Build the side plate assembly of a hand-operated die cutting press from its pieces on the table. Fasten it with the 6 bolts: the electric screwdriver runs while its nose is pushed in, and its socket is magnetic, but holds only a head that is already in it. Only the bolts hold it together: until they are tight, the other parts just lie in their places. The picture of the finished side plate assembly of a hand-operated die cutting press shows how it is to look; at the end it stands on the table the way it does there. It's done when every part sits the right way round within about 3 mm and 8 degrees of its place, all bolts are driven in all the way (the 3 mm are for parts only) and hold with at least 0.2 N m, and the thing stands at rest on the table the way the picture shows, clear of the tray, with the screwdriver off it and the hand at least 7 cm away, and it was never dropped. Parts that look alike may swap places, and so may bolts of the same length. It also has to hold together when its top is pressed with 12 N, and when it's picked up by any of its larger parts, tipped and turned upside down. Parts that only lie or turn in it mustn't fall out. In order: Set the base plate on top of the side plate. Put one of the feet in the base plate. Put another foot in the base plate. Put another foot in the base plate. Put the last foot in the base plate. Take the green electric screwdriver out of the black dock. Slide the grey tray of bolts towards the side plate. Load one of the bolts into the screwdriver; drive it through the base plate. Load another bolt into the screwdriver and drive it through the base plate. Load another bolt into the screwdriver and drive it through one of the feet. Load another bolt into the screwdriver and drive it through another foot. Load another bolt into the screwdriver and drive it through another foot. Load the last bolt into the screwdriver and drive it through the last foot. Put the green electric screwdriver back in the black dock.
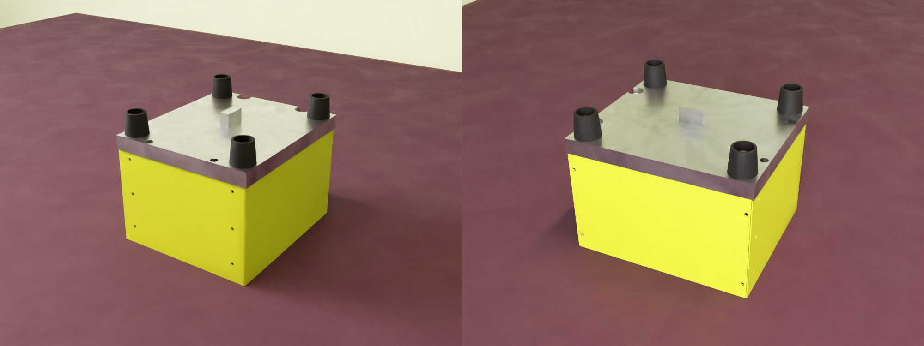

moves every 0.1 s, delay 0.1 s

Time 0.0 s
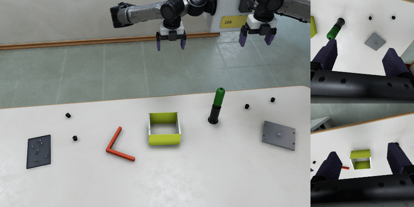C549 R518680488503600498600497507094e460673538 L597659468500600502600500510094e671643486

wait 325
L501502499502498501460
L502505498507493505460e508503500
L503509496512487509460
L504513494517481513460
L505516493520477515460
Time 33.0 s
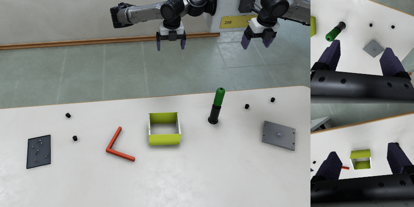C549 R518680489503600498600497507094e460673537 L598662467491599513597506523078e673645486

L505517493521476515467
L506515493522477515500
L506513492523477513500
L506510490524477511500
L507508490526478509500
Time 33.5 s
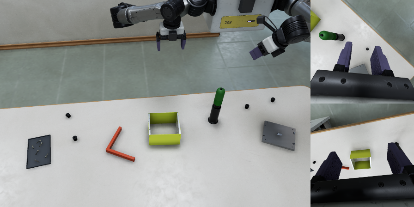C549 R518680488503600498600497507094e460673537 L601670463456581539576510564041e685663484

L508507490527479508500
L508506489528479507500
L508506489528480506500
L507507488528480505500
L506507488528480505500
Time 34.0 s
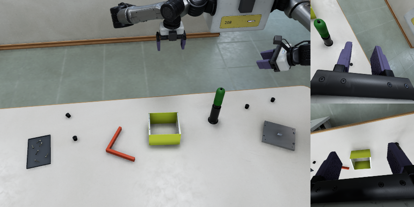C549 R518680488503600498600497507094e460673537 L606674457430551550547479586041e692677485

L507507487529480506500
L508506486529480506500e518522510
L508506486528480506500
L508505486528480506500
L509506486529480506500
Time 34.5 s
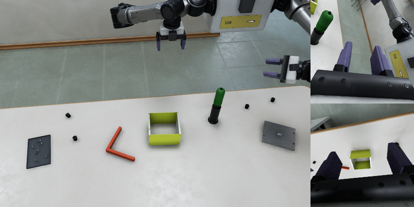C549 R518680488503600498600497507094e460674537 L610677451410519539520438576041e701688490

L509506486529480506500
L510506485529481506500
L510506484529482506500
L510507485530483507500
L509507486530484508500
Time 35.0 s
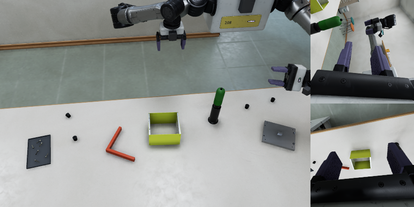C549 R518680488503600498600497507094e460674537 L614680443401496510507408539041e710698497

L510508487531485509500
L510508487531486509500
L511509486531486509500
L511507486530486509500
L511509485530485509500
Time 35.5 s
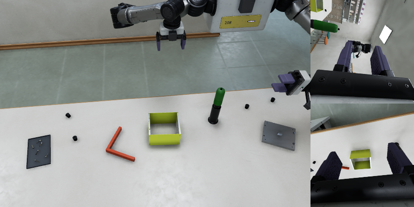C549 R518680489503600498600497507094e460674537 L619684436404485478519403487041e717703503

L510510486531485509500
L511509486531486509500
L511509486531486509500
L511510485530485509500
L510511487530485510500
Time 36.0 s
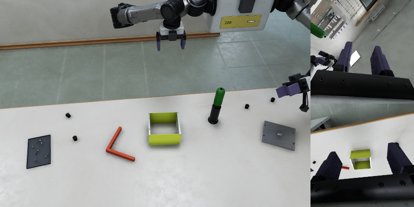C549 R518680488503600498600497507094e460674537 L625689429416492447542428445041e723699506

L509512488530484510500
L509514490529483510500
L507516492528482511500
L506518493528482512500
L505519495527482512500
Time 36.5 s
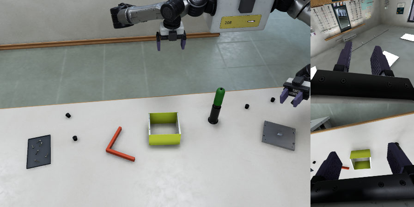C549 R518680488503600498600497507094e460674537 L629696424435512425570472435041e724692505

L506519495527481511500
L506520496527480511500
L505519497527480511500
L506520498527480512500
L505520498527480512500
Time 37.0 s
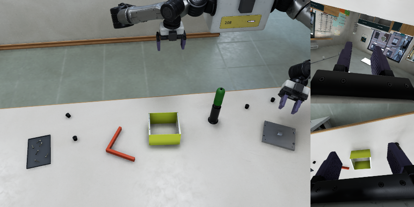C549 R518680488503600498600497507094e460674537 L632706421458541419591516461041e720694502

L505521497526479511500
L504521498526478509500
L504521498525477507500e480500488
L504521498524476506500
L505520498524475505500
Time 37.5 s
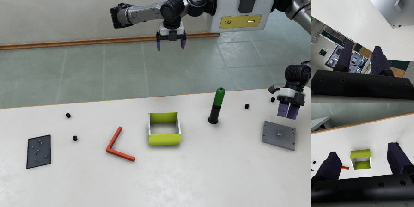C549 R518680488503600498600497507094e460673537 L634717420478571433591539511041e711697497

L505521499524474505500
L505520500524474504500
L505520501524474504500
L504519502524475504500e474498490
L503519502523475504500
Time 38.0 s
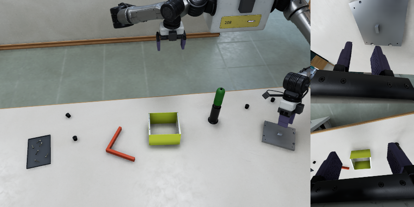C549 R518680488503600498600497507094e460673537 L636727420496593464570528566041e698698491

L503518502523475503500
L503518502521477503500
L502513501516482503500
L501509501511488502500
hold
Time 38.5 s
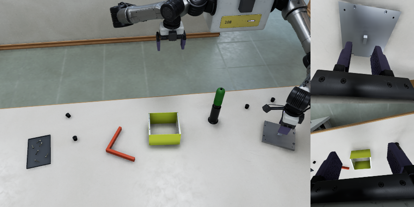C549 R518680488503600498600497507094e460673538 L637735421498600498538502593041e685698488

L500501500502498500500
hold
hold
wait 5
L500501500500500500484
L501508501
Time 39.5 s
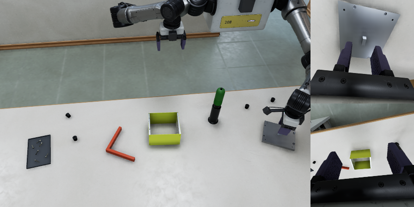C549 R518680488503600498600497507094e460673538 L637736421498600502535499594041e683698487

L502517504
L502521504
L502520503
L501516500
L500513500
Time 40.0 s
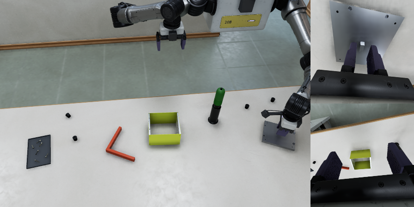C549 R518680489503600498600497507094e460673538 L638743422498600502535499594025e683702489

L499508500
hold
L500501500
hold
hold
hold
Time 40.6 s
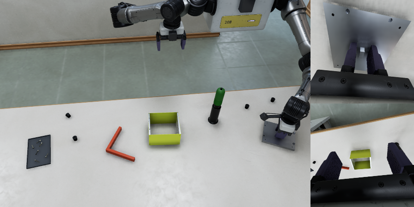C549 R518680488503600498600497507094e460673538 L638747422498600502534499594025e683704489

L500500500500500500476
hold
hold
hold
hold
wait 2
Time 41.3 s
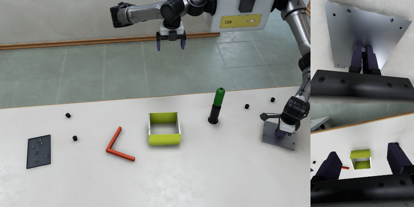C549 R518680488503600498600497507094e460673538 L638747422498600502534499594008e683704489

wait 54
L500496500
L500489500
L500480499
L500474498499500500500e505486496
L500466498
L500458499
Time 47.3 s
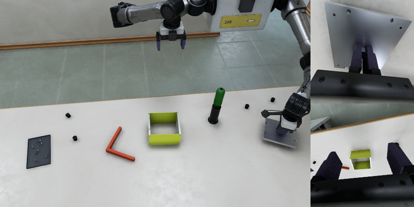C549 R518680489503600498600497507094e460673538 L638741422498600501534499594008e684701488

L500452499
L501451499
L500456499
L500465499
L499479500
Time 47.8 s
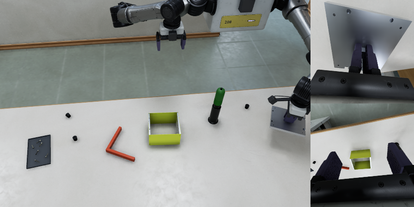C549 R518680489503600498600497507094e460673538 L638719422498600501534500594008e685690486

L500490500
hold
hold
L500499499
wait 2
B502500495
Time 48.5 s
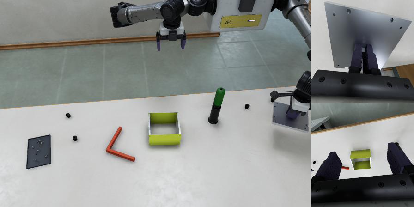C549 R518680489503600498600497507094e460673538 L638714422498600501535500594008e685688485

B507500485
B513500473
B518500462
B523501452
B528503442
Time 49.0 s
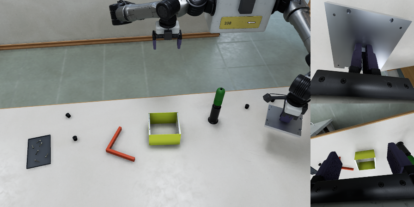C549 R512680491503600498600497500094e458673543 L628714416498600501541499591008e678688476

B533504434
B537505427
B539508423
B540511419
B540513418
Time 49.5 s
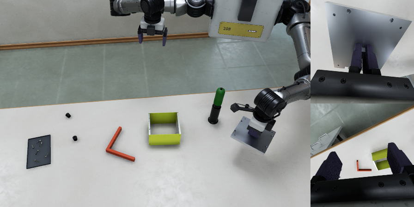C549 R496680498502600497597497476094e456673563 L590714398498600502562499579008e654688444

B539515418
B537517420
B534518423
B530518428
B526518436
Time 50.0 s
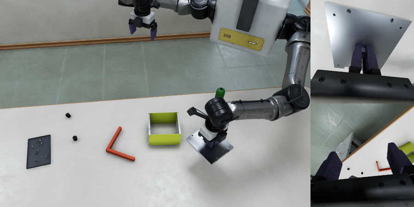C549 R486680512501600496586497449094e466673586 L547714389499600502582499558008e621688415

B521517444
B517515453
B513511464
B509508476
B504505487
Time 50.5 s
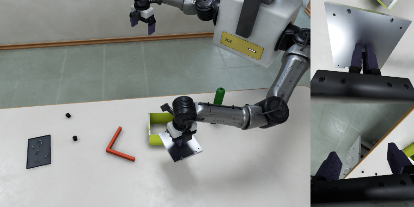C549 R485680523501600496575497433094e479673599 L521714391500600502591499541008e599688402

hold
hold
hold
hold
hold
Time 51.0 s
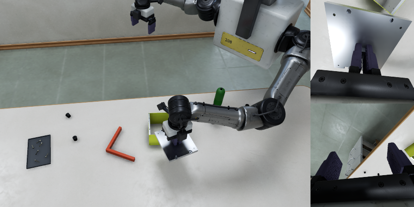C549 R485680525501600496573497432094e481673601 L519714391500600502592500539008e597688401

hold
hold
hold
hold
hold
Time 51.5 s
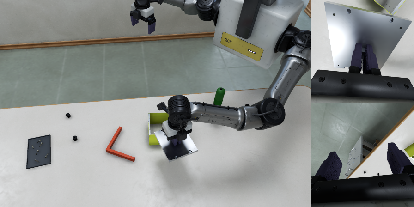C549 R485680525501600496573497432094e481673601 L518714391500600502592500539008e597688401

hold
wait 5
L500498500500501500500
L498498504500507500500
L497498509500515500500
L495499514500524500500
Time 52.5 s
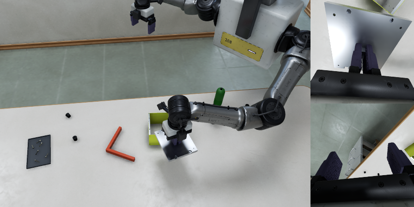C549 R485680525501600496573497432094e481673601 L518714392500600502593499536008e597688401

L494500516500530500500
L493499518500533500500
L493498519500534500500
L494498520500534500500
L495499520500534500500
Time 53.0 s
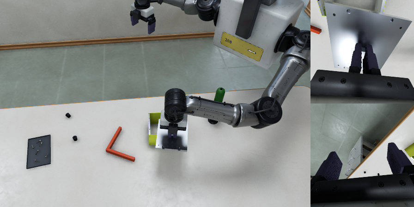C549 R485680525501600496573497432094e481673601 L515714400501600502599500483008e594688402

L494499520500533500500e495496502
Re500500500 L493500519500533500500
L493500519500534500500
L493499520500534500500
L492502521500534500500
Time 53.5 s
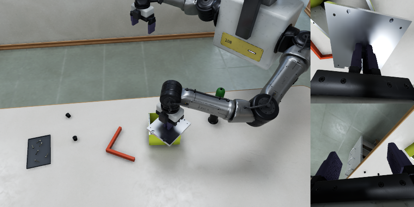C549 R485680525501600496573497432094e481673601 L512714410502600501571500429008e592686404

L492500520500533500500
L492499520500533501500
L494501518500532500500
L496508514500525500500
L497516509500515500500
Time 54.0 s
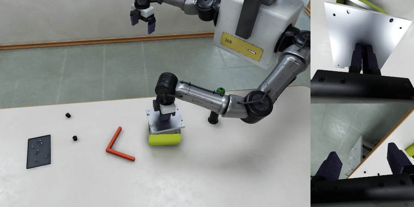C549 R485680525501600496573497432094e481673601 L508716421502600500518500402008e587686408

L499519504500507500500
L500517501
L501510500
hold
hold
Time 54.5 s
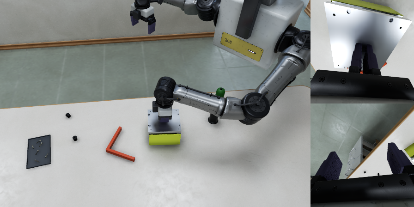C549 R485680525501600496573497432094e481673601 L507724424502600500504499400008e587691409

L499498499
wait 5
L500500500
L500503500
L500505500
L500504500
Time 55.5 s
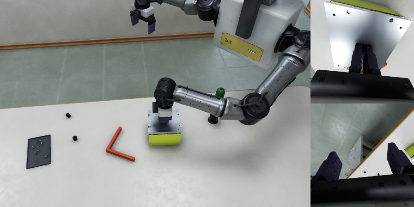C549 R485680525501600496573497432094e481673601 L507726424502600500504499400008e587691409

L500503500
L500503500
hold
L500501500
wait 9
L500499500
L500498500
L500497500
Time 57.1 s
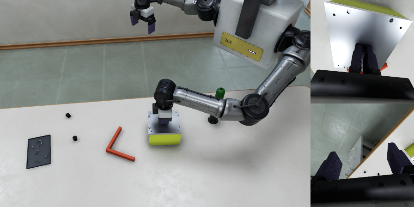C549 R485680525501600496573497432094e481673601 L507727424502600499504499400008e588692409

L500496500
hold
L499498500
L499500500
L500501500
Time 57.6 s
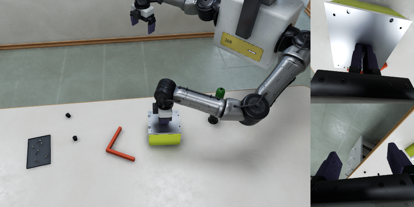C549 R485680525501600496573497432094e481673601 L507727424502600500504499400008e588692409

L500501500
L500501499
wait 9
L500499499
L500497499
hold
L500496500
hold
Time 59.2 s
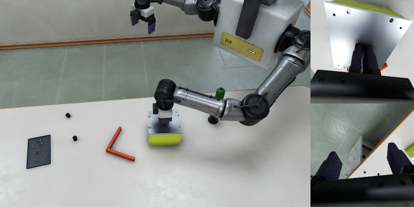C549 R485680525501600496573497432094e481673601 L507727424502600500504499400008e588692409

L499498500
L499500500
L500501500
L500501500
L500501500
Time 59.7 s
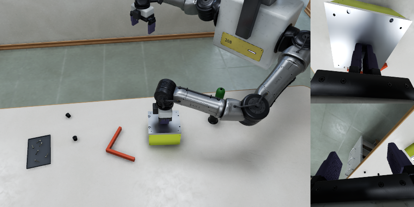C549 R485680525501600496573497432094e481673601 L507727424502600500504499400008e588692409

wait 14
L500503500500500500516
hold
hold
hold
hold
hold
hold
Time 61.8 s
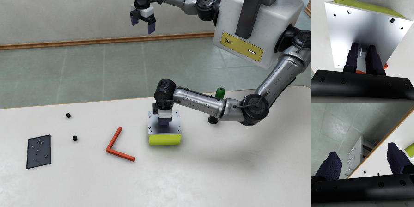C549 R485680525501600496573497432094e482673601 L507728424502600500504499400023e588693409

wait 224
L500501499
L500500499
L500499500500500500477
hold
hold
L500500500
hold
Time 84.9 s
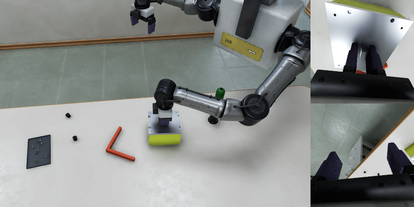C549 R485680525501600496573497432094e481673601 L507727424502600500504499400016e588693409

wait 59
L500500500500500500516
hold
hold
hold
hold
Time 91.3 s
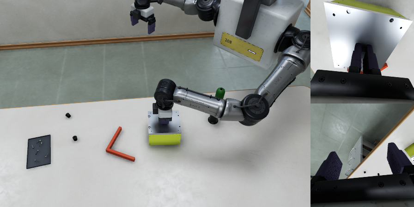C549 R485680525501600496573497432094e481673601 L507727424502600500504499400013e588692409

hold
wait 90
L500499500
L500493500e500493498
L500486500
L499482499
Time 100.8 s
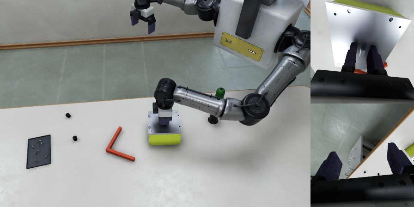C549 R485680525501600496573497432094e481673601 L507725424502600499504499400024e588692409

L499481499
L499482500
L500485500
L500492500
L500497500
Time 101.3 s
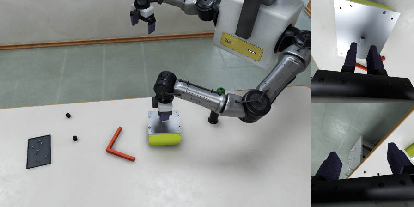C549 R485680525501600496573497432094e481673601 L507717424502600499504499400024e587687408

hold
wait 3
B501500502
B503502513
B506506530
B509510548
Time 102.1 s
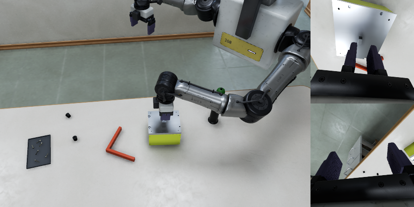C549 R485680521501600497575497433094e480673599 L509717421502600500506500400024e588686408

B512513560
B514513565
B514511563
B512509553
B509507539
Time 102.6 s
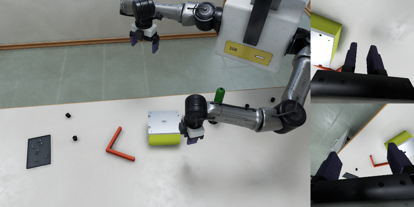C549 R489680484501600497587497451094e468673562 L534716391502600500527499404024e612686396

B505503520
hold
hold
hold
hold
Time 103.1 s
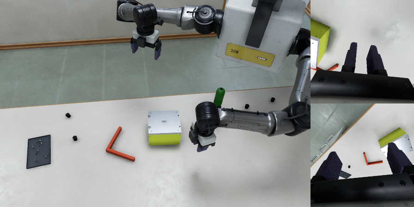C549 R490680477501600497589497455094e466673548 L540717386502600500532500405024e621686394

hold
hold
hold
hold
hold
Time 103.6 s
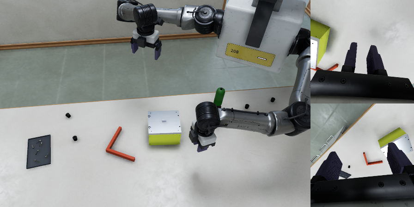C549 R491680476502600497589497455094e466673548 L540717386502600500532499405024e621686394

hold
hold
hold
hold
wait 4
R499500499500500499460
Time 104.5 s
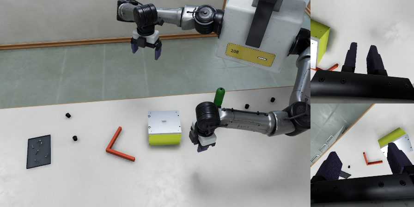C549 R491680476502600497589497455094e466673548 L540717386502600500532499405024e621686394

R495503495499502493460
R490507490497504485460
R485511485495506476500
R482513481494507471460
R481514479493509468460
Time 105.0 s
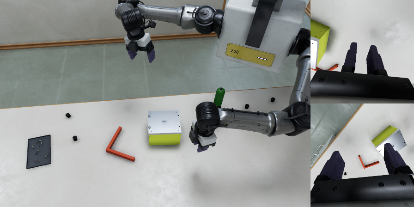C549 R485683472526596491583473451077e466672552 L540717386502600500532499405024e621686394

R481515478493511467463
R481515478494512468500
R481514479495514469500
R482513478497516470500
R481512478498518471500
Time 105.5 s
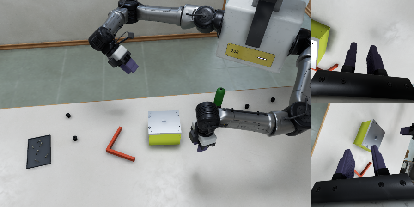C549 R473690461570565471541429442035e467675552 L540717386502600500532499405024e621686394

R480513479500519471500
R478512480501520472500
R477513479501522473500
R475513477502523474500
R475513476504524475500
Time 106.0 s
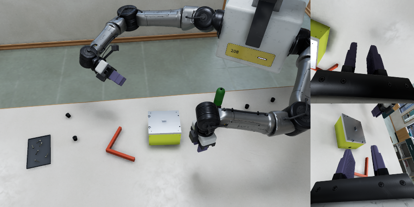C549 R460698451578526443480423439035e466682549 L540717386502600500532499405024e621686394

R474513477505525476500
R474514478506526477500
R474515479507526478500e501504501
R475515480508526479500
R474515480508527480500
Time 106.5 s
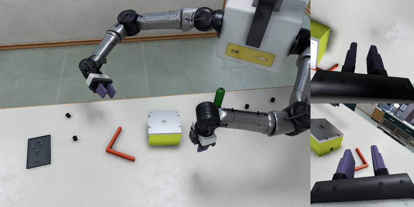C549 R445707441551505414427449454035e467688547 L540717386502600500532499405024e621686394

R473516480509528481500
R472517480510528482500
R473518480511529483500
R474518480512529484500
R474516481512529485500
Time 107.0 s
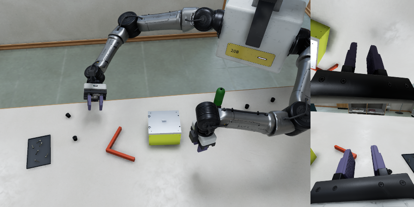C549 R432717433505511401402483493035e468691547 L540717386502600500532499405024e621686394

R474515482512528486500
R477513485510525489500
R481509488508520492500
R484509491508518493500
R482510491509519493500e495482476
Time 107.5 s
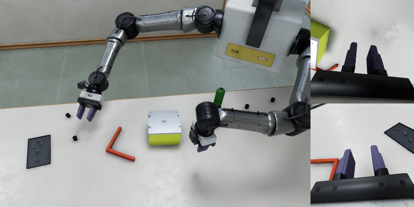C549 R421725427468531410406502534035e465687539 L540717386502600500532499405024e621686394

R478516489512524492500
R476520486514528490500
R475518485515529490500
R478516488514527491500
R483512492511521494500
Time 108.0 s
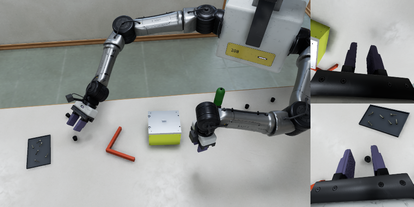C549 R411733422441556441431504573035e464681521 L540717386502600500532499405024e621686394

R489509495507514496500
R495505498503507498500
R499501499501503499500
hold
hold
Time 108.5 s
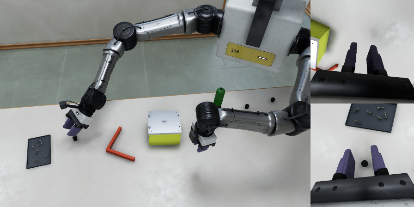C549 R407735420436564458446501584035e465681509 L540717386502600500532499405024e621686394

R500500500
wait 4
R500501500
R502508500
R503518501
R503522501
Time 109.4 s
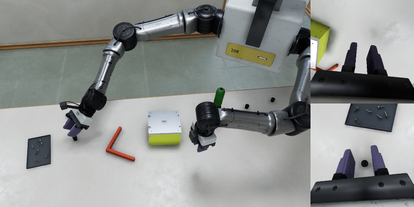C549 R408737420435564458446501584035e465681509 L540717386502600500532499405024e621686394

R502519501
R502515500
R501512500
R501508500
hold
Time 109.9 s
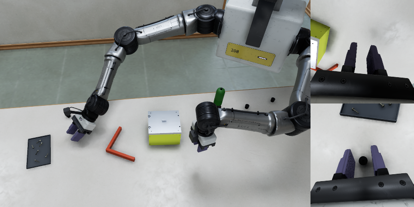C549 R409746420435564458446501584035e466686507 L540717386502600500532499405024e621686394

hold
hold
hold
hold
R500500500500500500495
hold
R500500500500500500495
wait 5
R500500500500500500495
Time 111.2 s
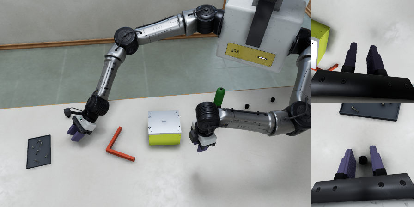C549 R409746420435564458446501584030e466686507 L540717386502600500532499405024e621686394

hold
R500500500500500500495
hold
R500500500500500500495
hold
R500500500500500500495
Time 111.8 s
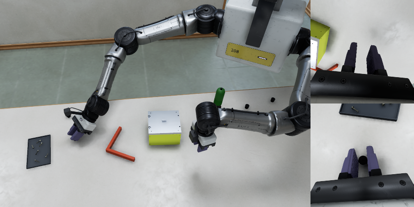C549 R409746420435564458446501584021e466686507 L540717386502600500532499405024e621686394

hold
R500500500500500500495
hold
R500500500500500500495
hold
R500500500500500500504
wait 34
R500499500
R500490500
R501478499500500499500
R512471496497499494500
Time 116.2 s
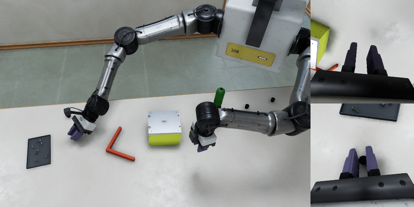C549 R409745420435564458446501584018e466686507 L540717386502600500532499405024e621686394

R526471494495499487500
R539473492492499481500
R547475491490498477500
R550475490489498475500
R550474491490498475500e497489513
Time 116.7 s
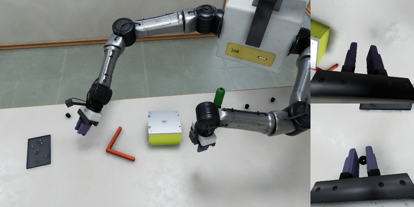C549 R423731417453572449447523582018e464679515 L540717386502600500532499405024e621686394

R551474490490498474500
R551474491490498474500
R550474490489498474500
R548476490489498475500
R549475490490498475500
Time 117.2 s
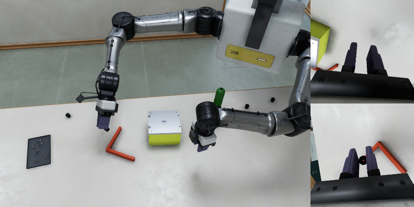C549 R449717412488574434463559572018e463675520 L540716386502600500532499405024e621687394

R551474490490498475500e500497503
R552474491489498475500
R551474492489499474500
R549475493490498474500
R549472494489498474500
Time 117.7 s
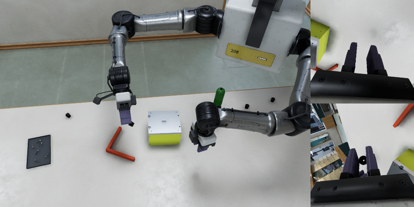C549 R475704407519558421493581558018e463675522 L540717386502600500532499405024e621686394

R550471494489498475500
R550471494489498475500e500502495
R549471493489498476500
R545471493490499477500
R537476494492499481500
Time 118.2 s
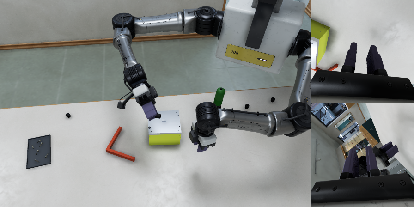C549 R500690403541527413529586541018e463677520 L540717386502600500532499405024e621687394

R526483495494498486500
R515491498496499492500
hold
R501499500
hold
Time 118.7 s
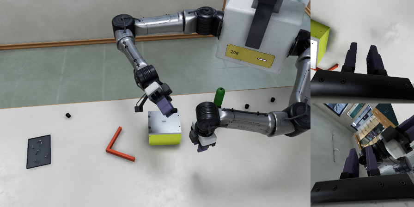C549 R512682401546509412547582533018e463675516 L540717386502600500532499405024e621687394

hold
hold
hold
hold
L497498501501499503500
L493494502503498507500e504494497
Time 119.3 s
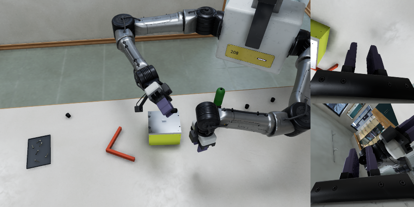C549 R512682401546510412547582534018e463675516 L540717386502600500532500405024e621687394

L489489504505496511500e507489495
L485482505506494515500e510485493
R500500500 L481476507509492519500e513484492
L480470509512490522500e515481492
L479462511515488524500e518479491
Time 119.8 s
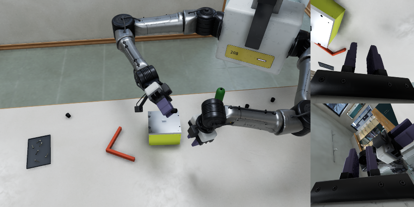C549 R512682401546510412547582534018e463675516 L534708388476597511539520410024e625682391

L479456512518487525500e519477491
L482452511520486525500e520479492
L485445509522485524500e521475493
L488446506522486522500e520478494
Re500509500 L491449504522487520500e519481496
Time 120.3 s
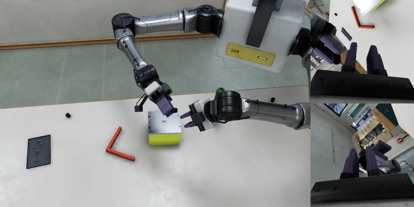C549 R512682401546510412547582534018e463674516 L525685394435571529541564435024e634670387

L495453502520488518500e518484497
L498460500518489515500e515487498
L500465498514492511500e512488499
Re500500500 L500478497510495508500
L500489499505497504500
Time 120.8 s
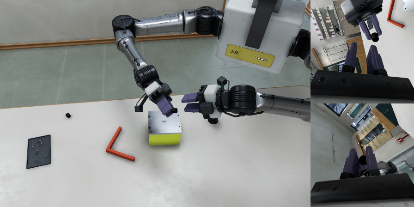C549 R512682401546510412547582534018e463676516 L524665394415541532531589466024e642661385

hold
L500499500
hold
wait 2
L500501500500500500512
L500507500
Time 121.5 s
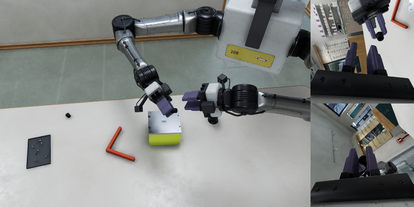C549 R512682401546510412547582534018e463676516 L524663394413539531529591470024e643661385

L500515501e502506499
L500521501
L500523500
L500521499500500501500
L500517500
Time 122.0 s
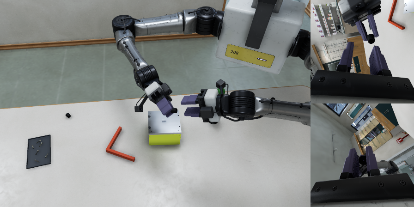C549 R512682401546510412547582534018e463676516 L524671394413539531529591470036e644665385

L500510500
hold
hold
L500500500
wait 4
L497501501
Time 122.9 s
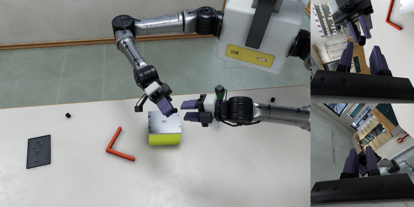C549 R512682401546510412547582534018e463676516 L524675394413538531529591469036e644668384

L491503502
L485505504e486500503
L484506504
L487505504
L491505503
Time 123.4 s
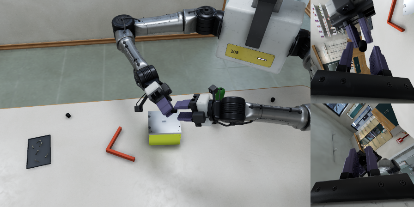C549 R512682401546510412547582534018e464676516 L518677395413538531529591470036e639668386

L493502503
hold
hold
L500500500
hold
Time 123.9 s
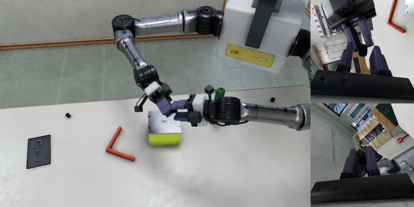C549 R512682401546510412547582534018e463676516 L516678396413538531529591470036e636669386

hold
L500500500500500500495
hold
L500500500500501500495
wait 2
L500500500500500500495
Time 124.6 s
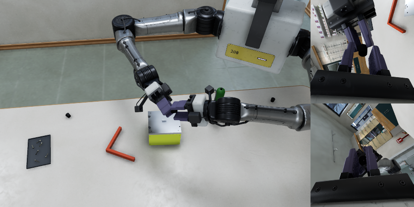C549 R512682401546510412547582534018e463676516 L516678396413538532528591469031e636670386

hold
L500500500500500500495
hold
L500500500500500500495
hold
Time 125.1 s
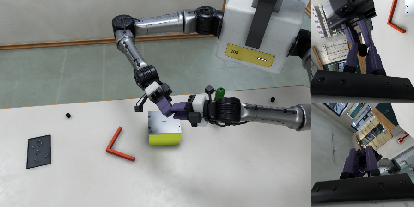C549 R512682401546510412547582534018e463676516 L516678396413538532528591469021e636670386

L500500501500500500495
hold
L500500500500500500495
L500500500500500500504
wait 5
R499500500500500500518
hold
hold
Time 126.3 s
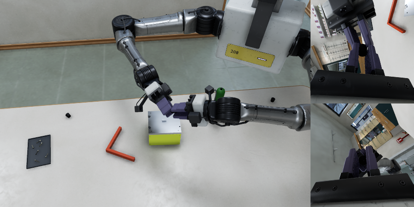C549 R512682401546509412547582534018e463676516 L516678396413538532528591469016e636669386

R500500500
hold
hold
hold
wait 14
R494501505 L508497498
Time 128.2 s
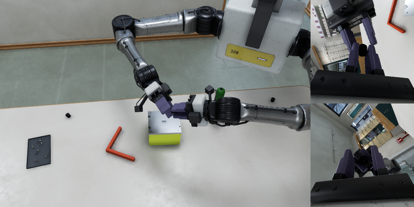C549 R512682401546510412547582534036e463676516 L516678396413538532528591469016e636669386

R487503511 L517494496499501499500
R481505518 L519500499494507496500
R479504521 L512511506487516492500e497498501
R472501521 L504520511482521490500
R466498518 L500524513480523489500
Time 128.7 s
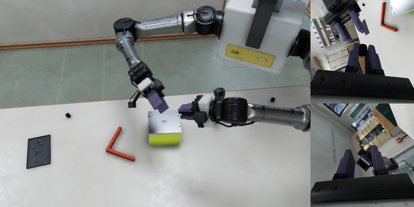C549 R504684408546510412547582534036e464685524 L522680396421548539529584454016e639669386

R463495514 L500526513479523488500
R463493510e501503513 L501526513479524488500
R468492507 L501525512480523488500
R475494506 L500526511480523488500
R485497504 L500524511479523488500e471487514
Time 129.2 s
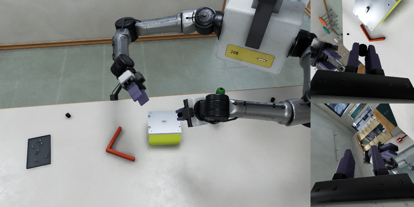C549 R486680415546509412547582534036e465689533 L522692403452577542516555418016e627667390

L500524511479523488500
L501524510479523488500
L501525509480523488500
L500524509480523488500e473491518
L500523510480523488500
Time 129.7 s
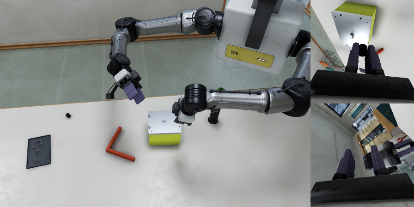C549 R484680416546510412547582534036e465689534 L521705409484596523485521403016e613662398

L500524509481520490500
L500527506485517492500
L501524503491510495500
L501520500496504498500
L501513499
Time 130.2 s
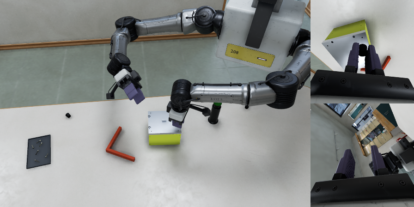C549 R484680416546510412547582534036e465689534 L521717413502600499459500409016e602661405

hold
hold
hold
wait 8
L500504501
L500510502e499502501
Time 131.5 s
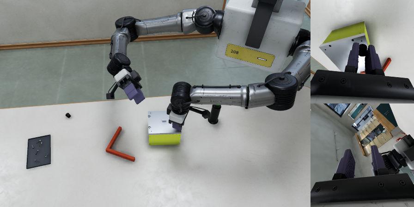C549 R484680416546510412547582534036e465689534 L521719412501600499459500409016e602663405

L500513502
R500500501 L500511501
L501508500
L501506500
L501504500
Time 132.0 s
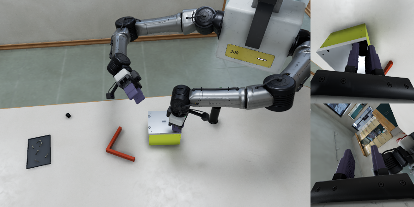C549 R484680416546510412547582534036e465689534 L521724413501600499459500409016e602665405

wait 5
L500500500500500500516
hold
hold
hold
hold
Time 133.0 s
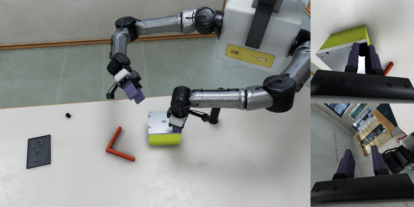C549 R484680416546510412547582534036e465689534 L521725413501600499459500409017e602666405

hold
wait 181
L500499500
L500493500
L500485500
L500479500
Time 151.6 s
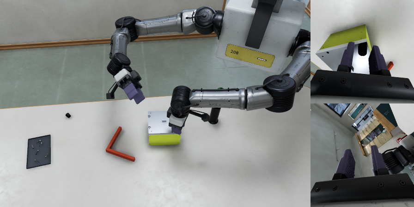C549 R484680416546510412547582534036e465689534 L521724413501600499459500409032e602665405

L500478501
L499478500
L499481500e500487503
L499488500
hold
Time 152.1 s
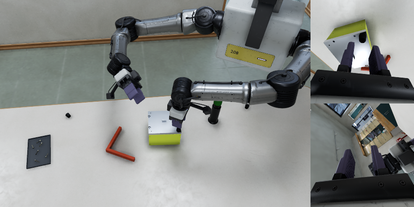C549 R484680416546510412547582534036e465689534 L521714413501600499459500409032e603659406

hold
hold
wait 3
B500500502
B500500511
B500500525
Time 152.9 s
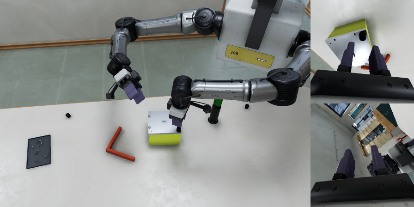C549 R484680416546510412547582534036e465689534 L521713413501600499459500409032e603658406

B500500540
L501500498 B500500553
B500500563
B500500571
B500500575
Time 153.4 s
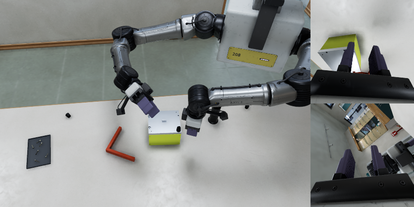C549 R500680397559510420541582540036e463689511 L537713400501600499473500404032e619658405

B500500576
B500500574
B500500568
B500500560
B500500548
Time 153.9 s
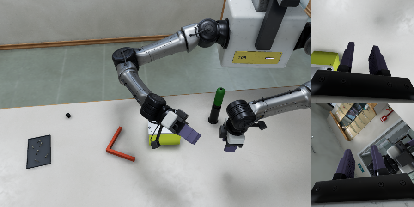C549 R534680371578509439529582550036e468689471 L569713383502600500499500400032e646658410

B500500535
B500500520
hold
hold
hold
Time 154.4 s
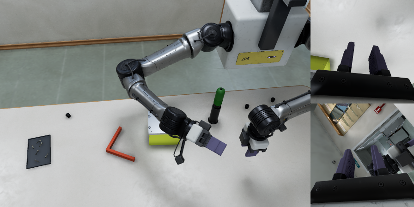C549 R550680363585509448524582553036e473689455 L583713379502600500511500401032e657658414

hold
hold
hold
hold
hold
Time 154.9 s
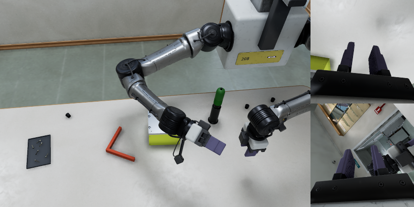C549 R549680363584510447524582553036e473689455 L583713379502600500510500401032e657658414

hold
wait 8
R497502502501500501500
R488506507505501504500
R476512514510502508500
R465516520514502512500
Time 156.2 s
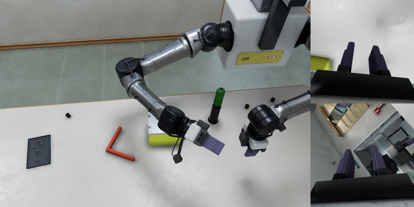C549 R548681364584513447522581555036e472688457 L583713379502600500510500401032e657658414

R459520524517502514500
R455521525518503515500
R454522526519504514500
R452521526520505513500
R452520526521507511500
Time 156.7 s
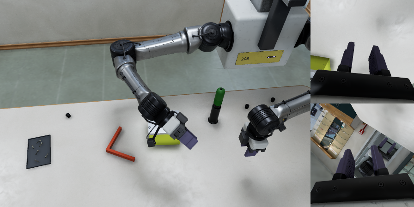C549 R527690376574546452509565576036e465676472 L583713379502600500510500401032e657658414

R453519526521510510500
R454518526522513508500
R453517526522515507500
R453517526522517506500
R454519525521519506500
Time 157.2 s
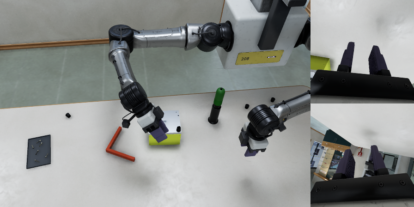C549 R504698390557573463518533593036e463667485 L583713379502600500510500401032e657658414

R455519525521521505500e500490515
R455519524520524504500
R455518524519527503500
R456517525518529503500
R458516524517530502500
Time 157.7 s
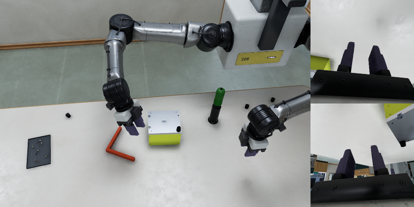C549 R481707402539588474553502585036e464661494 L583713379502600500510500401032e657659414

R459515523516531502500
R460515521515531502500
R463515520513532502500
R467515519512532501500
R468513519510533501500
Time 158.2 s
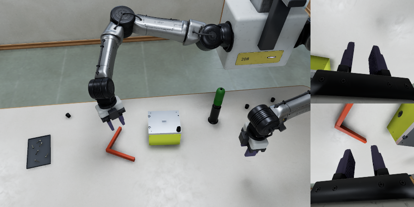C549 R461714411524596482590485541036e465655498 L583713379502600500510500401032e657659414

R469511519508533501500
R470511519507534501500
R471512518507534501500
R470513517507534501500
R470512516507533501500
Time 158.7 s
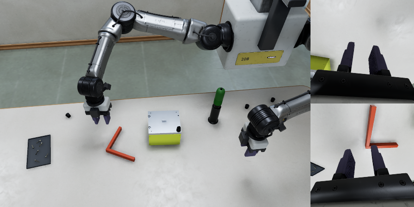C549 R444721420513598486597484480036e465651499 L583713379502600500510500401032e657659414

R470511516506533501500
R470511517506534501500
R471510517505534501500
R473510516504534501500
R474509514503534501500
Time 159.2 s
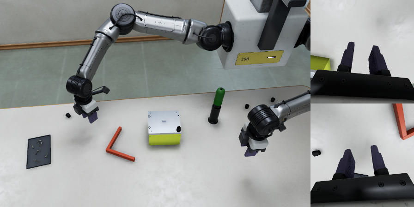C549 R427727428506599491567490427036e465652496 L583713379502600500510500401032e657659414

R476509513502535500500
R477508512501535500500
R478508512501534501500
R477509512502534501500
R477509512502534501500
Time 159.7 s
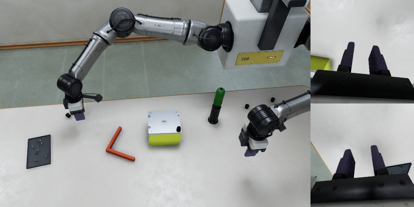C549 R413732435500600493512493401036e465655493 L583713379502600500510500401032e657659414

R478509512502534500500
R478508513501534501500
R478509513501534501500
R479507513501531501500
R484506510501524500500
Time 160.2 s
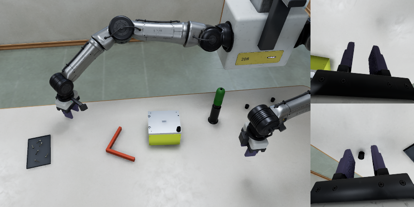C549 R400736443497600497452496413036e464661489 L583713379502600500510500401032e657659414

R489504507501517500500
R494503503
hold
R500500500500500501500
hold
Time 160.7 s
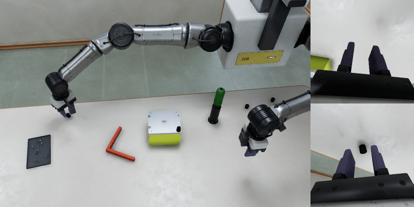C549 R395738447496600499431497428036e463666487 L583713379502600500510500401032e657659414

R500500500500500500500
R500500500
hold
hold
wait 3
R501505500
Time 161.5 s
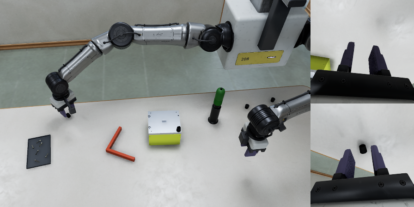C549 R395738447496600499431497428036e463665487 L583713379502600500510500401032e657659414

R502514499
R503520499500499500500
R503520499
R501516500
R500514500
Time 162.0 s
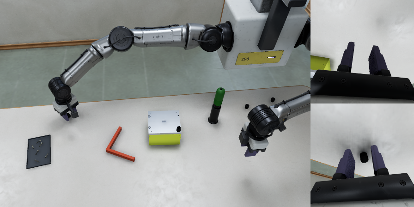C549 R396746447496600499431497428036e463669486 L583713379502600500510500401032e657659414

R500510500
hold
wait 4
R500500500500500500495
hold
R500500500500500500495
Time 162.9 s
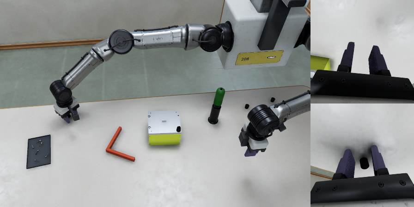C549 R396749447496600499431497428036e463671485 L583713379502600500510500401032e657659414

hold
R500500500500500500495
hold
R500500500500500500495
hold
hold
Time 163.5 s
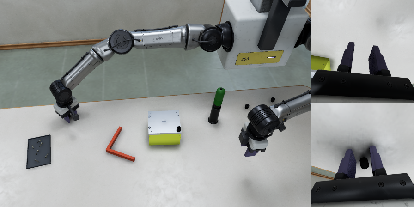C549 R396749447496600499431497428026e463671485 L583713379502600500510500401032e657659414

R500500500500500500495
hold
R500500500500500500495
hold
R500500500500500500495
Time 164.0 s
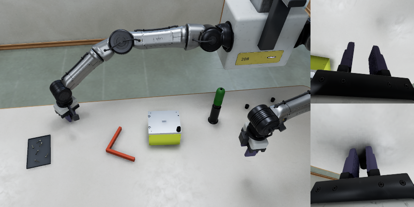C549 R396749447496600499431497428017e463671485 L583713379502600500510500401032e657659414

hold
R500500500500500500495
hold
R500500500500500500504
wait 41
R500499500
R499491500
R499480499
R507473492501500497500
R519472483501499494500
R531475474501498491500
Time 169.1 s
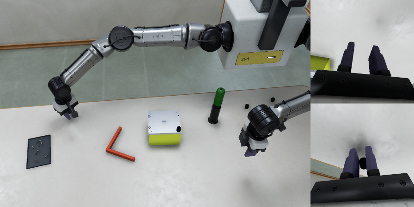C549 R397742446497600499431498428017e463667486 L583713379502600500510500401032e657659414

R538478470501498490500
R540481468502498489500
R539482467502498490500
R538484467502497491500
R538485467502496491500
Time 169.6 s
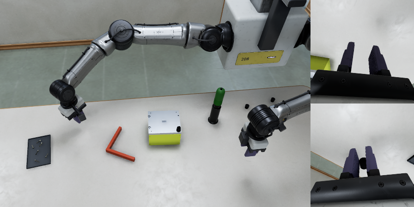C549 R414732430514599502434511425017e464664486 L583713379502600500510500401032e657659414

R539484467502495492500
R540482467502495493500
R539482468502495494500
R537483469501495495500
R537485469501494496500
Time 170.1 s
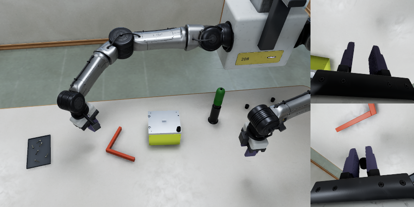C549 R434723412526596507443522421017e464671480 L583713379502600500510500401032e657659414

R537486468501494497500e506522476
R539486467501493499500
R541485468500493500500
R544489474500493501500
R548492481499493502500
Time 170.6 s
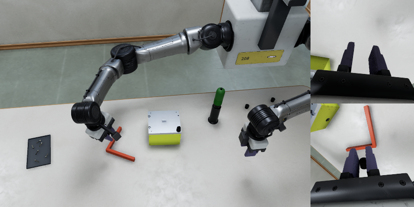C549 R454715395528595512453524415017e467682468 L583713379502600500510500401032e657658414

R550496486498493504500
R551499487498493504500
R552500488498493504500
R553500489497494504500
R553500490496494505500e508508484
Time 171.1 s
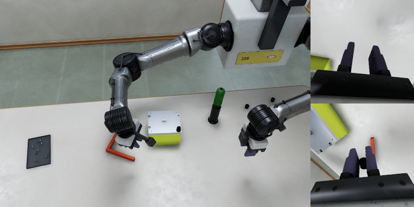C549 R480713386520597512463519409017e470687461 L582713379502600500510500401032e657658414

R552500489496494506500
R551500488495494506500e511504478
R550501488494495507500
R547502488494496508500e513500477
R545502488494496507500
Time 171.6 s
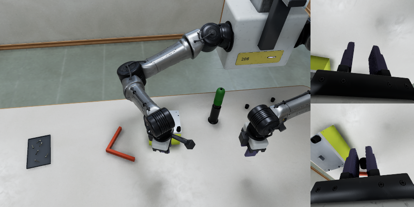C549 R507712380508600506471508405017e475691451 L583713379502600500510500401032e657659414

R537501489494496506500
R528501491496497505500e512500483
R516500495
R506499498499499501500
hold
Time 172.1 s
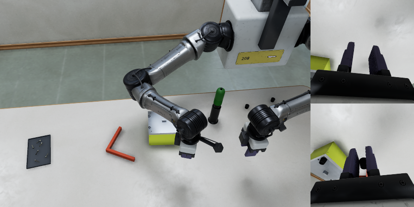C549 R525713375497600498476498403017e482691441 L583713379502600500510500401032e657658414

hold
hold
hold
hold
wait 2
L505498496
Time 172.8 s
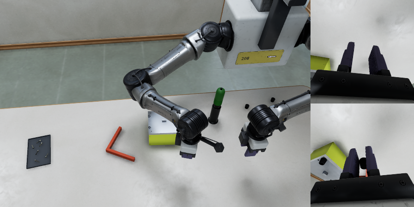C549 R525713375497600498476497403017e482691441 L583713379502600500510500401032e657658414

L513496490
L522492482
L528489476
L531488473
L531488473
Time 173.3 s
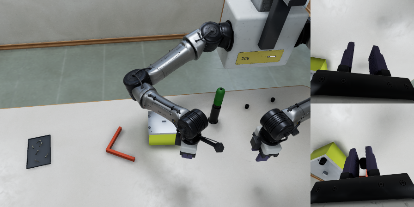C549 R525713375497600498476497403017e482691441 L592709371502600500510500401032e662658414

L528490477
L522491482
L514495489
hold
hold
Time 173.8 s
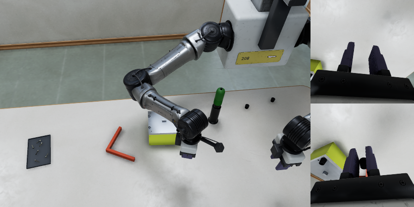C549 R525713375497600498476497403017e482691441 L603705362502600500510500401032e668657413

hold
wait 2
L500499500 B499500499
B492500491
B480500475
B466500457
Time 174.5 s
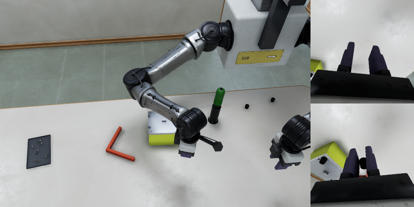C549 R523712377497600497475497403017e481691443 L601704363502600500509499400032e667657414

B454499443
B446497434
B445494432
B448491435
B456490444
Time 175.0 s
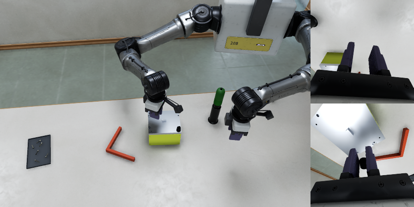C549 R494713426497600498454497411017e468691494 L567705396502600500487500401032e644657428

B468491458
B482495476
hold
hold
hold
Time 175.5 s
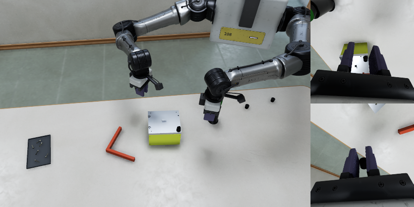C549 R482713452497600499445497416017e463691529 L551705413502600499477500403032e629657440

hold
hold
hold
hold
hold
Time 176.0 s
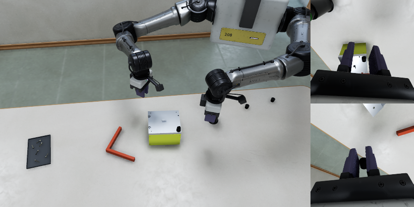C549 R482713451496600499445497416017e463691527 L551705413502600499477500403032e629657440

hold
hold
hold
hold
hold
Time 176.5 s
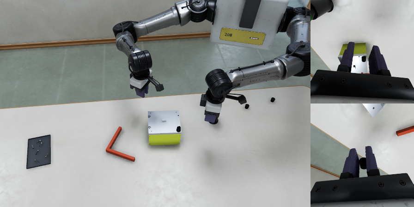C549 R482713451496600499445497416017e463691527 L551705412502600499477500403032e629657440

hold
R501500500500495503500
R503500499499488508500
R505500497498480513500e499490496
R506500496498474516500
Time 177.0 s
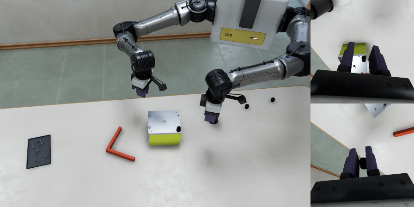C549 R483712450489599497456492411017e463691527 L551705412502600499477500403032e629657440

R506499496498471518500
R507499496498470519500
R508499496499470519500
R507499496500471519500
R507499496501472520500e501496497
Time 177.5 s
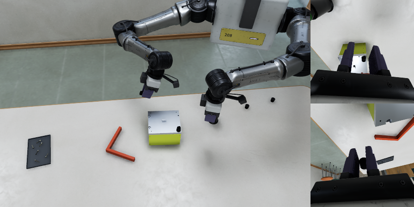C549 R488712447463591482511485402017e463688525 L551705412502600499477500403032e629657440

R508499495502472521500
R508499495504472521500
R507499495506473521500
R507498496506474522500
R507498497506474523500
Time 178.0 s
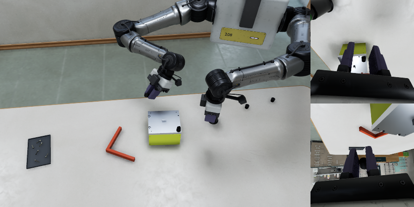C549 R494711445445575464559505420017e464687523 L551705412502600499477500403032e629657440

R507498497506474523500
R508498496507475523500e499494499
R509498496508476524500
R509498495508477525500
R509498495508478526500
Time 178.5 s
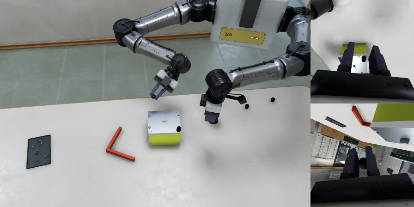C549 R500712444438555445578544456017e464685521 L551705412502600499477500403032e629657440

R509498496509478526500
R509497497509478527500
R509497496509479527500
R510498496508480527500
R510498495508481528500
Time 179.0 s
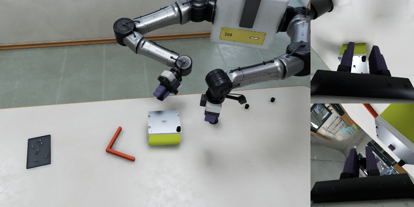C549 R505712443440536428557582494017e464683521 L551705412502600499477500403032e629657440

R510498496508482529500
R510499496508483530500
R510499496507483530500e499494500
R510499496506484530500
R510499496506484531500
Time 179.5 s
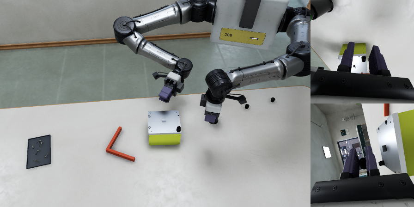C549 R510713442452518414505598518017e464682521 L551705412502600499477500403032e629657440

R511499496506484531500e499492502
R510499496506485531500
R510498497504486532500
R510498497503487532500
R511499497502487533500
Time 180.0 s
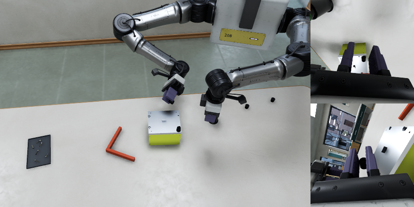C549 R513714441470505405447582521017e463678522 L551705412502600499477500403032e629657440

R512499497501487533500
R512499497500487533500e498502508
R512499497500488533500
R512501498499488533500e497502510
R511504498499489531500
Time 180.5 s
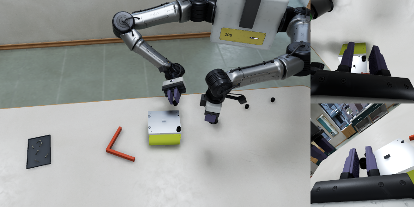C549 R517713439492495400407536506017e462677525 L551705412502600499477500403032e629657440

R509509499500490527500e498503507
R506514499500493518500e499510505
R503518501500497508500
R501514501500499502500
hold
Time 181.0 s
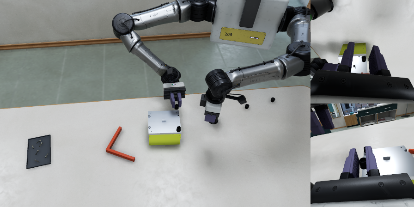C549 R519718439506494400400503493017e461680527 L551705413502600499477500403032e629657440

hold
hold
hold
hold
hold
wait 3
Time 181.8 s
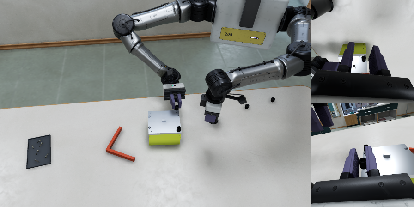C549 R519719438507495400400503493017e462681527 L551705412502600499477500403032e629657440

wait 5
R500503500
R499509500
R499513500
R500512500
R501509500
R500507500
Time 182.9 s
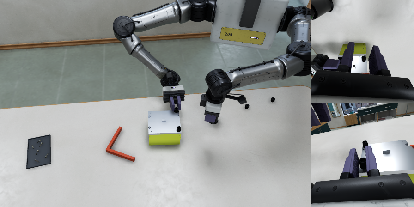C549 R519723438507494400400503493017e462683526 L551705412502600499477500403032e629657440

R500505500
hold
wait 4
R500501500501500500515
hold
hold
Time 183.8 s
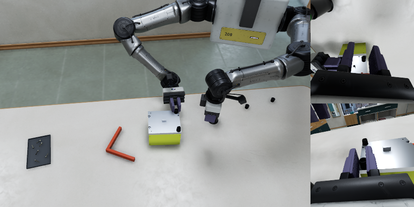C549 R519725438507494400400503493017e462684526 L551705412502600499477500403032e629657440

R500501500500500500500
R500501500
hold
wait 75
R500499500 L500499500500500500504
R501493500 L504489502501497498500
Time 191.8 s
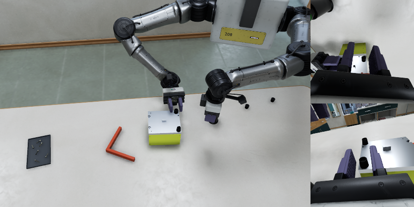C549 R519725438507494400400503493032e462684525 L551705412502600499477500403032e629657440

R501486500 L508476505502493495500
R501480499 L512462509503490493500
R500478499 L515456512505488491500
R500479500 L521454517505486490500
R500483501 L526458522506484489500e512473505
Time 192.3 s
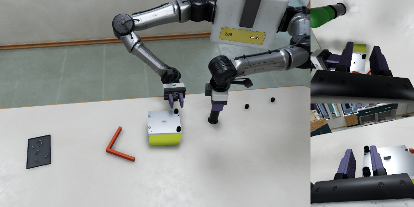C549 R519717438507494400400503493032e461681528 L557689416512599506493507400036e630649441

R501490501e499493502 L533468528506484489500
R501496500 L539478532506484489500e531475500
Re500498498 L542488535505485489500e535476501
L542497537506485489500
L541498538506486490500e536485499
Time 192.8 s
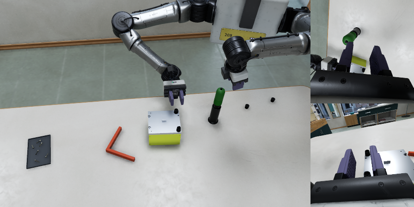C549 R519713438507494400400503493032e461680529 L575676431527594519522513403036e642636442

L541501537506486490500
L542503537506485490500
L543508537506485489500e536495500
L538518532506484489500
L531530525506483488500
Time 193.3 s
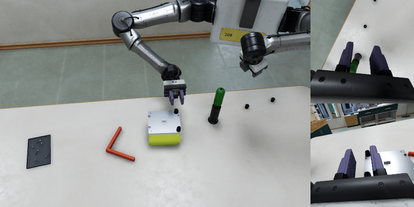C549 R519713438507494400400503493032e461679529 L597679450536586536549515414036e661631441

L521540518507483489500
L513546513506485490500
L509550511505486490500
L508552510505486490500
L507554509505486490500
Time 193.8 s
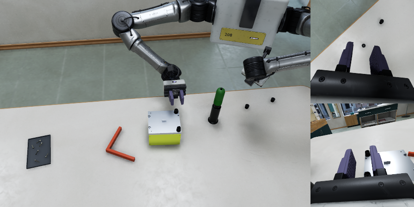C549 R519713438507494400400503493032e461679529 L606701458539574554573511432036e667641437

L507554508505486491500
L506553508505486491500e497534492
L506550508504487491500e500536494
L506542507503489493500
L505531505502492495500
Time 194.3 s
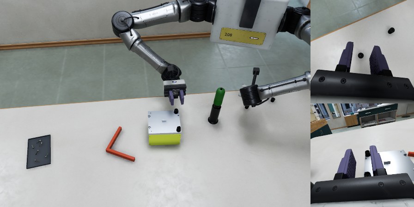C549 R519714438507494400400503493032e461679529 L610729462536562569588502453036e666659432

L503516502501496497500
hold
hold
hold
hold
hold
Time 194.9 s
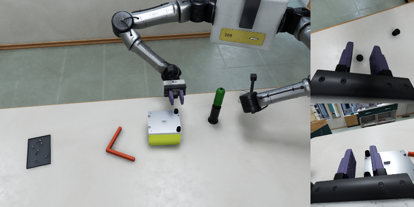C549 R519713438507494400400503493032e461679529 L611735463534560572591499458036e667666431

L500500500
hold
L501503500
L502513500e505517499
L502520500
L502521501e504522500
L502518501
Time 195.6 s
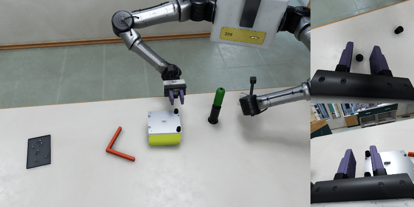C549 R519713438507494400400503493032e461678528 L612740462534560572591499458036e668671431

L502514500
L500511499
hold
L500502500
hold
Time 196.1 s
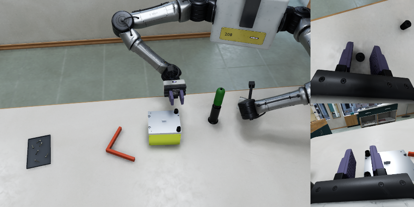C549 R519713438507494400400503493032e461678528 L612746462534560572591499458036e667677431

L501500500500499500500
hold
L499500500500500500495
hold
L500500500500500500495
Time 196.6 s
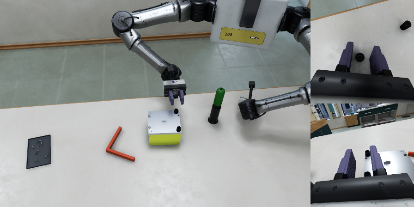C549 R519713438507494400400503493032e461678528 L612746463534560572591499458036e668677431

L500500500500500500495
hold
L500500500500500500495
hold
L500500500500500500495
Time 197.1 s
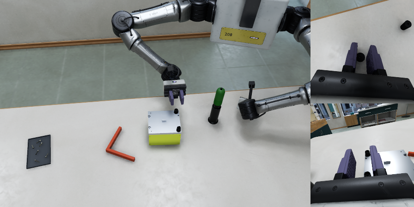C549 R519713438507494400400503493032e461678528 L612746463534560572591499458022e668677431

hold
L500500500500500500495
hold
L500500500500500500495
L500500500500500500504
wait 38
R504496500502501501504 L500495500
R512488499507502502500 L500484499
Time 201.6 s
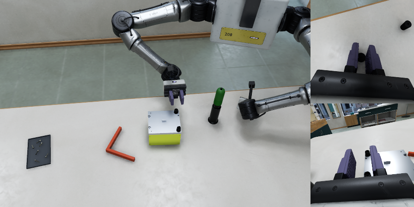C549 R519713438506495400400503493032e461678528 L612746463534560572591499458018e668677431

R522479499513502503500 L497474496499502504500
R529472499518500503500 L492471490498507512500e506480500
R535468500520496503500 L487472486498511520500
R539467500520491502500 L483473483497514526500
R542471500519486500500 L482476482496516529500
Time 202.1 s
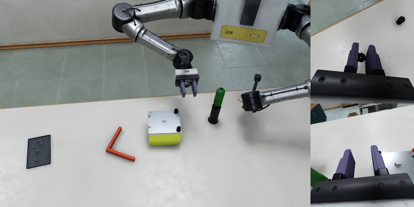C549 R533700438508522403400500492036e463665521 L608733458528568567584516448018e670669431

R542469500517481498500 L483475481495517530500
R542469501514477497500e514456498 L483476481495516530500
R542468501511474495500 L481476482495516530500e512496502
R538470502508475494500e516464500 L481476483496516529500
R531474501504479494500 L480473481496516530500e508499502
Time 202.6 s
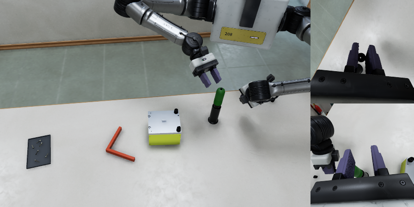C549 R554683438544543421411511456036e470643516 L598719449505583556547547425018e677668432

R519485501502486495500 L480477482496516530500
R510490501501493497500 L480473483495516530500
L481475483495516529500
L481475481496516530500e503511500
L481474481496516530500
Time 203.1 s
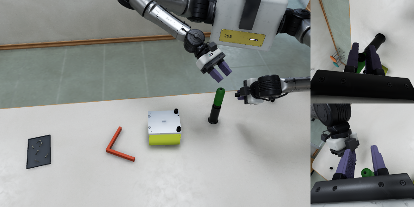C549 R561677437559542431420517442036e475634516 L588706440476582552495553415018e680670433

L482474483496516530500
L481474484495516530500
L481473484495516530500e490515499
L481473484495516530500
L482474484496516529500
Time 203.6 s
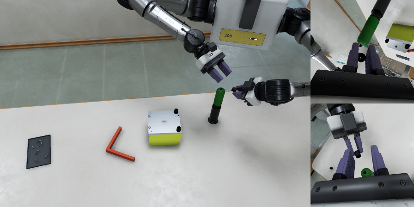C549 R561677437559542431420517442036e475634516 L579691431452566558447530421018e678678432

L485478486497514525500
L488482490497511520500
L492489493498507514500
L496495497
Le500497500
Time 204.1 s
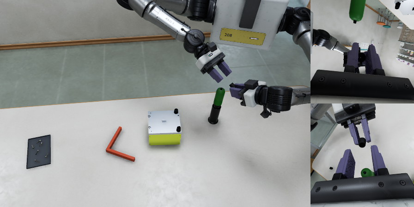C549 R561677437559542431420517442036e474634515 L573682425443549566426503433018e669684432

hold
L501500500499500500500
hold
L500500500
hold
hold
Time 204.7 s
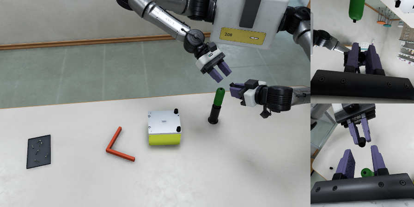C549 R561677437559542431420517442036e474634515 L573682425443550565426502433018e669683432

hold
R503501496
R508504491
R511505487
R511505487
R509504489
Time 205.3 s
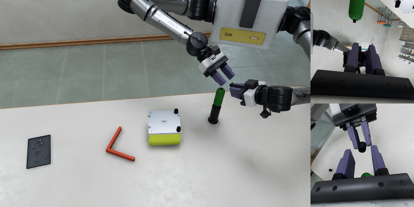C549 R564679433559542431420517442036e476636511 L573682425443550565426502433018e669683432

R507504493
R505503495
hold
hold
hold
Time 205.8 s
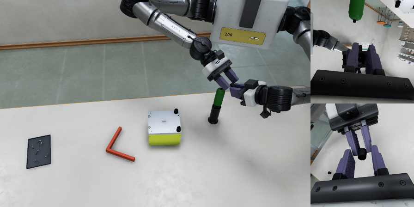C549 R567680430559542431420517442036e478637506 L573682425443550565426502433018e669683432

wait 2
R500500500500500500495
hold
R500500500500500500495
hold
R500500500500500500495
hold
R500500500500500500495
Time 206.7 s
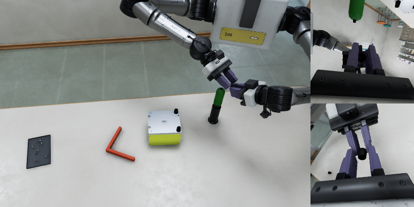C549 R567680430559542431420517442026e478637506 L573682425443550565426502433018e669683432

hold
R500500500500500500495
hold
R500500500500500500495
hold
R500500500500500500495
R500500500500500500504
hold
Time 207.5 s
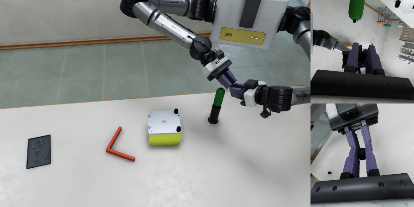C549 R567680430559542431420517442016e478637506 L573682425443550565426502433018e669683432

hold
hold
hold
L500500500500500500518
hold
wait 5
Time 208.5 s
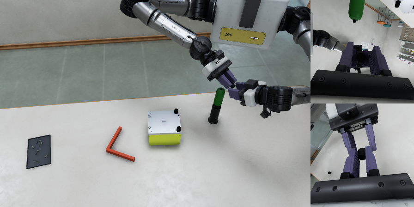C549 R567680430559542431420517442016e478637506 L573682425443550565426502433036e669683432

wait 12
R493497506 L505499495
R484493512500502500500 L511498489
R471498507503511500500 L515497484
R460509495506523500500 L516497482
R453517486509530499500 L515496483
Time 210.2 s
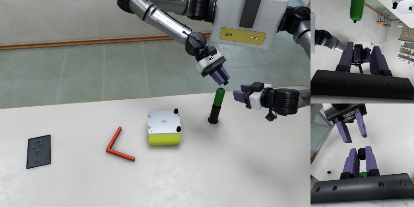C549 R558680433552544427415518451016e475636512 L577681421443550565426502433036e671683432

R452521483511533499500 L513496485
R452523483513533499500 L508497491
R452525484516532499500 L504499496
R452526484518531499500e506500490
R452527483520530498500
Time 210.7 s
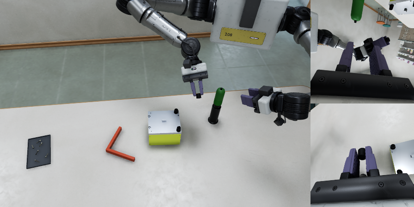C549 R535691427508562422404525509016e473638513 L582680415443550565426502433036e672682432

R454527483522528496500e507506485
R456526485524526495500e505511483
R457526486526524493500
R457524487527522492500
R457523487528519490500
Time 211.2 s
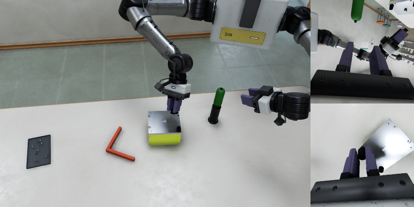C549 R513703420486589457423517561016e476642505 L582680415443550565426502433036e672682432

R458522489528517488500
R464523491525515488500
R471525492521512490500
R482526495513507493500
R492523499505503497500
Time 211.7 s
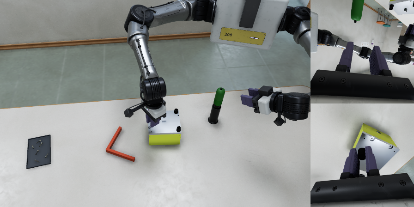C549 R495714415499600502444498583016e482652493 L582680415443550565426502433036e672682432

R498515501
hold
R500501500500500500500
hold
hold
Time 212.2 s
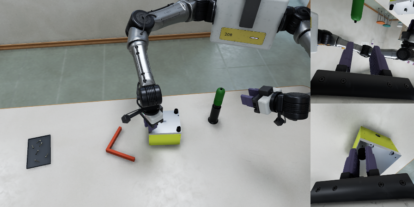C549 R494719415501600503445497583016e483656491 L582680415443550565426502433036e672682432

hold
hold
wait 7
R500502500
R500508500
R500512501e501503498
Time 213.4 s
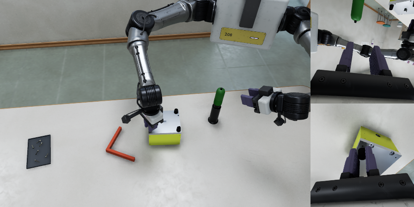C549 R494719415501600503445497583016e483657491 L582680415443550565426502433036e672682432

R500512501
R501508500
R500507500
R500505500
hold
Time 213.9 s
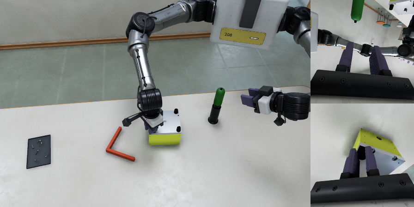C549 R494724415501600504445497583016e483658490 L582680415443550565426502433036e672682432

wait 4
R500502500500500500516
hold
hold
hold
R500500500
hold
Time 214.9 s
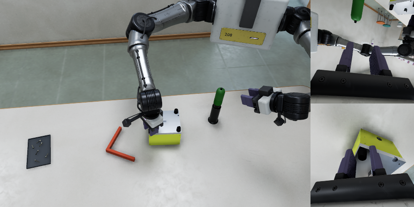C549 R494725415501600503445498583032e483659490 L582680415443550565426502433036e672682432

hold
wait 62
R500495500 L505505505500498495500
R500487499 L512512512499495488500e520493502
R501480499 L521521520498491479500
R502478499 L528529526497488473500
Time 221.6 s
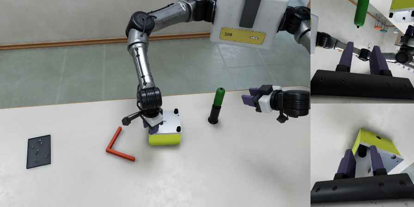C549 R494721415501600503445498583032e483657490 L585683419446557562430510430036e676681432

R502479500 L532532530497487469500
R501480501 L534530531496487468500e530480506
R500486501e502493501 L534529530496487468500
L535530529497486467500
R501497499 L535529529497486467500
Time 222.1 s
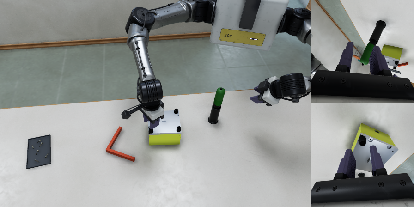C549 R495712415501600503445498583032e483654492 L601699434472584547462535415036e692673435

L534531528496486467500
L534530529496487468500
L535530530497487468500
L536529530497486467500
L537528530497486467500e494496498
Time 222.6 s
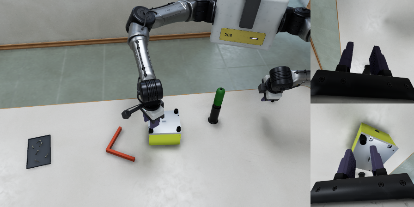C549 R495712415501600503445498583032e484652491 L619715449513591539507538408036e696668437

L537526531497487468500
L535524532497487468500
L533523533496487468500
L533523533496487468500
L529520528497488473500
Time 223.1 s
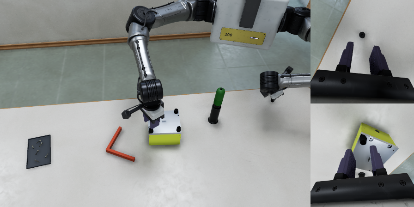C549 R495712415501600503445498583032e484652491 L637729465553575541546515412036e692668435

L523515520498491479500e493509498
Re500501500 L514508511499494487500
L506504504e497501499
hold
hold
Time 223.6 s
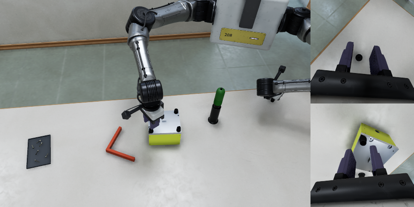C549 R495712415501600503445498583032e484653491 L646735472566560546558499418036e689673434

hold
L499500500
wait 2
L500501500
L500508500
L500517500
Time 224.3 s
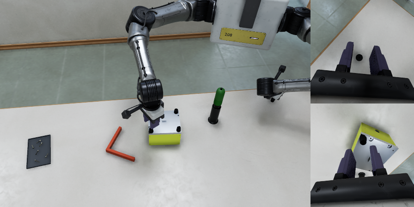C549 R495712415501600503445498583032e484652491 L646735472565560546558499418036e689672434

L501520500
L501517500
L501514499
L500512499
L500508500
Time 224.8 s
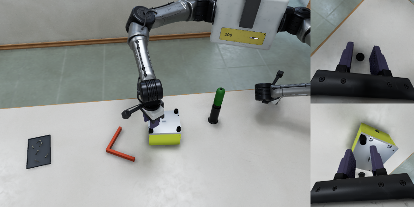C549 R495712415501600503445498583032e484652491 L646743472565560546558499418036e688678434

hold
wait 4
L500500500500500500495
hold
L500500500500500500495
hold
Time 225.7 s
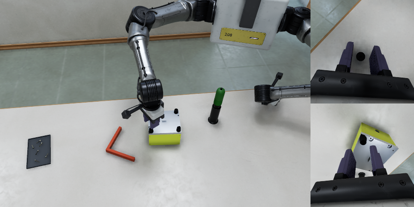C549 R495712415501600503445498583032e484652491 L646745472565560546558499418036e688679434

hold
L500500500500500500495
hold
L500500500500500500495
hold
L500500500500500500495
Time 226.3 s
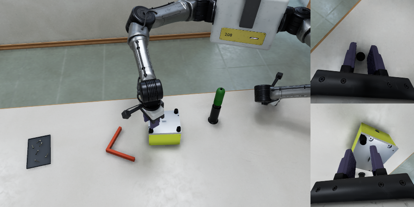C549 R495712415501600503445498583032e484652491 L646745472565560546558499418026e688679434

hold
L500500500500500500495
hold
L500500500500500500495
hold
L500500500500500500495
hold
L500500500500500500504
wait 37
L500497500
L501486499
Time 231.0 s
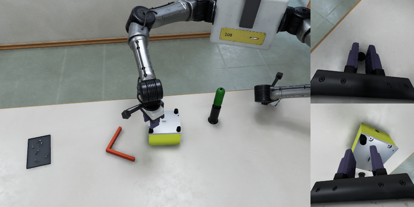C549 R495712415501600503445498583032e484652491 L646745472565560546558499418018e688679434

L497476496499502502500
L484472487495506509500
L470474478492509515500
L460477472490511520500
L457480470489513522500
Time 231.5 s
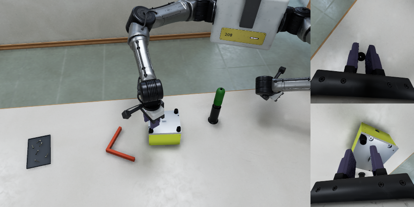C549 R495712415501600503445498583032e484652491 L640734468561570537552501414018e687671434

L457480470488513523500e491479499
L458480470488513523500
L456479469488513523500
L455479469488514523500
L456478468488514523500
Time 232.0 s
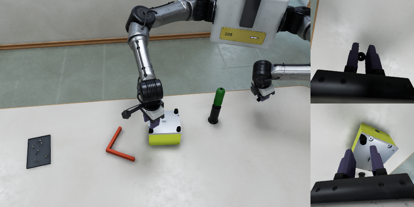C549 R495712415501600503445498583032e484652491 L618723453533594510530499405018e682661433

L458478468488513524500
L457478468488513524500e501495501
L455477468487513524500
L454477468487513523500
L455477469488513523500
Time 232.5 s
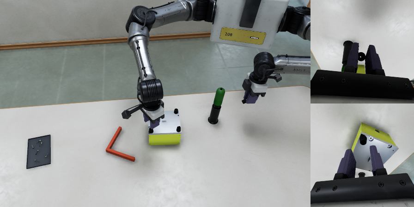C549 R495712415501600503445498583032e484652491 L595710438491599486509487401018e681658434

L455476470488514524500
L454475470488514524500
L454474471488513524500
L453473473488513524500e489512497
Re500502500 L454473475488513524500
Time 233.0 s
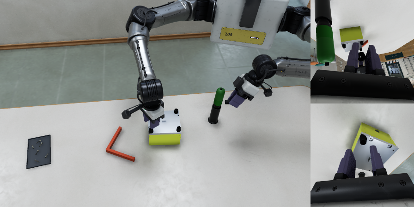C549 R495712415501600503445498583032e484652491 L572697423448581475495467406018e678663433

L455474475488513523500
L456476474488513523500
L459475475488512522500e479514498
L468481480491509518500
L480486486494506512500
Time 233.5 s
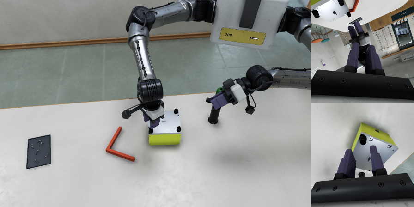C549 R495712415501600503445498583032e484652491 L550684411415548477492446416018e669671431

L491494492497503506500
hold
L500501500500500501500
L500501500
hold
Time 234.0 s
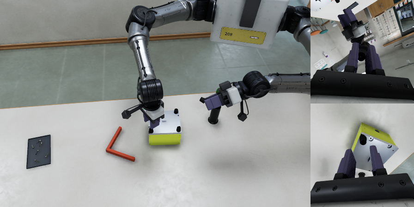C549 R495712415501600503445498583032e484652491 L545680407409537480493440420018e665673431

hold
hold
R503500500500501499500
R511501499499504495500
R522501497497507489500
R533499496497511483500e493514504
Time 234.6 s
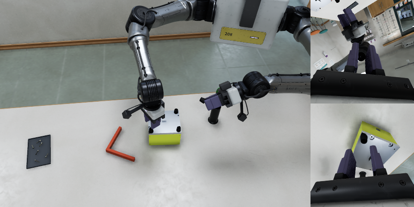C549 R497712415504600503447499585032e483652491 L545680407409537480494441420018e665673431

R541495496497515477500
R546489496498519473500e490521507
R547481497499522469500e488524509
R546471499502523466500e488525511
R539462500504523465500e488524513
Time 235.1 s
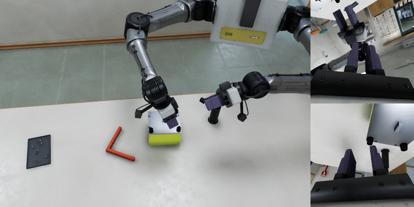C549 R517708412543590491477520595032e479661494 L545680407409537480493441420018e665673431

R531456502506522465500
R522451503508520465500e488521515
R514451505509517467500e489521514
R507457506509514472500 Le500496500
R503461506507511477500e493514512
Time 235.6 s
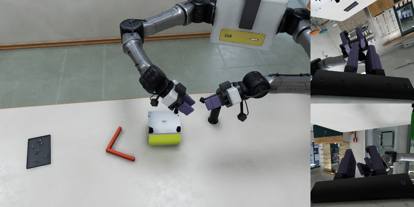C549 R532686413581553475525508597032e473672501 L545680407409537480494441420018e665674431

R500470505505507482500
R499483504504504488500
R500488503502502494500
hold
hold
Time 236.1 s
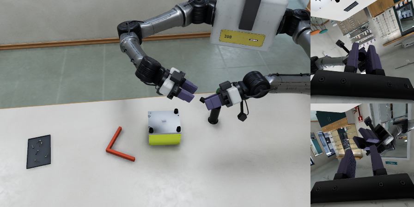C549 R532672415589532468536491593032e471676505 L545680407409537480494441420018e665674431

hold
hold
hold
R500500500500500500504
hold
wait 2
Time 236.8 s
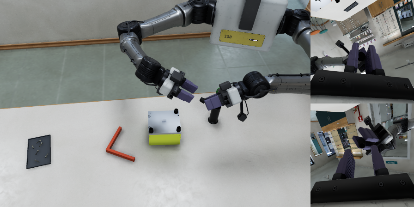C549 R532672415589532468536491593036e470676505 L545680407409537480494441420018e665674431

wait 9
R502501499
R508505497
R513508495
R513507495
R511505496
R510504497
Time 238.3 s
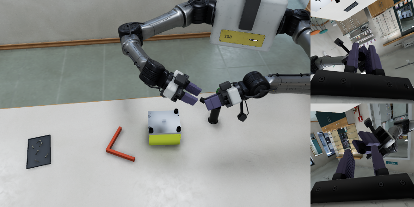C549 R536674414589532468536491593036e472677503 L545680407409537480494441420018e665674431

R508503498
hold
hold
hold
R500500500
hold
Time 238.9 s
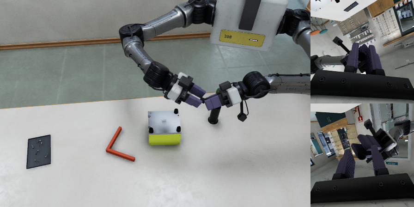C549 R539676413589532468536491593036e473678502 L545680407409537480494441420018e665674431

R500500500500500500495
R500500500
R500500500500500500495
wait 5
R500500500500500500495
hold
R500500500500500500495
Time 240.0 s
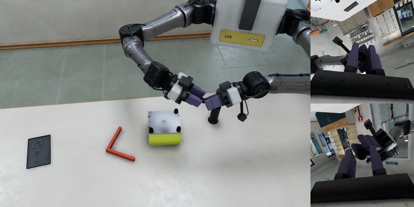C549 R539676413589532468536491593031e473678502 L545680407409537480494441420018e665674431

R500500500500500500495
R500500500500500500495
R500500500500500500495
R500500500500500500495
R500500500500500500495
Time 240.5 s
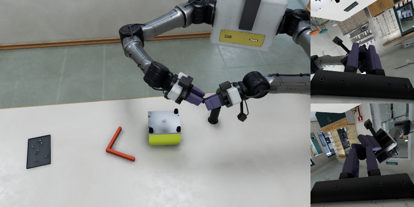C549 R539676413589532468536491593018e473678502 L545680407409537480494441420018e665674431

R500500500500500500495
hold
R500500500500500500495
hold
R500500500500500500504
hold
hold
hold
hold
L500500500500500500519
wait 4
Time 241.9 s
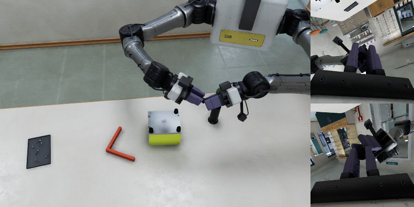C549 R539676413589532468536491593016e473678502 L545680407409537480493441420023e665674431

hold
hold
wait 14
R493497502 L506499500
R484494505 L515498500
R474501511503501506500e490489515 L522498500
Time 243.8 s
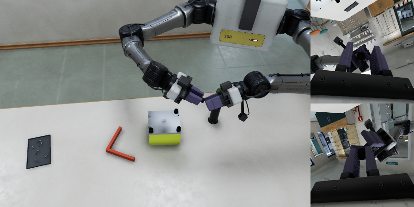C549 R537675413589532468536491593016e473678502 L546680407409537480494440420037e666674431

R469514516508503515500 L525499501
R465526518512505522500 L523499500
R464533519514505526500 L520500499
R464535519515506528500 L513499499
R464535520515506529500
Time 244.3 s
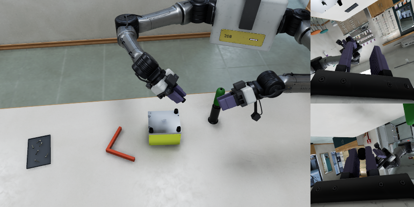C549 R522685422572563471546488588016e468671510 L558679407409537480494440420037e677674432

R463536521515506529500e498484508
R463535523515506528500
R462533524516506528500 L500500501
R463531523516506529500
R468531518513505525500
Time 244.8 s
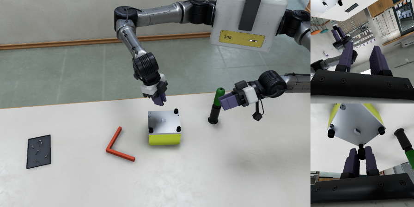C549 R504703432529595488561491579016e466665515 L558679407409537480493440420037e678675432

R476531513510504520500e502498495
R486528508507502512500
R494522502
R498515500
hold
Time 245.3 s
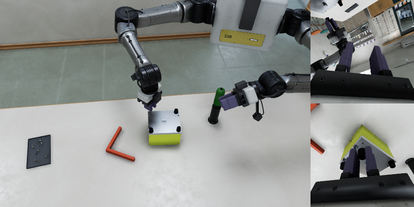C549 R496717437504600501566496575016e467665513 L558679407409537480493441420037e679674432

R500501500
hold
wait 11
R501502500
R502508500
R502513501
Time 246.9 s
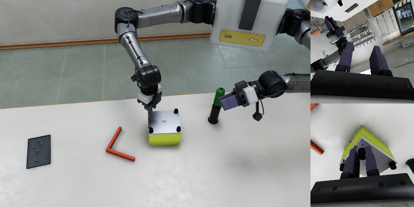C549 R496718437505600501566497575016e467665513 L558679407409537480493441420037e679674432

R501514501
R501511501
R500509500
R500506500
hold
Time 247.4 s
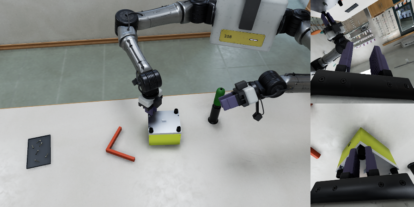C549 R497724437505600501566496575016e467668513 L558679407409537480493441420037e679674432

hold
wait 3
R500504500500500501516
hold
hold
hold
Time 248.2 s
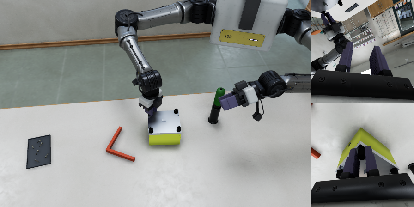C549 R497724437504600501566497575016e467668512 L558679407409537480493441420037e679674432

hold
hold
hold
hold
hold
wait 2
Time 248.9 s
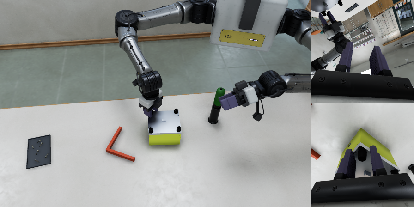C549 R497725437504600501566497575032e467668512 L558679407409537480493441420037e679674432

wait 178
R500498500 L501501501498501499536
R500492500 L504504505492505498500
R500485500 L507507510484509497500
R500480500 L510511515476512496500
R500478500e500489502 L512511519472514495500e516497503
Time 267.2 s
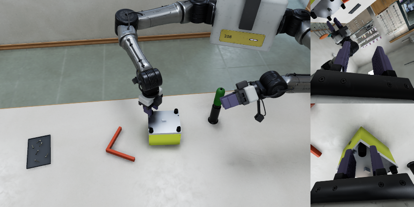C549 R497721437504600500566497575032e467667513 L560681410409537482485429431052e681675433

R500479501 L513510521470515494500
R499483500 L513509521470515494500
R499492500 L512509521470515494500
L511507522470516494500
L511508523470516494500
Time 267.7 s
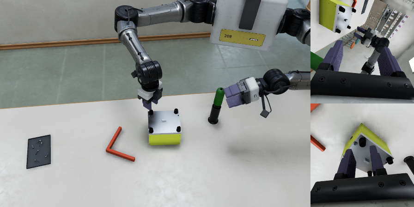C549 R497713437504600501566497575032e467663513 L567686421408537487465408484073e689673434

L512508523470516494500
L513509523470515494500
L514509523470515494500
L514509522470515494500
L515509521470516494500
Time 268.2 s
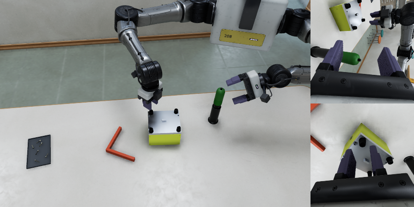C549 R497713437504600501566497575032e467663513 L574691433409540491460420544073e695669436

L513511519470516494500
L511515517470515494500
L508520513471515494500
L506523510471516494500
L506524509471515494500
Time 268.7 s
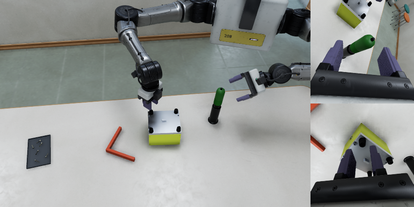C549 R497713437504600501566497575032e467663513 L580699442411545493473460588073e700665438

L506522509473514495500
L505519507479511496500
L502513504485508497500
L500507502
L500502500498501499500
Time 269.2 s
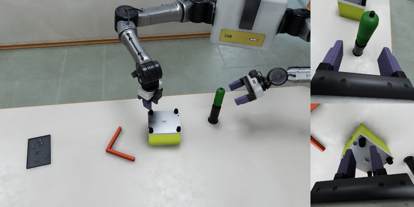C549 R497713437504600501566497575032e467663513 L583709445413548493491499600073e699666438

hold
hold
hold
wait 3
L497500500
L488501500
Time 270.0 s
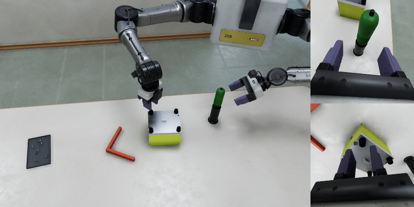C549 R497713437504600501566497575032e467663513 L583709445413549493491499600073e699665438

L480501500
L476501500
L476501499
L477501499
L478501499
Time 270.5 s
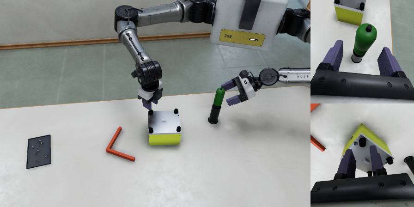C549 R497713437504600501566497575032e467663513 L573710445413549493491499600073e689667435

L479501500
L483500500
L491500500
hold
hold
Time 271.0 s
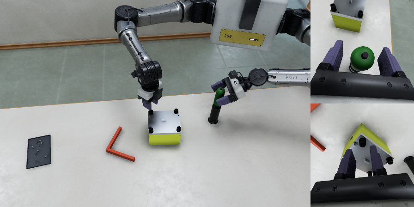C549 R496713437504600501566497575032e467663513 L564710445413549493491499600073e680668433

L500500500
hold
L499500500500500500460
L500500500500500500460
L501500500500500500460
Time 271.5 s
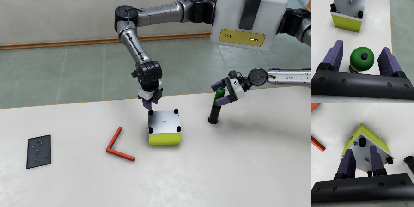C549 R497713437504600501566497575032e467663513 L564710445413549493491499600073e680668433

hold
hold
L500500500500500500460
L500500500500500500460
L500500500500500500460
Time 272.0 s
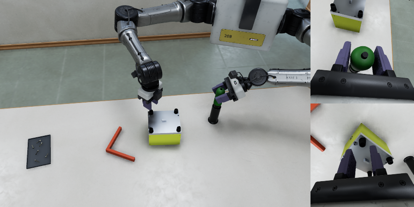C549 R497713437504600501566497575032e467663513 L564710445413548493491499600041e680668433

L500500501500500500463
hold
hold
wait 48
L499495501
L498487500
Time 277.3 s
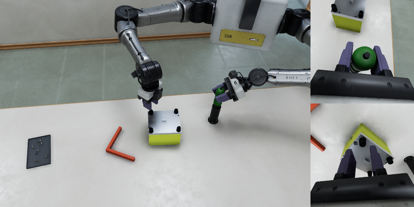C549 R497713437504600501566497575032e467663513 L564710444413548492491500600037e680668433

L497479500
L497474498
L499469498
L501464499
L502460500
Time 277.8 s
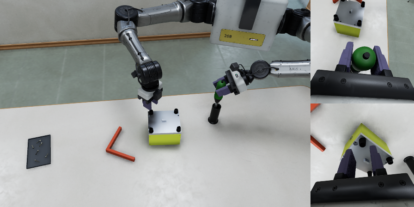C549 R497713437504600501566497575032e467663513 L563698444413548493491499600037e679657434

L501458500e503459514
L500461499
L500468499
L500478499
hold
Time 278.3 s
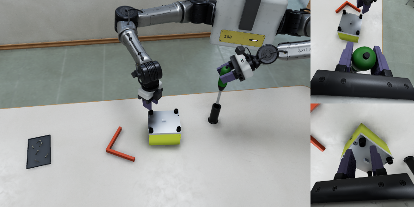C549 R497713437504600501566497575032e467664513 L564679444413548493491499600037e680637441

R500500500 L500498499
hold
hold
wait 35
B502500500
B509503502
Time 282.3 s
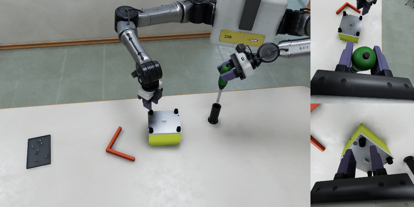C549 R497713437504600501566497575032e467664513 L564678444413549493491499600037e680634442

B520507504
B532511507
B543515509
B552518511
B559520512
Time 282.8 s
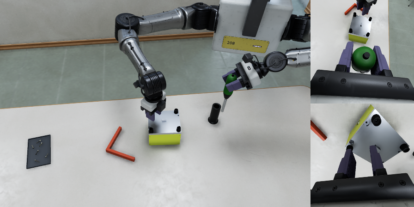C549 R500713419504600501564497577032e469664498 L567678428413548491489499599037e683635431

L500499499 B563521513
B565520514
B563519513
B560518512
B555516511
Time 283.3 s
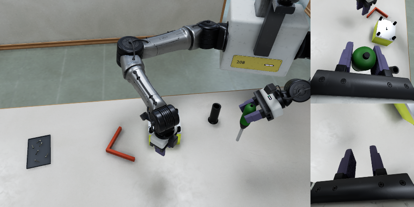C549 R509713379504600501560497580032e474664458 L575678391414548487484499599037e691635400

B547513510
B537510508
B525506506
B513503503
hold
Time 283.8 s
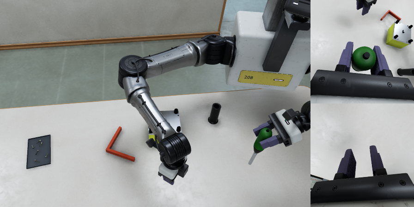C549 R515713355504600501558497581032e478664430 L581678369414548484481499598037e697634379

hold
hold
hold
hold
hold
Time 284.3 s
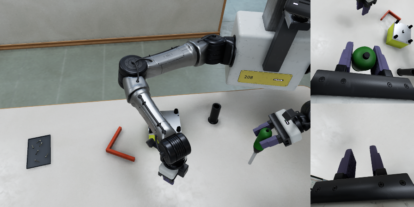C549 R515713356504600501558497581032e478664429 L581678369414548484481499598037e697635379

hold
hold
hold
hold
hold
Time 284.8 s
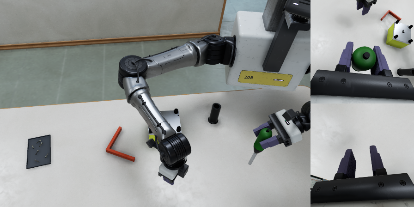C549 R515713356504600501558497581032e478664429 L581678369414548484481499598037e697635379

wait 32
R499500500500500500486
R491502504500498501500
R479505509500497503500
R465508515501495504500
R455509519501493505500
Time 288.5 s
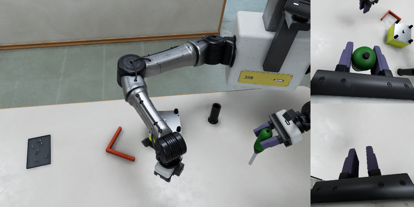C549 R510714358501600501556498583018e476665431 L581678369414548484481499598037e697635379

R451509522501492506500
R452508523501492507500e487503530
R453508523501492507500
R454509522501492506500
R453510522501492506500
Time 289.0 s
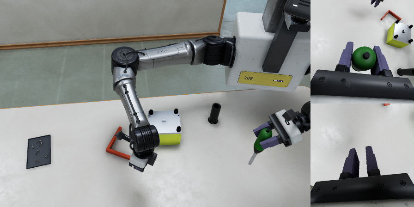C549 R485719370490599502543502590018e470668446 L581678369414549484481499598037e697635379

R453510521501492507500
R453509521501492507500e493504526
R453509521501492506500
R452509522501492506500
R452509522501492507500
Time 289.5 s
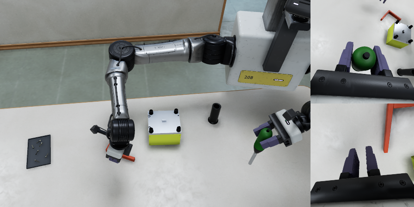C549 R461725382479598502529504596018e466671460 L581678369414548484481499598037e697634379

R452508522501493507500
R452508523501493506500
R451507524501492506500
R451507523500492507500
R451508522500492507500
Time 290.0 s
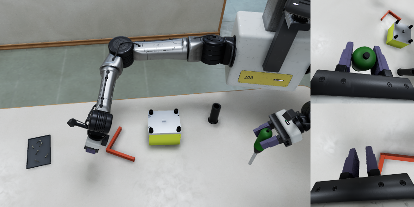C549 R436729395468595501515504599018e464674472 L581678369414548484481499598037e697634379

R452510521501492506500
R452510520501492506500
R452509520501492507500
R453508521501492507500
R453508521501492506500
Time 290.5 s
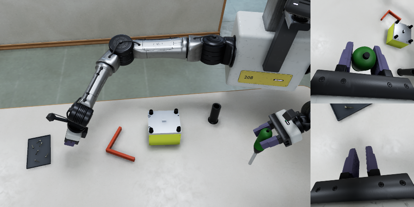C549 R410734407458591497500503600018e464676478 L581678369414548484481499598037e697634379

R453508521500492506500
R453508520500492507500
R453509519500493507500
R454510517500493506500e501502478
R462508514500494505500
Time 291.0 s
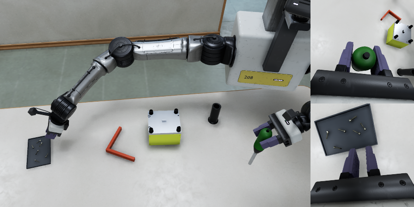C549 R386739419449586492486501599018e464678476 L581678369414548484481499598037e697634379

R471504511500495504500
R484502506
R494500502500499501500
hold
R500500498
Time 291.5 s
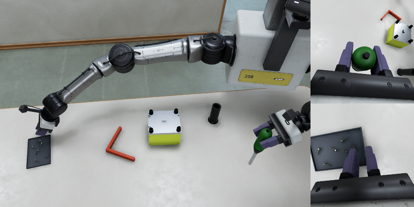C549 R375741424446583489480499598018e465680468 L581678369414548484481499598037e697635378

hold
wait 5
R500501500
R501506501
R502512502
R502513502
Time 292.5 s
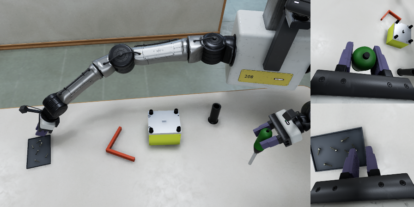C549 R375742423446583489480500598018e465680468 L581678369414548484481499598037e697635378

R501511501
R499506500
hold
hold
hold
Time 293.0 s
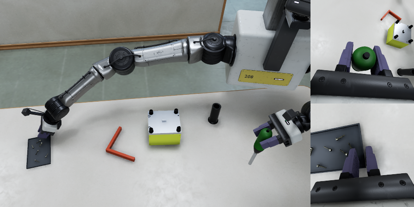C549 R375747424446583489480499598018e465682467 L581678369414548484481499598037e697635378

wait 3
R500501500
R500502500
R500503500
R500503500
R500502500
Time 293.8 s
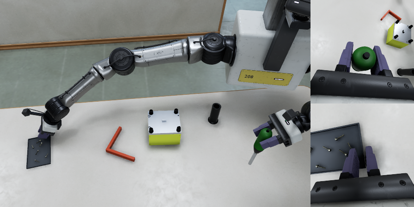C549 R376747424446583489480500598018e465683467 L581678369414548484481499598037e697635378

R500502500
R500503500
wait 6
R500501500500500500482
hold
hold
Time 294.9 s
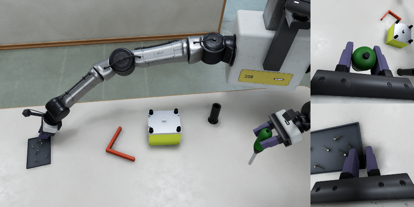C549 R376748424446583489480500598018e465683466 L581678369414548484481499598037e697635378

hold
hold
hold
hold
hold
hold
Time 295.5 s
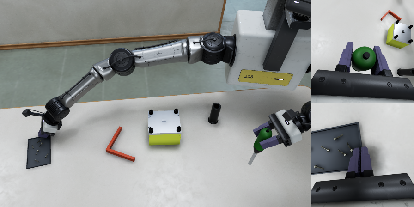C549 R375748424446583489480500598003e465683466 L581678369414548484481499598037e697635378

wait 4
R504501500500503500500
R509502501500506500500
R516502503500511500500
R524502504500516499500
R530502506501519499500
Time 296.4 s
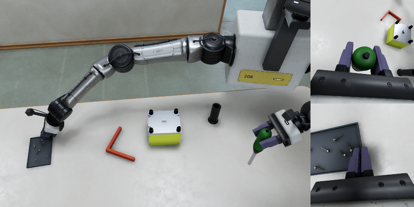C549 R379748425444583495491500600003e465681469 L580678369414548484481499598037e697635378

R533502507500520499500
R535501509500520499500
R536501512500519499500
R536501515501517500500
R534501516501515500500
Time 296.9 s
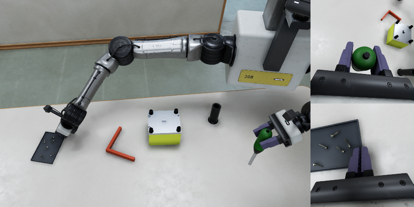C549 R396748427446583513524500597003e464678479 L581678369414548484481499598037e697635378

R534501516501513499500
R533502517500511499500
R533502517500509498500
R531502517501507499500
R531501519502506499500
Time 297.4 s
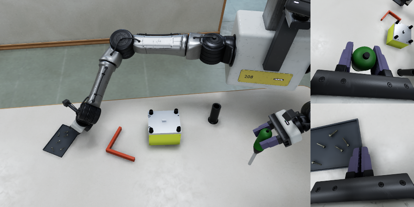C549 R413748433450583523543501590003e465677488 L580678369414548484481499598037e697635378

R531501521501505499500e504501523
R530500521501504499500
R529500519501504499500
R529501520501503499500
R528502520500502499500e506500522
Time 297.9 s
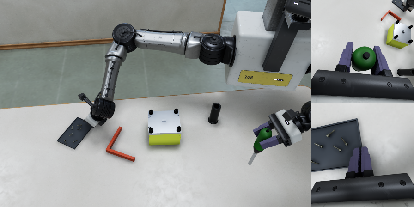C549 R427748441452583528550500587003e467676499 L581678369414548484481499598037e697634378

R528502522500502499500
R529501524
R529502524501501499500
R529502523e508500520
R529502522 Le500501497
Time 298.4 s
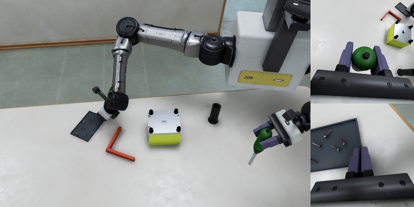C549 R440748451452583528552501586003e470675510 L581678369414548484481499598037e697634379

R530502522501501498500e508500520
R530502522501502498500
R529502520
R530502521
R531503520501501499500
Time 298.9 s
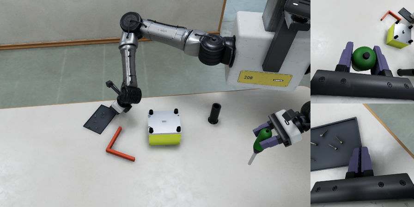C549 R454748460452583529553501585003e474675519 L581678369414548484481499598037e697635379

R532503520501502498500e507499514
R534503521502503498500
R532503520
R528503517501502499500
R523503514e505501508
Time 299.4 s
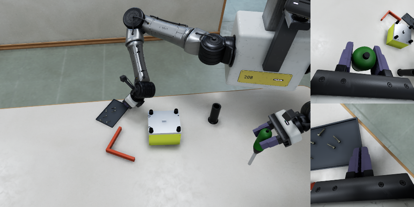C549 R468748469452582530555501584003e478673526 L580678369414548484481499598037e697635378

R518503511
R512503508502501498500
R507503505
hold
hold
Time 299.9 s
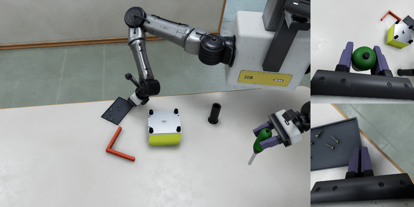C549 R473748471453583531556501583003e479673528 L580678369414548484481499598037e697635378

hold
hold
R504503503501500498514
R504503503501500498511
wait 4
R501502498
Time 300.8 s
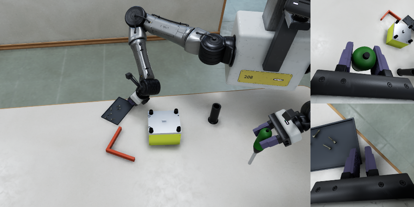C549 R474748472454583532557500582014e479673529 L581678369414548484481499598037e697635378

hold
hold
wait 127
R502500498 L501495498
R502494498 L500484495
R502487498 L499471490e496472512
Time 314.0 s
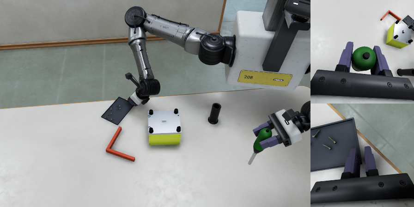C549 R474748472454583532557499582014e479673528 L581678369414548484481499598037e697634379

R500481499e506498510 L496460487e498482507
R499479499 L494455484
R499481498 L494453483
R499486499 L495451482
R499493499 L495450482e493515490
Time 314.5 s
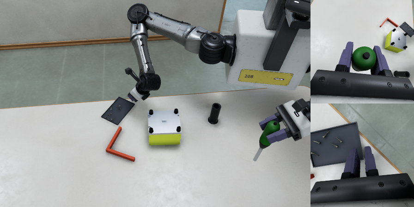C549 R474739472455583532557499582014e482672532 L579658362414549484481499598037e696628381

L497462489e494517490
L502494503
L506525517
L508542525
L507542525e510499503
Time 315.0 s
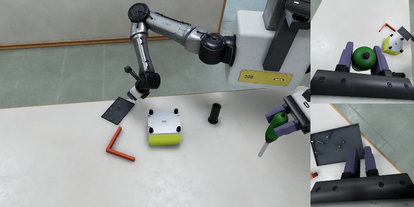C549 R474737471455583532556499583014e482671533 L578649361414548484481499598037e697634378

L505532520
L503520514
hold
L501503502
hold
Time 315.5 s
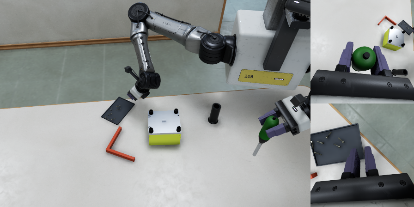C549 R474737472455583532556499583014e482671533 L581663370414548484481499598037e700634379

hold
hold
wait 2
B498499495
B493498484
B487497469
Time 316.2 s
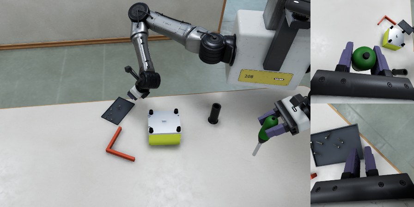C549 R474737473455583532557499582014e482671533 L580663370414549485482499598037e699634379

B481495455
B477493444
L499499501 B473491435
B470489428
B469487423
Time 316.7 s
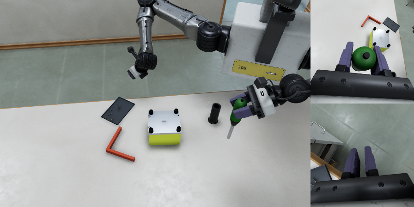C549 R474737512462583540572499570014e492671565 L559663391413549501501499600037e681634377

B469485422
B471483424
B474482428
B477483435
B481485444
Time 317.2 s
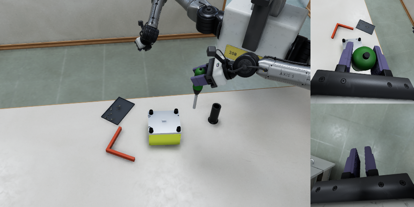C549 R483737567474583549588499548014e516671613 L532663427416549525528499596037e646634381

B486487456
B491491468
B495495482
hold
hold
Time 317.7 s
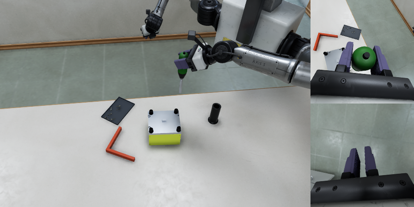C549 R491737590480583552593499537014e532671636 L522663446420548535539499592037e626634387

hold
hold
hold
hold
hold
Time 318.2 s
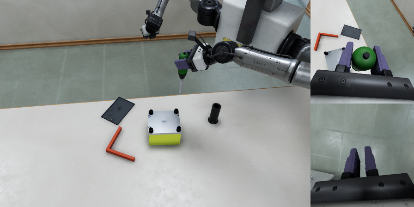C549 R491737590480583552593499537014e532671635 L523663445420548535539499592037e627634387

hold
hold
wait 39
L499499499
L493496492500495500500
L486492484500489500500
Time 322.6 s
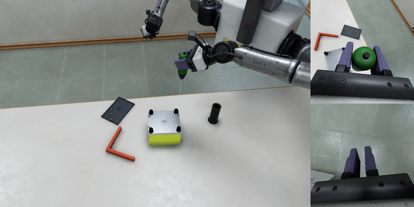C549 R491737590480583552593499537014e532671636 L522663445420549534539499592037e626634387

L478488476500484500500
L473487470500480500500
L472486467500477501500
L475485469500478501500
L481487475500482500500
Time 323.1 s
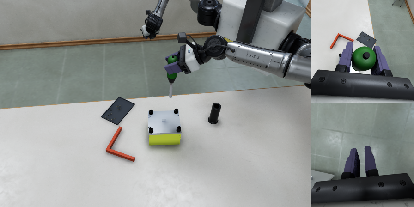C549 R491737590480583552593499537014e532671636 L510657432413548507507499600037e621630390

L486491481499487500500
L492495489499492500500
hold
L500499499
hold
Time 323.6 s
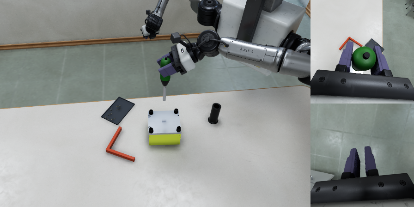C549 R491737590480583552593499537014e532671636 L505654426413548492491499600037e616628394

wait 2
R499500499
R496501498499500502500
R490501495498499504500
R482502491496498506500
R475502485494497509500
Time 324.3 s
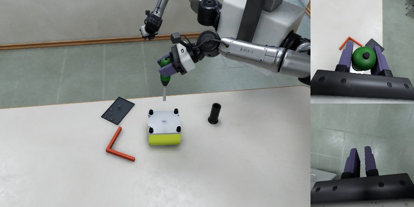C549 R488738588477583550593503538014e531671635 L505654426413548492491499600037e616628394

R469503481492496512500
R463502476491495514500e481501492
R457501471489493515500
R452499464487492517500
R449497458485490518500
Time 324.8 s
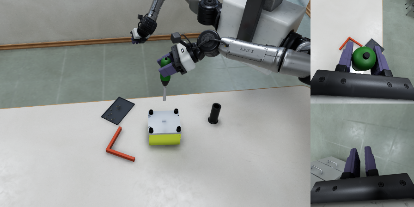C549 R470739577454582534585530543014e523673632 L505654426413548492491500600037e616627394

R449493450484488519500
R449490443482485519500
R451486435481482518500
R455483429480479517500
R461481423480477516500
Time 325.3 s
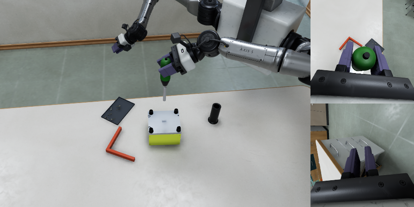C549 R444736550426567495558568546014e508675623 L505654426413548492491499600037e616628394

R469480418481474514500
R479479414482471511500
R490480412484468509500
R500483413487466506500
R510487415490465504500
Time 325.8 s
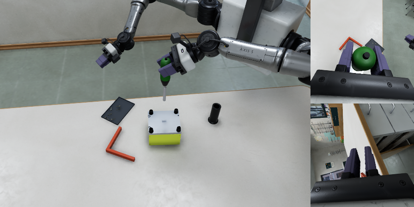C549 R431727509431541441519590540014e491676606 L505654426413548492491499600037e616628394

R519491419494464502500
R526498426499464500500
R531504433504465498500
R534510441509466498500e481500453
R534514450513468498500e483499452
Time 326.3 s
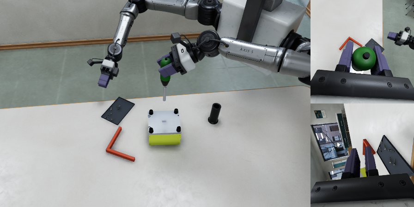C549 R441725472480539410494591540014e478678584 L505654426413548492491499600037e616628394

R531520460518472498500e487500453 Le501498501
R527521468520475499500e490499453
R523523475523479500500e492499453
R518524481525482501500e495500455
R513521487526485503500e497499457
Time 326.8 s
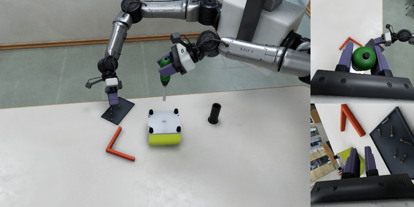C549 R453735454520567429473574562014e471678560 L504655426413548492491499600037e616627394

R508517491525489504500e499497459
R503516495525492505500e501498461
R500511497524494506500e502497464
R498509498523496507500e503498466
R497506499521499508500e504499469 Le501502500
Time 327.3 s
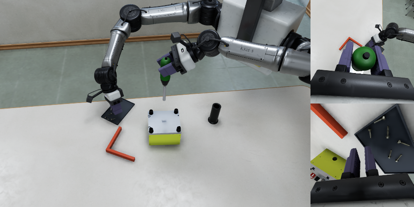C549 R455741451523592469457538582014e470677539 L505655426413548492491499600037e616627394

R495500499519500508500e505497473
R494500499516500508500
R495501500514501507500e505500480
R496496500511501506500
R497498500509501505500e504500487
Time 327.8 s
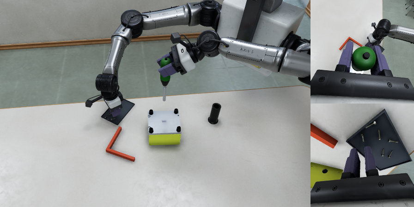C549 R453740450510599498454506589014e472676526 L505654426413548492491499600037e617628394

R497499500507501504500
R499499500504501502500
R499500500
hold
hold
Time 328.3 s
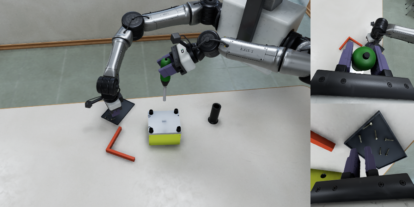C549 R453740450506600506455497589014e473676521 L505655426413548492491499600037e616627394

hold
hold
hold
R500500500500500500496
hold
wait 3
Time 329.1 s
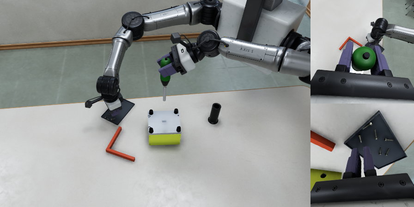C549 R453740450506600506455497589009e473676521 L505654426413548492491499600037e616627394

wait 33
R500503499
R500509498500501500500
R501513498500502500500
R501514498
R501512499
R500510500
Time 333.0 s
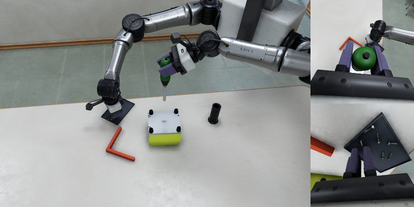C549 R453744449506600506457497590009e474678520 L505654426413548492491499600037e616627394

R500507500
hold
hold
R499500500
hold
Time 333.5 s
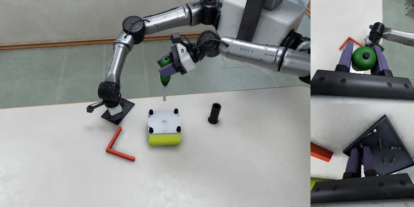C549 R453747449506600506457497590009e474680519 L505654426413548492491499600037e616627394

hold
R500500500
R500501501
R500502501
R500503501
R500503500
R500503499
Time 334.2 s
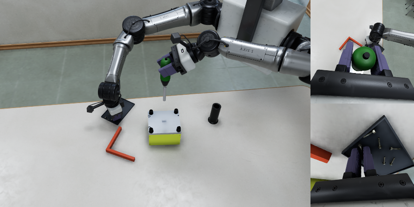C549 R453748450506600506457497590009e474680520 L505654426413548492491499600037e616627394

R500503499
R500503499
R500503500
R500500500
hold
hold
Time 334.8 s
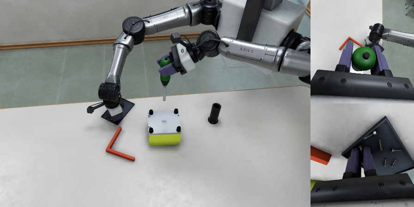C549 R453749449506600506457497590009e474681519 L505654426413548492491499600037e616627394

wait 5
R499500500500500500497
hold
hold
hold
R500500500500500501497
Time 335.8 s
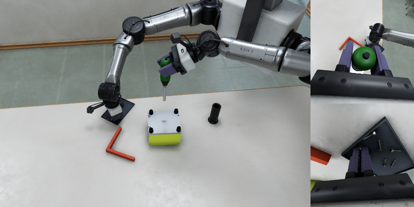C549 R453749449506600506457497590003e474681519 L505654426413548492491499600037e616627394

hold
R500500500500500500500
R500500500500500500509
hold
hold
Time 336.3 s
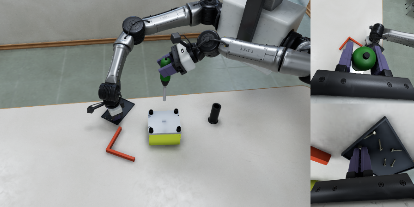C549 R453749449505600506457497590002e474681520 L505654426413548492491499600037e616627394

hold
hold
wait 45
R500498500
R499489500
R499480500499498500500
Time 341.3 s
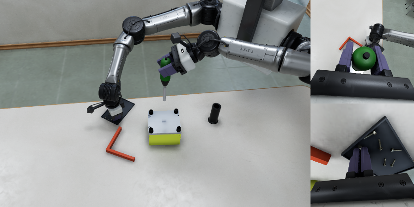C549 R453749450505600506457497590002e474681520 L505654426413548492491499600037e616627394

R503477501498488499500
R508482503497477498500
R511487504496470498500
R512491504495467498500
R513491504494467498500
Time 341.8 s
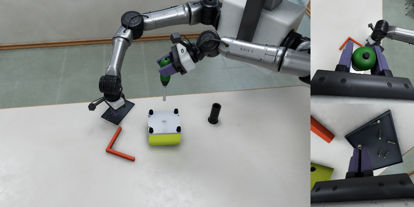C549 R455740451505600503434501575002e473676525 L505654426413548492491499600037e616627394

R513490504493467498500
R513489503491468498500
R514489503489468497500
R516489502486470496500
R517488501484471496500
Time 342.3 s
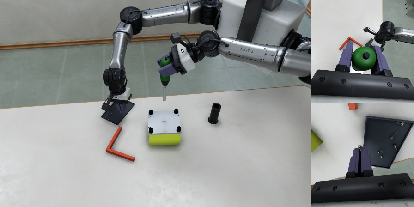C549 R460735452509599493404511524002e471676533 L505654426413548492491499600037e616627394

R518486502481473496500e497503526
R519485503478475496500 Le500500500
R520485503475478495500
R520485502473481493500 L499498502
R520488502471484492500 L493502510
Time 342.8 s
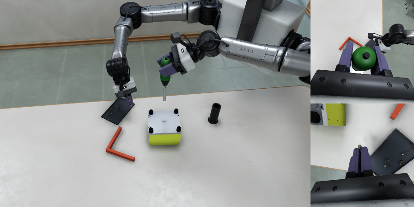C549 R469728452525591466405515472002e470678547 L505654426413548492491499600037e616627394

R520484502469488491500 L486501520
R519483503469492489500 L478501530
R517483503469494487500 L473501535
R517484502470497486500 L470500537
R516485501471499485500 L470501537
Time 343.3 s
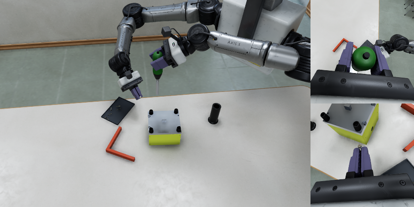C549 R478722453547556432415507447002e472689563 L496655437413548492491499600037e605626400

R513488501477500487500 L474504535
R508492501483500491500 L479507530e474501522
R504495500491500495500 L488511517
L496514506
L500510499
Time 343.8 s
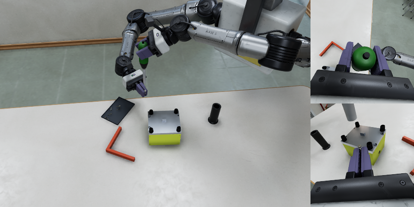C549 R484718453554520418417502445002e477700569 L485658453413548492491499600037e591627411

hold
hold
hold
hold
R500500500
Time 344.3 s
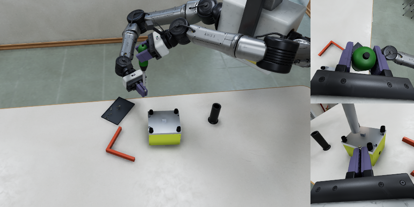C549 R484718453555519419417503445002e477701569 L484661453413548492491499600037e590629411

hold
hold
hold
hold
hold
hold
L500500500
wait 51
L501501500
L502507499
L503512499
L502513499
L501511500
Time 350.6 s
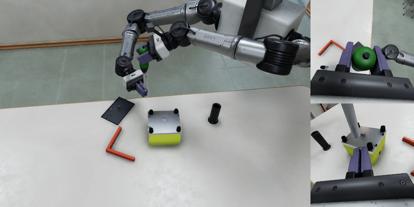C549 R484718453555519419417503445002e477701569 L485664453413548492491499600037e590630410

L501509500
L501506500
L500504499
L500503499
hold
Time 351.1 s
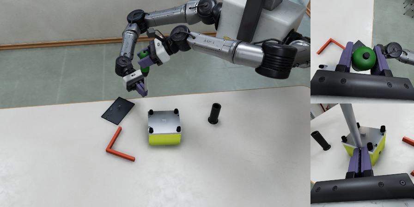C549 R484718453555519419417503445002e477701569 L486668453413548492491499600037e589632409

hold
L499501500
L498501501
L499501502
L500501502
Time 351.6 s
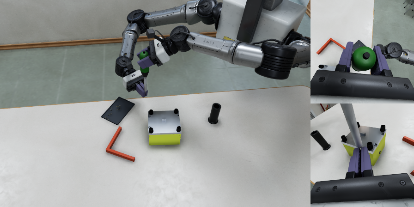C549 R484718453555520419417503445002e477701569 L485669453413548492491500600037e589633409

L501501501
L501502500
L500501499
L500501499
hold
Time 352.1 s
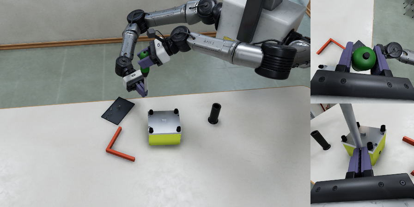C549 R484718453555520419417503445002e477701569 L486669453413548492491500600037e589633409

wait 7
R499498500
R499496500
R499495500
R500495500499500499509
hold
R499496500
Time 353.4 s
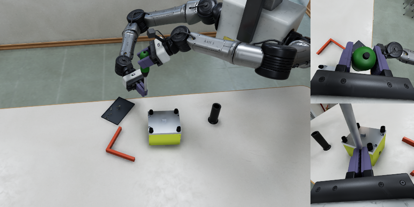C549 R484717453555520419417503445002e477700569 L486669453412548492491499600037e589633409

R499495500
R499495500498501499500
R499496499496501498500
R500497499495500497500
R500497499495500497500
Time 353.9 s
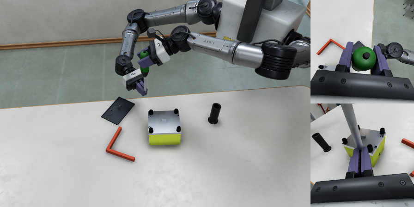C549 R484716453554517418416503445003e477701569 L486668453412547492491499600037e589633409

R500497499496500496500
R500498499496500496500
R501498499495499496500 L500503501501501499500
R501498499495499497500
R501498499495500497500
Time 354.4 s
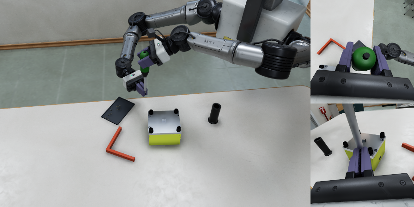C549 R484716453555508417417503445003e478705569 L486669453413548492491500600037e590633409

R500498499496500497500 L499503500
R500500500501500500500 L500499500500500500500
hold
hold
R499500500
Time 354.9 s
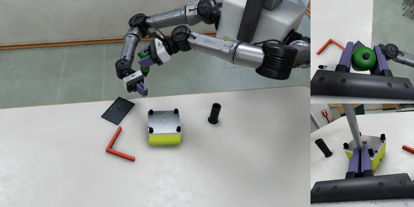C549 R485716452555505417417503445003e479706569 L486668453412547492491499600037e590632409

hold
R500499500499500500500
hold
hold
hold
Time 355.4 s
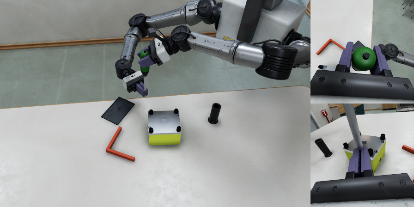C549 R485716452555505417417502445003e479706569 L486668453412547493491499600037e590633408

hold
R499499500500500500519
hold
hold
hold
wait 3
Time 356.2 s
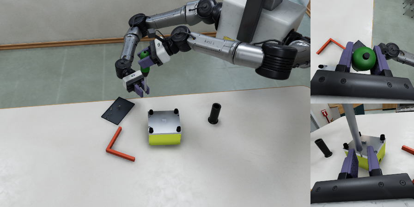C549 R485716452555505417417502445022e479706569 L486669453413548493491499600037e590633409

hold
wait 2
R499502502500500499540 L500495500
R496505507499500499540 L501487499
R493506511498500499540 L502489491
R492505511498500499540 L503500477
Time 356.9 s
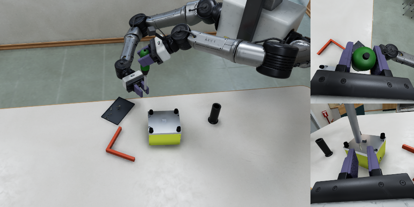C549 R484717454555504417417503445022e479707570 L486665452412548493491499600037e590632409

R494503508499500499540 L504513463500500499500
R497501503499500500540 L505518456
R499500500499500500540 L505522461
R500500499500500500540 L503526473
R500500500500500500536 L502526486
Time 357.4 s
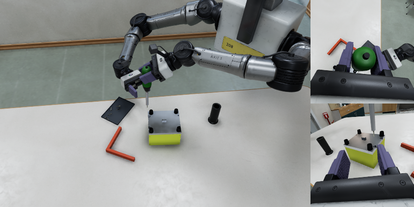C549 R482718457555502417417502445062e480708572 L488674434413548493491499600037e597637400

L501522495
L501515500
hold
L500501500
hold
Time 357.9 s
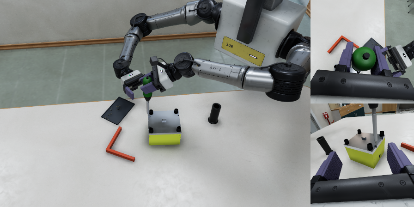C549 R482718457555502417417502445093e480708572 L488682432413548493491499600037e597643397

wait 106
L500500501500500499500
L501501501499500499500
L501502502498500499500
L501503502
L501503502499500499500
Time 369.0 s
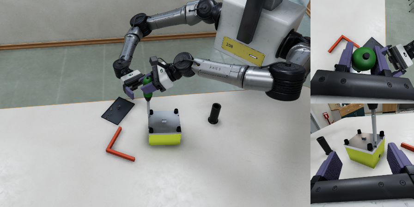C549 R482718457555502417417502445093e480708572 L489683433413549492491501600037e596643397

L500504501
L500503500
L500503499
L500503499
L500504500
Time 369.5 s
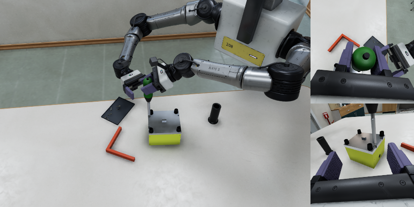C549 R482718457555502417417502445093e480708572 L489685433414550491491502600037e596644397

L500504501
L501505501
L501507501
L500508500
L501499500500500500500
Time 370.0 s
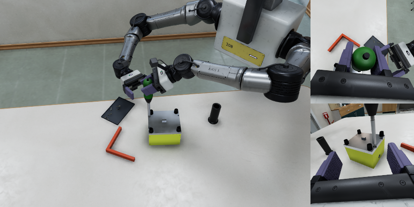C549 R482718457555502417417502445093e480708572 L489686433414550491491502600037e596645397

L501495500
hold
L499500500500500499500
hold
L500499500
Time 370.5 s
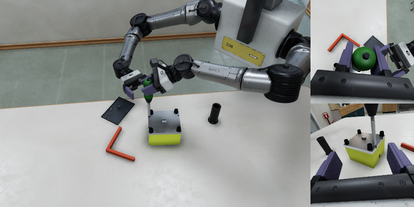C549 R482718457555502417417502445093e480708572 L489686433414550491491502600037e596645397

hold
hold
hold
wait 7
L500500499
L500502499
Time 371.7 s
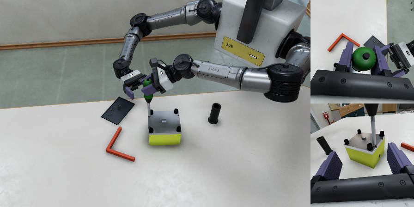C549 R482718457555502417417502445093e480708572 L489686433414550491491502600037e596645397

L500504499
L500504499
L500504499
L501503499500500499500
L501503499
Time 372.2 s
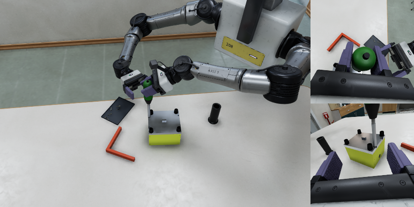C549 R482718457555502417417502445093e480708572 L489688433414550491491502600037e595646397

hold
hold
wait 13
L500503500
L500504500
L500504500
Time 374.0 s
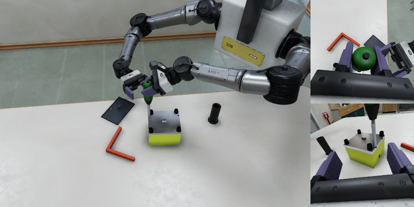C549 R482718457555502417417502445093e480708572 L489688433414550492491501600037e595646397

L501504500
L501505500
hold
L501504499
hold
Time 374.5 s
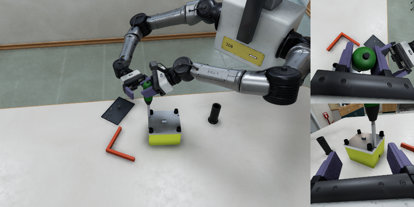C549 R482718457555502417417502445093e480708572 L489689433414550492491501600037e595647397

hold
hold
hold
hold
hold
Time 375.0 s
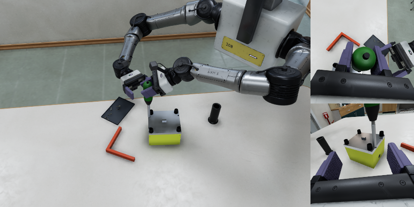C549 R482718457555502417417502445093e480708572 L489689433414550492491501600037e595647396

hold
hold
hold
hold
hold
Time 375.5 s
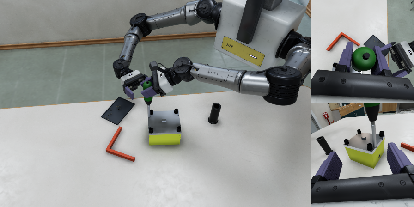C549 R482718457555502417417502445093e480708572 L489689433414550492491501600037e595647396

hold
hold
hold
hold
hold
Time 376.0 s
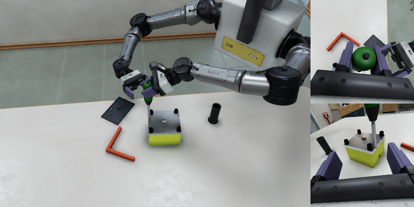C549 R482718457555502417417502445093e480708572 L489689433414550492491501600037e595647396

hold
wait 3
R501500500500500500460
R501500500500500500460 L501504499
R500500500500500500460 L501505499500500500500
L501505499
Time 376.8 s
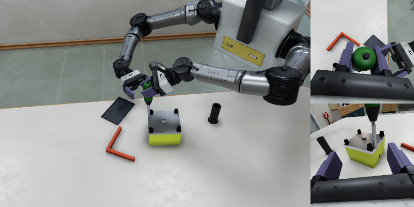C549 R482718457555502417417502445093e480708572 L489689433414550492491501600037e595647396

R500500500500500500460 L501505499
R501500500500500500460 L500506499
R501500500500500500460 L500507499
R501501500500500500460 L500507499
R500501500500500500460 L501508499500500500500
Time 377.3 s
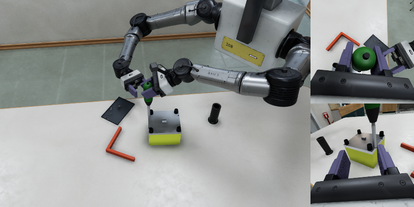C549 R482718457555502417417502445054e480708572 L489690432414550492491500600037e596648396

R500500500500500500460
R501500501500500500460
R501500501500500500460
R501500501500500500468
R501500500
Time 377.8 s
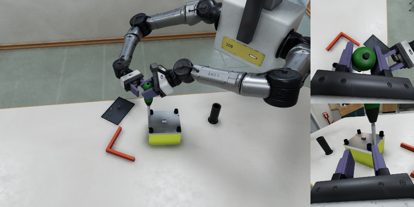C549 R481718457555502417417502445033e480708572 L489690432413550493491499600037e596648396

hold
hold
hold
hold
hold
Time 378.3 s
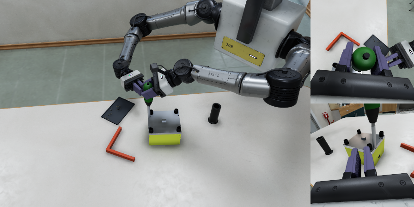C549 R481718457555502417417502445010e480708572 L489690432413550493491499600037e596648396

hold
hold
hold
hold
hold
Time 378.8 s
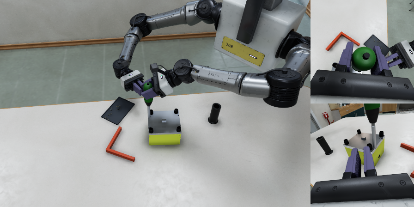C549 R482718457555502417417502445010e480708572 L489690432413550493491499600037e596648396

hold
hold
hold
hold
hold
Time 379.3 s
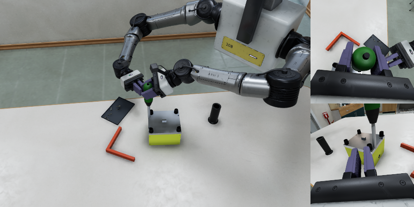C549 R482718457555502417417502445010e480708572 L489690432413550493491500600037e596649396

hold
hold
hold
hold
hold
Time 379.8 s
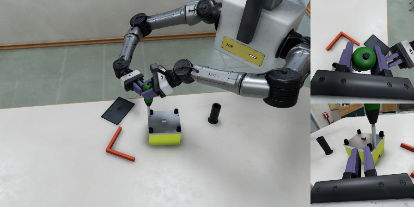C549 R482718457555502417417502445010e480708572 L489690432413550493491500600037e596649396

hold
R500501501501499501500
R496504501502496507500
R492508501504493515500
R489512500506489522500
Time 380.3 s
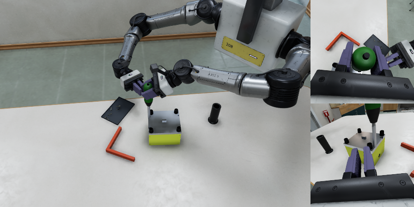C549 R481719457557505418418500443010e480707571 L489691432413549493491500600037e596649396

R488514501507487527500
R486516501507486529500
R485517501508486529500
R484516501508485529500
R484515501508485530500
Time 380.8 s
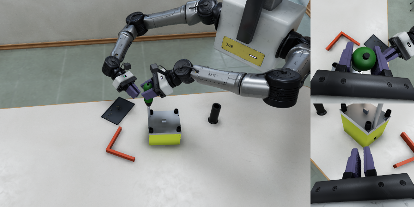C549 R474724457563542435439474425010e475700563 L489691432413550492491500600037e596649396

R484516501508486530500
R483516502508486530500
R482514502508485529500e495484484
R481512502508485529500
R480511501507486530500
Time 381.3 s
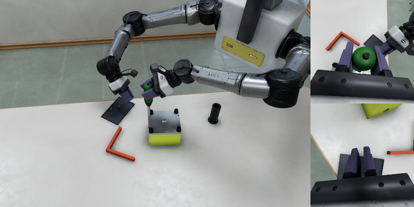C549 R465730456544580459479464409010e472693553 L489691432413549493491500600037e596649396

R480511500507486530500
R480512501508486529500
R479511501508486529500
R480510500507486529500
R482508500507487527500
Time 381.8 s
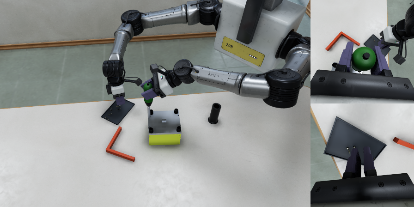C549 R456735456504597478520478405010e471688547 L489691432413550493491500600037e596649396

R486507500506490521500
R490505500504493515500
R495503500502496508500
hold
hold
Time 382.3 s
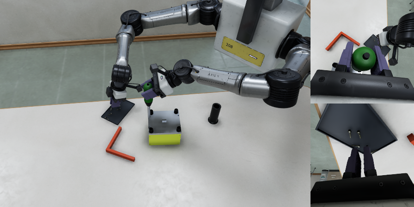C549 R451738455475596485540496408010e471687544 L489691432413550493491500600037e596649396

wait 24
R501502500
R501507501
R501513501
R501515501
R502515501
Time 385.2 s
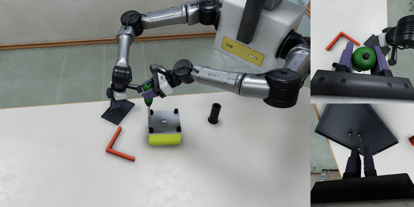C549 R451741456474596485540497408010e471688544 L489691432413550493491500600037e596649396

R501512500
R500509500
R500505500
hold
hold
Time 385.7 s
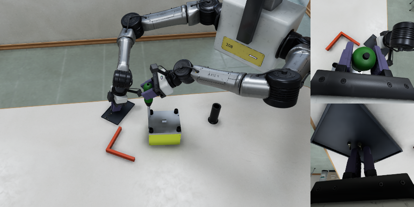C549 R451746456474596485540497408010e471690543 L489691432413550493491500600037e596649396

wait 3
R500501500
R500502500
R500503500
R501504501
R501504501
R501504501
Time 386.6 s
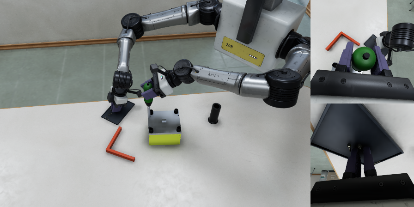C549 R451747456475596485540497408010e472691543 L489691432413550493491500600037e596649396

R500503500
R500504500
R501500500 L501500500
hold
hold
R500501500
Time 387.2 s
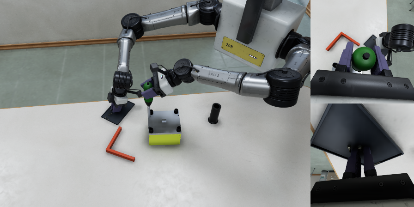C549 R451748456475596485540497408010e472691543 L489690432413549493491500600037e596648396

hold
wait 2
R500500500500500500497
hold
hold
R500500500500501500509
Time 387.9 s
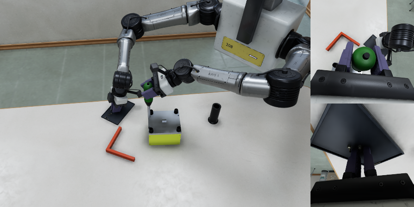C549 R451748456475596485540497408010e472691543 L489690432413549493491500600037e596649396

hold
R501500500500500500497
hold
hold
R500501500500500500497
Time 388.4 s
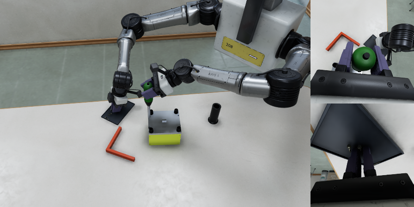C549 R451748456474596485540497408009e472691543 L489690432413549493491500600037e596648396

hold
R500501500500500500497
hold
hold
R501501501500500500509
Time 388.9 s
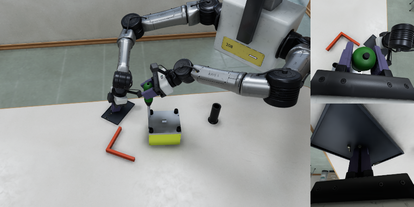C549 R451748456474596485540496408002e472691543 L489690432413549493491500600037e596648396

hold
hold
hold
hold
hold
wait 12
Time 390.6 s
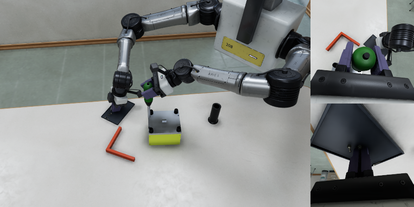C549 R451748456474596485540496408002e472691543 L489690432413549493491500600037e596648396

hold
hold
hold
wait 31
R500497500
R500488499
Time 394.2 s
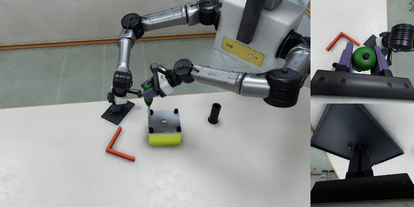C549 R451748456474596485540496408002e472691543 L489690432413549493491500600037e596648396

R501479498496499497500
R508478497488498490500
R515481497481497483500
R521484497477497478500
R523484496475497475500
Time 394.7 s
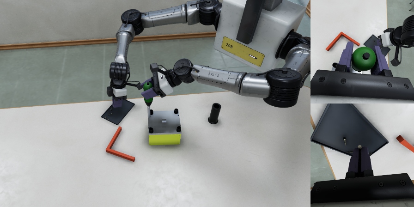C549 R454738455491594467540473412002e471689550 L489690432413549493491500600037e596648396

R523483495476500473500
R523482495478503472500
R524482495481505471500
R523483496484507469500 L501501500
R523484496489508468500 L501497500
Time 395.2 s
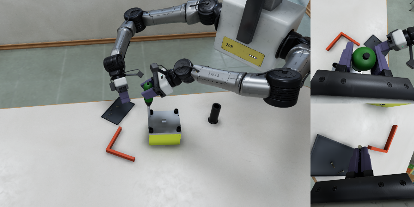C549 R464729454528569433512428431002e473694562 L489690432413549493491500600037e596648396

R522484497494510467500 L501493500
R521484498498511466500 L501489500
R520485499502511467500e502503506 L501483500
R519487499505510468500 L499477501
R518488499509510468500 L496470506
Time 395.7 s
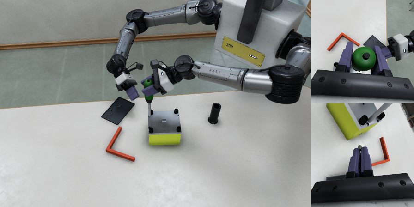C549 R474722453547542422457434439002e476699567 L489685432414550492491500600037e597645396

R516488499512510468500 L494465518
R514488498513510470500 L494464530
R513488499515510472500 L493462536
R512490500515509474500 L493463536
R509492500512507479500 L494469533
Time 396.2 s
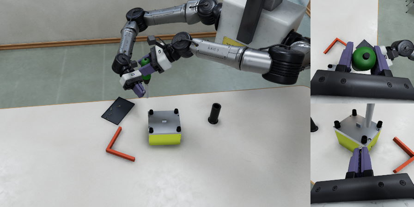C549 R482718453552532421421482441002e476697568 L487667445414550492491500600037e594634404

R506495499508504486500 L495481526
R504498499504502493500 L497499513
L500510504
R500500500 L501510499
hold
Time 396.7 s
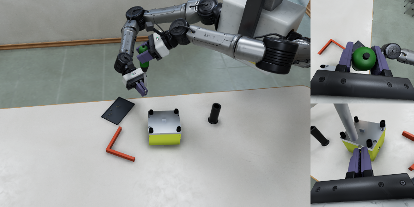C549 R484717453553530421416503445002e475696569 L485664454414550492491500600037e590629411

hold
hold
hold
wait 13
L500501499
L499506498
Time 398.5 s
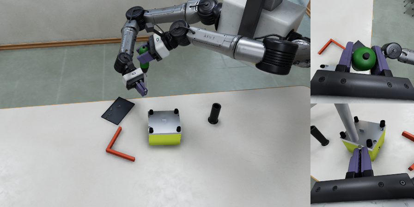C549 R484717454553530421416502445002e475696569 L485664454414550492491500600037e590630411

L498511497
L498510498
L500506499
L500503499
L500503499
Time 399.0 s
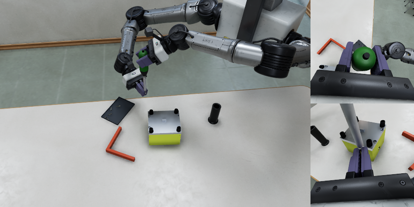C549 R484717454553530421416502445002e475696569 L485668453414550492491500600037e589632410

L500501498
hold
L499500499
L498500500
L499500501
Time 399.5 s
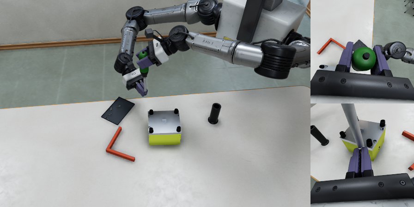C549 R484717454553531421416502445003e475696569 L485669452414550492491500600037e589633409

R500498500 L501500502
L501500501
L500500499
hold
hold
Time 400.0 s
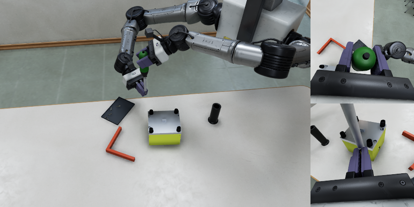C549 R484717454553531421416502445003e475696569 L485669453414550492491500600037e589633410

hold
hold
hold
L499500500
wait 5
L500500500
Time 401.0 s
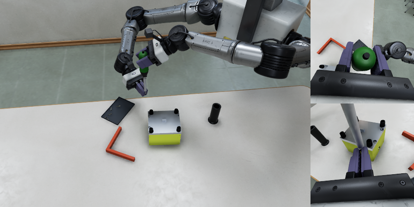C549 R484717454553531421416502445003e475696569 L485669452414550492491500600037e589633410

L500500501
hold
L500500501
L500500501
hold
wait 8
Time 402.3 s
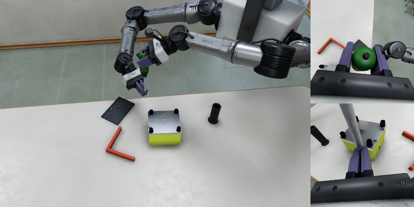C549 R484717454553531421416502445003e475696569 L485669453414550492491500600037e589633410

hold
hold
hold
hold
hold
L500499500
hold
L501500501
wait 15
R499498500
R499496501
Re499495501
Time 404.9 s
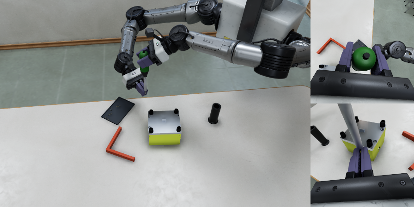C549 R484717454553531421416502445003e475696569 L485669453413550492491500600037e589633410

R499495500
R499495499
R499495499498500499500
R500496499497500498500
R500497499495500496500
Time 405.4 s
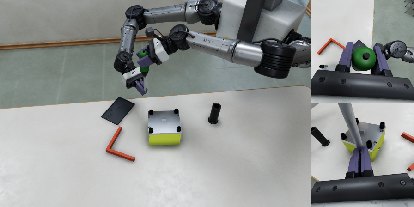C549 R484715454553530421416502445003e475694569 L485668453413549492491500600037e589632410

R501497499494500495500
R501498499493500495500
R502498498493500495500
R501497498493500495500 L499503500
R501498498492500494500
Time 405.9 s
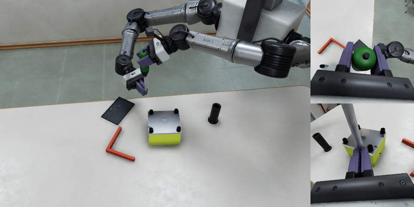C549 R485716453555517418417503445003e476699569 L485668453414550492491501600037e589632410

R501499498492500495500
R501499498493500495500
R501499498495499496500
hold
R500498499498500499500
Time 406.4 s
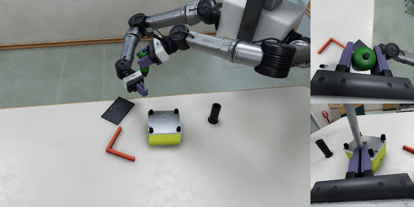C549 R485716452556504417417503444003e479706569 L485668453414550492491501600037e589632410

R500498500
R500499500
R500500500
hold
hold
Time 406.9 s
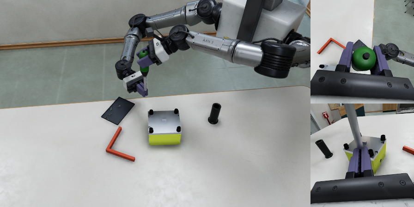C549 R485716452555503417417503445003e479707569 L485668453414550492491500600037e589632410

hold
hold
hold
hold
hold
R500499500500500500519
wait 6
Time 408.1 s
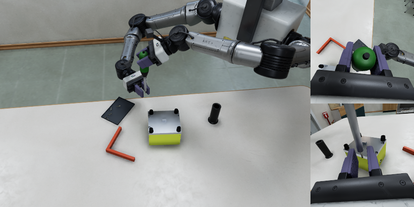C549 R485716452556503417417503445022e479707569 L485669453414550492491500600037e589633410

hold
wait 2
R499501501500500500540 L500496500
R495503506500500500540 L500489498
R492505510500500500540 L501486491
R491507512500500500540 L503493476
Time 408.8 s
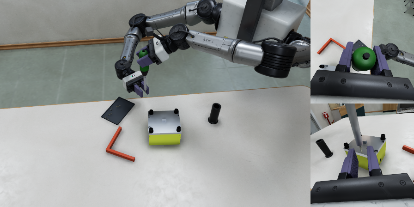C549 R484717454556503417417503445022e479707569 L485666452414550492491500600037e589632410

R492506510500500500540 L506503462
R496503505500500500540 L508510452
R499500501500500500540 L509512448e522510476
R500500499500500500540 L508513446
R500500500500500500536 L507513450
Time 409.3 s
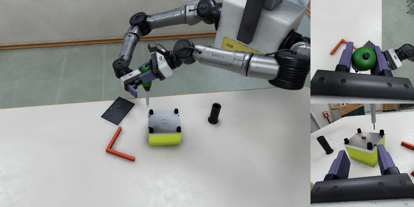C549 R481719457555503417417503445061e480706572 L488670431414550492491500600037e598635400

L505518464
L503522479
L500522491
L499519497
L499510500
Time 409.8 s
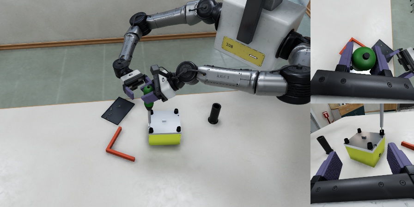C549 R482719457555503417417503445093e480706572 L489680417414550492491500600037e603642393

hold
hold
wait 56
L500500501
L501501502499500501500
L501502503
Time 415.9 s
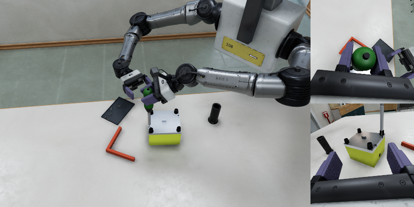C549 R482719457555503417417503445093e480706572 L489682417414550492491500600037e603644393

L502502503499500501500
L502503503
L502504502499500500500
L501504501
L500504501
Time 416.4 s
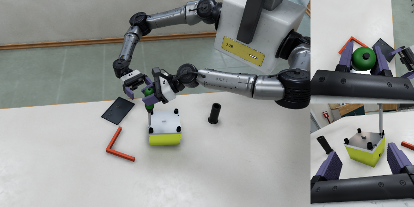C549 R482719457555503417417503445093e480706572 L490684419413549491491502600037e603646392

L500504501
L500503500
L500503500
L499503499
L499505500
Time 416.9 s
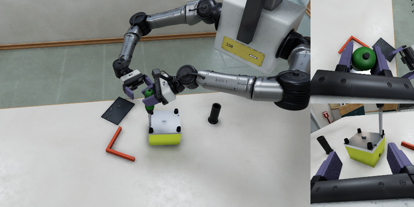C549 R481719457555503417417503445093e480706572 L490685419413549491491502600037e602647392

L499506500
R500500500 L500507500
L500508500
L500504500
L500500500500500500500
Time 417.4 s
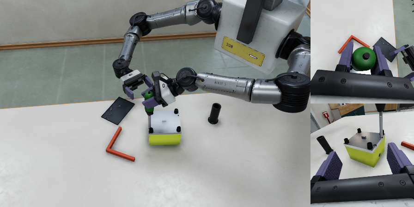C549 R482719457555503417417503445093e480706572 L490688419413548491491502600037e602649391

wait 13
L500501500
hold
L500502500
L500504500
hold
L500504500
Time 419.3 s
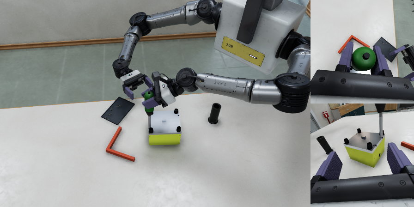C549 R481719457555503417417503445093e480706572 L490688419413548491491502600037e602650391

hold
hold
hold
hold
hold
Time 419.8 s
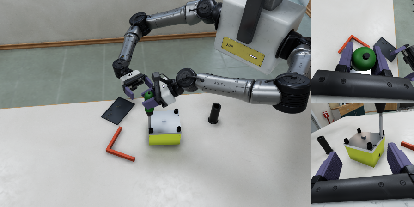C549 R481719457555503417417503445093e480706572 L490689419413548491491502600037e602650391

hold
hold
hold
hold
hold
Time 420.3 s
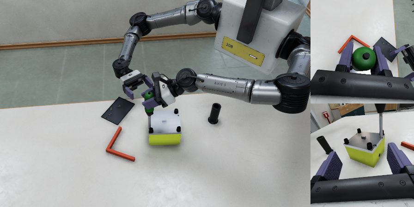C549 R481719457555503417417503445093e480706572 L490689419413548491491502600037e602650391

hold
hold
hold
hold
hold
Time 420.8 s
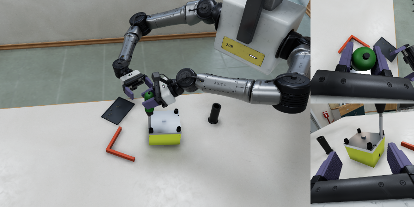C549 R481719457555503417417503445093e480706572 L490689419413548491491502600037e602650391

hold
hold
hold
R500500500500500500460 L500504500
R500500500500500500460 L499505500
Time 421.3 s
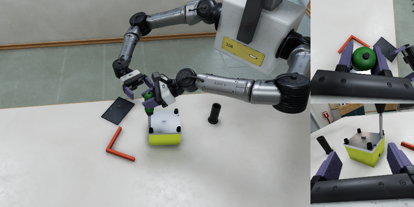C549 R481719457555503417417503445093e480706572 L490689419413548491491502600037e602650391

R500500500500500500460 L499505499
L499505499501500500500
L500506499
L499506499501500499500
L499507499501500499500
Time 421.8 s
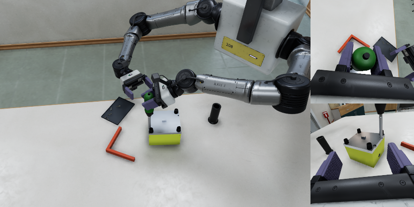C549 R481719457555503417417503445091e480706572 L490689418413549492491501600037e602650391

R501500501500500500460 L499508499
R501501501500500500460 L499508499
R501501501500500500460
R501500501500500500460
R501500501500500500460
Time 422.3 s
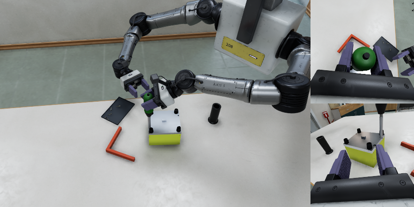C549 R481719457555503417417503445049e480706572 L489690418414550492491500600037e601650391

R501500501500500500465
hold
hold
R500500500
hold
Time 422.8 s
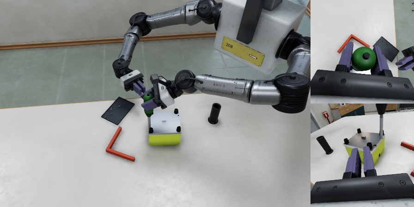C549 R481719457555503417417503445009e480706572 L489690418414550492491500600037e601650391

hold
hold
hold
hold
hold
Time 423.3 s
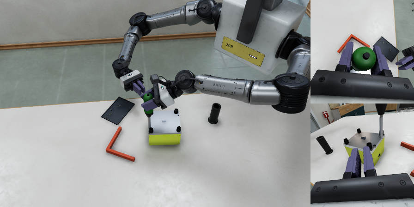C549 R481719457555503417417503445009e480707572 L489690418413549492491500600036e601650391

hold
hold
hold
hold
hold
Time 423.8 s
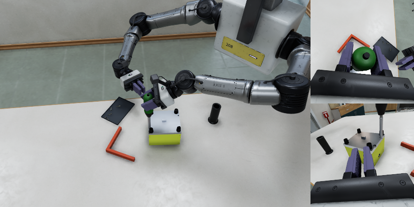C549 R481719457555503417417503445009e480707572 L489690418413549492491500600036e601650391

hold
hold
hold
hold
R498503501502498503500
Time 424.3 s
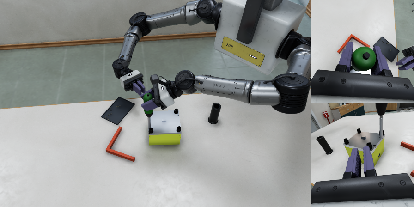C549 R481719457555503417417503445009e480707572 L489690418413549492491500600036e601650391

R494506502504495510500
R490510502507491519500
R486514503510488525500
R483516504511486529500e489478482
R482517504512486530500
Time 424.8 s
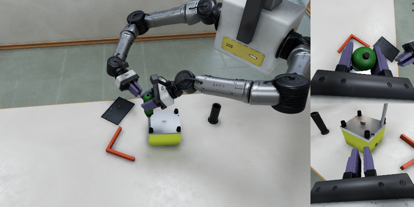C549 R476722458562529427427487433009e477702568 L489690418413550492491501600036e601650391

R481517504512486530500
R481518504512486530500
R480516505512486530500
R479515505512486530500
R479514504511486530500
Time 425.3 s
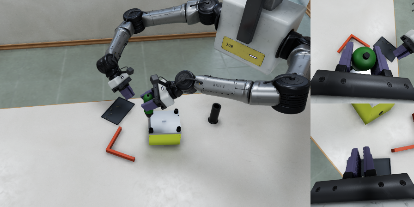C549 R466729459549573453458473413009e473693558 L489690418413549492491500600036e601651391

R480514504511486530500
R479513504512486530500
R477513504512486531500e497486485
R476512504511486530500
R476512505511486529500
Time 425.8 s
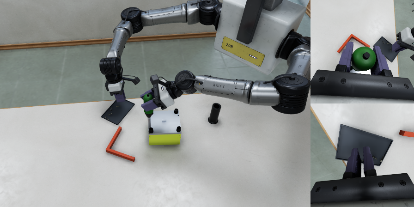C549 R455734460510597480496480402009e471686550 L489691418413549492491500600036e601651391

R479510505510488526500
R485508503508491520500
R491505502505494513500
hold
hold
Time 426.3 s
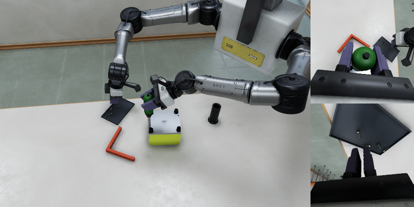C549 R448738461478597493517497402009e470684545 L489691418413549492491500600036e601651391

hold
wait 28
R500502500
R501508501
R503514501
R503517502
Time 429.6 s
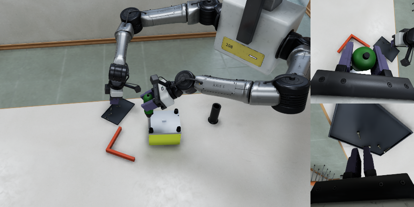C549 R448740461478597493517496402009e470684545 L489691418413549492491500600036e601651391

R503516501
R501513500
R501510500
R500506500
hold
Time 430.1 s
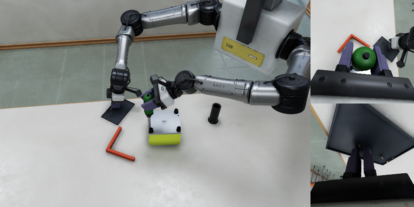C549 R449747461478597493517497402009e471687545 L489691418413549492491500600036e601651391

hold
R501500501
hold
hold
hold
R500501500
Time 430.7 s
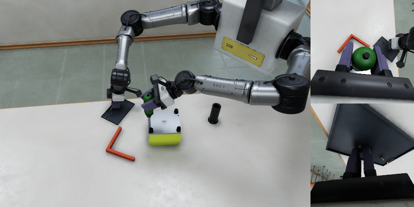C549 R449747461478597493517496402009e471688545 L489691418413549492491501600036e601651391

R500502500
R501503500
R501504501
R501504501
hold
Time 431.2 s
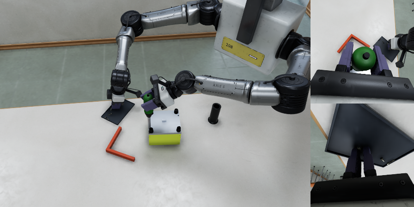C549 R449748461478597493517496402009e471688545 L489691418413549492491500600036e601651391

R500503501
R500504501
R501500500 L501500500
hold
hold
R500501501
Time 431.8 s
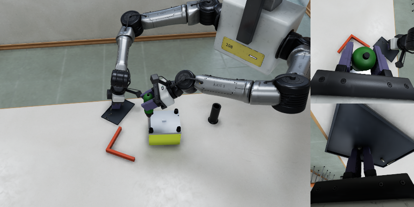C549 R450748461478597493517497402009e471688545 L489690418413549492491500600036e601650391

L500502500
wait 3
R500500500500500500497
hold
hold
R501500500500500500509
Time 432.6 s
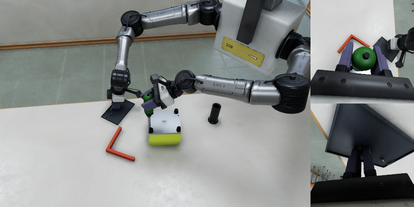C549 R449748461478597493517496402009e471688545 L489690418413549492491501600036e601650391

R501500500500500500497
hold
hold
hold
hold
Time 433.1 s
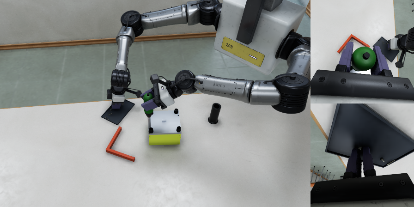C549 R449748461478597493517496402008e471688545 L489690418413549492491501600036e601650391

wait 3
R500501500500500500496
hold
hold
R501501501500500500509
hold
hold
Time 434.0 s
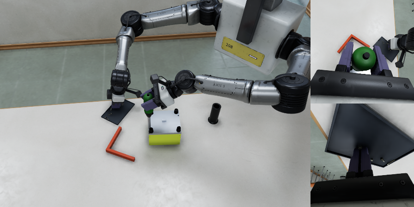C549 R449748461478597492517496402002e471688545 L489690418413549492491501600036e601650391

R500501500
hold
hold
hold
hold
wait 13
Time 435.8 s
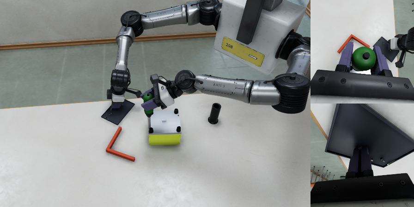C549 R449748461478597493517496402002e471688545 L489690418413549492491501600036e601650391

hold
hold
hold
hold
hold
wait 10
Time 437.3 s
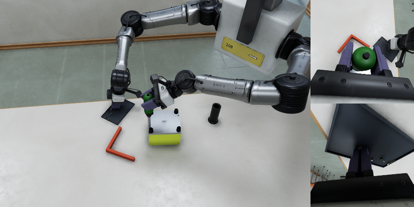C549 R449748461478597493517496402002e471688545 L489690418413549492491501600036e601650391

hold
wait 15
R500497501
R500487502
R502478501496500497500
R508476497488499490500
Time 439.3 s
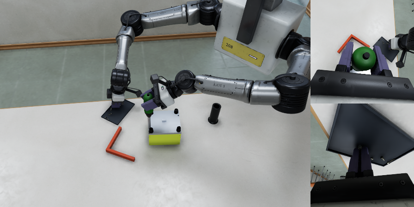C549 R449746462478597493517496402002e471687545 L489690418413549492491501600036e601650391

R515480494480498482500
R521484493475498478500
R523485492474499476500 L501501500
R523486492475501475500 L501497500
R524484492476503473500 L501492500
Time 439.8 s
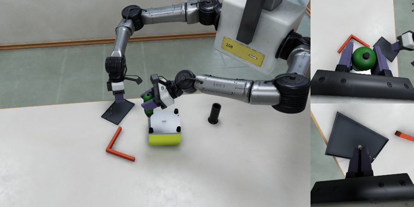C549 R456735460506591460513459410002e472688558 L489690418413549492491501600036e601650391

R525483492478505471500 L501488501
R524482492482507469500 L500483501
R523482492487509468500 L499478502
R523481492491510467500e504509508 L499471508
R523481494496511467500 L497470522
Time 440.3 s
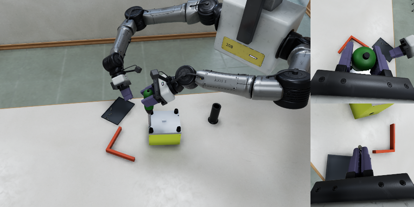C549 R467727457539559429475433430002e474695566 L489684419414550492491500600036e602645393

R522482495502511466500 L495472534
R520484496506511467500 L493473542
R519484496509511468500 L493471543
R518486496513510469500 L493472544
R517487496514509472500 L493475544
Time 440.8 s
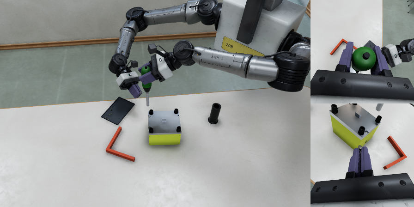C549 R477720455551535421429465439002e475697569 L487669435414550492491501600036e597635401

R513490497511507479500 L493480541
R509493499508505485500 L495489533
L498503519501500500500
L500511506
R500500499 L500509499
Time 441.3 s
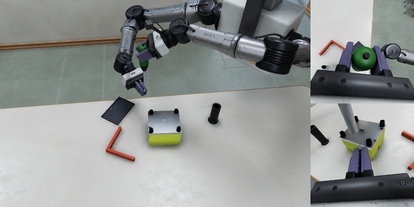C549 R483717454553530421416502445002e475695569 L485662454414550492491500600036e590630411

hold
R500500500
hold
hold
hold
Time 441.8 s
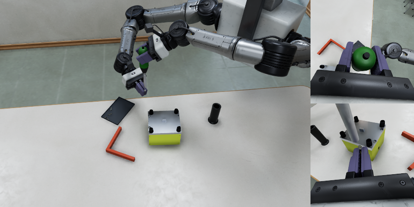C549 R484717454553530421417502445002e475695569 L485664454414550492491500600036e589631410

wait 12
L500500500
L500505499
L501510498
L501510498
R500499500 L500506498
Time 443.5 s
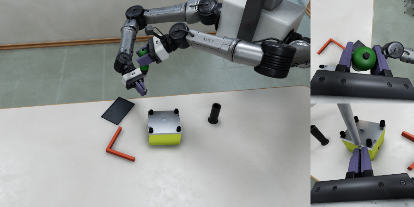C549 R484717454553530421417502445002e475695569 L485667453414550492491500600036e589632410

L499504499
L500503499
hold
L501501498
L499500498
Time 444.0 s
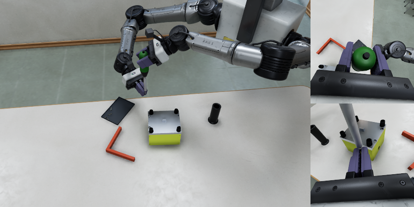C549 R484717454553530421417502445002e475695569 L485669453413549492491500600036e589634409

L498500499
L499500502
L500500503
L501500501
L502500499
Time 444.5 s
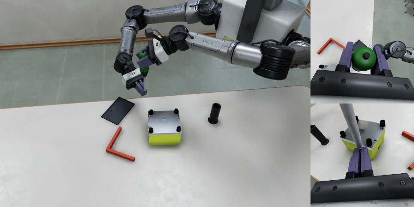C549 R484717454553530421417502445002e475695569 L485669453414550492491500600036e589633409

L501500498
hold
L499500500
hold
hold
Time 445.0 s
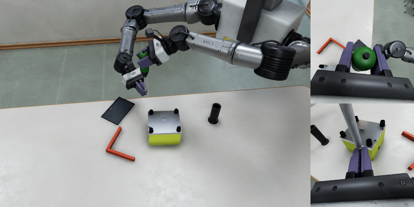C549 R484717454553530421417502445002e475695569 L485669453414550492491500600036e589634409

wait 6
L499500500
L498500501
L497500501
L497500500
L498501500
hold
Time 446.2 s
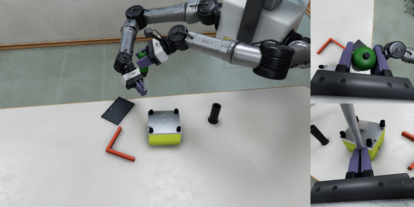C549 R484717454553530421417502445003e475695569 L484669453414550492491500600036e588634410

L500500501
L500499500
L500499499
hold
L500500499
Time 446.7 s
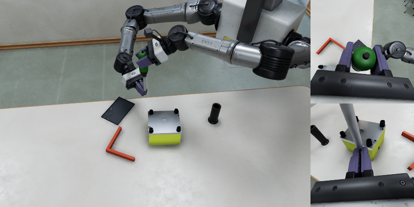C549 R484717454553530421417502445002e475695569 L484669453414550493491499600036e588634410

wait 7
R500498500
R500497500
R500496500
R500496500
R500496500
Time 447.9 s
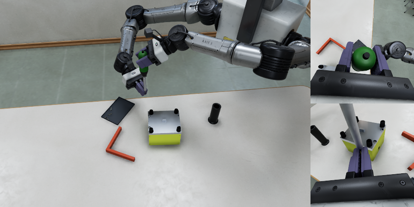C549 R484716454553531421417502445002e475694569 L484669453414550493491499600036e588634409

R499496500499500499500
R500495499497500498500
R500496499495500496500
R501496499494500495500
R502497499493500495500
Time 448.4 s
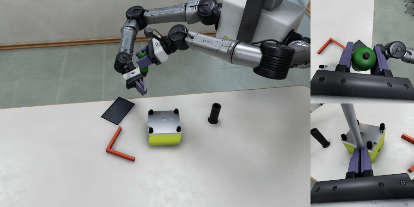C549 R484716454554526420416503445002e475695569 L484668453414550492491500600036e588633410

R502497498493500495500
R502497498492499495500
R501497498492499495500e503510498
R501498498492500495500
R501498498493500494500
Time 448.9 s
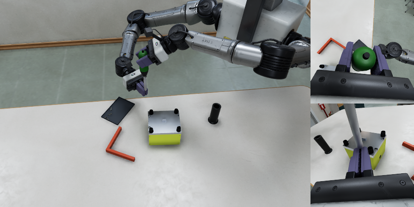C549 R485716453556511418417503444002e477701569 L485668453414550492491500600036e589633410

R502498499494500495500
R501498499496500497500
R500499500
R499500500
R500501500
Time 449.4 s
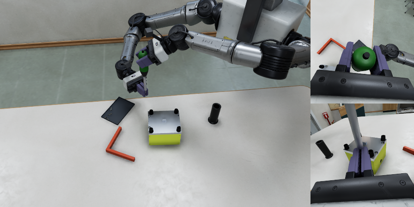C549 R485716452556503417417503444003e478705569 L484668453414550492491500600036e588633410

R500500500
hold
hold
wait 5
R500499500499500500520
hold
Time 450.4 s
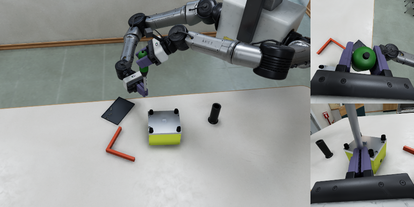C549 R485716452556503417417503444002e478705569 L484668453414550492491500600036e588633409

hold
R500499499500500500500
hold
hold
hold
hold
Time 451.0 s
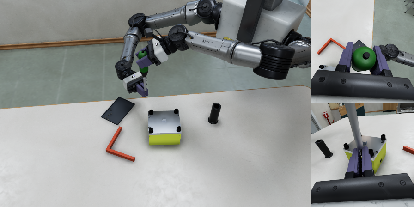C549 R485716452556503417417503444009e478706568 L484668453413549492491500600036e588633409

hold
hold
hold
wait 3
R498501502500500500540 L500495500
R495503506500500500540 L501487499
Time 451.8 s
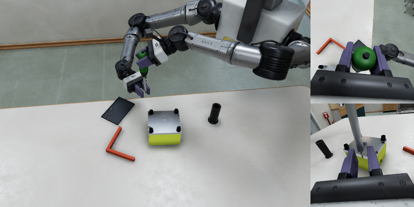C549 R485716452556503417417503444022e478706568 L484669453414550492491500600036e588634409

R493505510500500500540 L505487492
R492506512500500500540 L511499479e516498487
R493505509500500500540 L515512468
R497503504500500500540 L516518464
R500500500500500500540 L513520470
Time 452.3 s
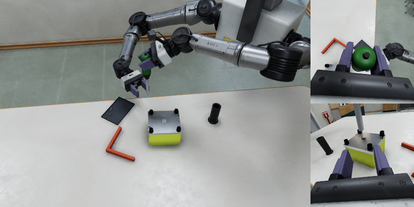C549 R482719457556503417417503445049e479706572 L488668445414550492491500600036e594633405

R500499500500500500536 L507521483
L501517495
R499500501 L499509501
hold
hold
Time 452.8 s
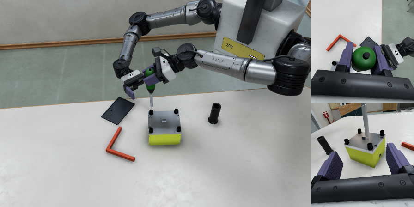C549 R482719457556503417417503445094e479706572 L491677437414550492491500600036e597639398

hold
hold
L500499500
hold
hold
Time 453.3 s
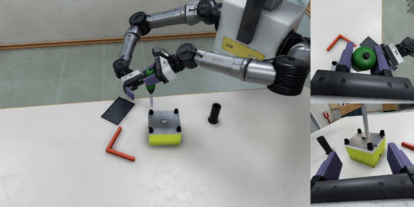C549 R482719457556503417417503445094e479706572 L491677437414550492491500600036e597639398

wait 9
L500500500
L500502499
L500504499
L500504499500500501500
L500504499
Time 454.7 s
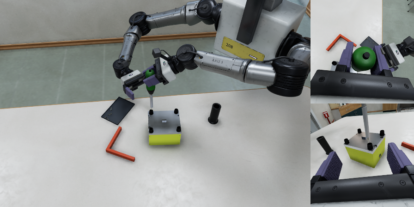C549 R482719457556503417417503445094e479706572 L491678437414550492491500600036e597640398

L500505499
L500505499
L500504500
L500504500
L500504500
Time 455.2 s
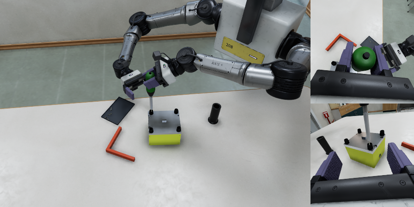C549 R482719457556503417417503445094e479706572 L491681437413549492491500600036e597642397

L500503499
L500504500
L499506500
L498506501
L500499500
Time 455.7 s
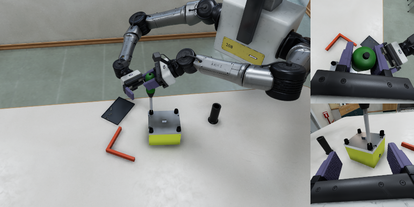C549 R482719457556503417417503445094e479706572 L491682437413549492491500600036e597643397

L500497501
hold
hold
hold
hold
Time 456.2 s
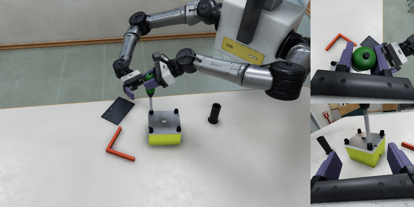C549 R482719457556503417417503445094e479706572 L491682437413549492491500600036e597643397

hold
hold
hold
hold
hold
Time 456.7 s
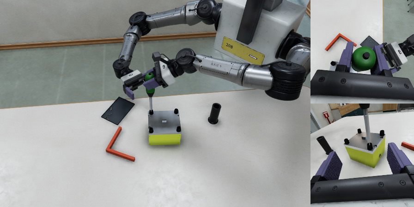C549 R482719457556503417417503445094e479706572 L491682437413549492491500600036e597643397

hold
hold
hold
hold
hold
L498500500
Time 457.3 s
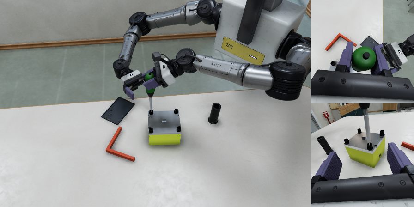C549 R482719457556503417417503445094e479706572 L491682437413549492491500600036e597643397

L498502501
L498503501
L499503501
L499503500
L500504499
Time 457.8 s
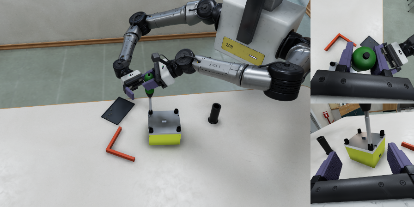C549 R482719457556503417417503445094e479706572 L490683437413549492491500600036e596644398

hold
hold
L500501500499500501500
hold
hold
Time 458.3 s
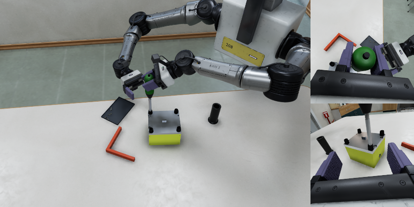C549 R482719457556503417417503445094e479706572 L490684437413549492491500600036e596645397

hold
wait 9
L500499500
L500497500
hold
L501498500
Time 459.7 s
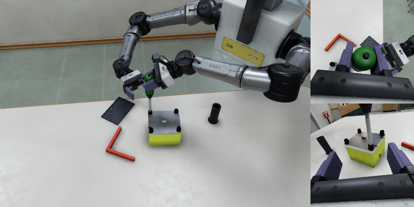C549 R482719457556503417417503445094e479706572 L490684437413548492491500600036e596645397

L502500500
L502501500
L501501500
hold
hold
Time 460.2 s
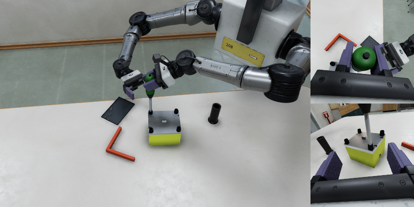C549 R482719457556503417417503445094e479706572 L491684437413548492491500600036e596645397

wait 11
L500501500
L500503499
L500504499
L500505500
L500505501
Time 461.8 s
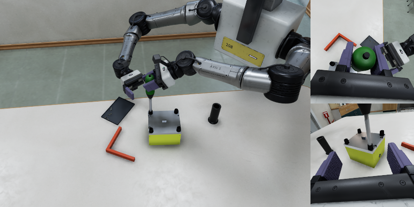C549 R482719457556503417417503445094e479706572 L491684437413548492491500600036e596645397

hold
L500504500
hold
hold
hold
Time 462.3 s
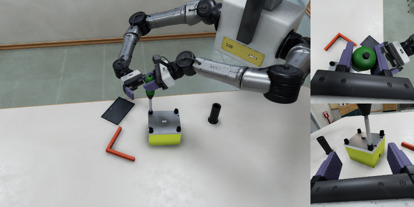C549 R482719457556503417417503445094e479706572 L491685437413548492491500600036e596645397

hold
hold
hold
hold
hold
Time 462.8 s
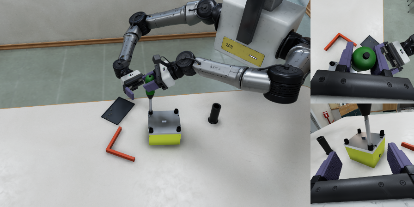C549 R482719457556503417417503445094e479706572 L491685437413548492491500600036e596646397

hold
hold
hold
hold
hold
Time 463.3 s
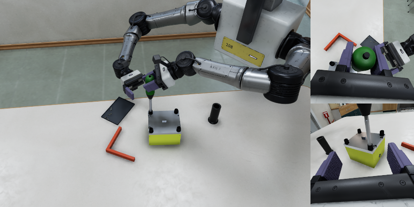C549 R482719457556503417417503445094e479706572 L491685437413548492491500600036e596646397

hold
hold
hold
hold
hold
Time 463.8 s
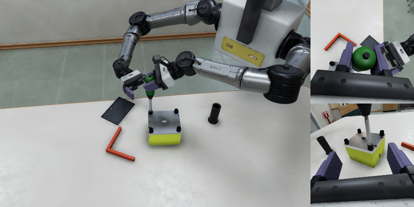C549 R482719457556503417417503445094e479706572 L491685437413548492491500600036e596646397

hold
hold
hold
hold
hold
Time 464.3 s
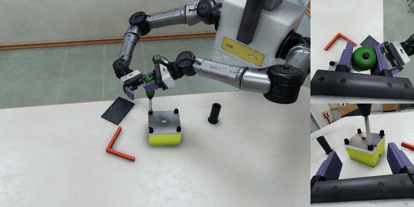C549 R482719457556503417417503445094e479706572 L491685437413548492491500600036e596646397

hold
hold
hold
hold
hold
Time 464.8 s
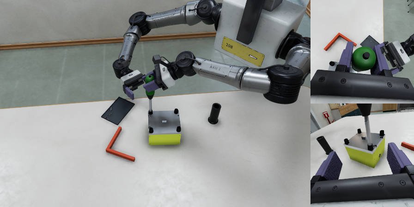C549 R482719457556503417417503445094e479706572 L491685437413548492491500600036e596646397

hold
hold
hold
hold
hold
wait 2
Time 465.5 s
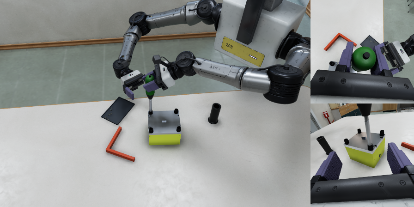C549 R482719457556503417417503445094e479706572 L491685437413548492491500600036e596646397

hold
hold
hold
hold
R500500500500500500460 L500503500
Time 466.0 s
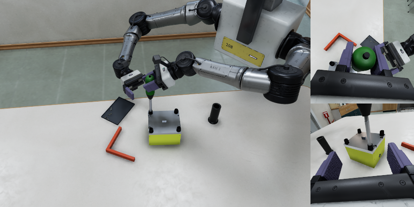C549 R482719457556503417417503445094e479706572 L491685437413548492491500600036e596646397

R500500500500500500460 L500504500
R500500500500500500460 L500505500
L500506500
R501500500500500500460 L500506500
R501500500500500500460 L500507500
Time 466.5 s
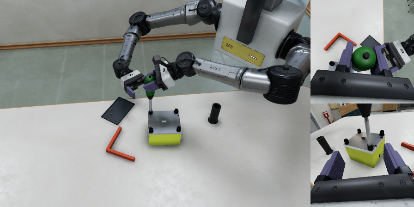C549 R482719457556503417417503445076e479706572 L491686437413548492491500600036e596646397

R501500501500500500460 L500507500
R500501501500500500460
R500501501500500500460 L500507500
hold
R501500500
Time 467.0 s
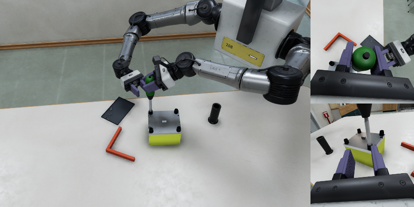C549 R482719457556503417417503444031e479706572 L491686437413548492491500600036e596646397

hold
hold
hold
hold
hold
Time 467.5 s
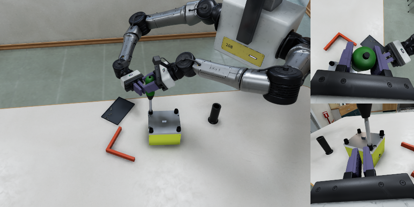C549 R482719457556503417417503445008e479706572 L491686437413548492491500600036e596646397

hold
hold
hold
hold
hold
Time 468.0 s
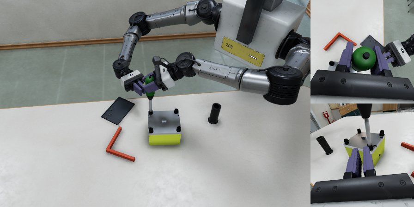C549 R482719457556503417417503444008e479706572 L491686437413548492491500600036e596647397

hold
hold
hold
hold
hold
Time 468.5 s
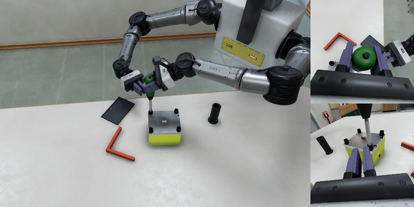C549 R482719457556503417417503445008e479706572 L491686437413548492491500600036e596647397

hold
hold
R499501500500499502500
R495504500502496508500
R491508499503492516500
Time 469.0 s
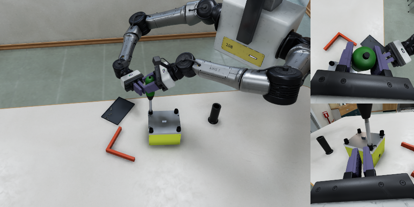C549 R482719457556503417417502444008e479706572 L491686437413548492491500600036e596647397

R486512498504488523500
R483515497505486528500
R481515497506485531500
R480515498506485531500
R479515498505485531500
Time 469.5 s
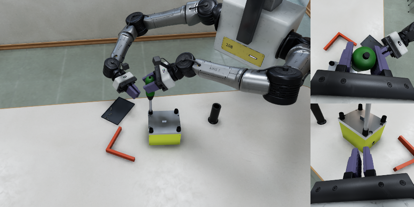C549 R474723455564534431435476428008e475700562 L491686437413548492491500600036e596647397

R478515498505485531500
R478515497506484532500
R477514496506484532500e495483477
R476514496506485531500
R475513498506485531500
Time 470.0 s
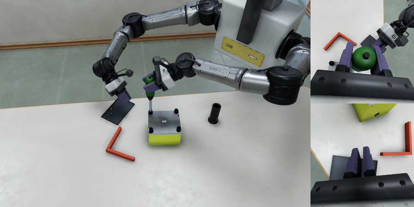C549 R463729452549574454478459411008e472693550 L491686437413548492491500600036e596647397

R476513498506485532500
R476513496505485532500
R476512495505485531500
R476510495505485531500
R476509495505485530500
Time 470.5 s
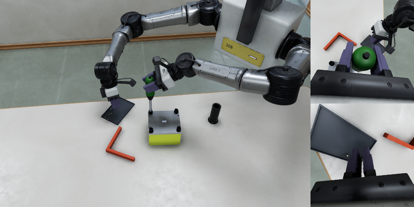C549 R451734450511595471524469408008e471687542 L491686437413548492491500600036e596647397

R478509496505486529500
R482507497504489523500
R488505497503492517500
R494503498501496509500
hold
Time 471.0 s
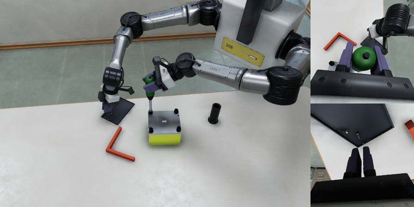C549 R442738447473594478552495415008e471686538 L491686437413548492491500600036e596647397

R500500501500500500500
hold
hold
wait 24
R500507501
R500516501
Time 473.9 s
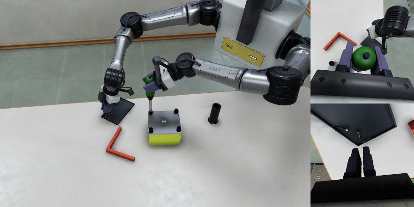C549 R442738447471593477554496416008e471686538 L491686437413548492491500600036e596647397

R500521502
R500518501
R499511501
L500505500500500499500
R500501500
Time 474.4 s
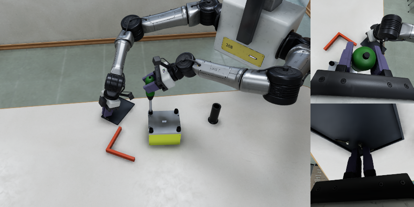C549 R441746448471593478554496416008e472689537 L491686437413548492491500600036e596647397

hold
hold
R501500501
hold
R500501501
R500503500
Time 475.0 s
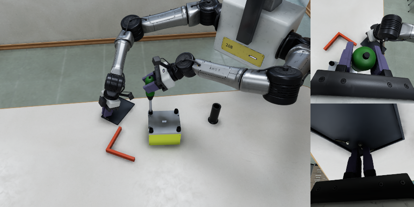C549 R441746448471593478554496416008e472689537 L491686437413548492491500600036e596647397

hold
R501503500
R501503500
R501504501
R501503501
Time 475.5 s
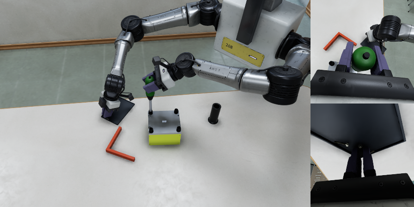C549 R441747447471593477554496416008e472690537 L491686437413548492491500600036e596647397

R501503501
hold
hold
hold
hold
hold
R501503501500500500497
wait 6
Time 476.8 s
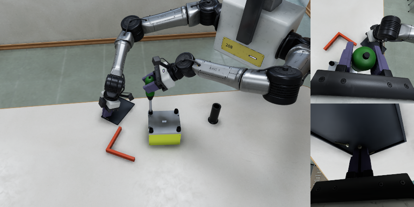C549 R441747448471593477554496416002e472690537 L490686437413548492491500600036e596647397

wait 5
R501503500500500500496
hold
hold
R501503500500500500509
hold
hold
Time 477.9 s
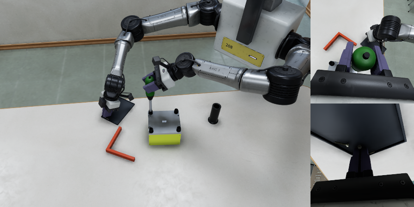C549 R441747447471593478554496416002e472690537 L490686437413548492491500600036e596647397

R502503501500500500509
hold
hold
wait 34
R501501501
R501492501
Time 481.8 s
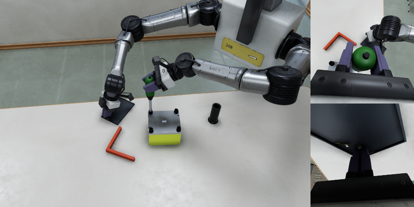C549 R441747447471593477554496416002e472690537 L490686437413549492491500600036e596647397

R503482501498500498500
R509476500492498492500
R516478500485496485500
R523482500480495479500
R527485500477495476500e500505531
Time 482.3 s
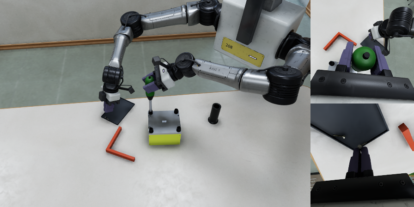C549 R445738448485592463555477420002e471688543 L490686437413549492491500600036e596647397

R528485500477497474500
R528484500479500473500
R528484501482503471500
R528485501485505469500
R527484502489507468500
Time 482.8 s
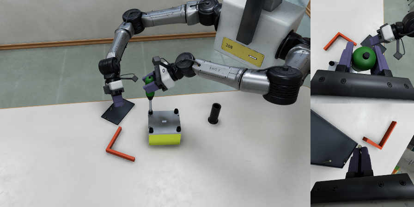C549 R458729449523570432531429438002e472692557 L491686437413548492491500600036e596647397

R526484503493508467500
R524484504497509467500
R523485503501509467500 L500503500
R522487503505510468500 L501500500
R522488502507510468500e501499507 L501495501
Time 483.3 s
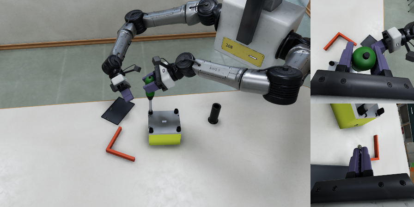C549 R468722451544544422476422443002e474697563 L490686437413548492491500600036e596647397

R520489503509510469500 L501491501
R519489503511509470500 L500484501
R517491502514509470500 L499471503
R516492501515509471500 L497463509
R515492502516509472500 L493459521
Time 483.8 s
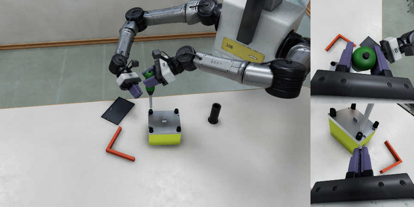C549 R478719452551532420431460439002e475696567 L491678438413549492491500600036e596642398

R513492502515508475500 L490459530
R510493502512507480500 L488463533
R507495501509505486500 L489470528
R503498501505502493500 L494490516
R501499500 L498508505
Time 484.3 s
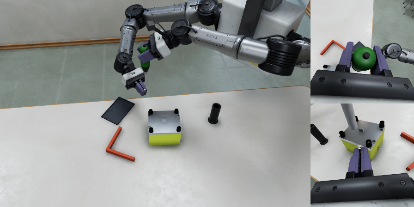C549 R484717454553530421417501445002e475693569 L486660453413549492491500600036e592629409

L500512500
hold
hold
hold
hold
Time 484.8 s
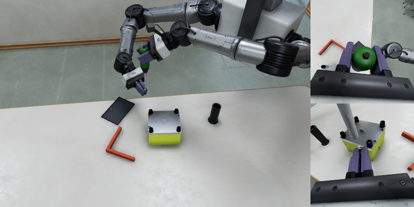C549 R484717454553530421417502445002e474693569 L486663453413549492491500600036e590631410

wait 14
L498503501
L495508502
L495510502
L498507500
L500504500
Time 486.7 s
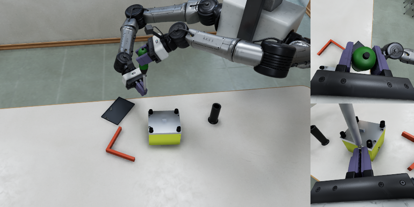C549 R484717454553530421417502445002e474693569 L484666453413549492491500600036e589633410

L500503500
L500502499
R499499500 L501501499
L500501499
L498500500
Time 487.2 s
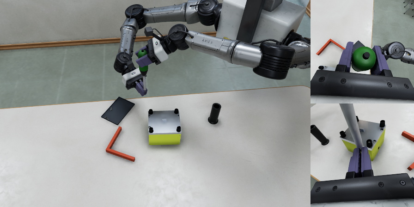C549 R484717454553531421417502445002e474693569 L484668453413549492491500600036e589634410

R500499500499500499500 L498500501
L500500502
hold
L502500499
L500500499
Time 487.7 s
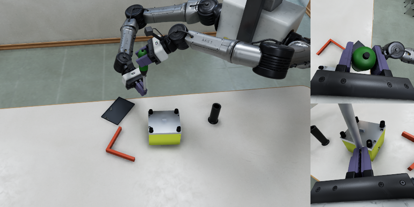C549 R484717454553530421417502445002e475694569 L484668454413549492491500600036e588633410

hold
hold
L499500500
hold
hold
hold
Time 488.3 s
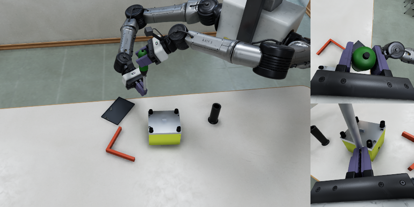C549 R484717454553530421417502445002e475694569 L484668453413549492491500600036e588633410

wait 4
R500498500
R500497500
R500496500
R500496500
R499496500500500500509e499495500
R499496500
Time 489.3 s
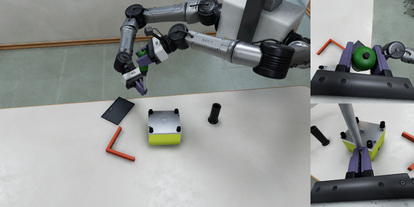C549 R484716454553530421417502445003e475693569 L484668454413549492491500600036e588633410

R499496500498500499500
R500497499496500498500
R501498499495500497500
R502498499495500496500
R502497499494500495500
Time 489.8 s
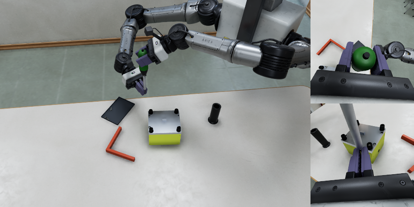C549 R484715454554525420417502445003e475694569 L484667454413549492491500600036e588633410

R501497498493500494500
R501498498492500494500
R501498498492500495500
R502498498493500495500
R501498498493500495500
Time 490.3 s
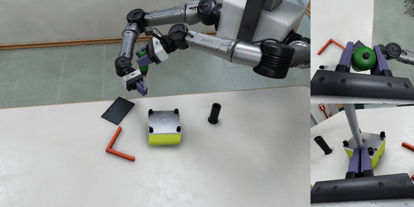C549 R485715453555510417417502445003e476700569 L484667453413549492491501600036e588633410

R501498498494500496500
hold
R501499499499500499500
hold
R500500500
hold
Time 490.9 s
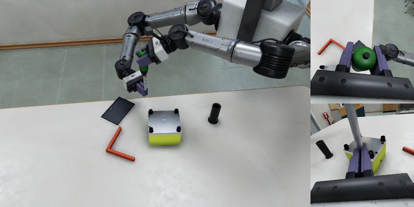C549 R485715452555503417417503445002e478704569 L484667453414550492491501600036e588633410

hold
R500499499
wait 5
R500499500500500500520
hold
hold
R500499499
L499501500
hold
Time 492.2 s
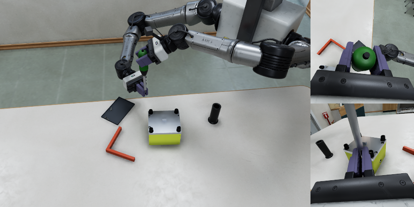C549 R485716452556503417417503445009e478704569 L484668453413549492491501600036e588633410

hold
hold
hold
hold
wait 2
R499501501500500500540 L500497500
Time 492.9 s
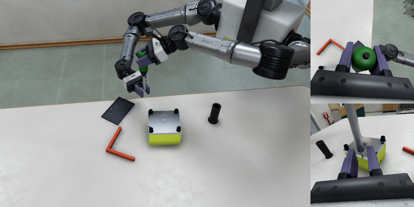C549 R485715452555503417417503445022e478704569 L484668453413549492491500600036e588634410

R497503505500500500540 L500490499
R494506509500500500540 L501484496
R492508511500500500540 L504488482
R493507510500500500540 L507499466
R496504505500500500540 L508508454
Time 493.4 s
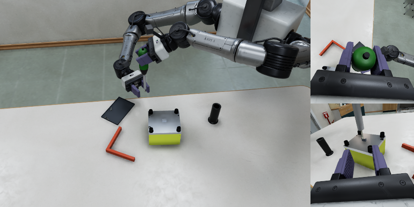C549 R482718456555503417417503445044e478704571 L485664449413549492491500600036e590632409

R499502501500500500540 L508511450e521509476
R500500500500500500537 L508512449
L508511451
L509512454
L508512458
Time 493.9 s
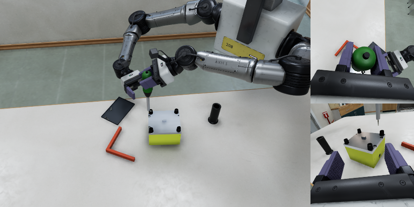C549 R482719457555503417417503445089e479704572 L489670423413549492491500600036e601637397

L505515472
L502518488
L500513499
hold
hold
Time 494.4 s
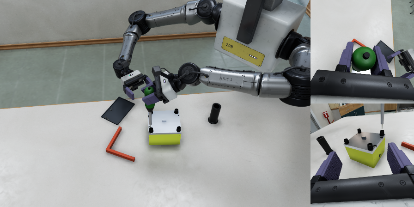C549 R482719457555503417417503445094e479704572 L490677414413549492491500600036e605643392

hold
hold
hold
hold
hold
hold
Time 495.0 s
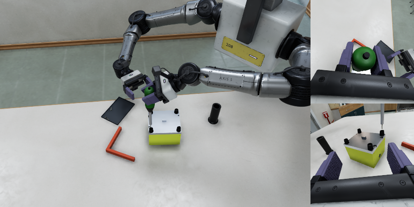C549 R482719457555503417417503445094e479704572 L490677414413549492491500600036e605643392

hold
hold
hold
hold
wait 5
L500501499
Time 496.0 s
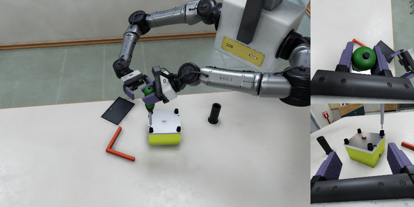C549 R482719457555503417417503445094e479704572 L490677414413549492491500600036e605643392

L500503498
L501505497
L502505498500500501500
L502505499
L501505500
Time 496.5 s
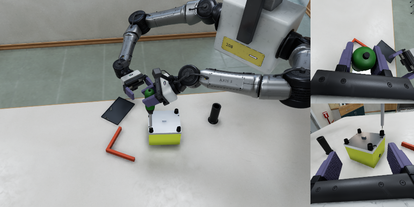C549 R482719457555503417417503445094e479704572 L491679413413548492491500600036e606644391

L500504500
L500504500
L501503499
L501504499
L501506499
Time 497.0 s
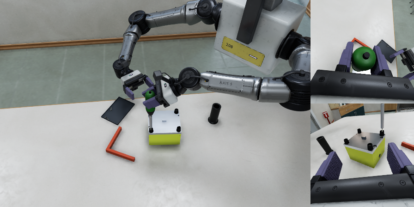C549 R482719457555503417417503445094e479704572 L491681413413548492491500600036e606646390

L501507500
L500507500
L500508499
L500508499
hold
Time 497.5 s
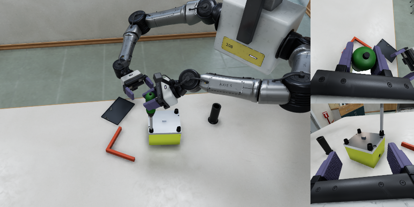C549 R482719457555503417417503445094e479704572 L491684413413548492491500600036e606648390

hold
hold
R500500500
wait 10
L500500500
L500498500
L500497501
L500498502
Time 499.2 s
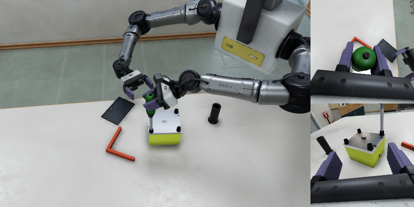C549 R482719457555503417417503445094e479704572 L491684413413548492491500600036e606648389

L500499503
L500501501
L500502500
hold
hold
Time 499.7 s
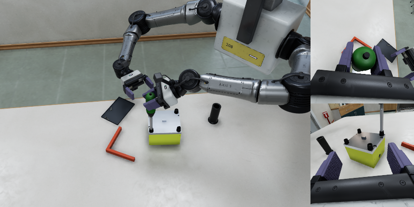C549 R482719457555503417417503445094e479704572 L491684413413548492491500600036e606648390

hold
hold
hold
hold
hold
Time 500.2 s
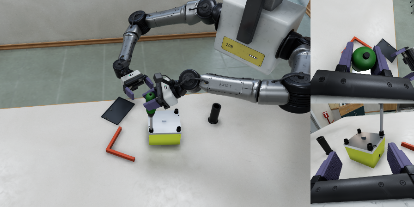C549 R482719457555503417417503445094e479704572 L491684413413548492491500600036e606648390

hold
hold
hold
hold
hold
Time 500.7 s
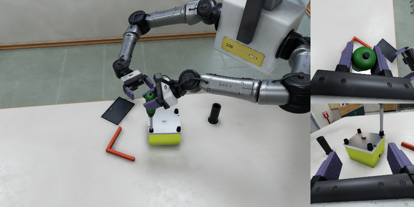C549 R482719457555503417417503445094e479704572 L491684413413548492491500600036e606648390

hold
hold
L500501500
L501503500
L501505500
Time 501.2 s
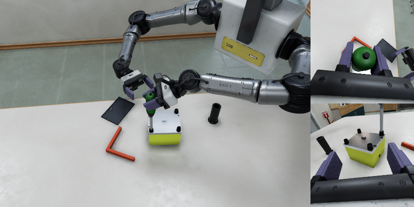C549 R482719457555503417417503445094e479704572 L491684413413548492491500600036e606648390

L500505500
L500504500
L500504500
hold
L500504500
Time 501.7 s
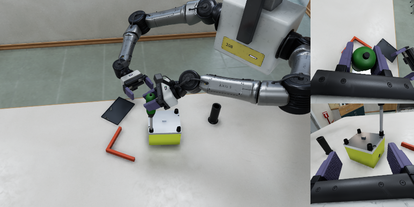C549 R482719457555503417417503445094e479704572 L492685413413548492491500600036e606649389

hold
hold
hold
hold
hold
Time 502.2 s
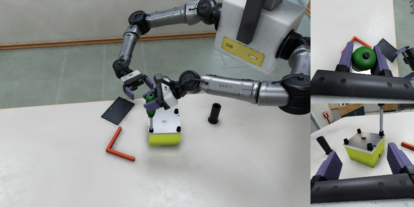C549 R482719457555503417417503445094e479704572 L492685413413548492491500600036e606649389

hold
hold
hold
hold
hold
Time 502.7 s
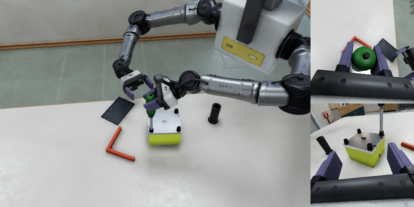C549 R482719457555503417417503445094e479704572 L492685413413548492491500600036e606649389

hold
hold
hold
hold
hold
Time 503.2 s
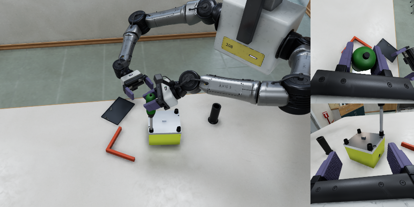C549 R482719457555503417417503445094e479704572 L492685413413548492491500600036e606649389

hold
R500500500500500500460
R500500500500500500460 L500503500
R501500500500500500460 L500504500
L500505500
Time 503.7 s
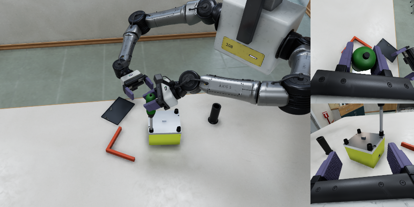C549 R482719457555503417417503445093e479704572 L492685413413548492491500600036e606649389

R501501501500500500460 L500505500
R500500501500500500460 L500506499
R500500501500500500460 L500507499
R500500500500500500460 L500508499
R501501500500500500461
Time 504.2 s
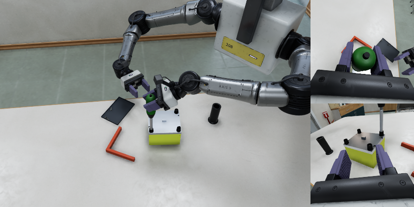C549 R482719457555503417417503445048e479704572 L492686413413548493491500600036e606649389

L500509500
R501500501
hold
hold
hold
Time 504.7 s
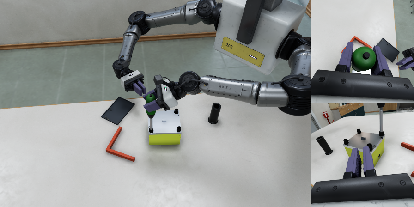C549 R482719456555503417417503445008e479704572 L492686413413548493491500600036e606649389

hold
hold
hold
hold
hold
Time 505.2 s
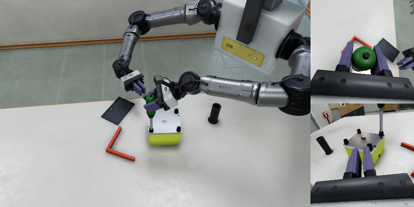C549 R482719456555503417417503445008e479704572 L492686413413548493491500600036e606650389

hold
hold
hold
hold
hold
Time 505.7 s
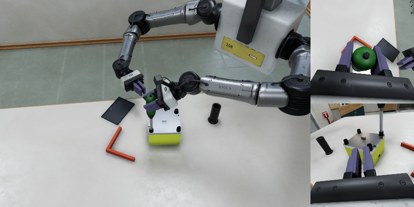C549 R482719456555503417417503445008e479704572 L492686413413548493491500600036e606650389

hold
hold
R500501501501500500500
R495505501507501503500
R488509500515502506500
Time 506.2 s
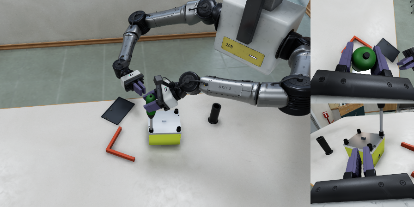C549 R482719457555503417417503445008e479704572 L492686413413548493491500600036e606650389

R482513500523504509500
R479515501528505512500
R476517503530506513500
R475517504531506513500 L500506499
R475517505532506513500e491469480
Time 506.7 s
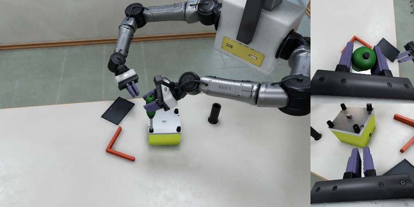C549 R472724458546544423412510453008e474691570 L492686413413548492491500600036e606650389

R475515505532506513500
R475514506531506513500
R476514506531506513500
R477515506532506513500
R477514506532505513500
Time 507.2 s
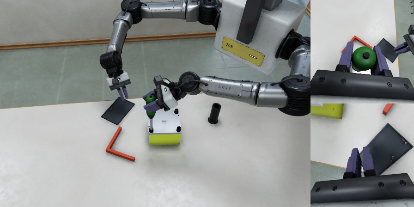C549 R459730461524587457405511469008e470678557 L491686413413548492491499600036e606650389

R477513507532505513500e500484456
R477512507531505513500
R477511506531505512500
R478510506529505512500
R484508505524504510500
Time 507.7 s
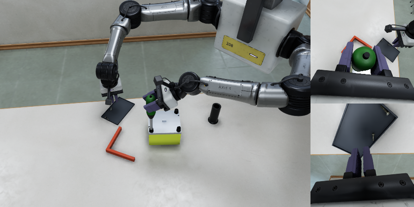C549 R447735464501599510401503484008e470671535 L491686413413548493491499600036e605649389

R490507505517503507500
R496505503510501503500
hold
hold
hold
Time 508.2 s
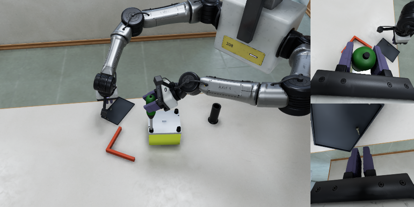C549 R441736465492593536401496488008e473671522 L492686413413548493491499600036e605650389

hold
hold
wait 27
R500501501500500500492
R501507500500501500500
R502514500
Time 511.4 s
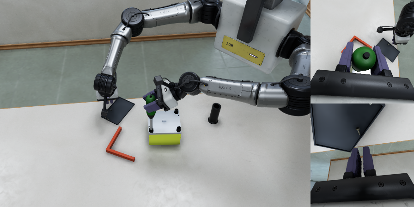C549 R442737465492593536401496488008e473671522 L492686413413548493491499600036e605650389

R502516500
R501515501
R500513501
R500510500
R501506500
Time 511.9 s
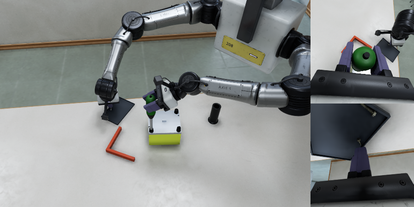C549 R442744465492593536401496489000e474675521 L492686413413548493491499600036e605650389

hold
hold
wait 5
R501501500
R501502500
R502503500
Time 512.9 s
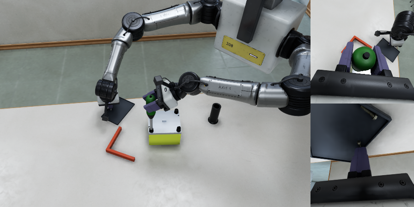C549 R442745465492593536401496489000e474676520 L492686413413548493491499600036e605650389

R501503500
R501503500
R500503500
R501503500
R501504501
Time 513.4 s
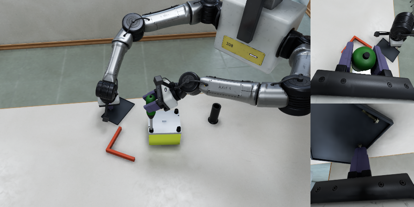C549 R442746464492593536401496489000e474677520 L492686413413548493491499600036e605650389

R502504501
R501501501 L501500500500500500500
hold
hold
hold
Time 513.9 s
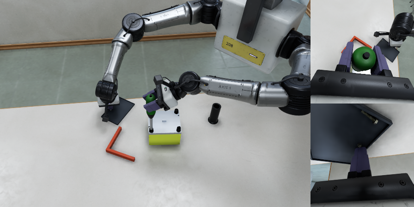C549 R442746464492593536401496489000e474677520 L492686413412548493491499600036e606649389

hold
R501501500
hold
hold
hold
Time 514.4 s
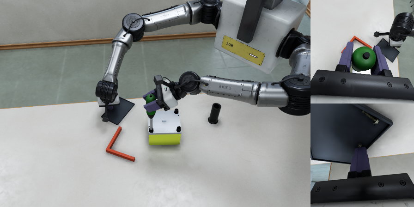C549 R442746464492593536401496489000e474677520 L492686413413548493491499600036e606649389

R500502499
R501502496
R503503492
R504502490
R504502490
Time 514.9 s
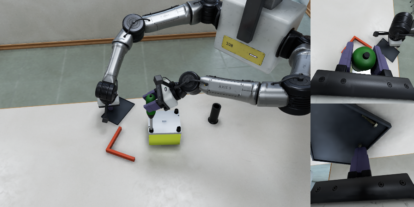C549 R442746463492593536401496489000e475677518 L492686413413548493491499600036e606649389

R504502490
R504501490
R504501489
R503501489
R502500492
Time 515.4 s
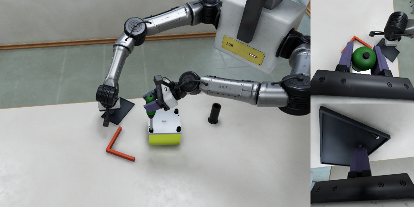C549 R444746457492593536401496489000e477678513 L492686413413548493491499600036e606649389

R501497496
R500491499497501499514
R500486501491501498510
R500484502487501498500
R501486503486500498500
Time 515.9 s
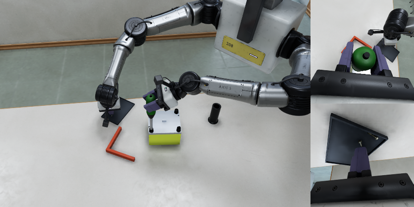C549 R444743455494595531401497489000e476677514 L492686413412548493491499600036e606649389

R502491502489500498500
R501496501494500499500 L501502500
hold
hold
hold
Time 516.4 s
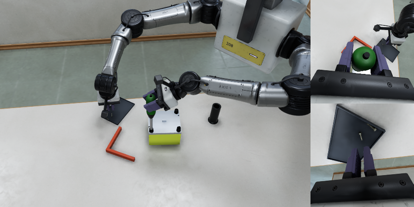C549 R444739456495599516401497490010e473674523 L492686413412548493491499600036e606649389

hold
hold
hold
hold
hold
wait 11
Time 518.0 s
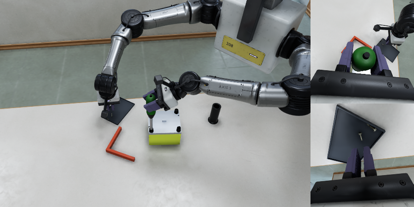C549 R444739456496599516401497490010e473674523 L492686413412548493491499600036e606649389

hold
hold
hold
hold
hold
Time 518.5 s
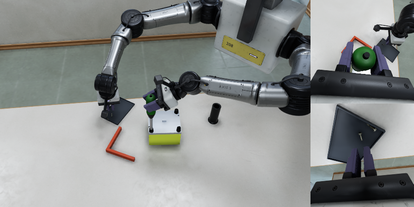C549 R444739456496599516401497490010e473674523 L492686413412548492491499600036e606649389

hold
hold
hold
hold
hold
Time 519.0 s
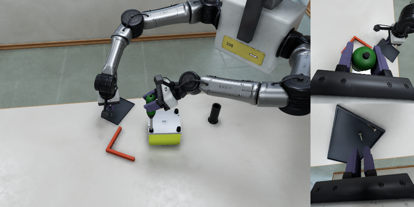C549 R444739456496599516401497490010e473674523 L492686413412548492491499600036e606649389

R500505500498500500500
R499511500495500499500
R499515500494499499500
R499516500495499499500
R500514500
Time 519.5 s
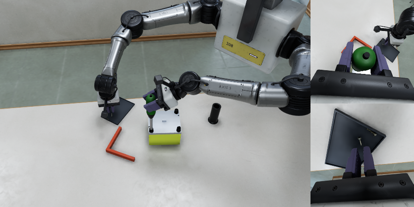C549 R444744456496599510401497489010e472676525 L492686413412548492491499600036e606649389

R499512500498500500500
R500508500499500500500
hold
hold
hold
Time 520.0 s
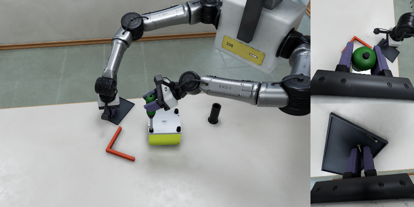C549 R443748456497600508401497489010e473679525 L492686413413548492490499600036e606649389

hold
hold
hold
R500501500
R500502500
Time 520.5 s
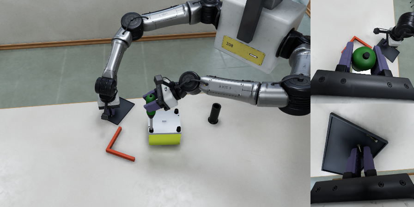C549 R443748456497600508401497489010e473679525 L492686413412548492491499600036e606649389

R501503500
R501503500
R500503500
R500504500
R500504500
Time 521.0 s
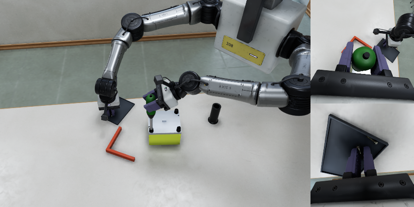C549 R443749456497600508401497489010e473680525 L492686413412548492491499600036e606649389

R501504500
R501500500 L501500500500500500500
hold
hold
hold
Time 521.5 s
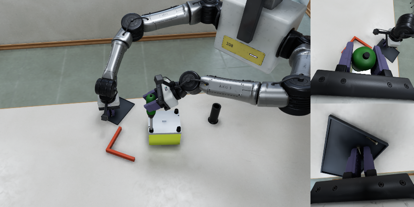C549 R443749456497600508401497489010e473680525 L492686413412547492491499600036e606649389

L500501500
hold
hold
R500501500500500500497
hold
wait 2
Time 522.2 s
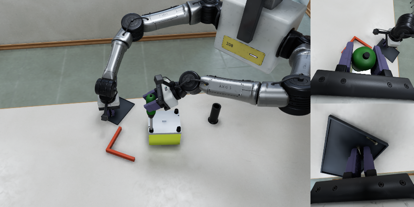C549 R443749456497600508401497489010e473680525 L492686413412548492491499600036e606649389

hold
R501500500500500500497
hold
hold
hold
hold
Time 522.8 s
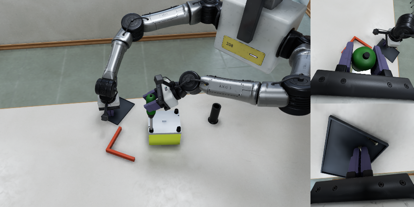C549 R443749456496600508401497489002e473680525 L492686413412548492491499600036e606649389

R500500501500500500509
hold
hold
hold
hold
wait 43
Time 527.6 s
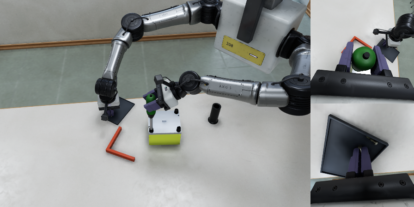C549 R443749456496600507401497489002e473680525 L492686413412548492491499600036e606649389

hold
hold
hold
hold
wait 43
R501498500
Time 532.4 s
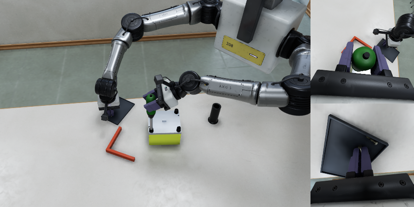C549 R443749456496600507401497489002e473680525 L492686413412548492491499600036e606649389

R502489501
R503477501499498499500
R505465500498493498500
R508458499496487497500 L500500500
R510453498492484494500 L500497500
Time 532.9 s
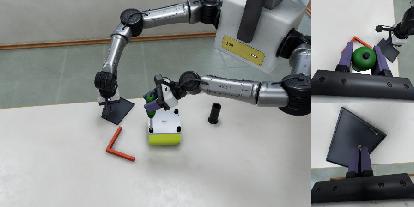C549 R445738456497600505402498483002e472676528 L492686413412548492491499600036e606649389

R512452498487483491500 L500492501
R517452498481483489500 L500487501
R524458498477484487500 L500481501
R534473498474488485500 L499476503
R543487499472492483500e499515541 L498471510
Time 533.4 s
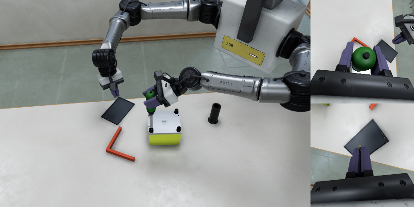C549 R453716454516596476411504454002e470670541 L492680413413548492491499600036e606646390

R545494499470494482500 L495472526
R542496499469496482500 L493478540
R538496500470498481500 L492480548
R535497500470499481500 L493481549
R530502500471500481500 L492480549
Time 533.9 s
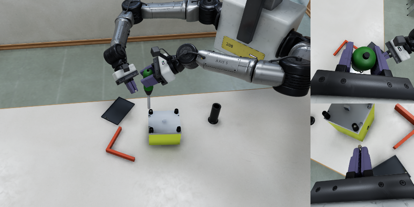C549 R474714454544562435416503445002e471680561 L489668430413548492491499600036e601637396

R524506500473500481500 L490479549500501499500
R516507500478501484500 L490484544
R510506500485501489500 L493491537
R505504500492501494500 L497503520
L499510507
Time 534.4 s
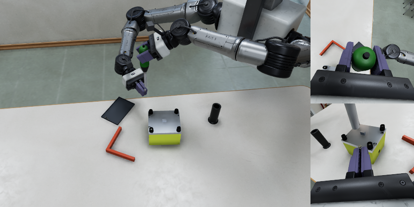C549 R484717454555521419417502445002e476697569 L485661453413549493491499600036e591631409

L500509499
hold
hold
hold
hold
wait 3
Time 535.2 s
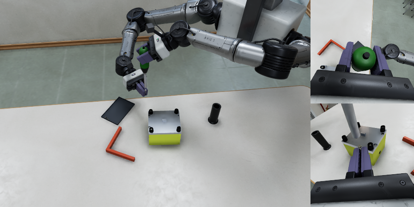C549 R484717454555519418417502445002e476698570 L485664453413549493491499600036e589632409

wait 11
L500501500
L500506500
L499510501
L499509501e497501500
R500499500 L499506500
L499503499
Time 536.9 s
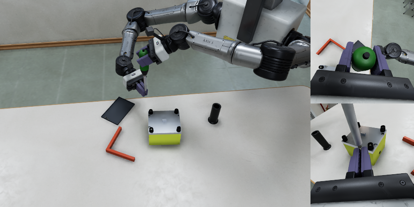C549 R484717454555519418417503445002e476698570 L485667453413549493491500600036e589633409

L499504499
L500501499
hold
L499500499
L498500500
L499499502
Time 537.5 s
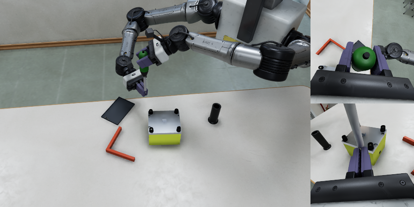C549 R485718454555520419417503445002e476698570 L485669453413549493491499600036e588634408

L501499503
L502500501
L501500499
hold
L499500499
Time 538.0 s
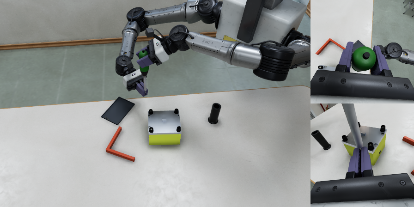C549 R485717454555520419417502445002e476698570 L485668453413549493491499600036e588634408

hold
L499500500
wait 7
L500500500
L501500500
L502500501
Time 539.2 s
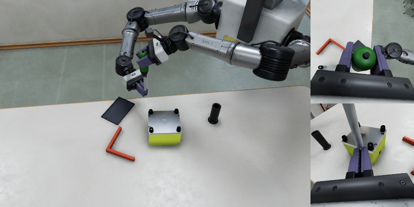C549 R484717454555520419417502445002e476698570 L485668453413549493491499600036e588634409

hold
hold
L500500499
hold
L499500500
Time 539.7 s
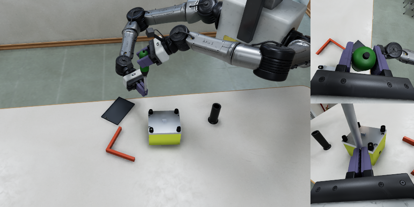C549 R485717454555520419417502445002e476698570 L485669453413548493491499600036e588634408

hold
hold
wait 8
R499497499
R499496499
hold
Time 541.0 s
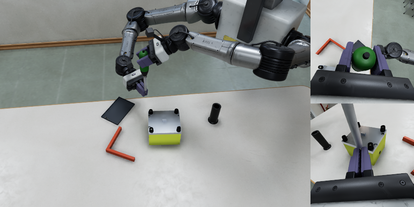C549 R484717454555520419417503445002e476698570 L485668454413549493491500600036e588634409

R500496500 L500501500
R500496499
R500495499499500499509
R500496499497500498500
R500497500496500497500
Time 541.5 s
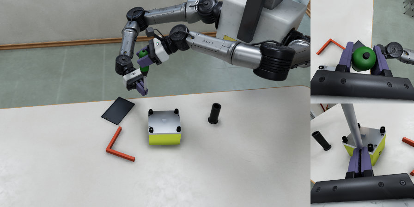C549 R484716453555520419417503445003e476697569 L485668453413549492491500600036e588633409

R501498499496500497500
R501499499496500497500 L500502500500500500500
R501498498496500497500
R501498499495500497500
R500498499495500497500
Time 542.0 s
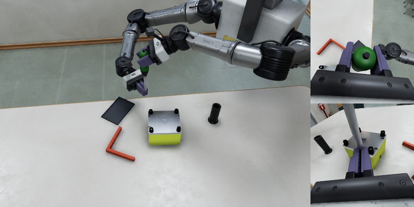C549 R485716453555512417417503445002e477701569 L485668453413549492491500600036e588633409

R500498499495500497500
R500498499496500497500
R500498499497500497500
hold
hold
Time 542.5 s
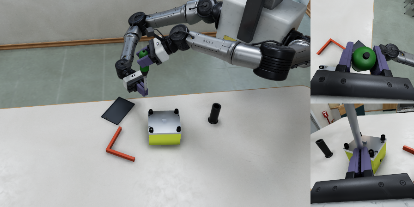C549 R485716453556503417417503445003e479704569 L485668453413549492491500600036e588633409

R500499499
R500500499
hold
R500499500
hold
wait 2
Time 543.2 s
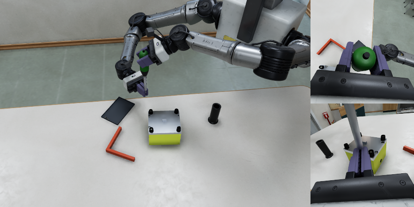C549 R485716452556503417417503444003e479705569 L485668453413549492491500600036e588633409

hold
hold
hold
R500499500499500500519
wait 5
L500498500
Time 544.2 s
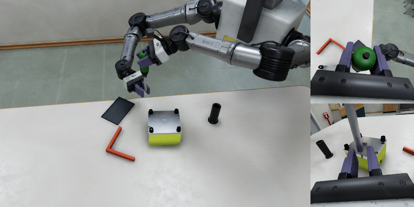C549 R485716452556502417417503444022e479705569 L485669453413549492491500600036e588634409

hold
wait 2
R498502502500500500540 L500495500
R495504505500500500540 L501487499
R492506509500500500540 L506485493
R492506510500500500540 L517492481
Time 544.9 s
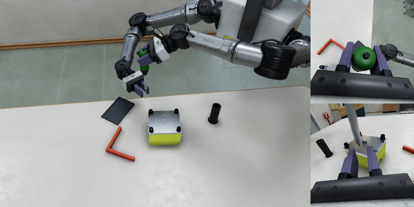C549 R484717454556502417417503444022e479705569 L485666453413549492491500600036e589633409

R494505507500500500540 L527501469
R497502503500500500540 L533507461
R499500500500500500540 L534509460
R500500499500500500540 L534509461
R500500500 L535508462
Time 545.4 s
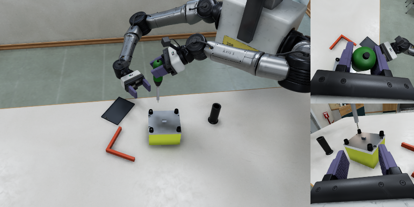C549 R482719456556502417417503444064e480705572 L500667436413549492491500600036e604633396

L536509460
L535510460
L533510462
L526511471
L513515485
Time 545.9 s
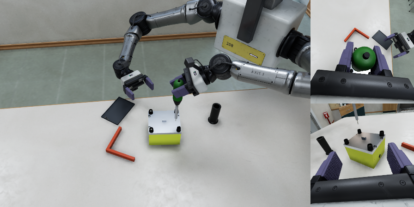C549 R482719456556502417417503444094e480705572 L518672416413548492491500600036e626638384

L503515497
hold
hold
L500499499
hold
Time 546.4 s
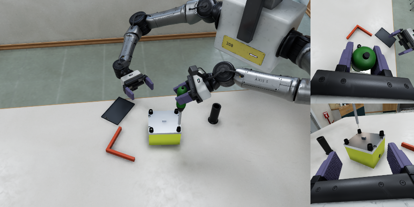C549 R482719457556502417417503444094e480705572 L519677414413549492491500600036e630642381

hold
hold
hold
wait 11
L500501500
L501503500
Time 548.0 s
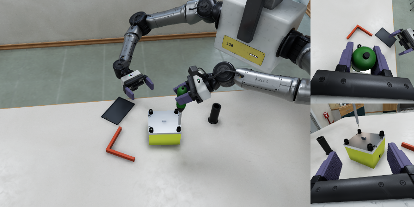C549 R482719457556502417417503444094e480705572 L519677414413549492491500600036e630642381

L501504500
L500505500501500500500
L500505500
L500504499
L500504500
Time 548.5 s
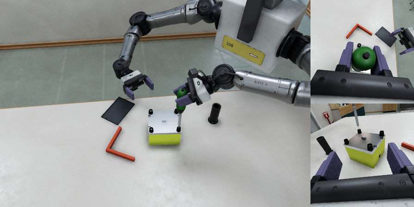C549 R482719457556502417417503444094e480705572 L520680414413549493491499600036e630644381

L499504500
L499504501
L499503500
L500504499
L500503499
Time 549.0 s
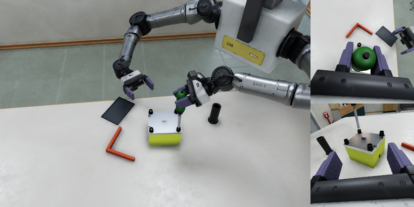C549 R482719457556502417417503444094e480705572 L519682414413549493491499600036e629645380

L500504500
L500504500
L501503500
L501501500
hold
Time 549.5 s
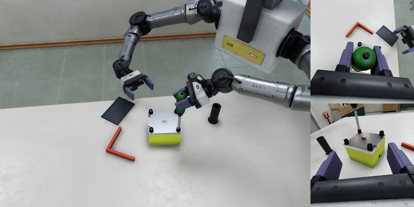C549 R482719457556502417417503444094e480705572 L519684414413549493491499600036e629647380

hold
hold
hold
hold
hold
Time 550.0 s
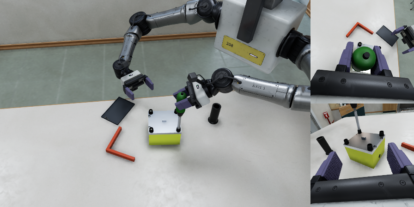C549 R482719456556502417417503444094e480705572 L519684414413548493491499600036e629647380

hold
hold
hold
hold
hold
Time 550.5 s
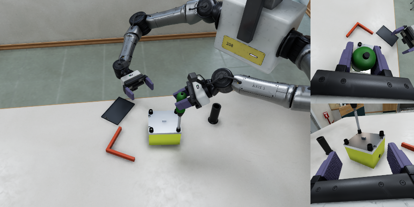C549 R482719456556502417417503444094e480705572 L519684414413549493491499600036e629647380

hold
hold
L500501501
L500503501
L500504501
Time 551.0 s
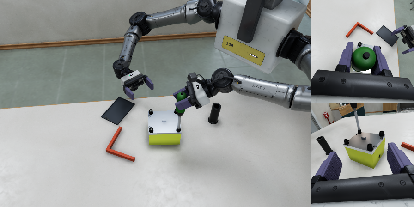C549 R482719456556502417417503444094e480705572 L519684414413548493491500600036e629647380

L500504500
L500504500
hold
hold
L500503500
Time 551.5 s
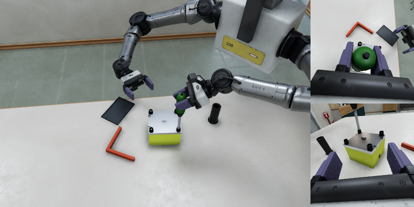C549 R482719456556502417417503444094e480705572 L519685414413549493491499600036e629648380

hold
hold
hold
hold
hold
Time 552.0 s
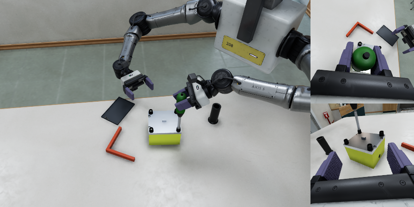C549 R482719456556502417417503444094e480705572 L519685414413549493491499600036e629648380

hold
hold
hold
hold
hold
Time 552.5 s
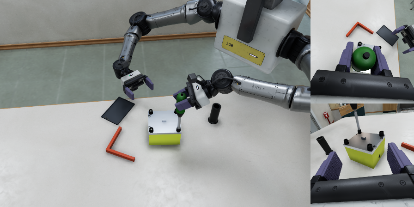C549 R482719456556502417417503444094e480705572 L519685414413549493491499600036e629648380

hold
hold
hold
hold
hold
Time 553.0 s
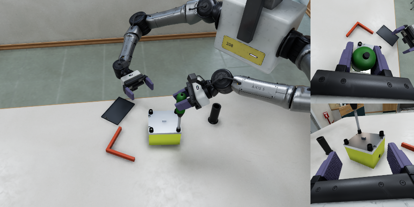C549 R482719456556502417417503444094e480705572 L519685414413549493491499600036e629648380

hold
hold
hold
hold
hold
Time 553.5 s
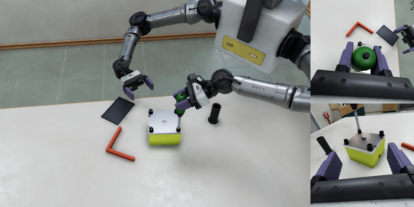C549 R482719456556502417417503444094e480705572 L519685414413549493491499600036e629648380

hold
hold
hold
hold
hold
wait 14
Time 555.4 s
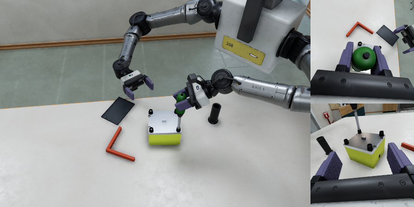C549 R482719456556502417417503444094e480705572 L519685414413549493491499600036e629648380

R500500500500500500460
R500500500500500500460e498496499 L501503500
R500500500500500500460 L501505500
L501506501
L500507501
R501500500500500500460 L500507501
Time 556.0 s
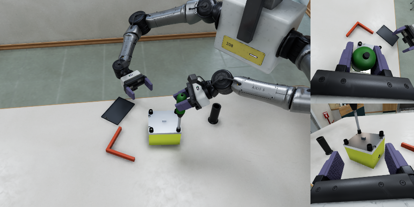C549 R482719456556502417417503444080e479704571 L520686414413548493491499600036e629649380

R501500501500500500460 L500508501
R501500501500500500460
R500501501500500500460 L500508501
R500501501500500500460
hold
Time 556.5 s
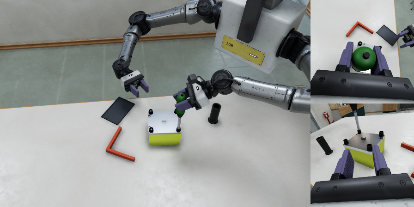C549 R482719456556502417417503444035e479704571 L519686414413548493491500600036e629649380

R501500501
hold
hold
hold
hold
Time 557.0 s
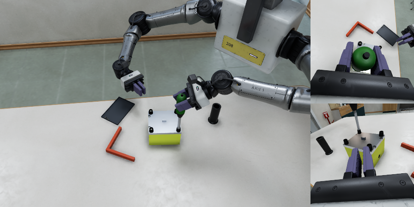C549 R482719456556502417417503444008e479704571 L519686414413548493491500600036e629649380

hold
hold
hold
hold
hold
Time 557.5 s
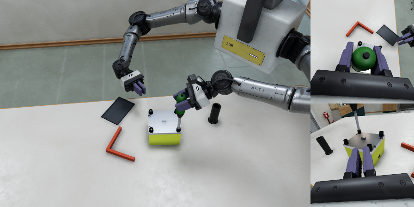C549 R482719456556502417417502444008e479704571 L519686414413548493491500600036e629649380

hold
R498502500502498504500
R492505500503495510500
R486509498505492518500
R481513495507489525500
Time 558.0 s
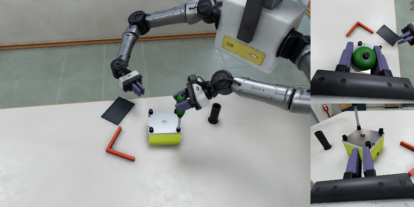C549 R479720456559510420420497441008e478703570 L519686414413548493491500600036e629649380

R478515494508487529500
R476516494508486530500
R475516494508486530500
R476515494509486531500
R476514494509486531500
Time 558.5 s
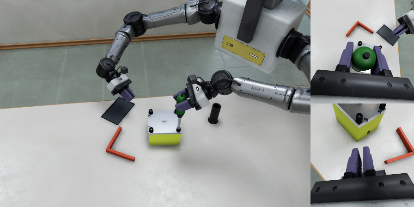C549 R467725452560552439445470422008e474696556 L519686414413548492491500600036e629649380

R474513494508486531500
R473513495508487530500
R472513495508487530500e497482476
R470512495508487531500
R469511494508486531500
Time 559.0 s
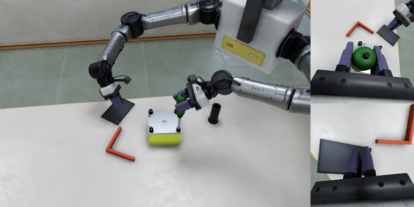C549 R454730448534586461485464408008e471688542 L519686414413548492491500600036e629649380

R471511494508486530500
R472512494508486530500
R473511494508487530500
R473509495508487530500
R478508495507489526500
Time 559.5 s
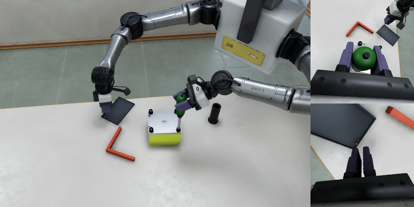C549 R440735444490597479524482405008e472682532 L519686414413548492491500600036e629649380

R483506497505491520500
R490504498503494513500
hold
R500501500
hold
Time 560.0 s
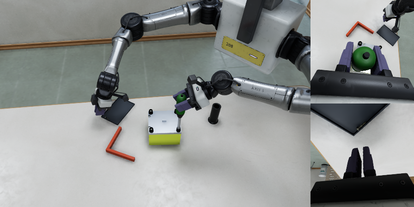C549 R434737442468593483538497408008e472681528 L519686414413548492491500600036e629649380

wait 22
R500502501500500500492
R499508501
R499514502500499500500
R500516502
R501515501
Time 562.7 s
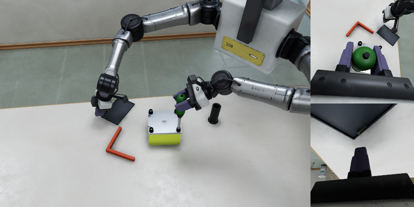C549 R434740442468593483539496408000e472682528 L519686414413548493491500600036e629649380

R500512500
R500508501
R500504501
hold
hold
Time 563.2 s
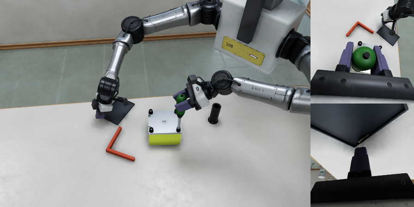C549 R434745442468593483539496408000e473685527 L519686414413548493491500600036e629649380

hold
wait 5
R500502500
R500503500
R501504501
R501504501
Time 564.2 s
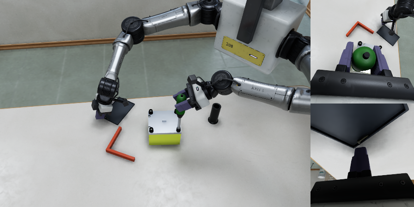C549 R434745442468593483539496408000e473685526 L519686414413548493491500600036e629649380

R501504501
R501504500
R500503501
R500504501
hold
R501500501 L501500501500500500500
hold
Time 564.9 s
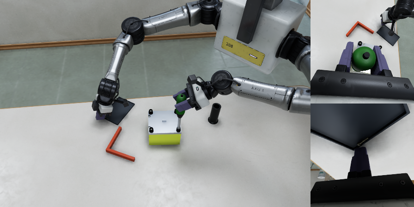C549 R434746442468593483539496408000e473686526 L519686414413548492491500600036e629649380

hold
hold
L500502500
hold
hold
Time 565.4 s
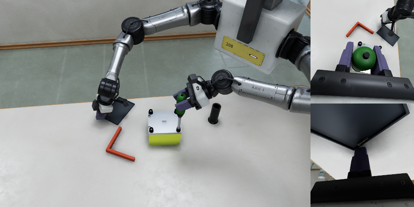C549 R434746442468593483539496408000e473686526 L519686414413548492491500600036e629649380

hold
R501501501
R502502502
R505502503
R509502504
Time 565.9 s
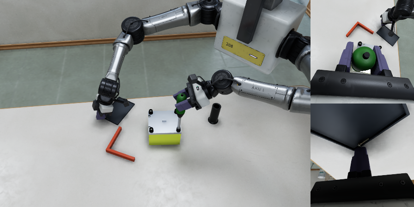C549 R434746442468593483539496408000e473686527 L519686414413548492491500600036e629649380

R511502505
R512501506
R511501506
R510500505
R509500504
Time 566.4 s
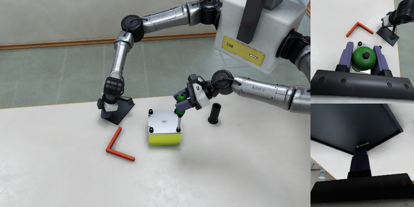C549 R440747445468593483539496408000e472685530 L520686414412548492491500600036e629649380

R510500505
R511500505
R511500505500500500514
R507496503500500500510
R503491501501499499500
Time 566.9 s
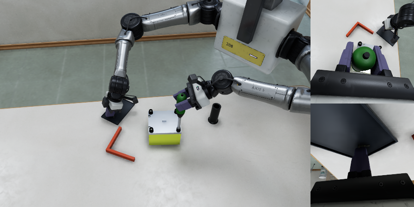C549 R445746447468593483539496408000e472685534 L520686414413548492491500600036e629649380

R501488499502495497500
R501489497504489494500
R502491497505486492500
R503492497506485491500
R503493499506486492500
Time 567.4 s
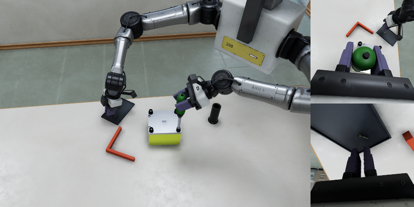C549 R446741446479596484552497415010e471683533 L520686414413548492491500600036e629649380

R503494499505487493500
R502496500503492495500
hold
hold
R500501501500500500500
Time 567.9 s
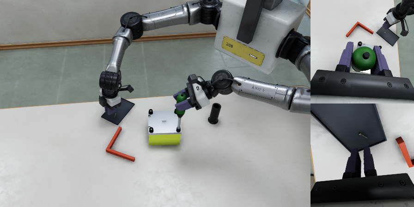C549 R447739446490599487564497423010e472681530 L520686414413548492491500600036e629649380

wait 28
R501501500499498501490
R501503499497494503500
R502505499494491505500
R503505498493489506500
R503505497493488506500
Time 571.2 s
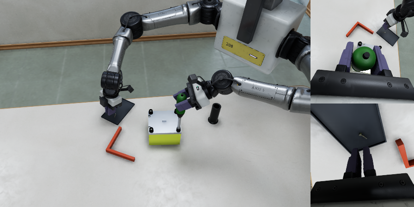C549 R447740445487598482570496429004e471682533 L520686414413548493491500600036e629649380

R503505497493488506500
R503507498493490505500
R502509500496494503500
R501510501498497501500
hold
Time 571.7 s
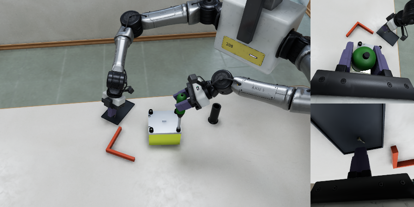C549 R449743445482593469582496443000e471684538 L520686414413548492491500600036e629649380

hold
hold
hold
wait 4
R500502500
R500503500
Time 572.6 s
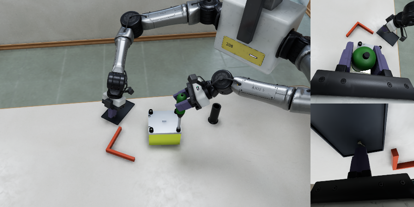C549 R450745445483593468582496444000e471685538 L520686414413548492491500600036e629649380

R501503500
R501503501
R500503501
R500503501
R500502500
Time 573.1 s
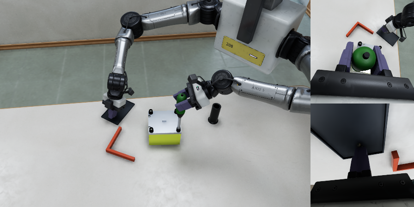C549 R450746445483593468582496444000e471686538 L520686414413548492491500600036e629649380

R500503500
hold
hold
hold
hold
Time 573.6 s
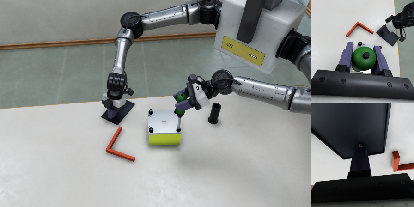C549 R449746445483593468582496444000e471686538 L519686414413548492491500600036e629649380

hold
hold
R501503501
R502503502
R503503504
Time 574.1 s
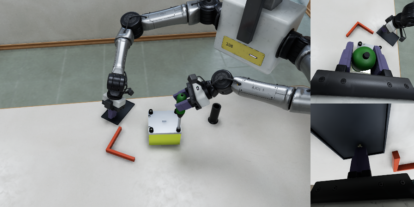C549 R449746445483593468582496444000e471686538 L519686414413548492491500600036e629649380

R505504508
R507504511
R508504512
R508504512
R508504511
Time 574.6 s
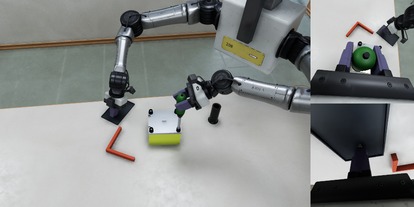C549 R451746448482593468582496444000e471686542 L519686414413548492491500600036e629649380

R507502510
R505498507501500500500
R502492503503499499514
R501485500507497496510
R500483499511495494500
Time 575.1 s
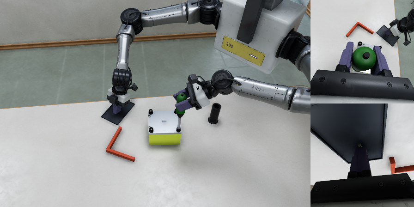C549 R454745452483594469583497444000e471685545 L520686414412548492491500600036e629649380

R501486498512494493500
R502490499510495494500
R502495500506497496500
hold
hold
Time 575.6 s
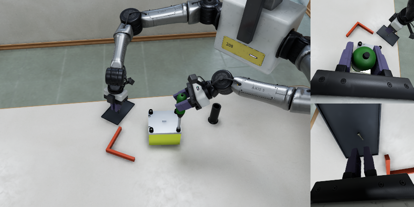C549 R454739451495599484587497450010e471681538 L520686414413548492491500600036e629649380

hold
hold
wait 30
R500501500499500501490
R499504500495503503500
R498507501491506505500
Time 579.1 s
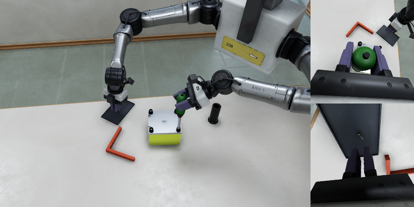C549 R454739451494599484587497450010e471681538 L520686414413548492491500600036e629649380

R498509502489508506500e499502516
R499509502489508507500
R500510501492505505500
R500512501496502502500
R500508500
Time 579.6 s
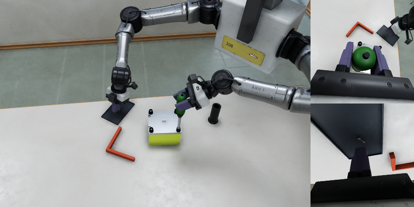C549 R453743451482594470581497441000e470683545 L520686414413548492491500600036e629649380

hold
hold
hold
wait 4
R501501500
R501502501
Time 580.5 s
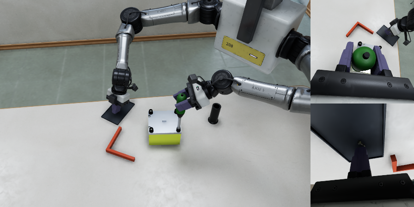C549 R453745451482593469581496441000e471684545 L520686414413548492491500600036e629649380

R500503501
R500503501
R500503500
hold
R501503500
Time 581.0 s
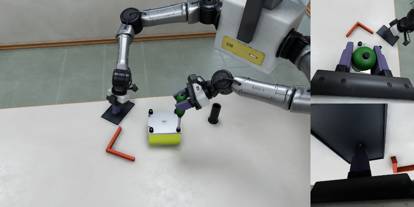C549 R453746451482593469581496441000e471684545 L520686414413548492491500600036e629649380

hold
R502504500
hold
R501500500 L501500500
hold
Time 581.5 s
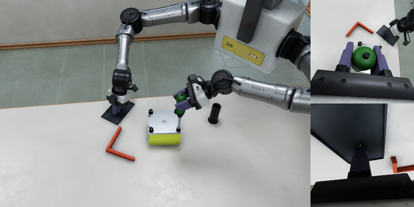C549 R453746451482593469581496441000e471684545 L519686414413548492491500600036e629649380

hold
R500501500
hold
hold
hold
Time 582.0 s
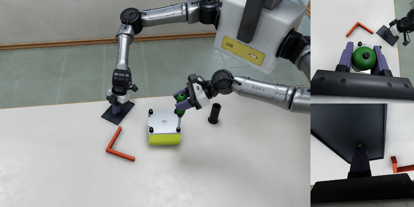C549 R453746451482593469581496441000e471684545 L520685414413548492491500600036e629649380

hold
R500501501
R501501502
R502501505
R504502508
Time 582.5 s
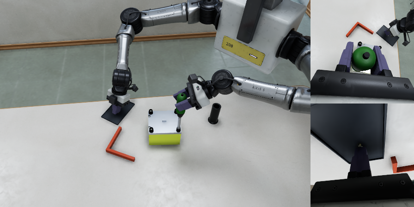C549 R454746452482593469581496441000e471684545 L520685414413548493491499600036e629649380

R506502511
R507502512
R507500509
R505496505
R502490501503499499514
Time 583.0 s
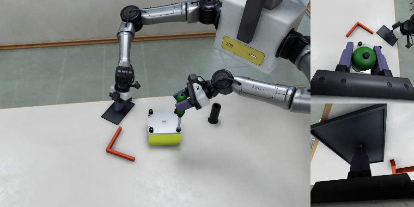C549 R457746456482593469581496441000e471684549 L520686414413548492491500600036e629649380

R501485498507495496510
R502484497511492494500 L500501500
R502486498512491493500
R502491499510492494500
R501495500505496496500
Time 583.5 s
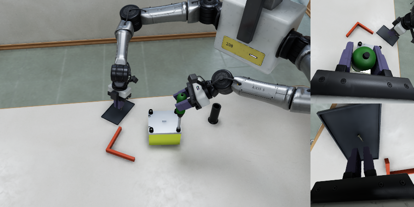C549 R457739455493598482586497450010e470680545 L520685414412548492491500600036e629649380

hold
hold
hold
hold
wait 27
R500501500499501501490
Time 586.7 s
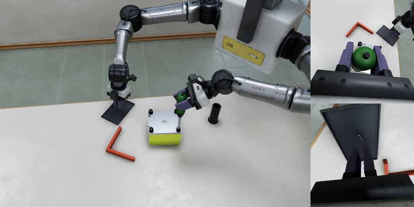C549 R457739455495599484587496451010e470680543 L520685414412548492491500600036e629649380

R499503500497504503500
R498506501494507504500
R498507501492508504500
R498506501492508505500
R498506501492509505500
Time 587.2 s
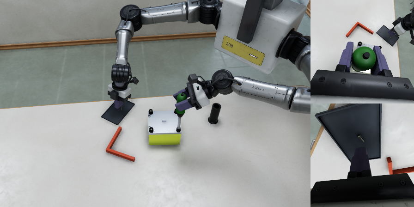C549 R456741456487596476582497443000e470681546 L520685414412548492491500600036e629649380

R498507500492508505500
R499509501495505503500
R499509501
R500506500
hold
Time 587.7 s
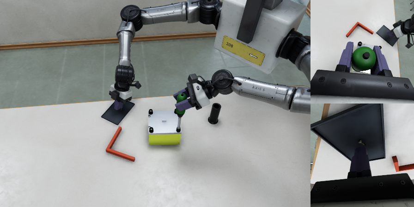C549 R456745456479593470577496436000e470683549 L520686414412548492491500600036e629649380

hold
hold
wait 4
R500501500
R500503500
R501504500
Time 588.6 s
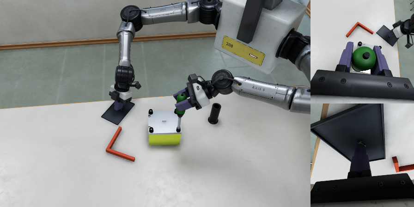C549 R455745456479593470577496436000e471684549 L520686414412548492491500600036e629649380

R501504501
R501503501
R500502500
R500503500
R500504500
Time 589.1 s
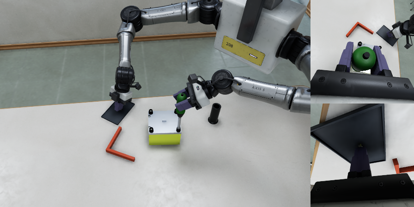C549 R456746456479593470577496436000e471684549 L520686414413548492491500600036e629649380

R501500500 L501500500500500500500
hold
hold
hold
L500500500
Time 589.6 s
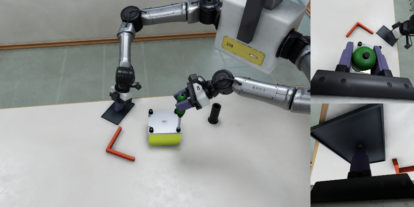C549 R456746456480593470577496436000e471684549 L520685414412547493491499600036e629649380

hold
hold
hold
hold
R501501501
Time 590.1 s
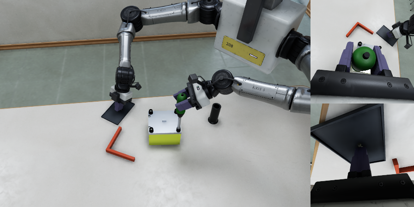C549 R456746456480593470577496436000e471684549 L520685414412548492491499600036e629649380

R503502503
R505502506
R507502508
R506500507
R504497505501500500514
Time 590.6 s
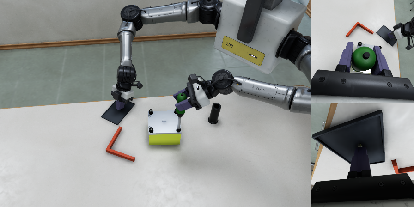C549 R458746458479593470577496436000e471684551 L520685414412548493491499600036e629649380

R502492502502498499510
R501487499504494497500
R501486497508490495500
R502488497510488494500
R502490497510489493500
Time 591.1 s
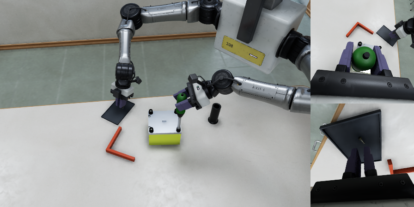C549 R459741458487596476583498444010e470682550 L520685414412548492491500600036e629649380

R501493498508491494500
R501496498504495497500
hold
hold
hold
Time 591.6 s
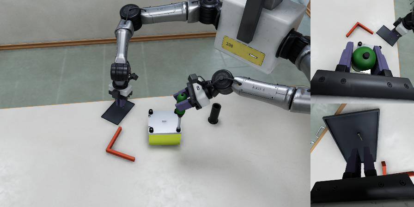C549 R459739457495599484588496453010e470680545 L520685414412548492491500600036e629649380

hold
hold
hold
hold
hold
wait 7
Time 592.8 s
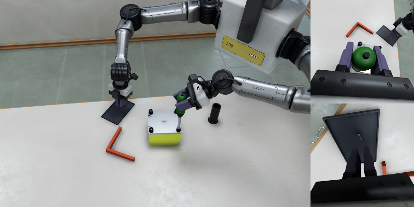C549 R459739458495599484588496453010e470680545 L520685414412548492491499600036e629649380

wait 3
R500502500501497500500
R501507500504492499500
R502512500505489498500
R502515500505488498500
R502515500504491498500
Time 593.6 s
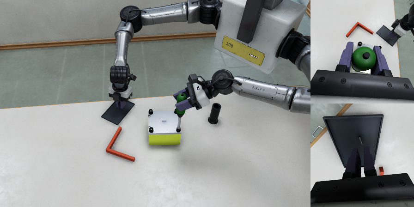C549 R460743458499599488593497463010e470681543 L520685414412548493491499600036e629649380

R501513499503495499500
R500510499
hold
hold
hold
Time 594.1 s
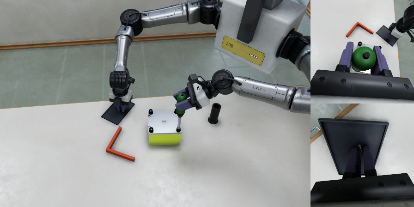C549 R461748457501600492595497469010e471683540 L520685414412548492491499600036e629649380

R500500500
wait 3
R499501500
R499502499
R500503499
R501503499
R500503500
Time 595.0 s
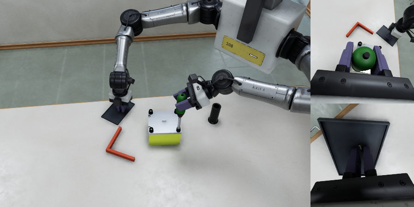C549 R460748457501600492595497469010e471684540 L520685414412548492491499600036e629649380

R500503500
R500503500
R500504500
R500500500
hold
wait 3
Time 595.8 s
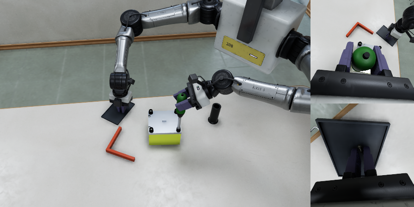C549 R460749457501600492595497469010e471684540 L520685414412548492491499600036e629649380

hold
hold
R500500500500500500497
hold
hold
R500500500500500500497
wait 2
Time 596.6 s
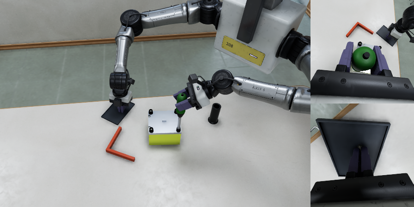C549 R460749457501600492595497469002e471684540 L520685414412548492491499600036e629649380

hold
hold
R501500500500500500509
hold
R500500500
hold
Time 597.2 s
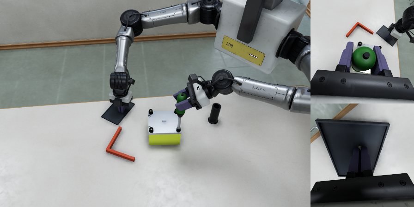C549 R461749457501600492595497469002e471684540 L520685414412548492491499600036e629649380

hold
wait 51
R500498500
R500489501
R501480501500501498500
R506477501501508492500
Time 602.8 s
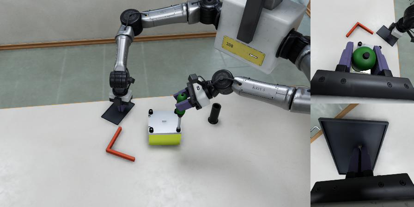C549 R460746457501600492595497469002e471683540 L520685414412548493491499600036e629649380

R512480500503516485500
R516485499504521480500
R516487498504523477500
R516489498504523476500
R516489498504523476500 L500499500
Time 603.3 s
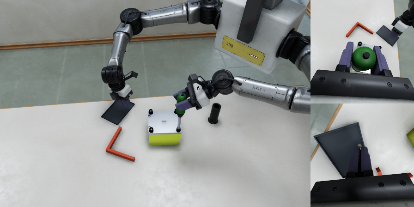C549 R465737457529595492575472440002e471682540 L520685414412548493491499600036e629649380

R516488497504524477500 L500495500
R515487496504524477500 L501491501
R514486496504523477500 L501486501
R514486497504523477500 L500484501
R515486497504524477500e500504515 L497478502
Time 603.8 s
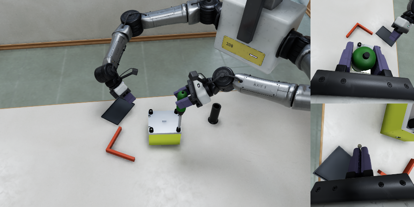C549 R471731455560577479528455415002e471686542 L520682414413548492491500600036e630647380

R514486497504524477500 L493472507
R512485496504524476500 L482473518
R512485496504523476500 L471478528
R511485496504523477500 L466482536
R511486497504524477500 L466483538
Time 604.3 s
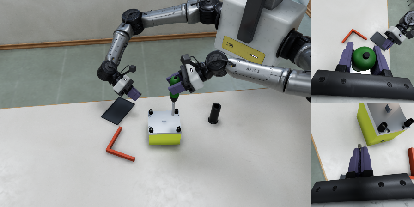C549 R477725454573551454472462412002e471689551 L511670423413548493491500600036e622638385

R512487496504524477500 L468484537
R511488496503524477500 L468483537
R510488496503523478500 L468483537
R508488496504522479500e504500522 L468484537
R507490497503518483500 L471488534
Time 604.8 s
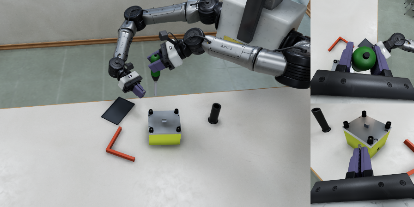C549 R482720454563527427427489432002e473692563 L494662443413548493491499600036e602631398

R505493498502513488500 L475493529500500500500
R502496499501507494500 L485503517
R501498499500502498500 L493510506
L499510499
hold
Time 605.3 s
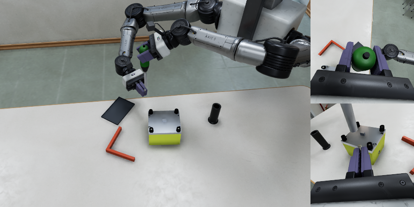C549 R484718454554520418417502445002e475692569 L485662453413548492491499600036e590631408

hold
hold
hold
L500499500
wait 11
L499500500
L498505500
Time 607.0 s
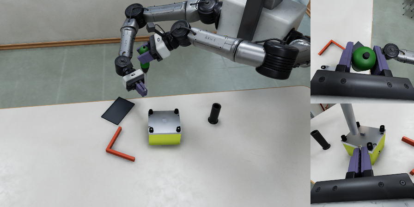C549 R484718454554520418417502445002e475692569 L486663453413548493491499600036e590632408

L497509501
L497510501
L498507501
L499506500
L499504500
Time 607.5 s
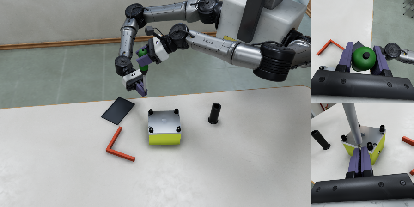C549 R484718454554520418417502445002e475692569 L484667453413548493491499600036e588634408

L499503499
L500502499
hold
hold
L499500500
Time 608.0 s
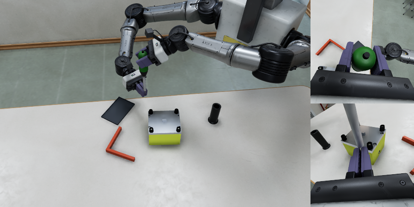C549 R484718454554520419417502445002e475692569 L484668453413548493491499600036e588635408

L498500501
L498501501500500500500
L500501501
L501501500
L502501499
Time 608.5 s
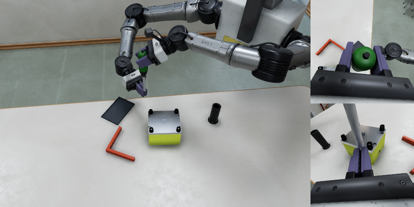C549 R484718454554520419417502445002e475692569 L484669453413548492491500600036e588635408

L501501499
L499501500
R499498500
hold
hold
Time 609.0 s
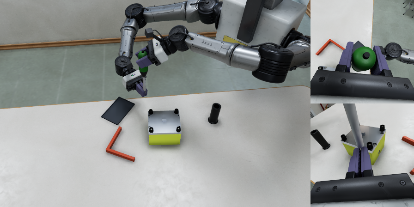C549 R484718454554520419417502445002e475692569 L484669453413548493491499600036e588635408

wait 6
L501501500
L502501500
L502501500
L502501500
L501501500
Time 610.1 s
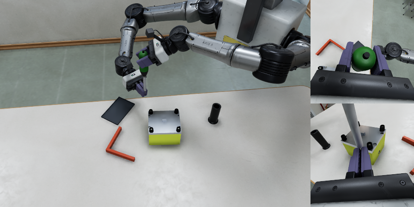C549 R484718454554520419417502445002e475692569 L485669453412548493491499600036e588635408

L500501499
hold
hold
L500501500
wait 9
R500497500
R500496500
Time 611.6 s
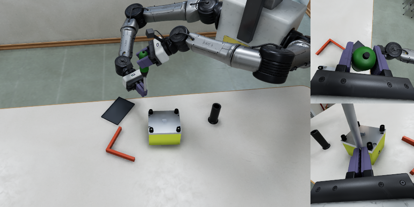C549 R484718454554520419417502445002e475692569 L485669453413548493491499600036e588635408

R500495500
R500495500499500499509
hold
R500496500
R500496499498500499500 L499502500
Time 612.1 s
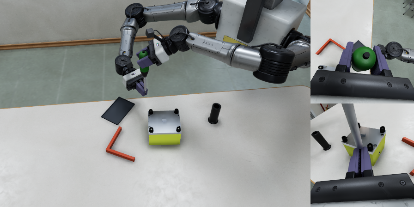C549 R484717454554520419417502445002e475692569 L485669453413548493491499600036e588635408

R500496499497500498500
R500497499496500497500
R500496499496500497500
R501497499496500497500
R501497499495500497500
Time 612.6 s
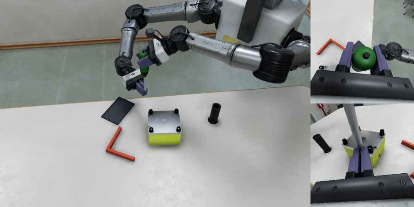C549 R484716453555514417416502445003e475693569 L485669453413548492491500600036e588635408

R501498499495499496500
R501499499495499496500
R500498498495499497500
R500497499496500497500
hold
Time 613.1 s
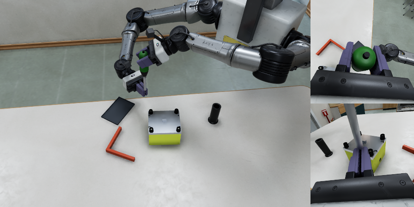C549 R485716452556505417417503444003e476698568 L485669453412547492491499600036e588635408

R500498500 L500502500
R500500500500499500500 L500500501500500500500
L500500500
R499500500500500500500
hold
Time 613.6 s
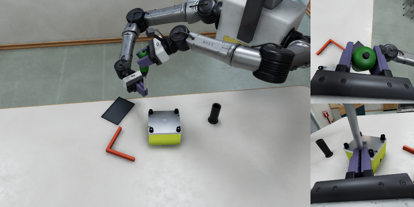C549 R485716452556504417417503444003e476698568 L485668453412548492491499600036e588635408

hold
R500498500
hold
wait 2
R500500500500500500519
hold
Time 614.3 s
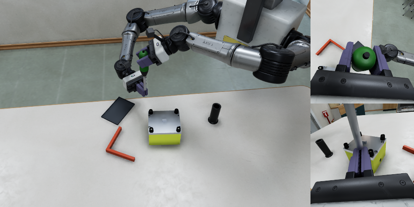C549 R485716453556504417417503444003e476698568 L485668453412547492491499600036e588635408

hold
hold
hold
hold
hold
R499500500
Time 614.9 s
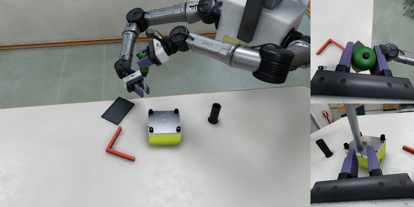C549 R485716453556504417417503444022e476698568 L485669453413548492491499600036e588635408

hold
hold
R498502502500500500540 L500495500
R496504506499500500540 L501487500
R493505510499500499540 L508486498
R492505511499500499540 L521495493
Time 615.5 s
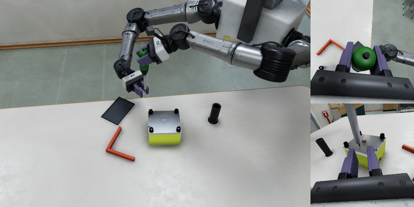C549 R484717454556504417417503444022e476698569 L485665453412548492491499600036e589634408

R494504508499500500540 L534504487
R497503503500500500540 L543508481
R499501500500500500540 L547510478
R500500499500500500540 L546511478500500499500
L543511480
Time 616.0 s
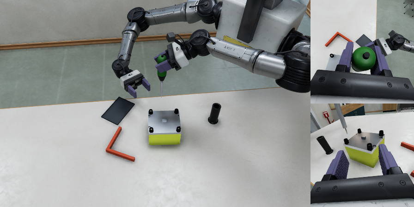C549 R481718457556503417417503444067e477699571 L505668444412548492491499600036e602633397

L539512483
L529515488
L514519494
L504516499
L500508500
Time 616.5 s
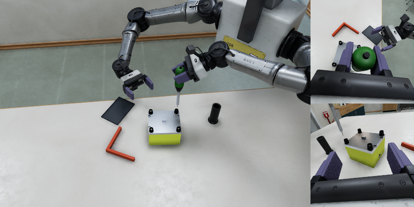C549 R482719457556503417417503444094e477699571 L519676438413548492491499600036e617638387

hold
hold
L500499500
hold
hold
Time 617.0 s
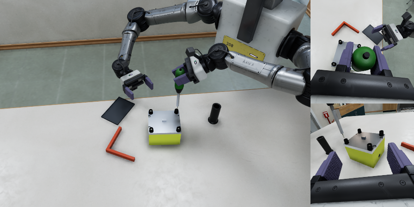C549 R481719457556503417417503444094e477699571 L519677438413548492491499600036e616640387

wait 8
L500500500
L499502499
L498504499
L498505499
L499505499
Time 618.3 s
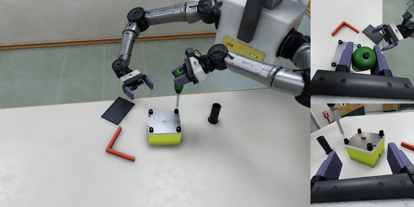C549 R481719457556503417417503444094e477699571 L519678438413548492491499600036e616640387

L500505499
L500505499
L500504499
L500504499
L500503500
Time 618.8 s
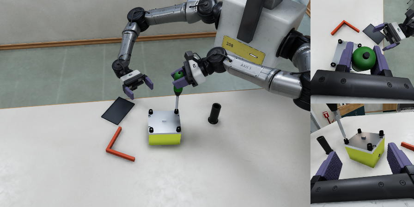C549 R481719457556503417417503444094e477699571 L518681438413548492491499600036e615642386

L500503501
L500503501
L501504500
L501504500
L501503500
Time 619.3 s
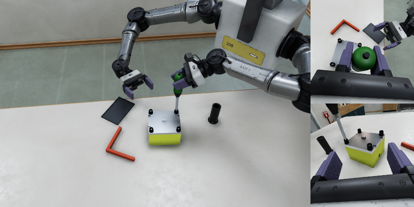C549 R481719457556503417417503444094e477699571 L518683438413548492491499600036e615644386

hold
hold
hold
hold
hold
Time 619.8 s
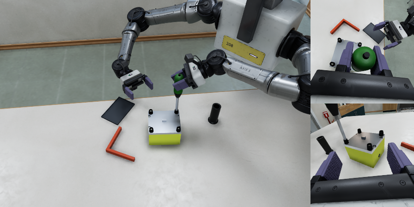C549 R481718457556503417417503444094e477699571 L519684438413548492491499600036e615645386

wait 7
L500501500
L500502500
L500504500
L500505500
L500505500
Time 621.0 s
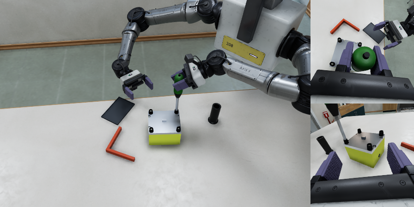C549 R481718457556503417417503444094e477699571 L519684438413548492491499600036e615645385

hold
L500504500
hold
hold
hold
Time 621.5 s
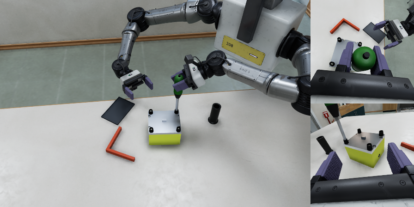C549 R481718457556503417417503444094e477699571 L519685438413548492491499600036e615646385

hold
hold
hold
hold
hold
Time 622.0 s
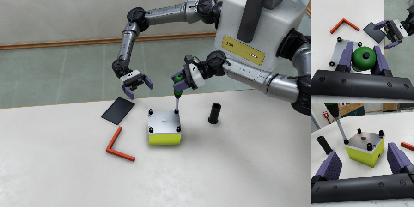C549 R481718457556503417417503444094e477699571 L519685438413548492491499600036e615646385

hold
hold
L500503500
hold
hold
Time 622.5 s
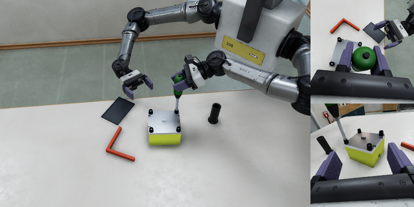C549 R481718457556503417417503444094e477699571 L519685438413548492491499600036e615646385

hold
hold
hold
hold
hold
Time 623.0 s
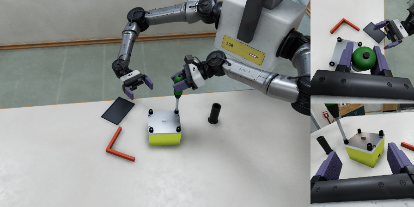C549 R481718457556503417417503444094e477699571 L519685438413548492491499600036e615646385

hold
L500503500
L500505500
hold
L499506500
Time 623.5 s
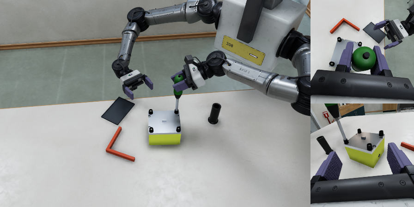C549 R481718457556503417417503444094e477699571 L519686438413548492491499600036e614646385

L499506500
L499507501
L500508501
L500509501
hold
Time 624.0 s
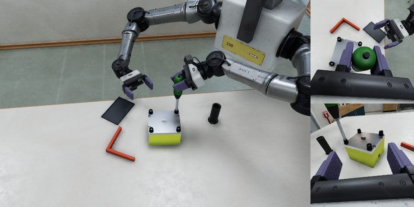C549 R481718457556503417417503444094e477699571 L518686438413548492491499600036e614646385

hold
hold
hold
hold
hold
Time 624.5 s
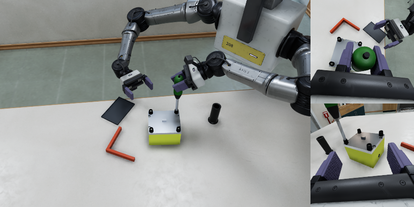C549 R481718457556503417417503444094e477699571 L519686438413548492491499600036e614646385

hold
L500509501
L500510501
hold
hold
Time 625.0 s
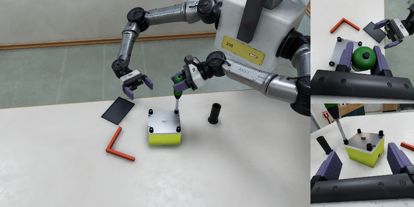C549 R481718457556503417417503444094e477699571 L519686438413548492491499600036e614646385

hold
hold
hold
hold
hold
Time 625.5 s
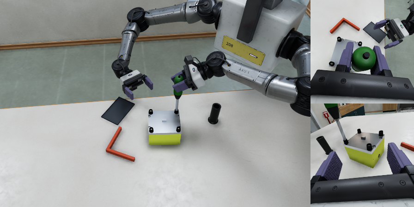C549 R481718457556503417417503444094e477699571 L519686438413548492491499600036e614646385

hold
hold
hold
hold
hold
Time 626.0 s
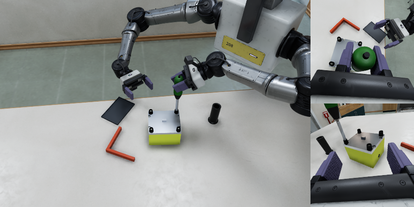C549 R481718457556503417417503444094e477699571 L519686438413548492491499600036e614646385

hold
hold
hold
hold
L500508501500501500500
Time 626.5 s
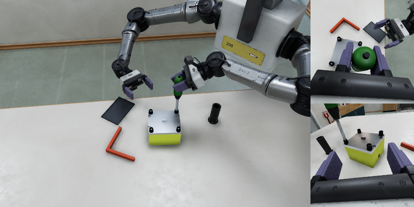C549 R481718457556503417417503444094e477699571 L519686438413548492490499600036e614647385

hold
hold
hold
hold
hold
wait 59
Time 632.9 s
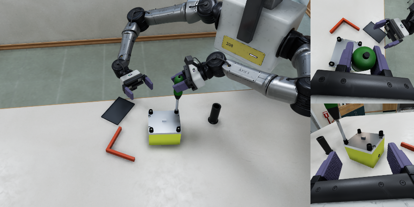C549 R481718457556503417417503444094e477699571 L519686438413548493491500600036e614647385

hold
hold
hold
hold
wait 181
R499499503 L500506500
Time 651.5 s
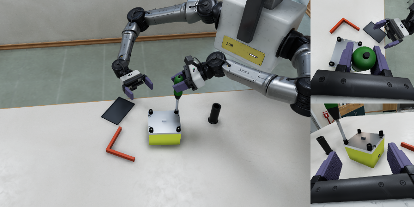C549 R481718457556503417417503444094e477699571 L519686438413548493491500600036e614647385

R494497510 L500502500
R490495516 L499497500
R487495520 L499492500
R487494519 L500487500500499500500
R488494517 L501475499500497501500
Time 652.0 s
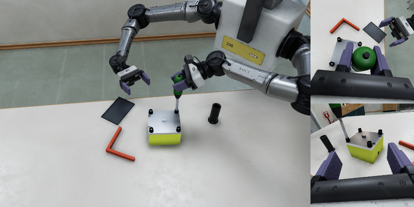C549 R477716463556503417417503445094e478697575 L518685438413548492491499600036e614646385

R491495513 L503468499500492500500
R495497508 L507466497500481500500
L511466496500471500500
L513466496500466500500
L516468496500465500500
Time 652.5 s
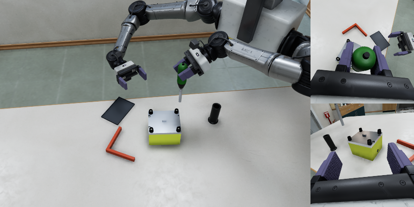C549 R474714468556503417417503444094e479694580 L522669437419548467461499592036e613633391

L519472498500465500500e482466532
L524479500499465500500
L530487501499465500500e487467535
L536494502500465500500e495460541
L538496502500465500500e500455548
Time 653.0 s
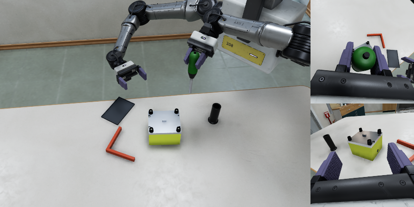C549 R474714468556503417417503444094e479694580 L533658437453548426415500553036e605616407

L539497503500464500500e503457552
L539499505500464500500e503462554
L539501507500465500500e504467554
L539501506500465500500e503477543
L537504505500465500500e500485536
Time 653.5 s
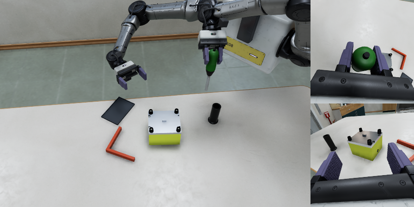C549 R474714468556503417417503444094e479694580 L551658439505548413400500494036e607596432

L530513504500465500500e491495528
L521522504500465500500
L515529505500465500500e474514506
L512531505500465500500e473520494
L512530506500466500500
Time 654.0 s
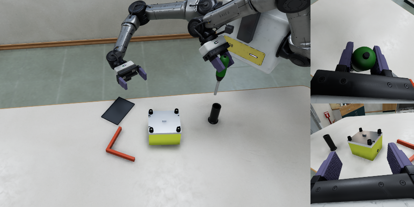C549 R474714468556503417417503444094e479694580 L563668440555548432423500437036e601595443

L512527505500469500500
L510522504500476500500
L507515503500483500500e493512486
L503507502500491500500
L501502501
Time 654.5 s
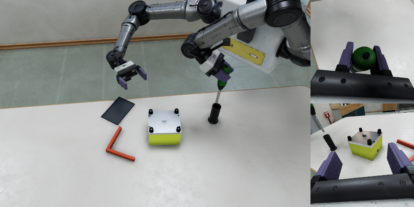C549 R474714468556503417417503444094e479694580 L568680442579548463457500410036e593604437

hold
hold
hold
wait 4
L501501499
L503502498
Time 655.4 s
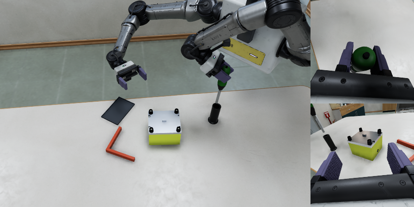C549 R474714468556503417417503444094e479694580 L568680442579548463458500409036e592604436

L504503498
L504503499
L503504499
L502505499
L501505499
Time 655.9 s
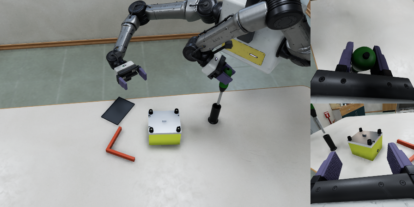C549 R474714468556503417417503444094e479694580 L570682441579548463458500409036e593604435

L500505500
L500505500
L500505501
L500505500
L499505500e498506493
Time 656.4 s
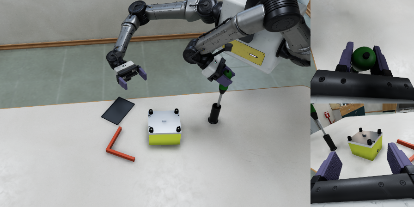C549 R474714468556503417417503444094e479694580 L570685441579548463458500409036e591606435

L499505500e498508489
L500504500e498508488
L500504500
L500505500
hold
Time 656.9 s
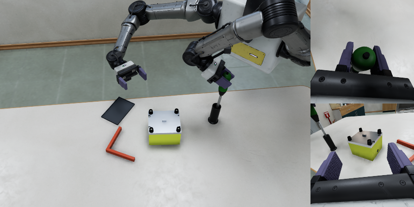C549 R474714468556503417417503444094e479694580 L570688441579548463458500409036e590609430

hold
hold
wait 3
L500505499
L499515499
L499523499
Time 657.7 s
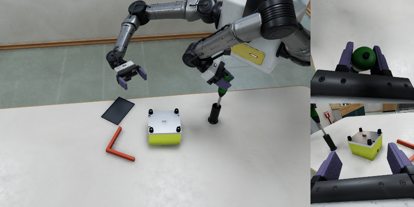C549 R474715468556503417417503444094e479694580 L570690441579548463458500409036e589610430

L499526499e489524486
L500526500
L501525500
L501520500
L500515500
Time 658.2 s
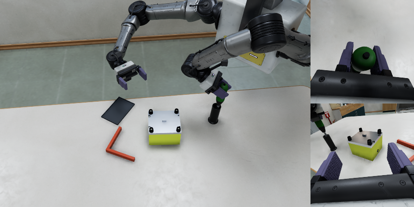C549 R474714468556503417417503444094e479694580 L570703440580548463458500409036e584620426

L498510500e496510495
L498508500e497512492
L498508499e498513490
L499508500e498513491
L499509500
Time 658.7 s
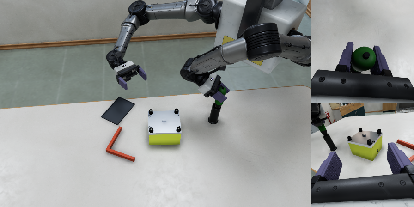C549 R474714468556503417417503444094e479694580 L570707440580547463458500409036e581626423

hold
hold
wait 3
L500510500500501503530
hold
hold
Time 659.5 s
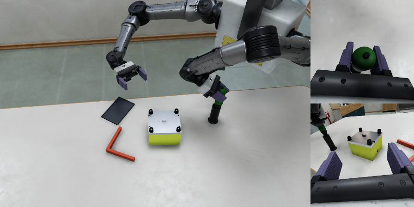C549 R474715468556503417417503444094e479694580 L569707441580546463458500409036e581628422

hold
hold
hold
hold
hold
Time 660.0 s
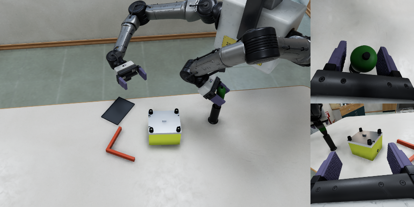C549 R474714468556503417417503444094e479694580 L569710441579548463458499409065e581629422

hold
hold
hold
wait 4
L498495501
L495485503
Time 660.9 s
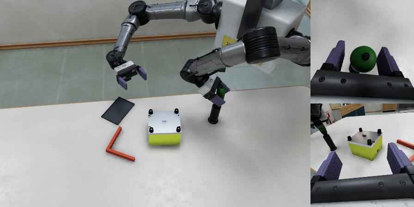C549 R474714468556503417417503444094e479694580 L569710441579549463458499409066e581629422

L492476504
L490471504
L489469504
L490470505
L492472505
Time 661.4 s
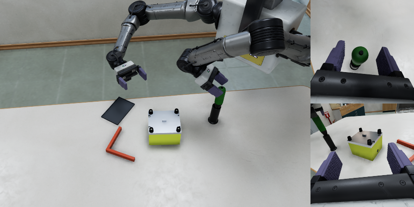C549 R474714468556503417417503444094e479694580 L565696443579549462457499410066e583623424

L493476504
L494483503
hold
L499498500
Le500498503
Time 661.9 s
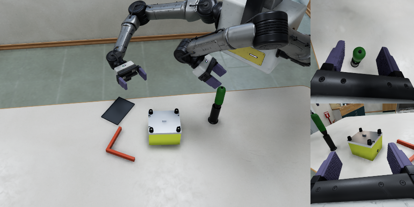C549 R474714468556503417417503444094e479694580 L562687444579549463457499409066e586618426

hold
hold
hold
hold
hold
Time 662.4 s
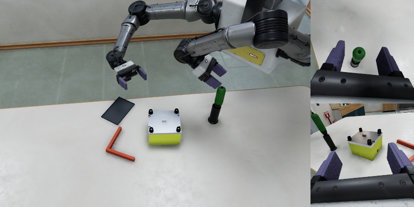C549 R474714468556503417417503444094e479694580 L562687444579549463458499409066e586618426

hold
hold
hold
hold
hold
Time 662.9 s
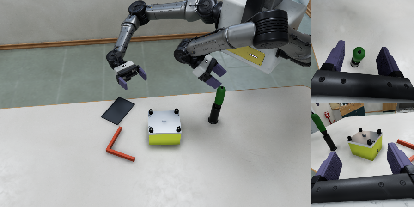C549 R474714468556503417417503444094e479694580 L562687444579549463458499409066e586618426

done
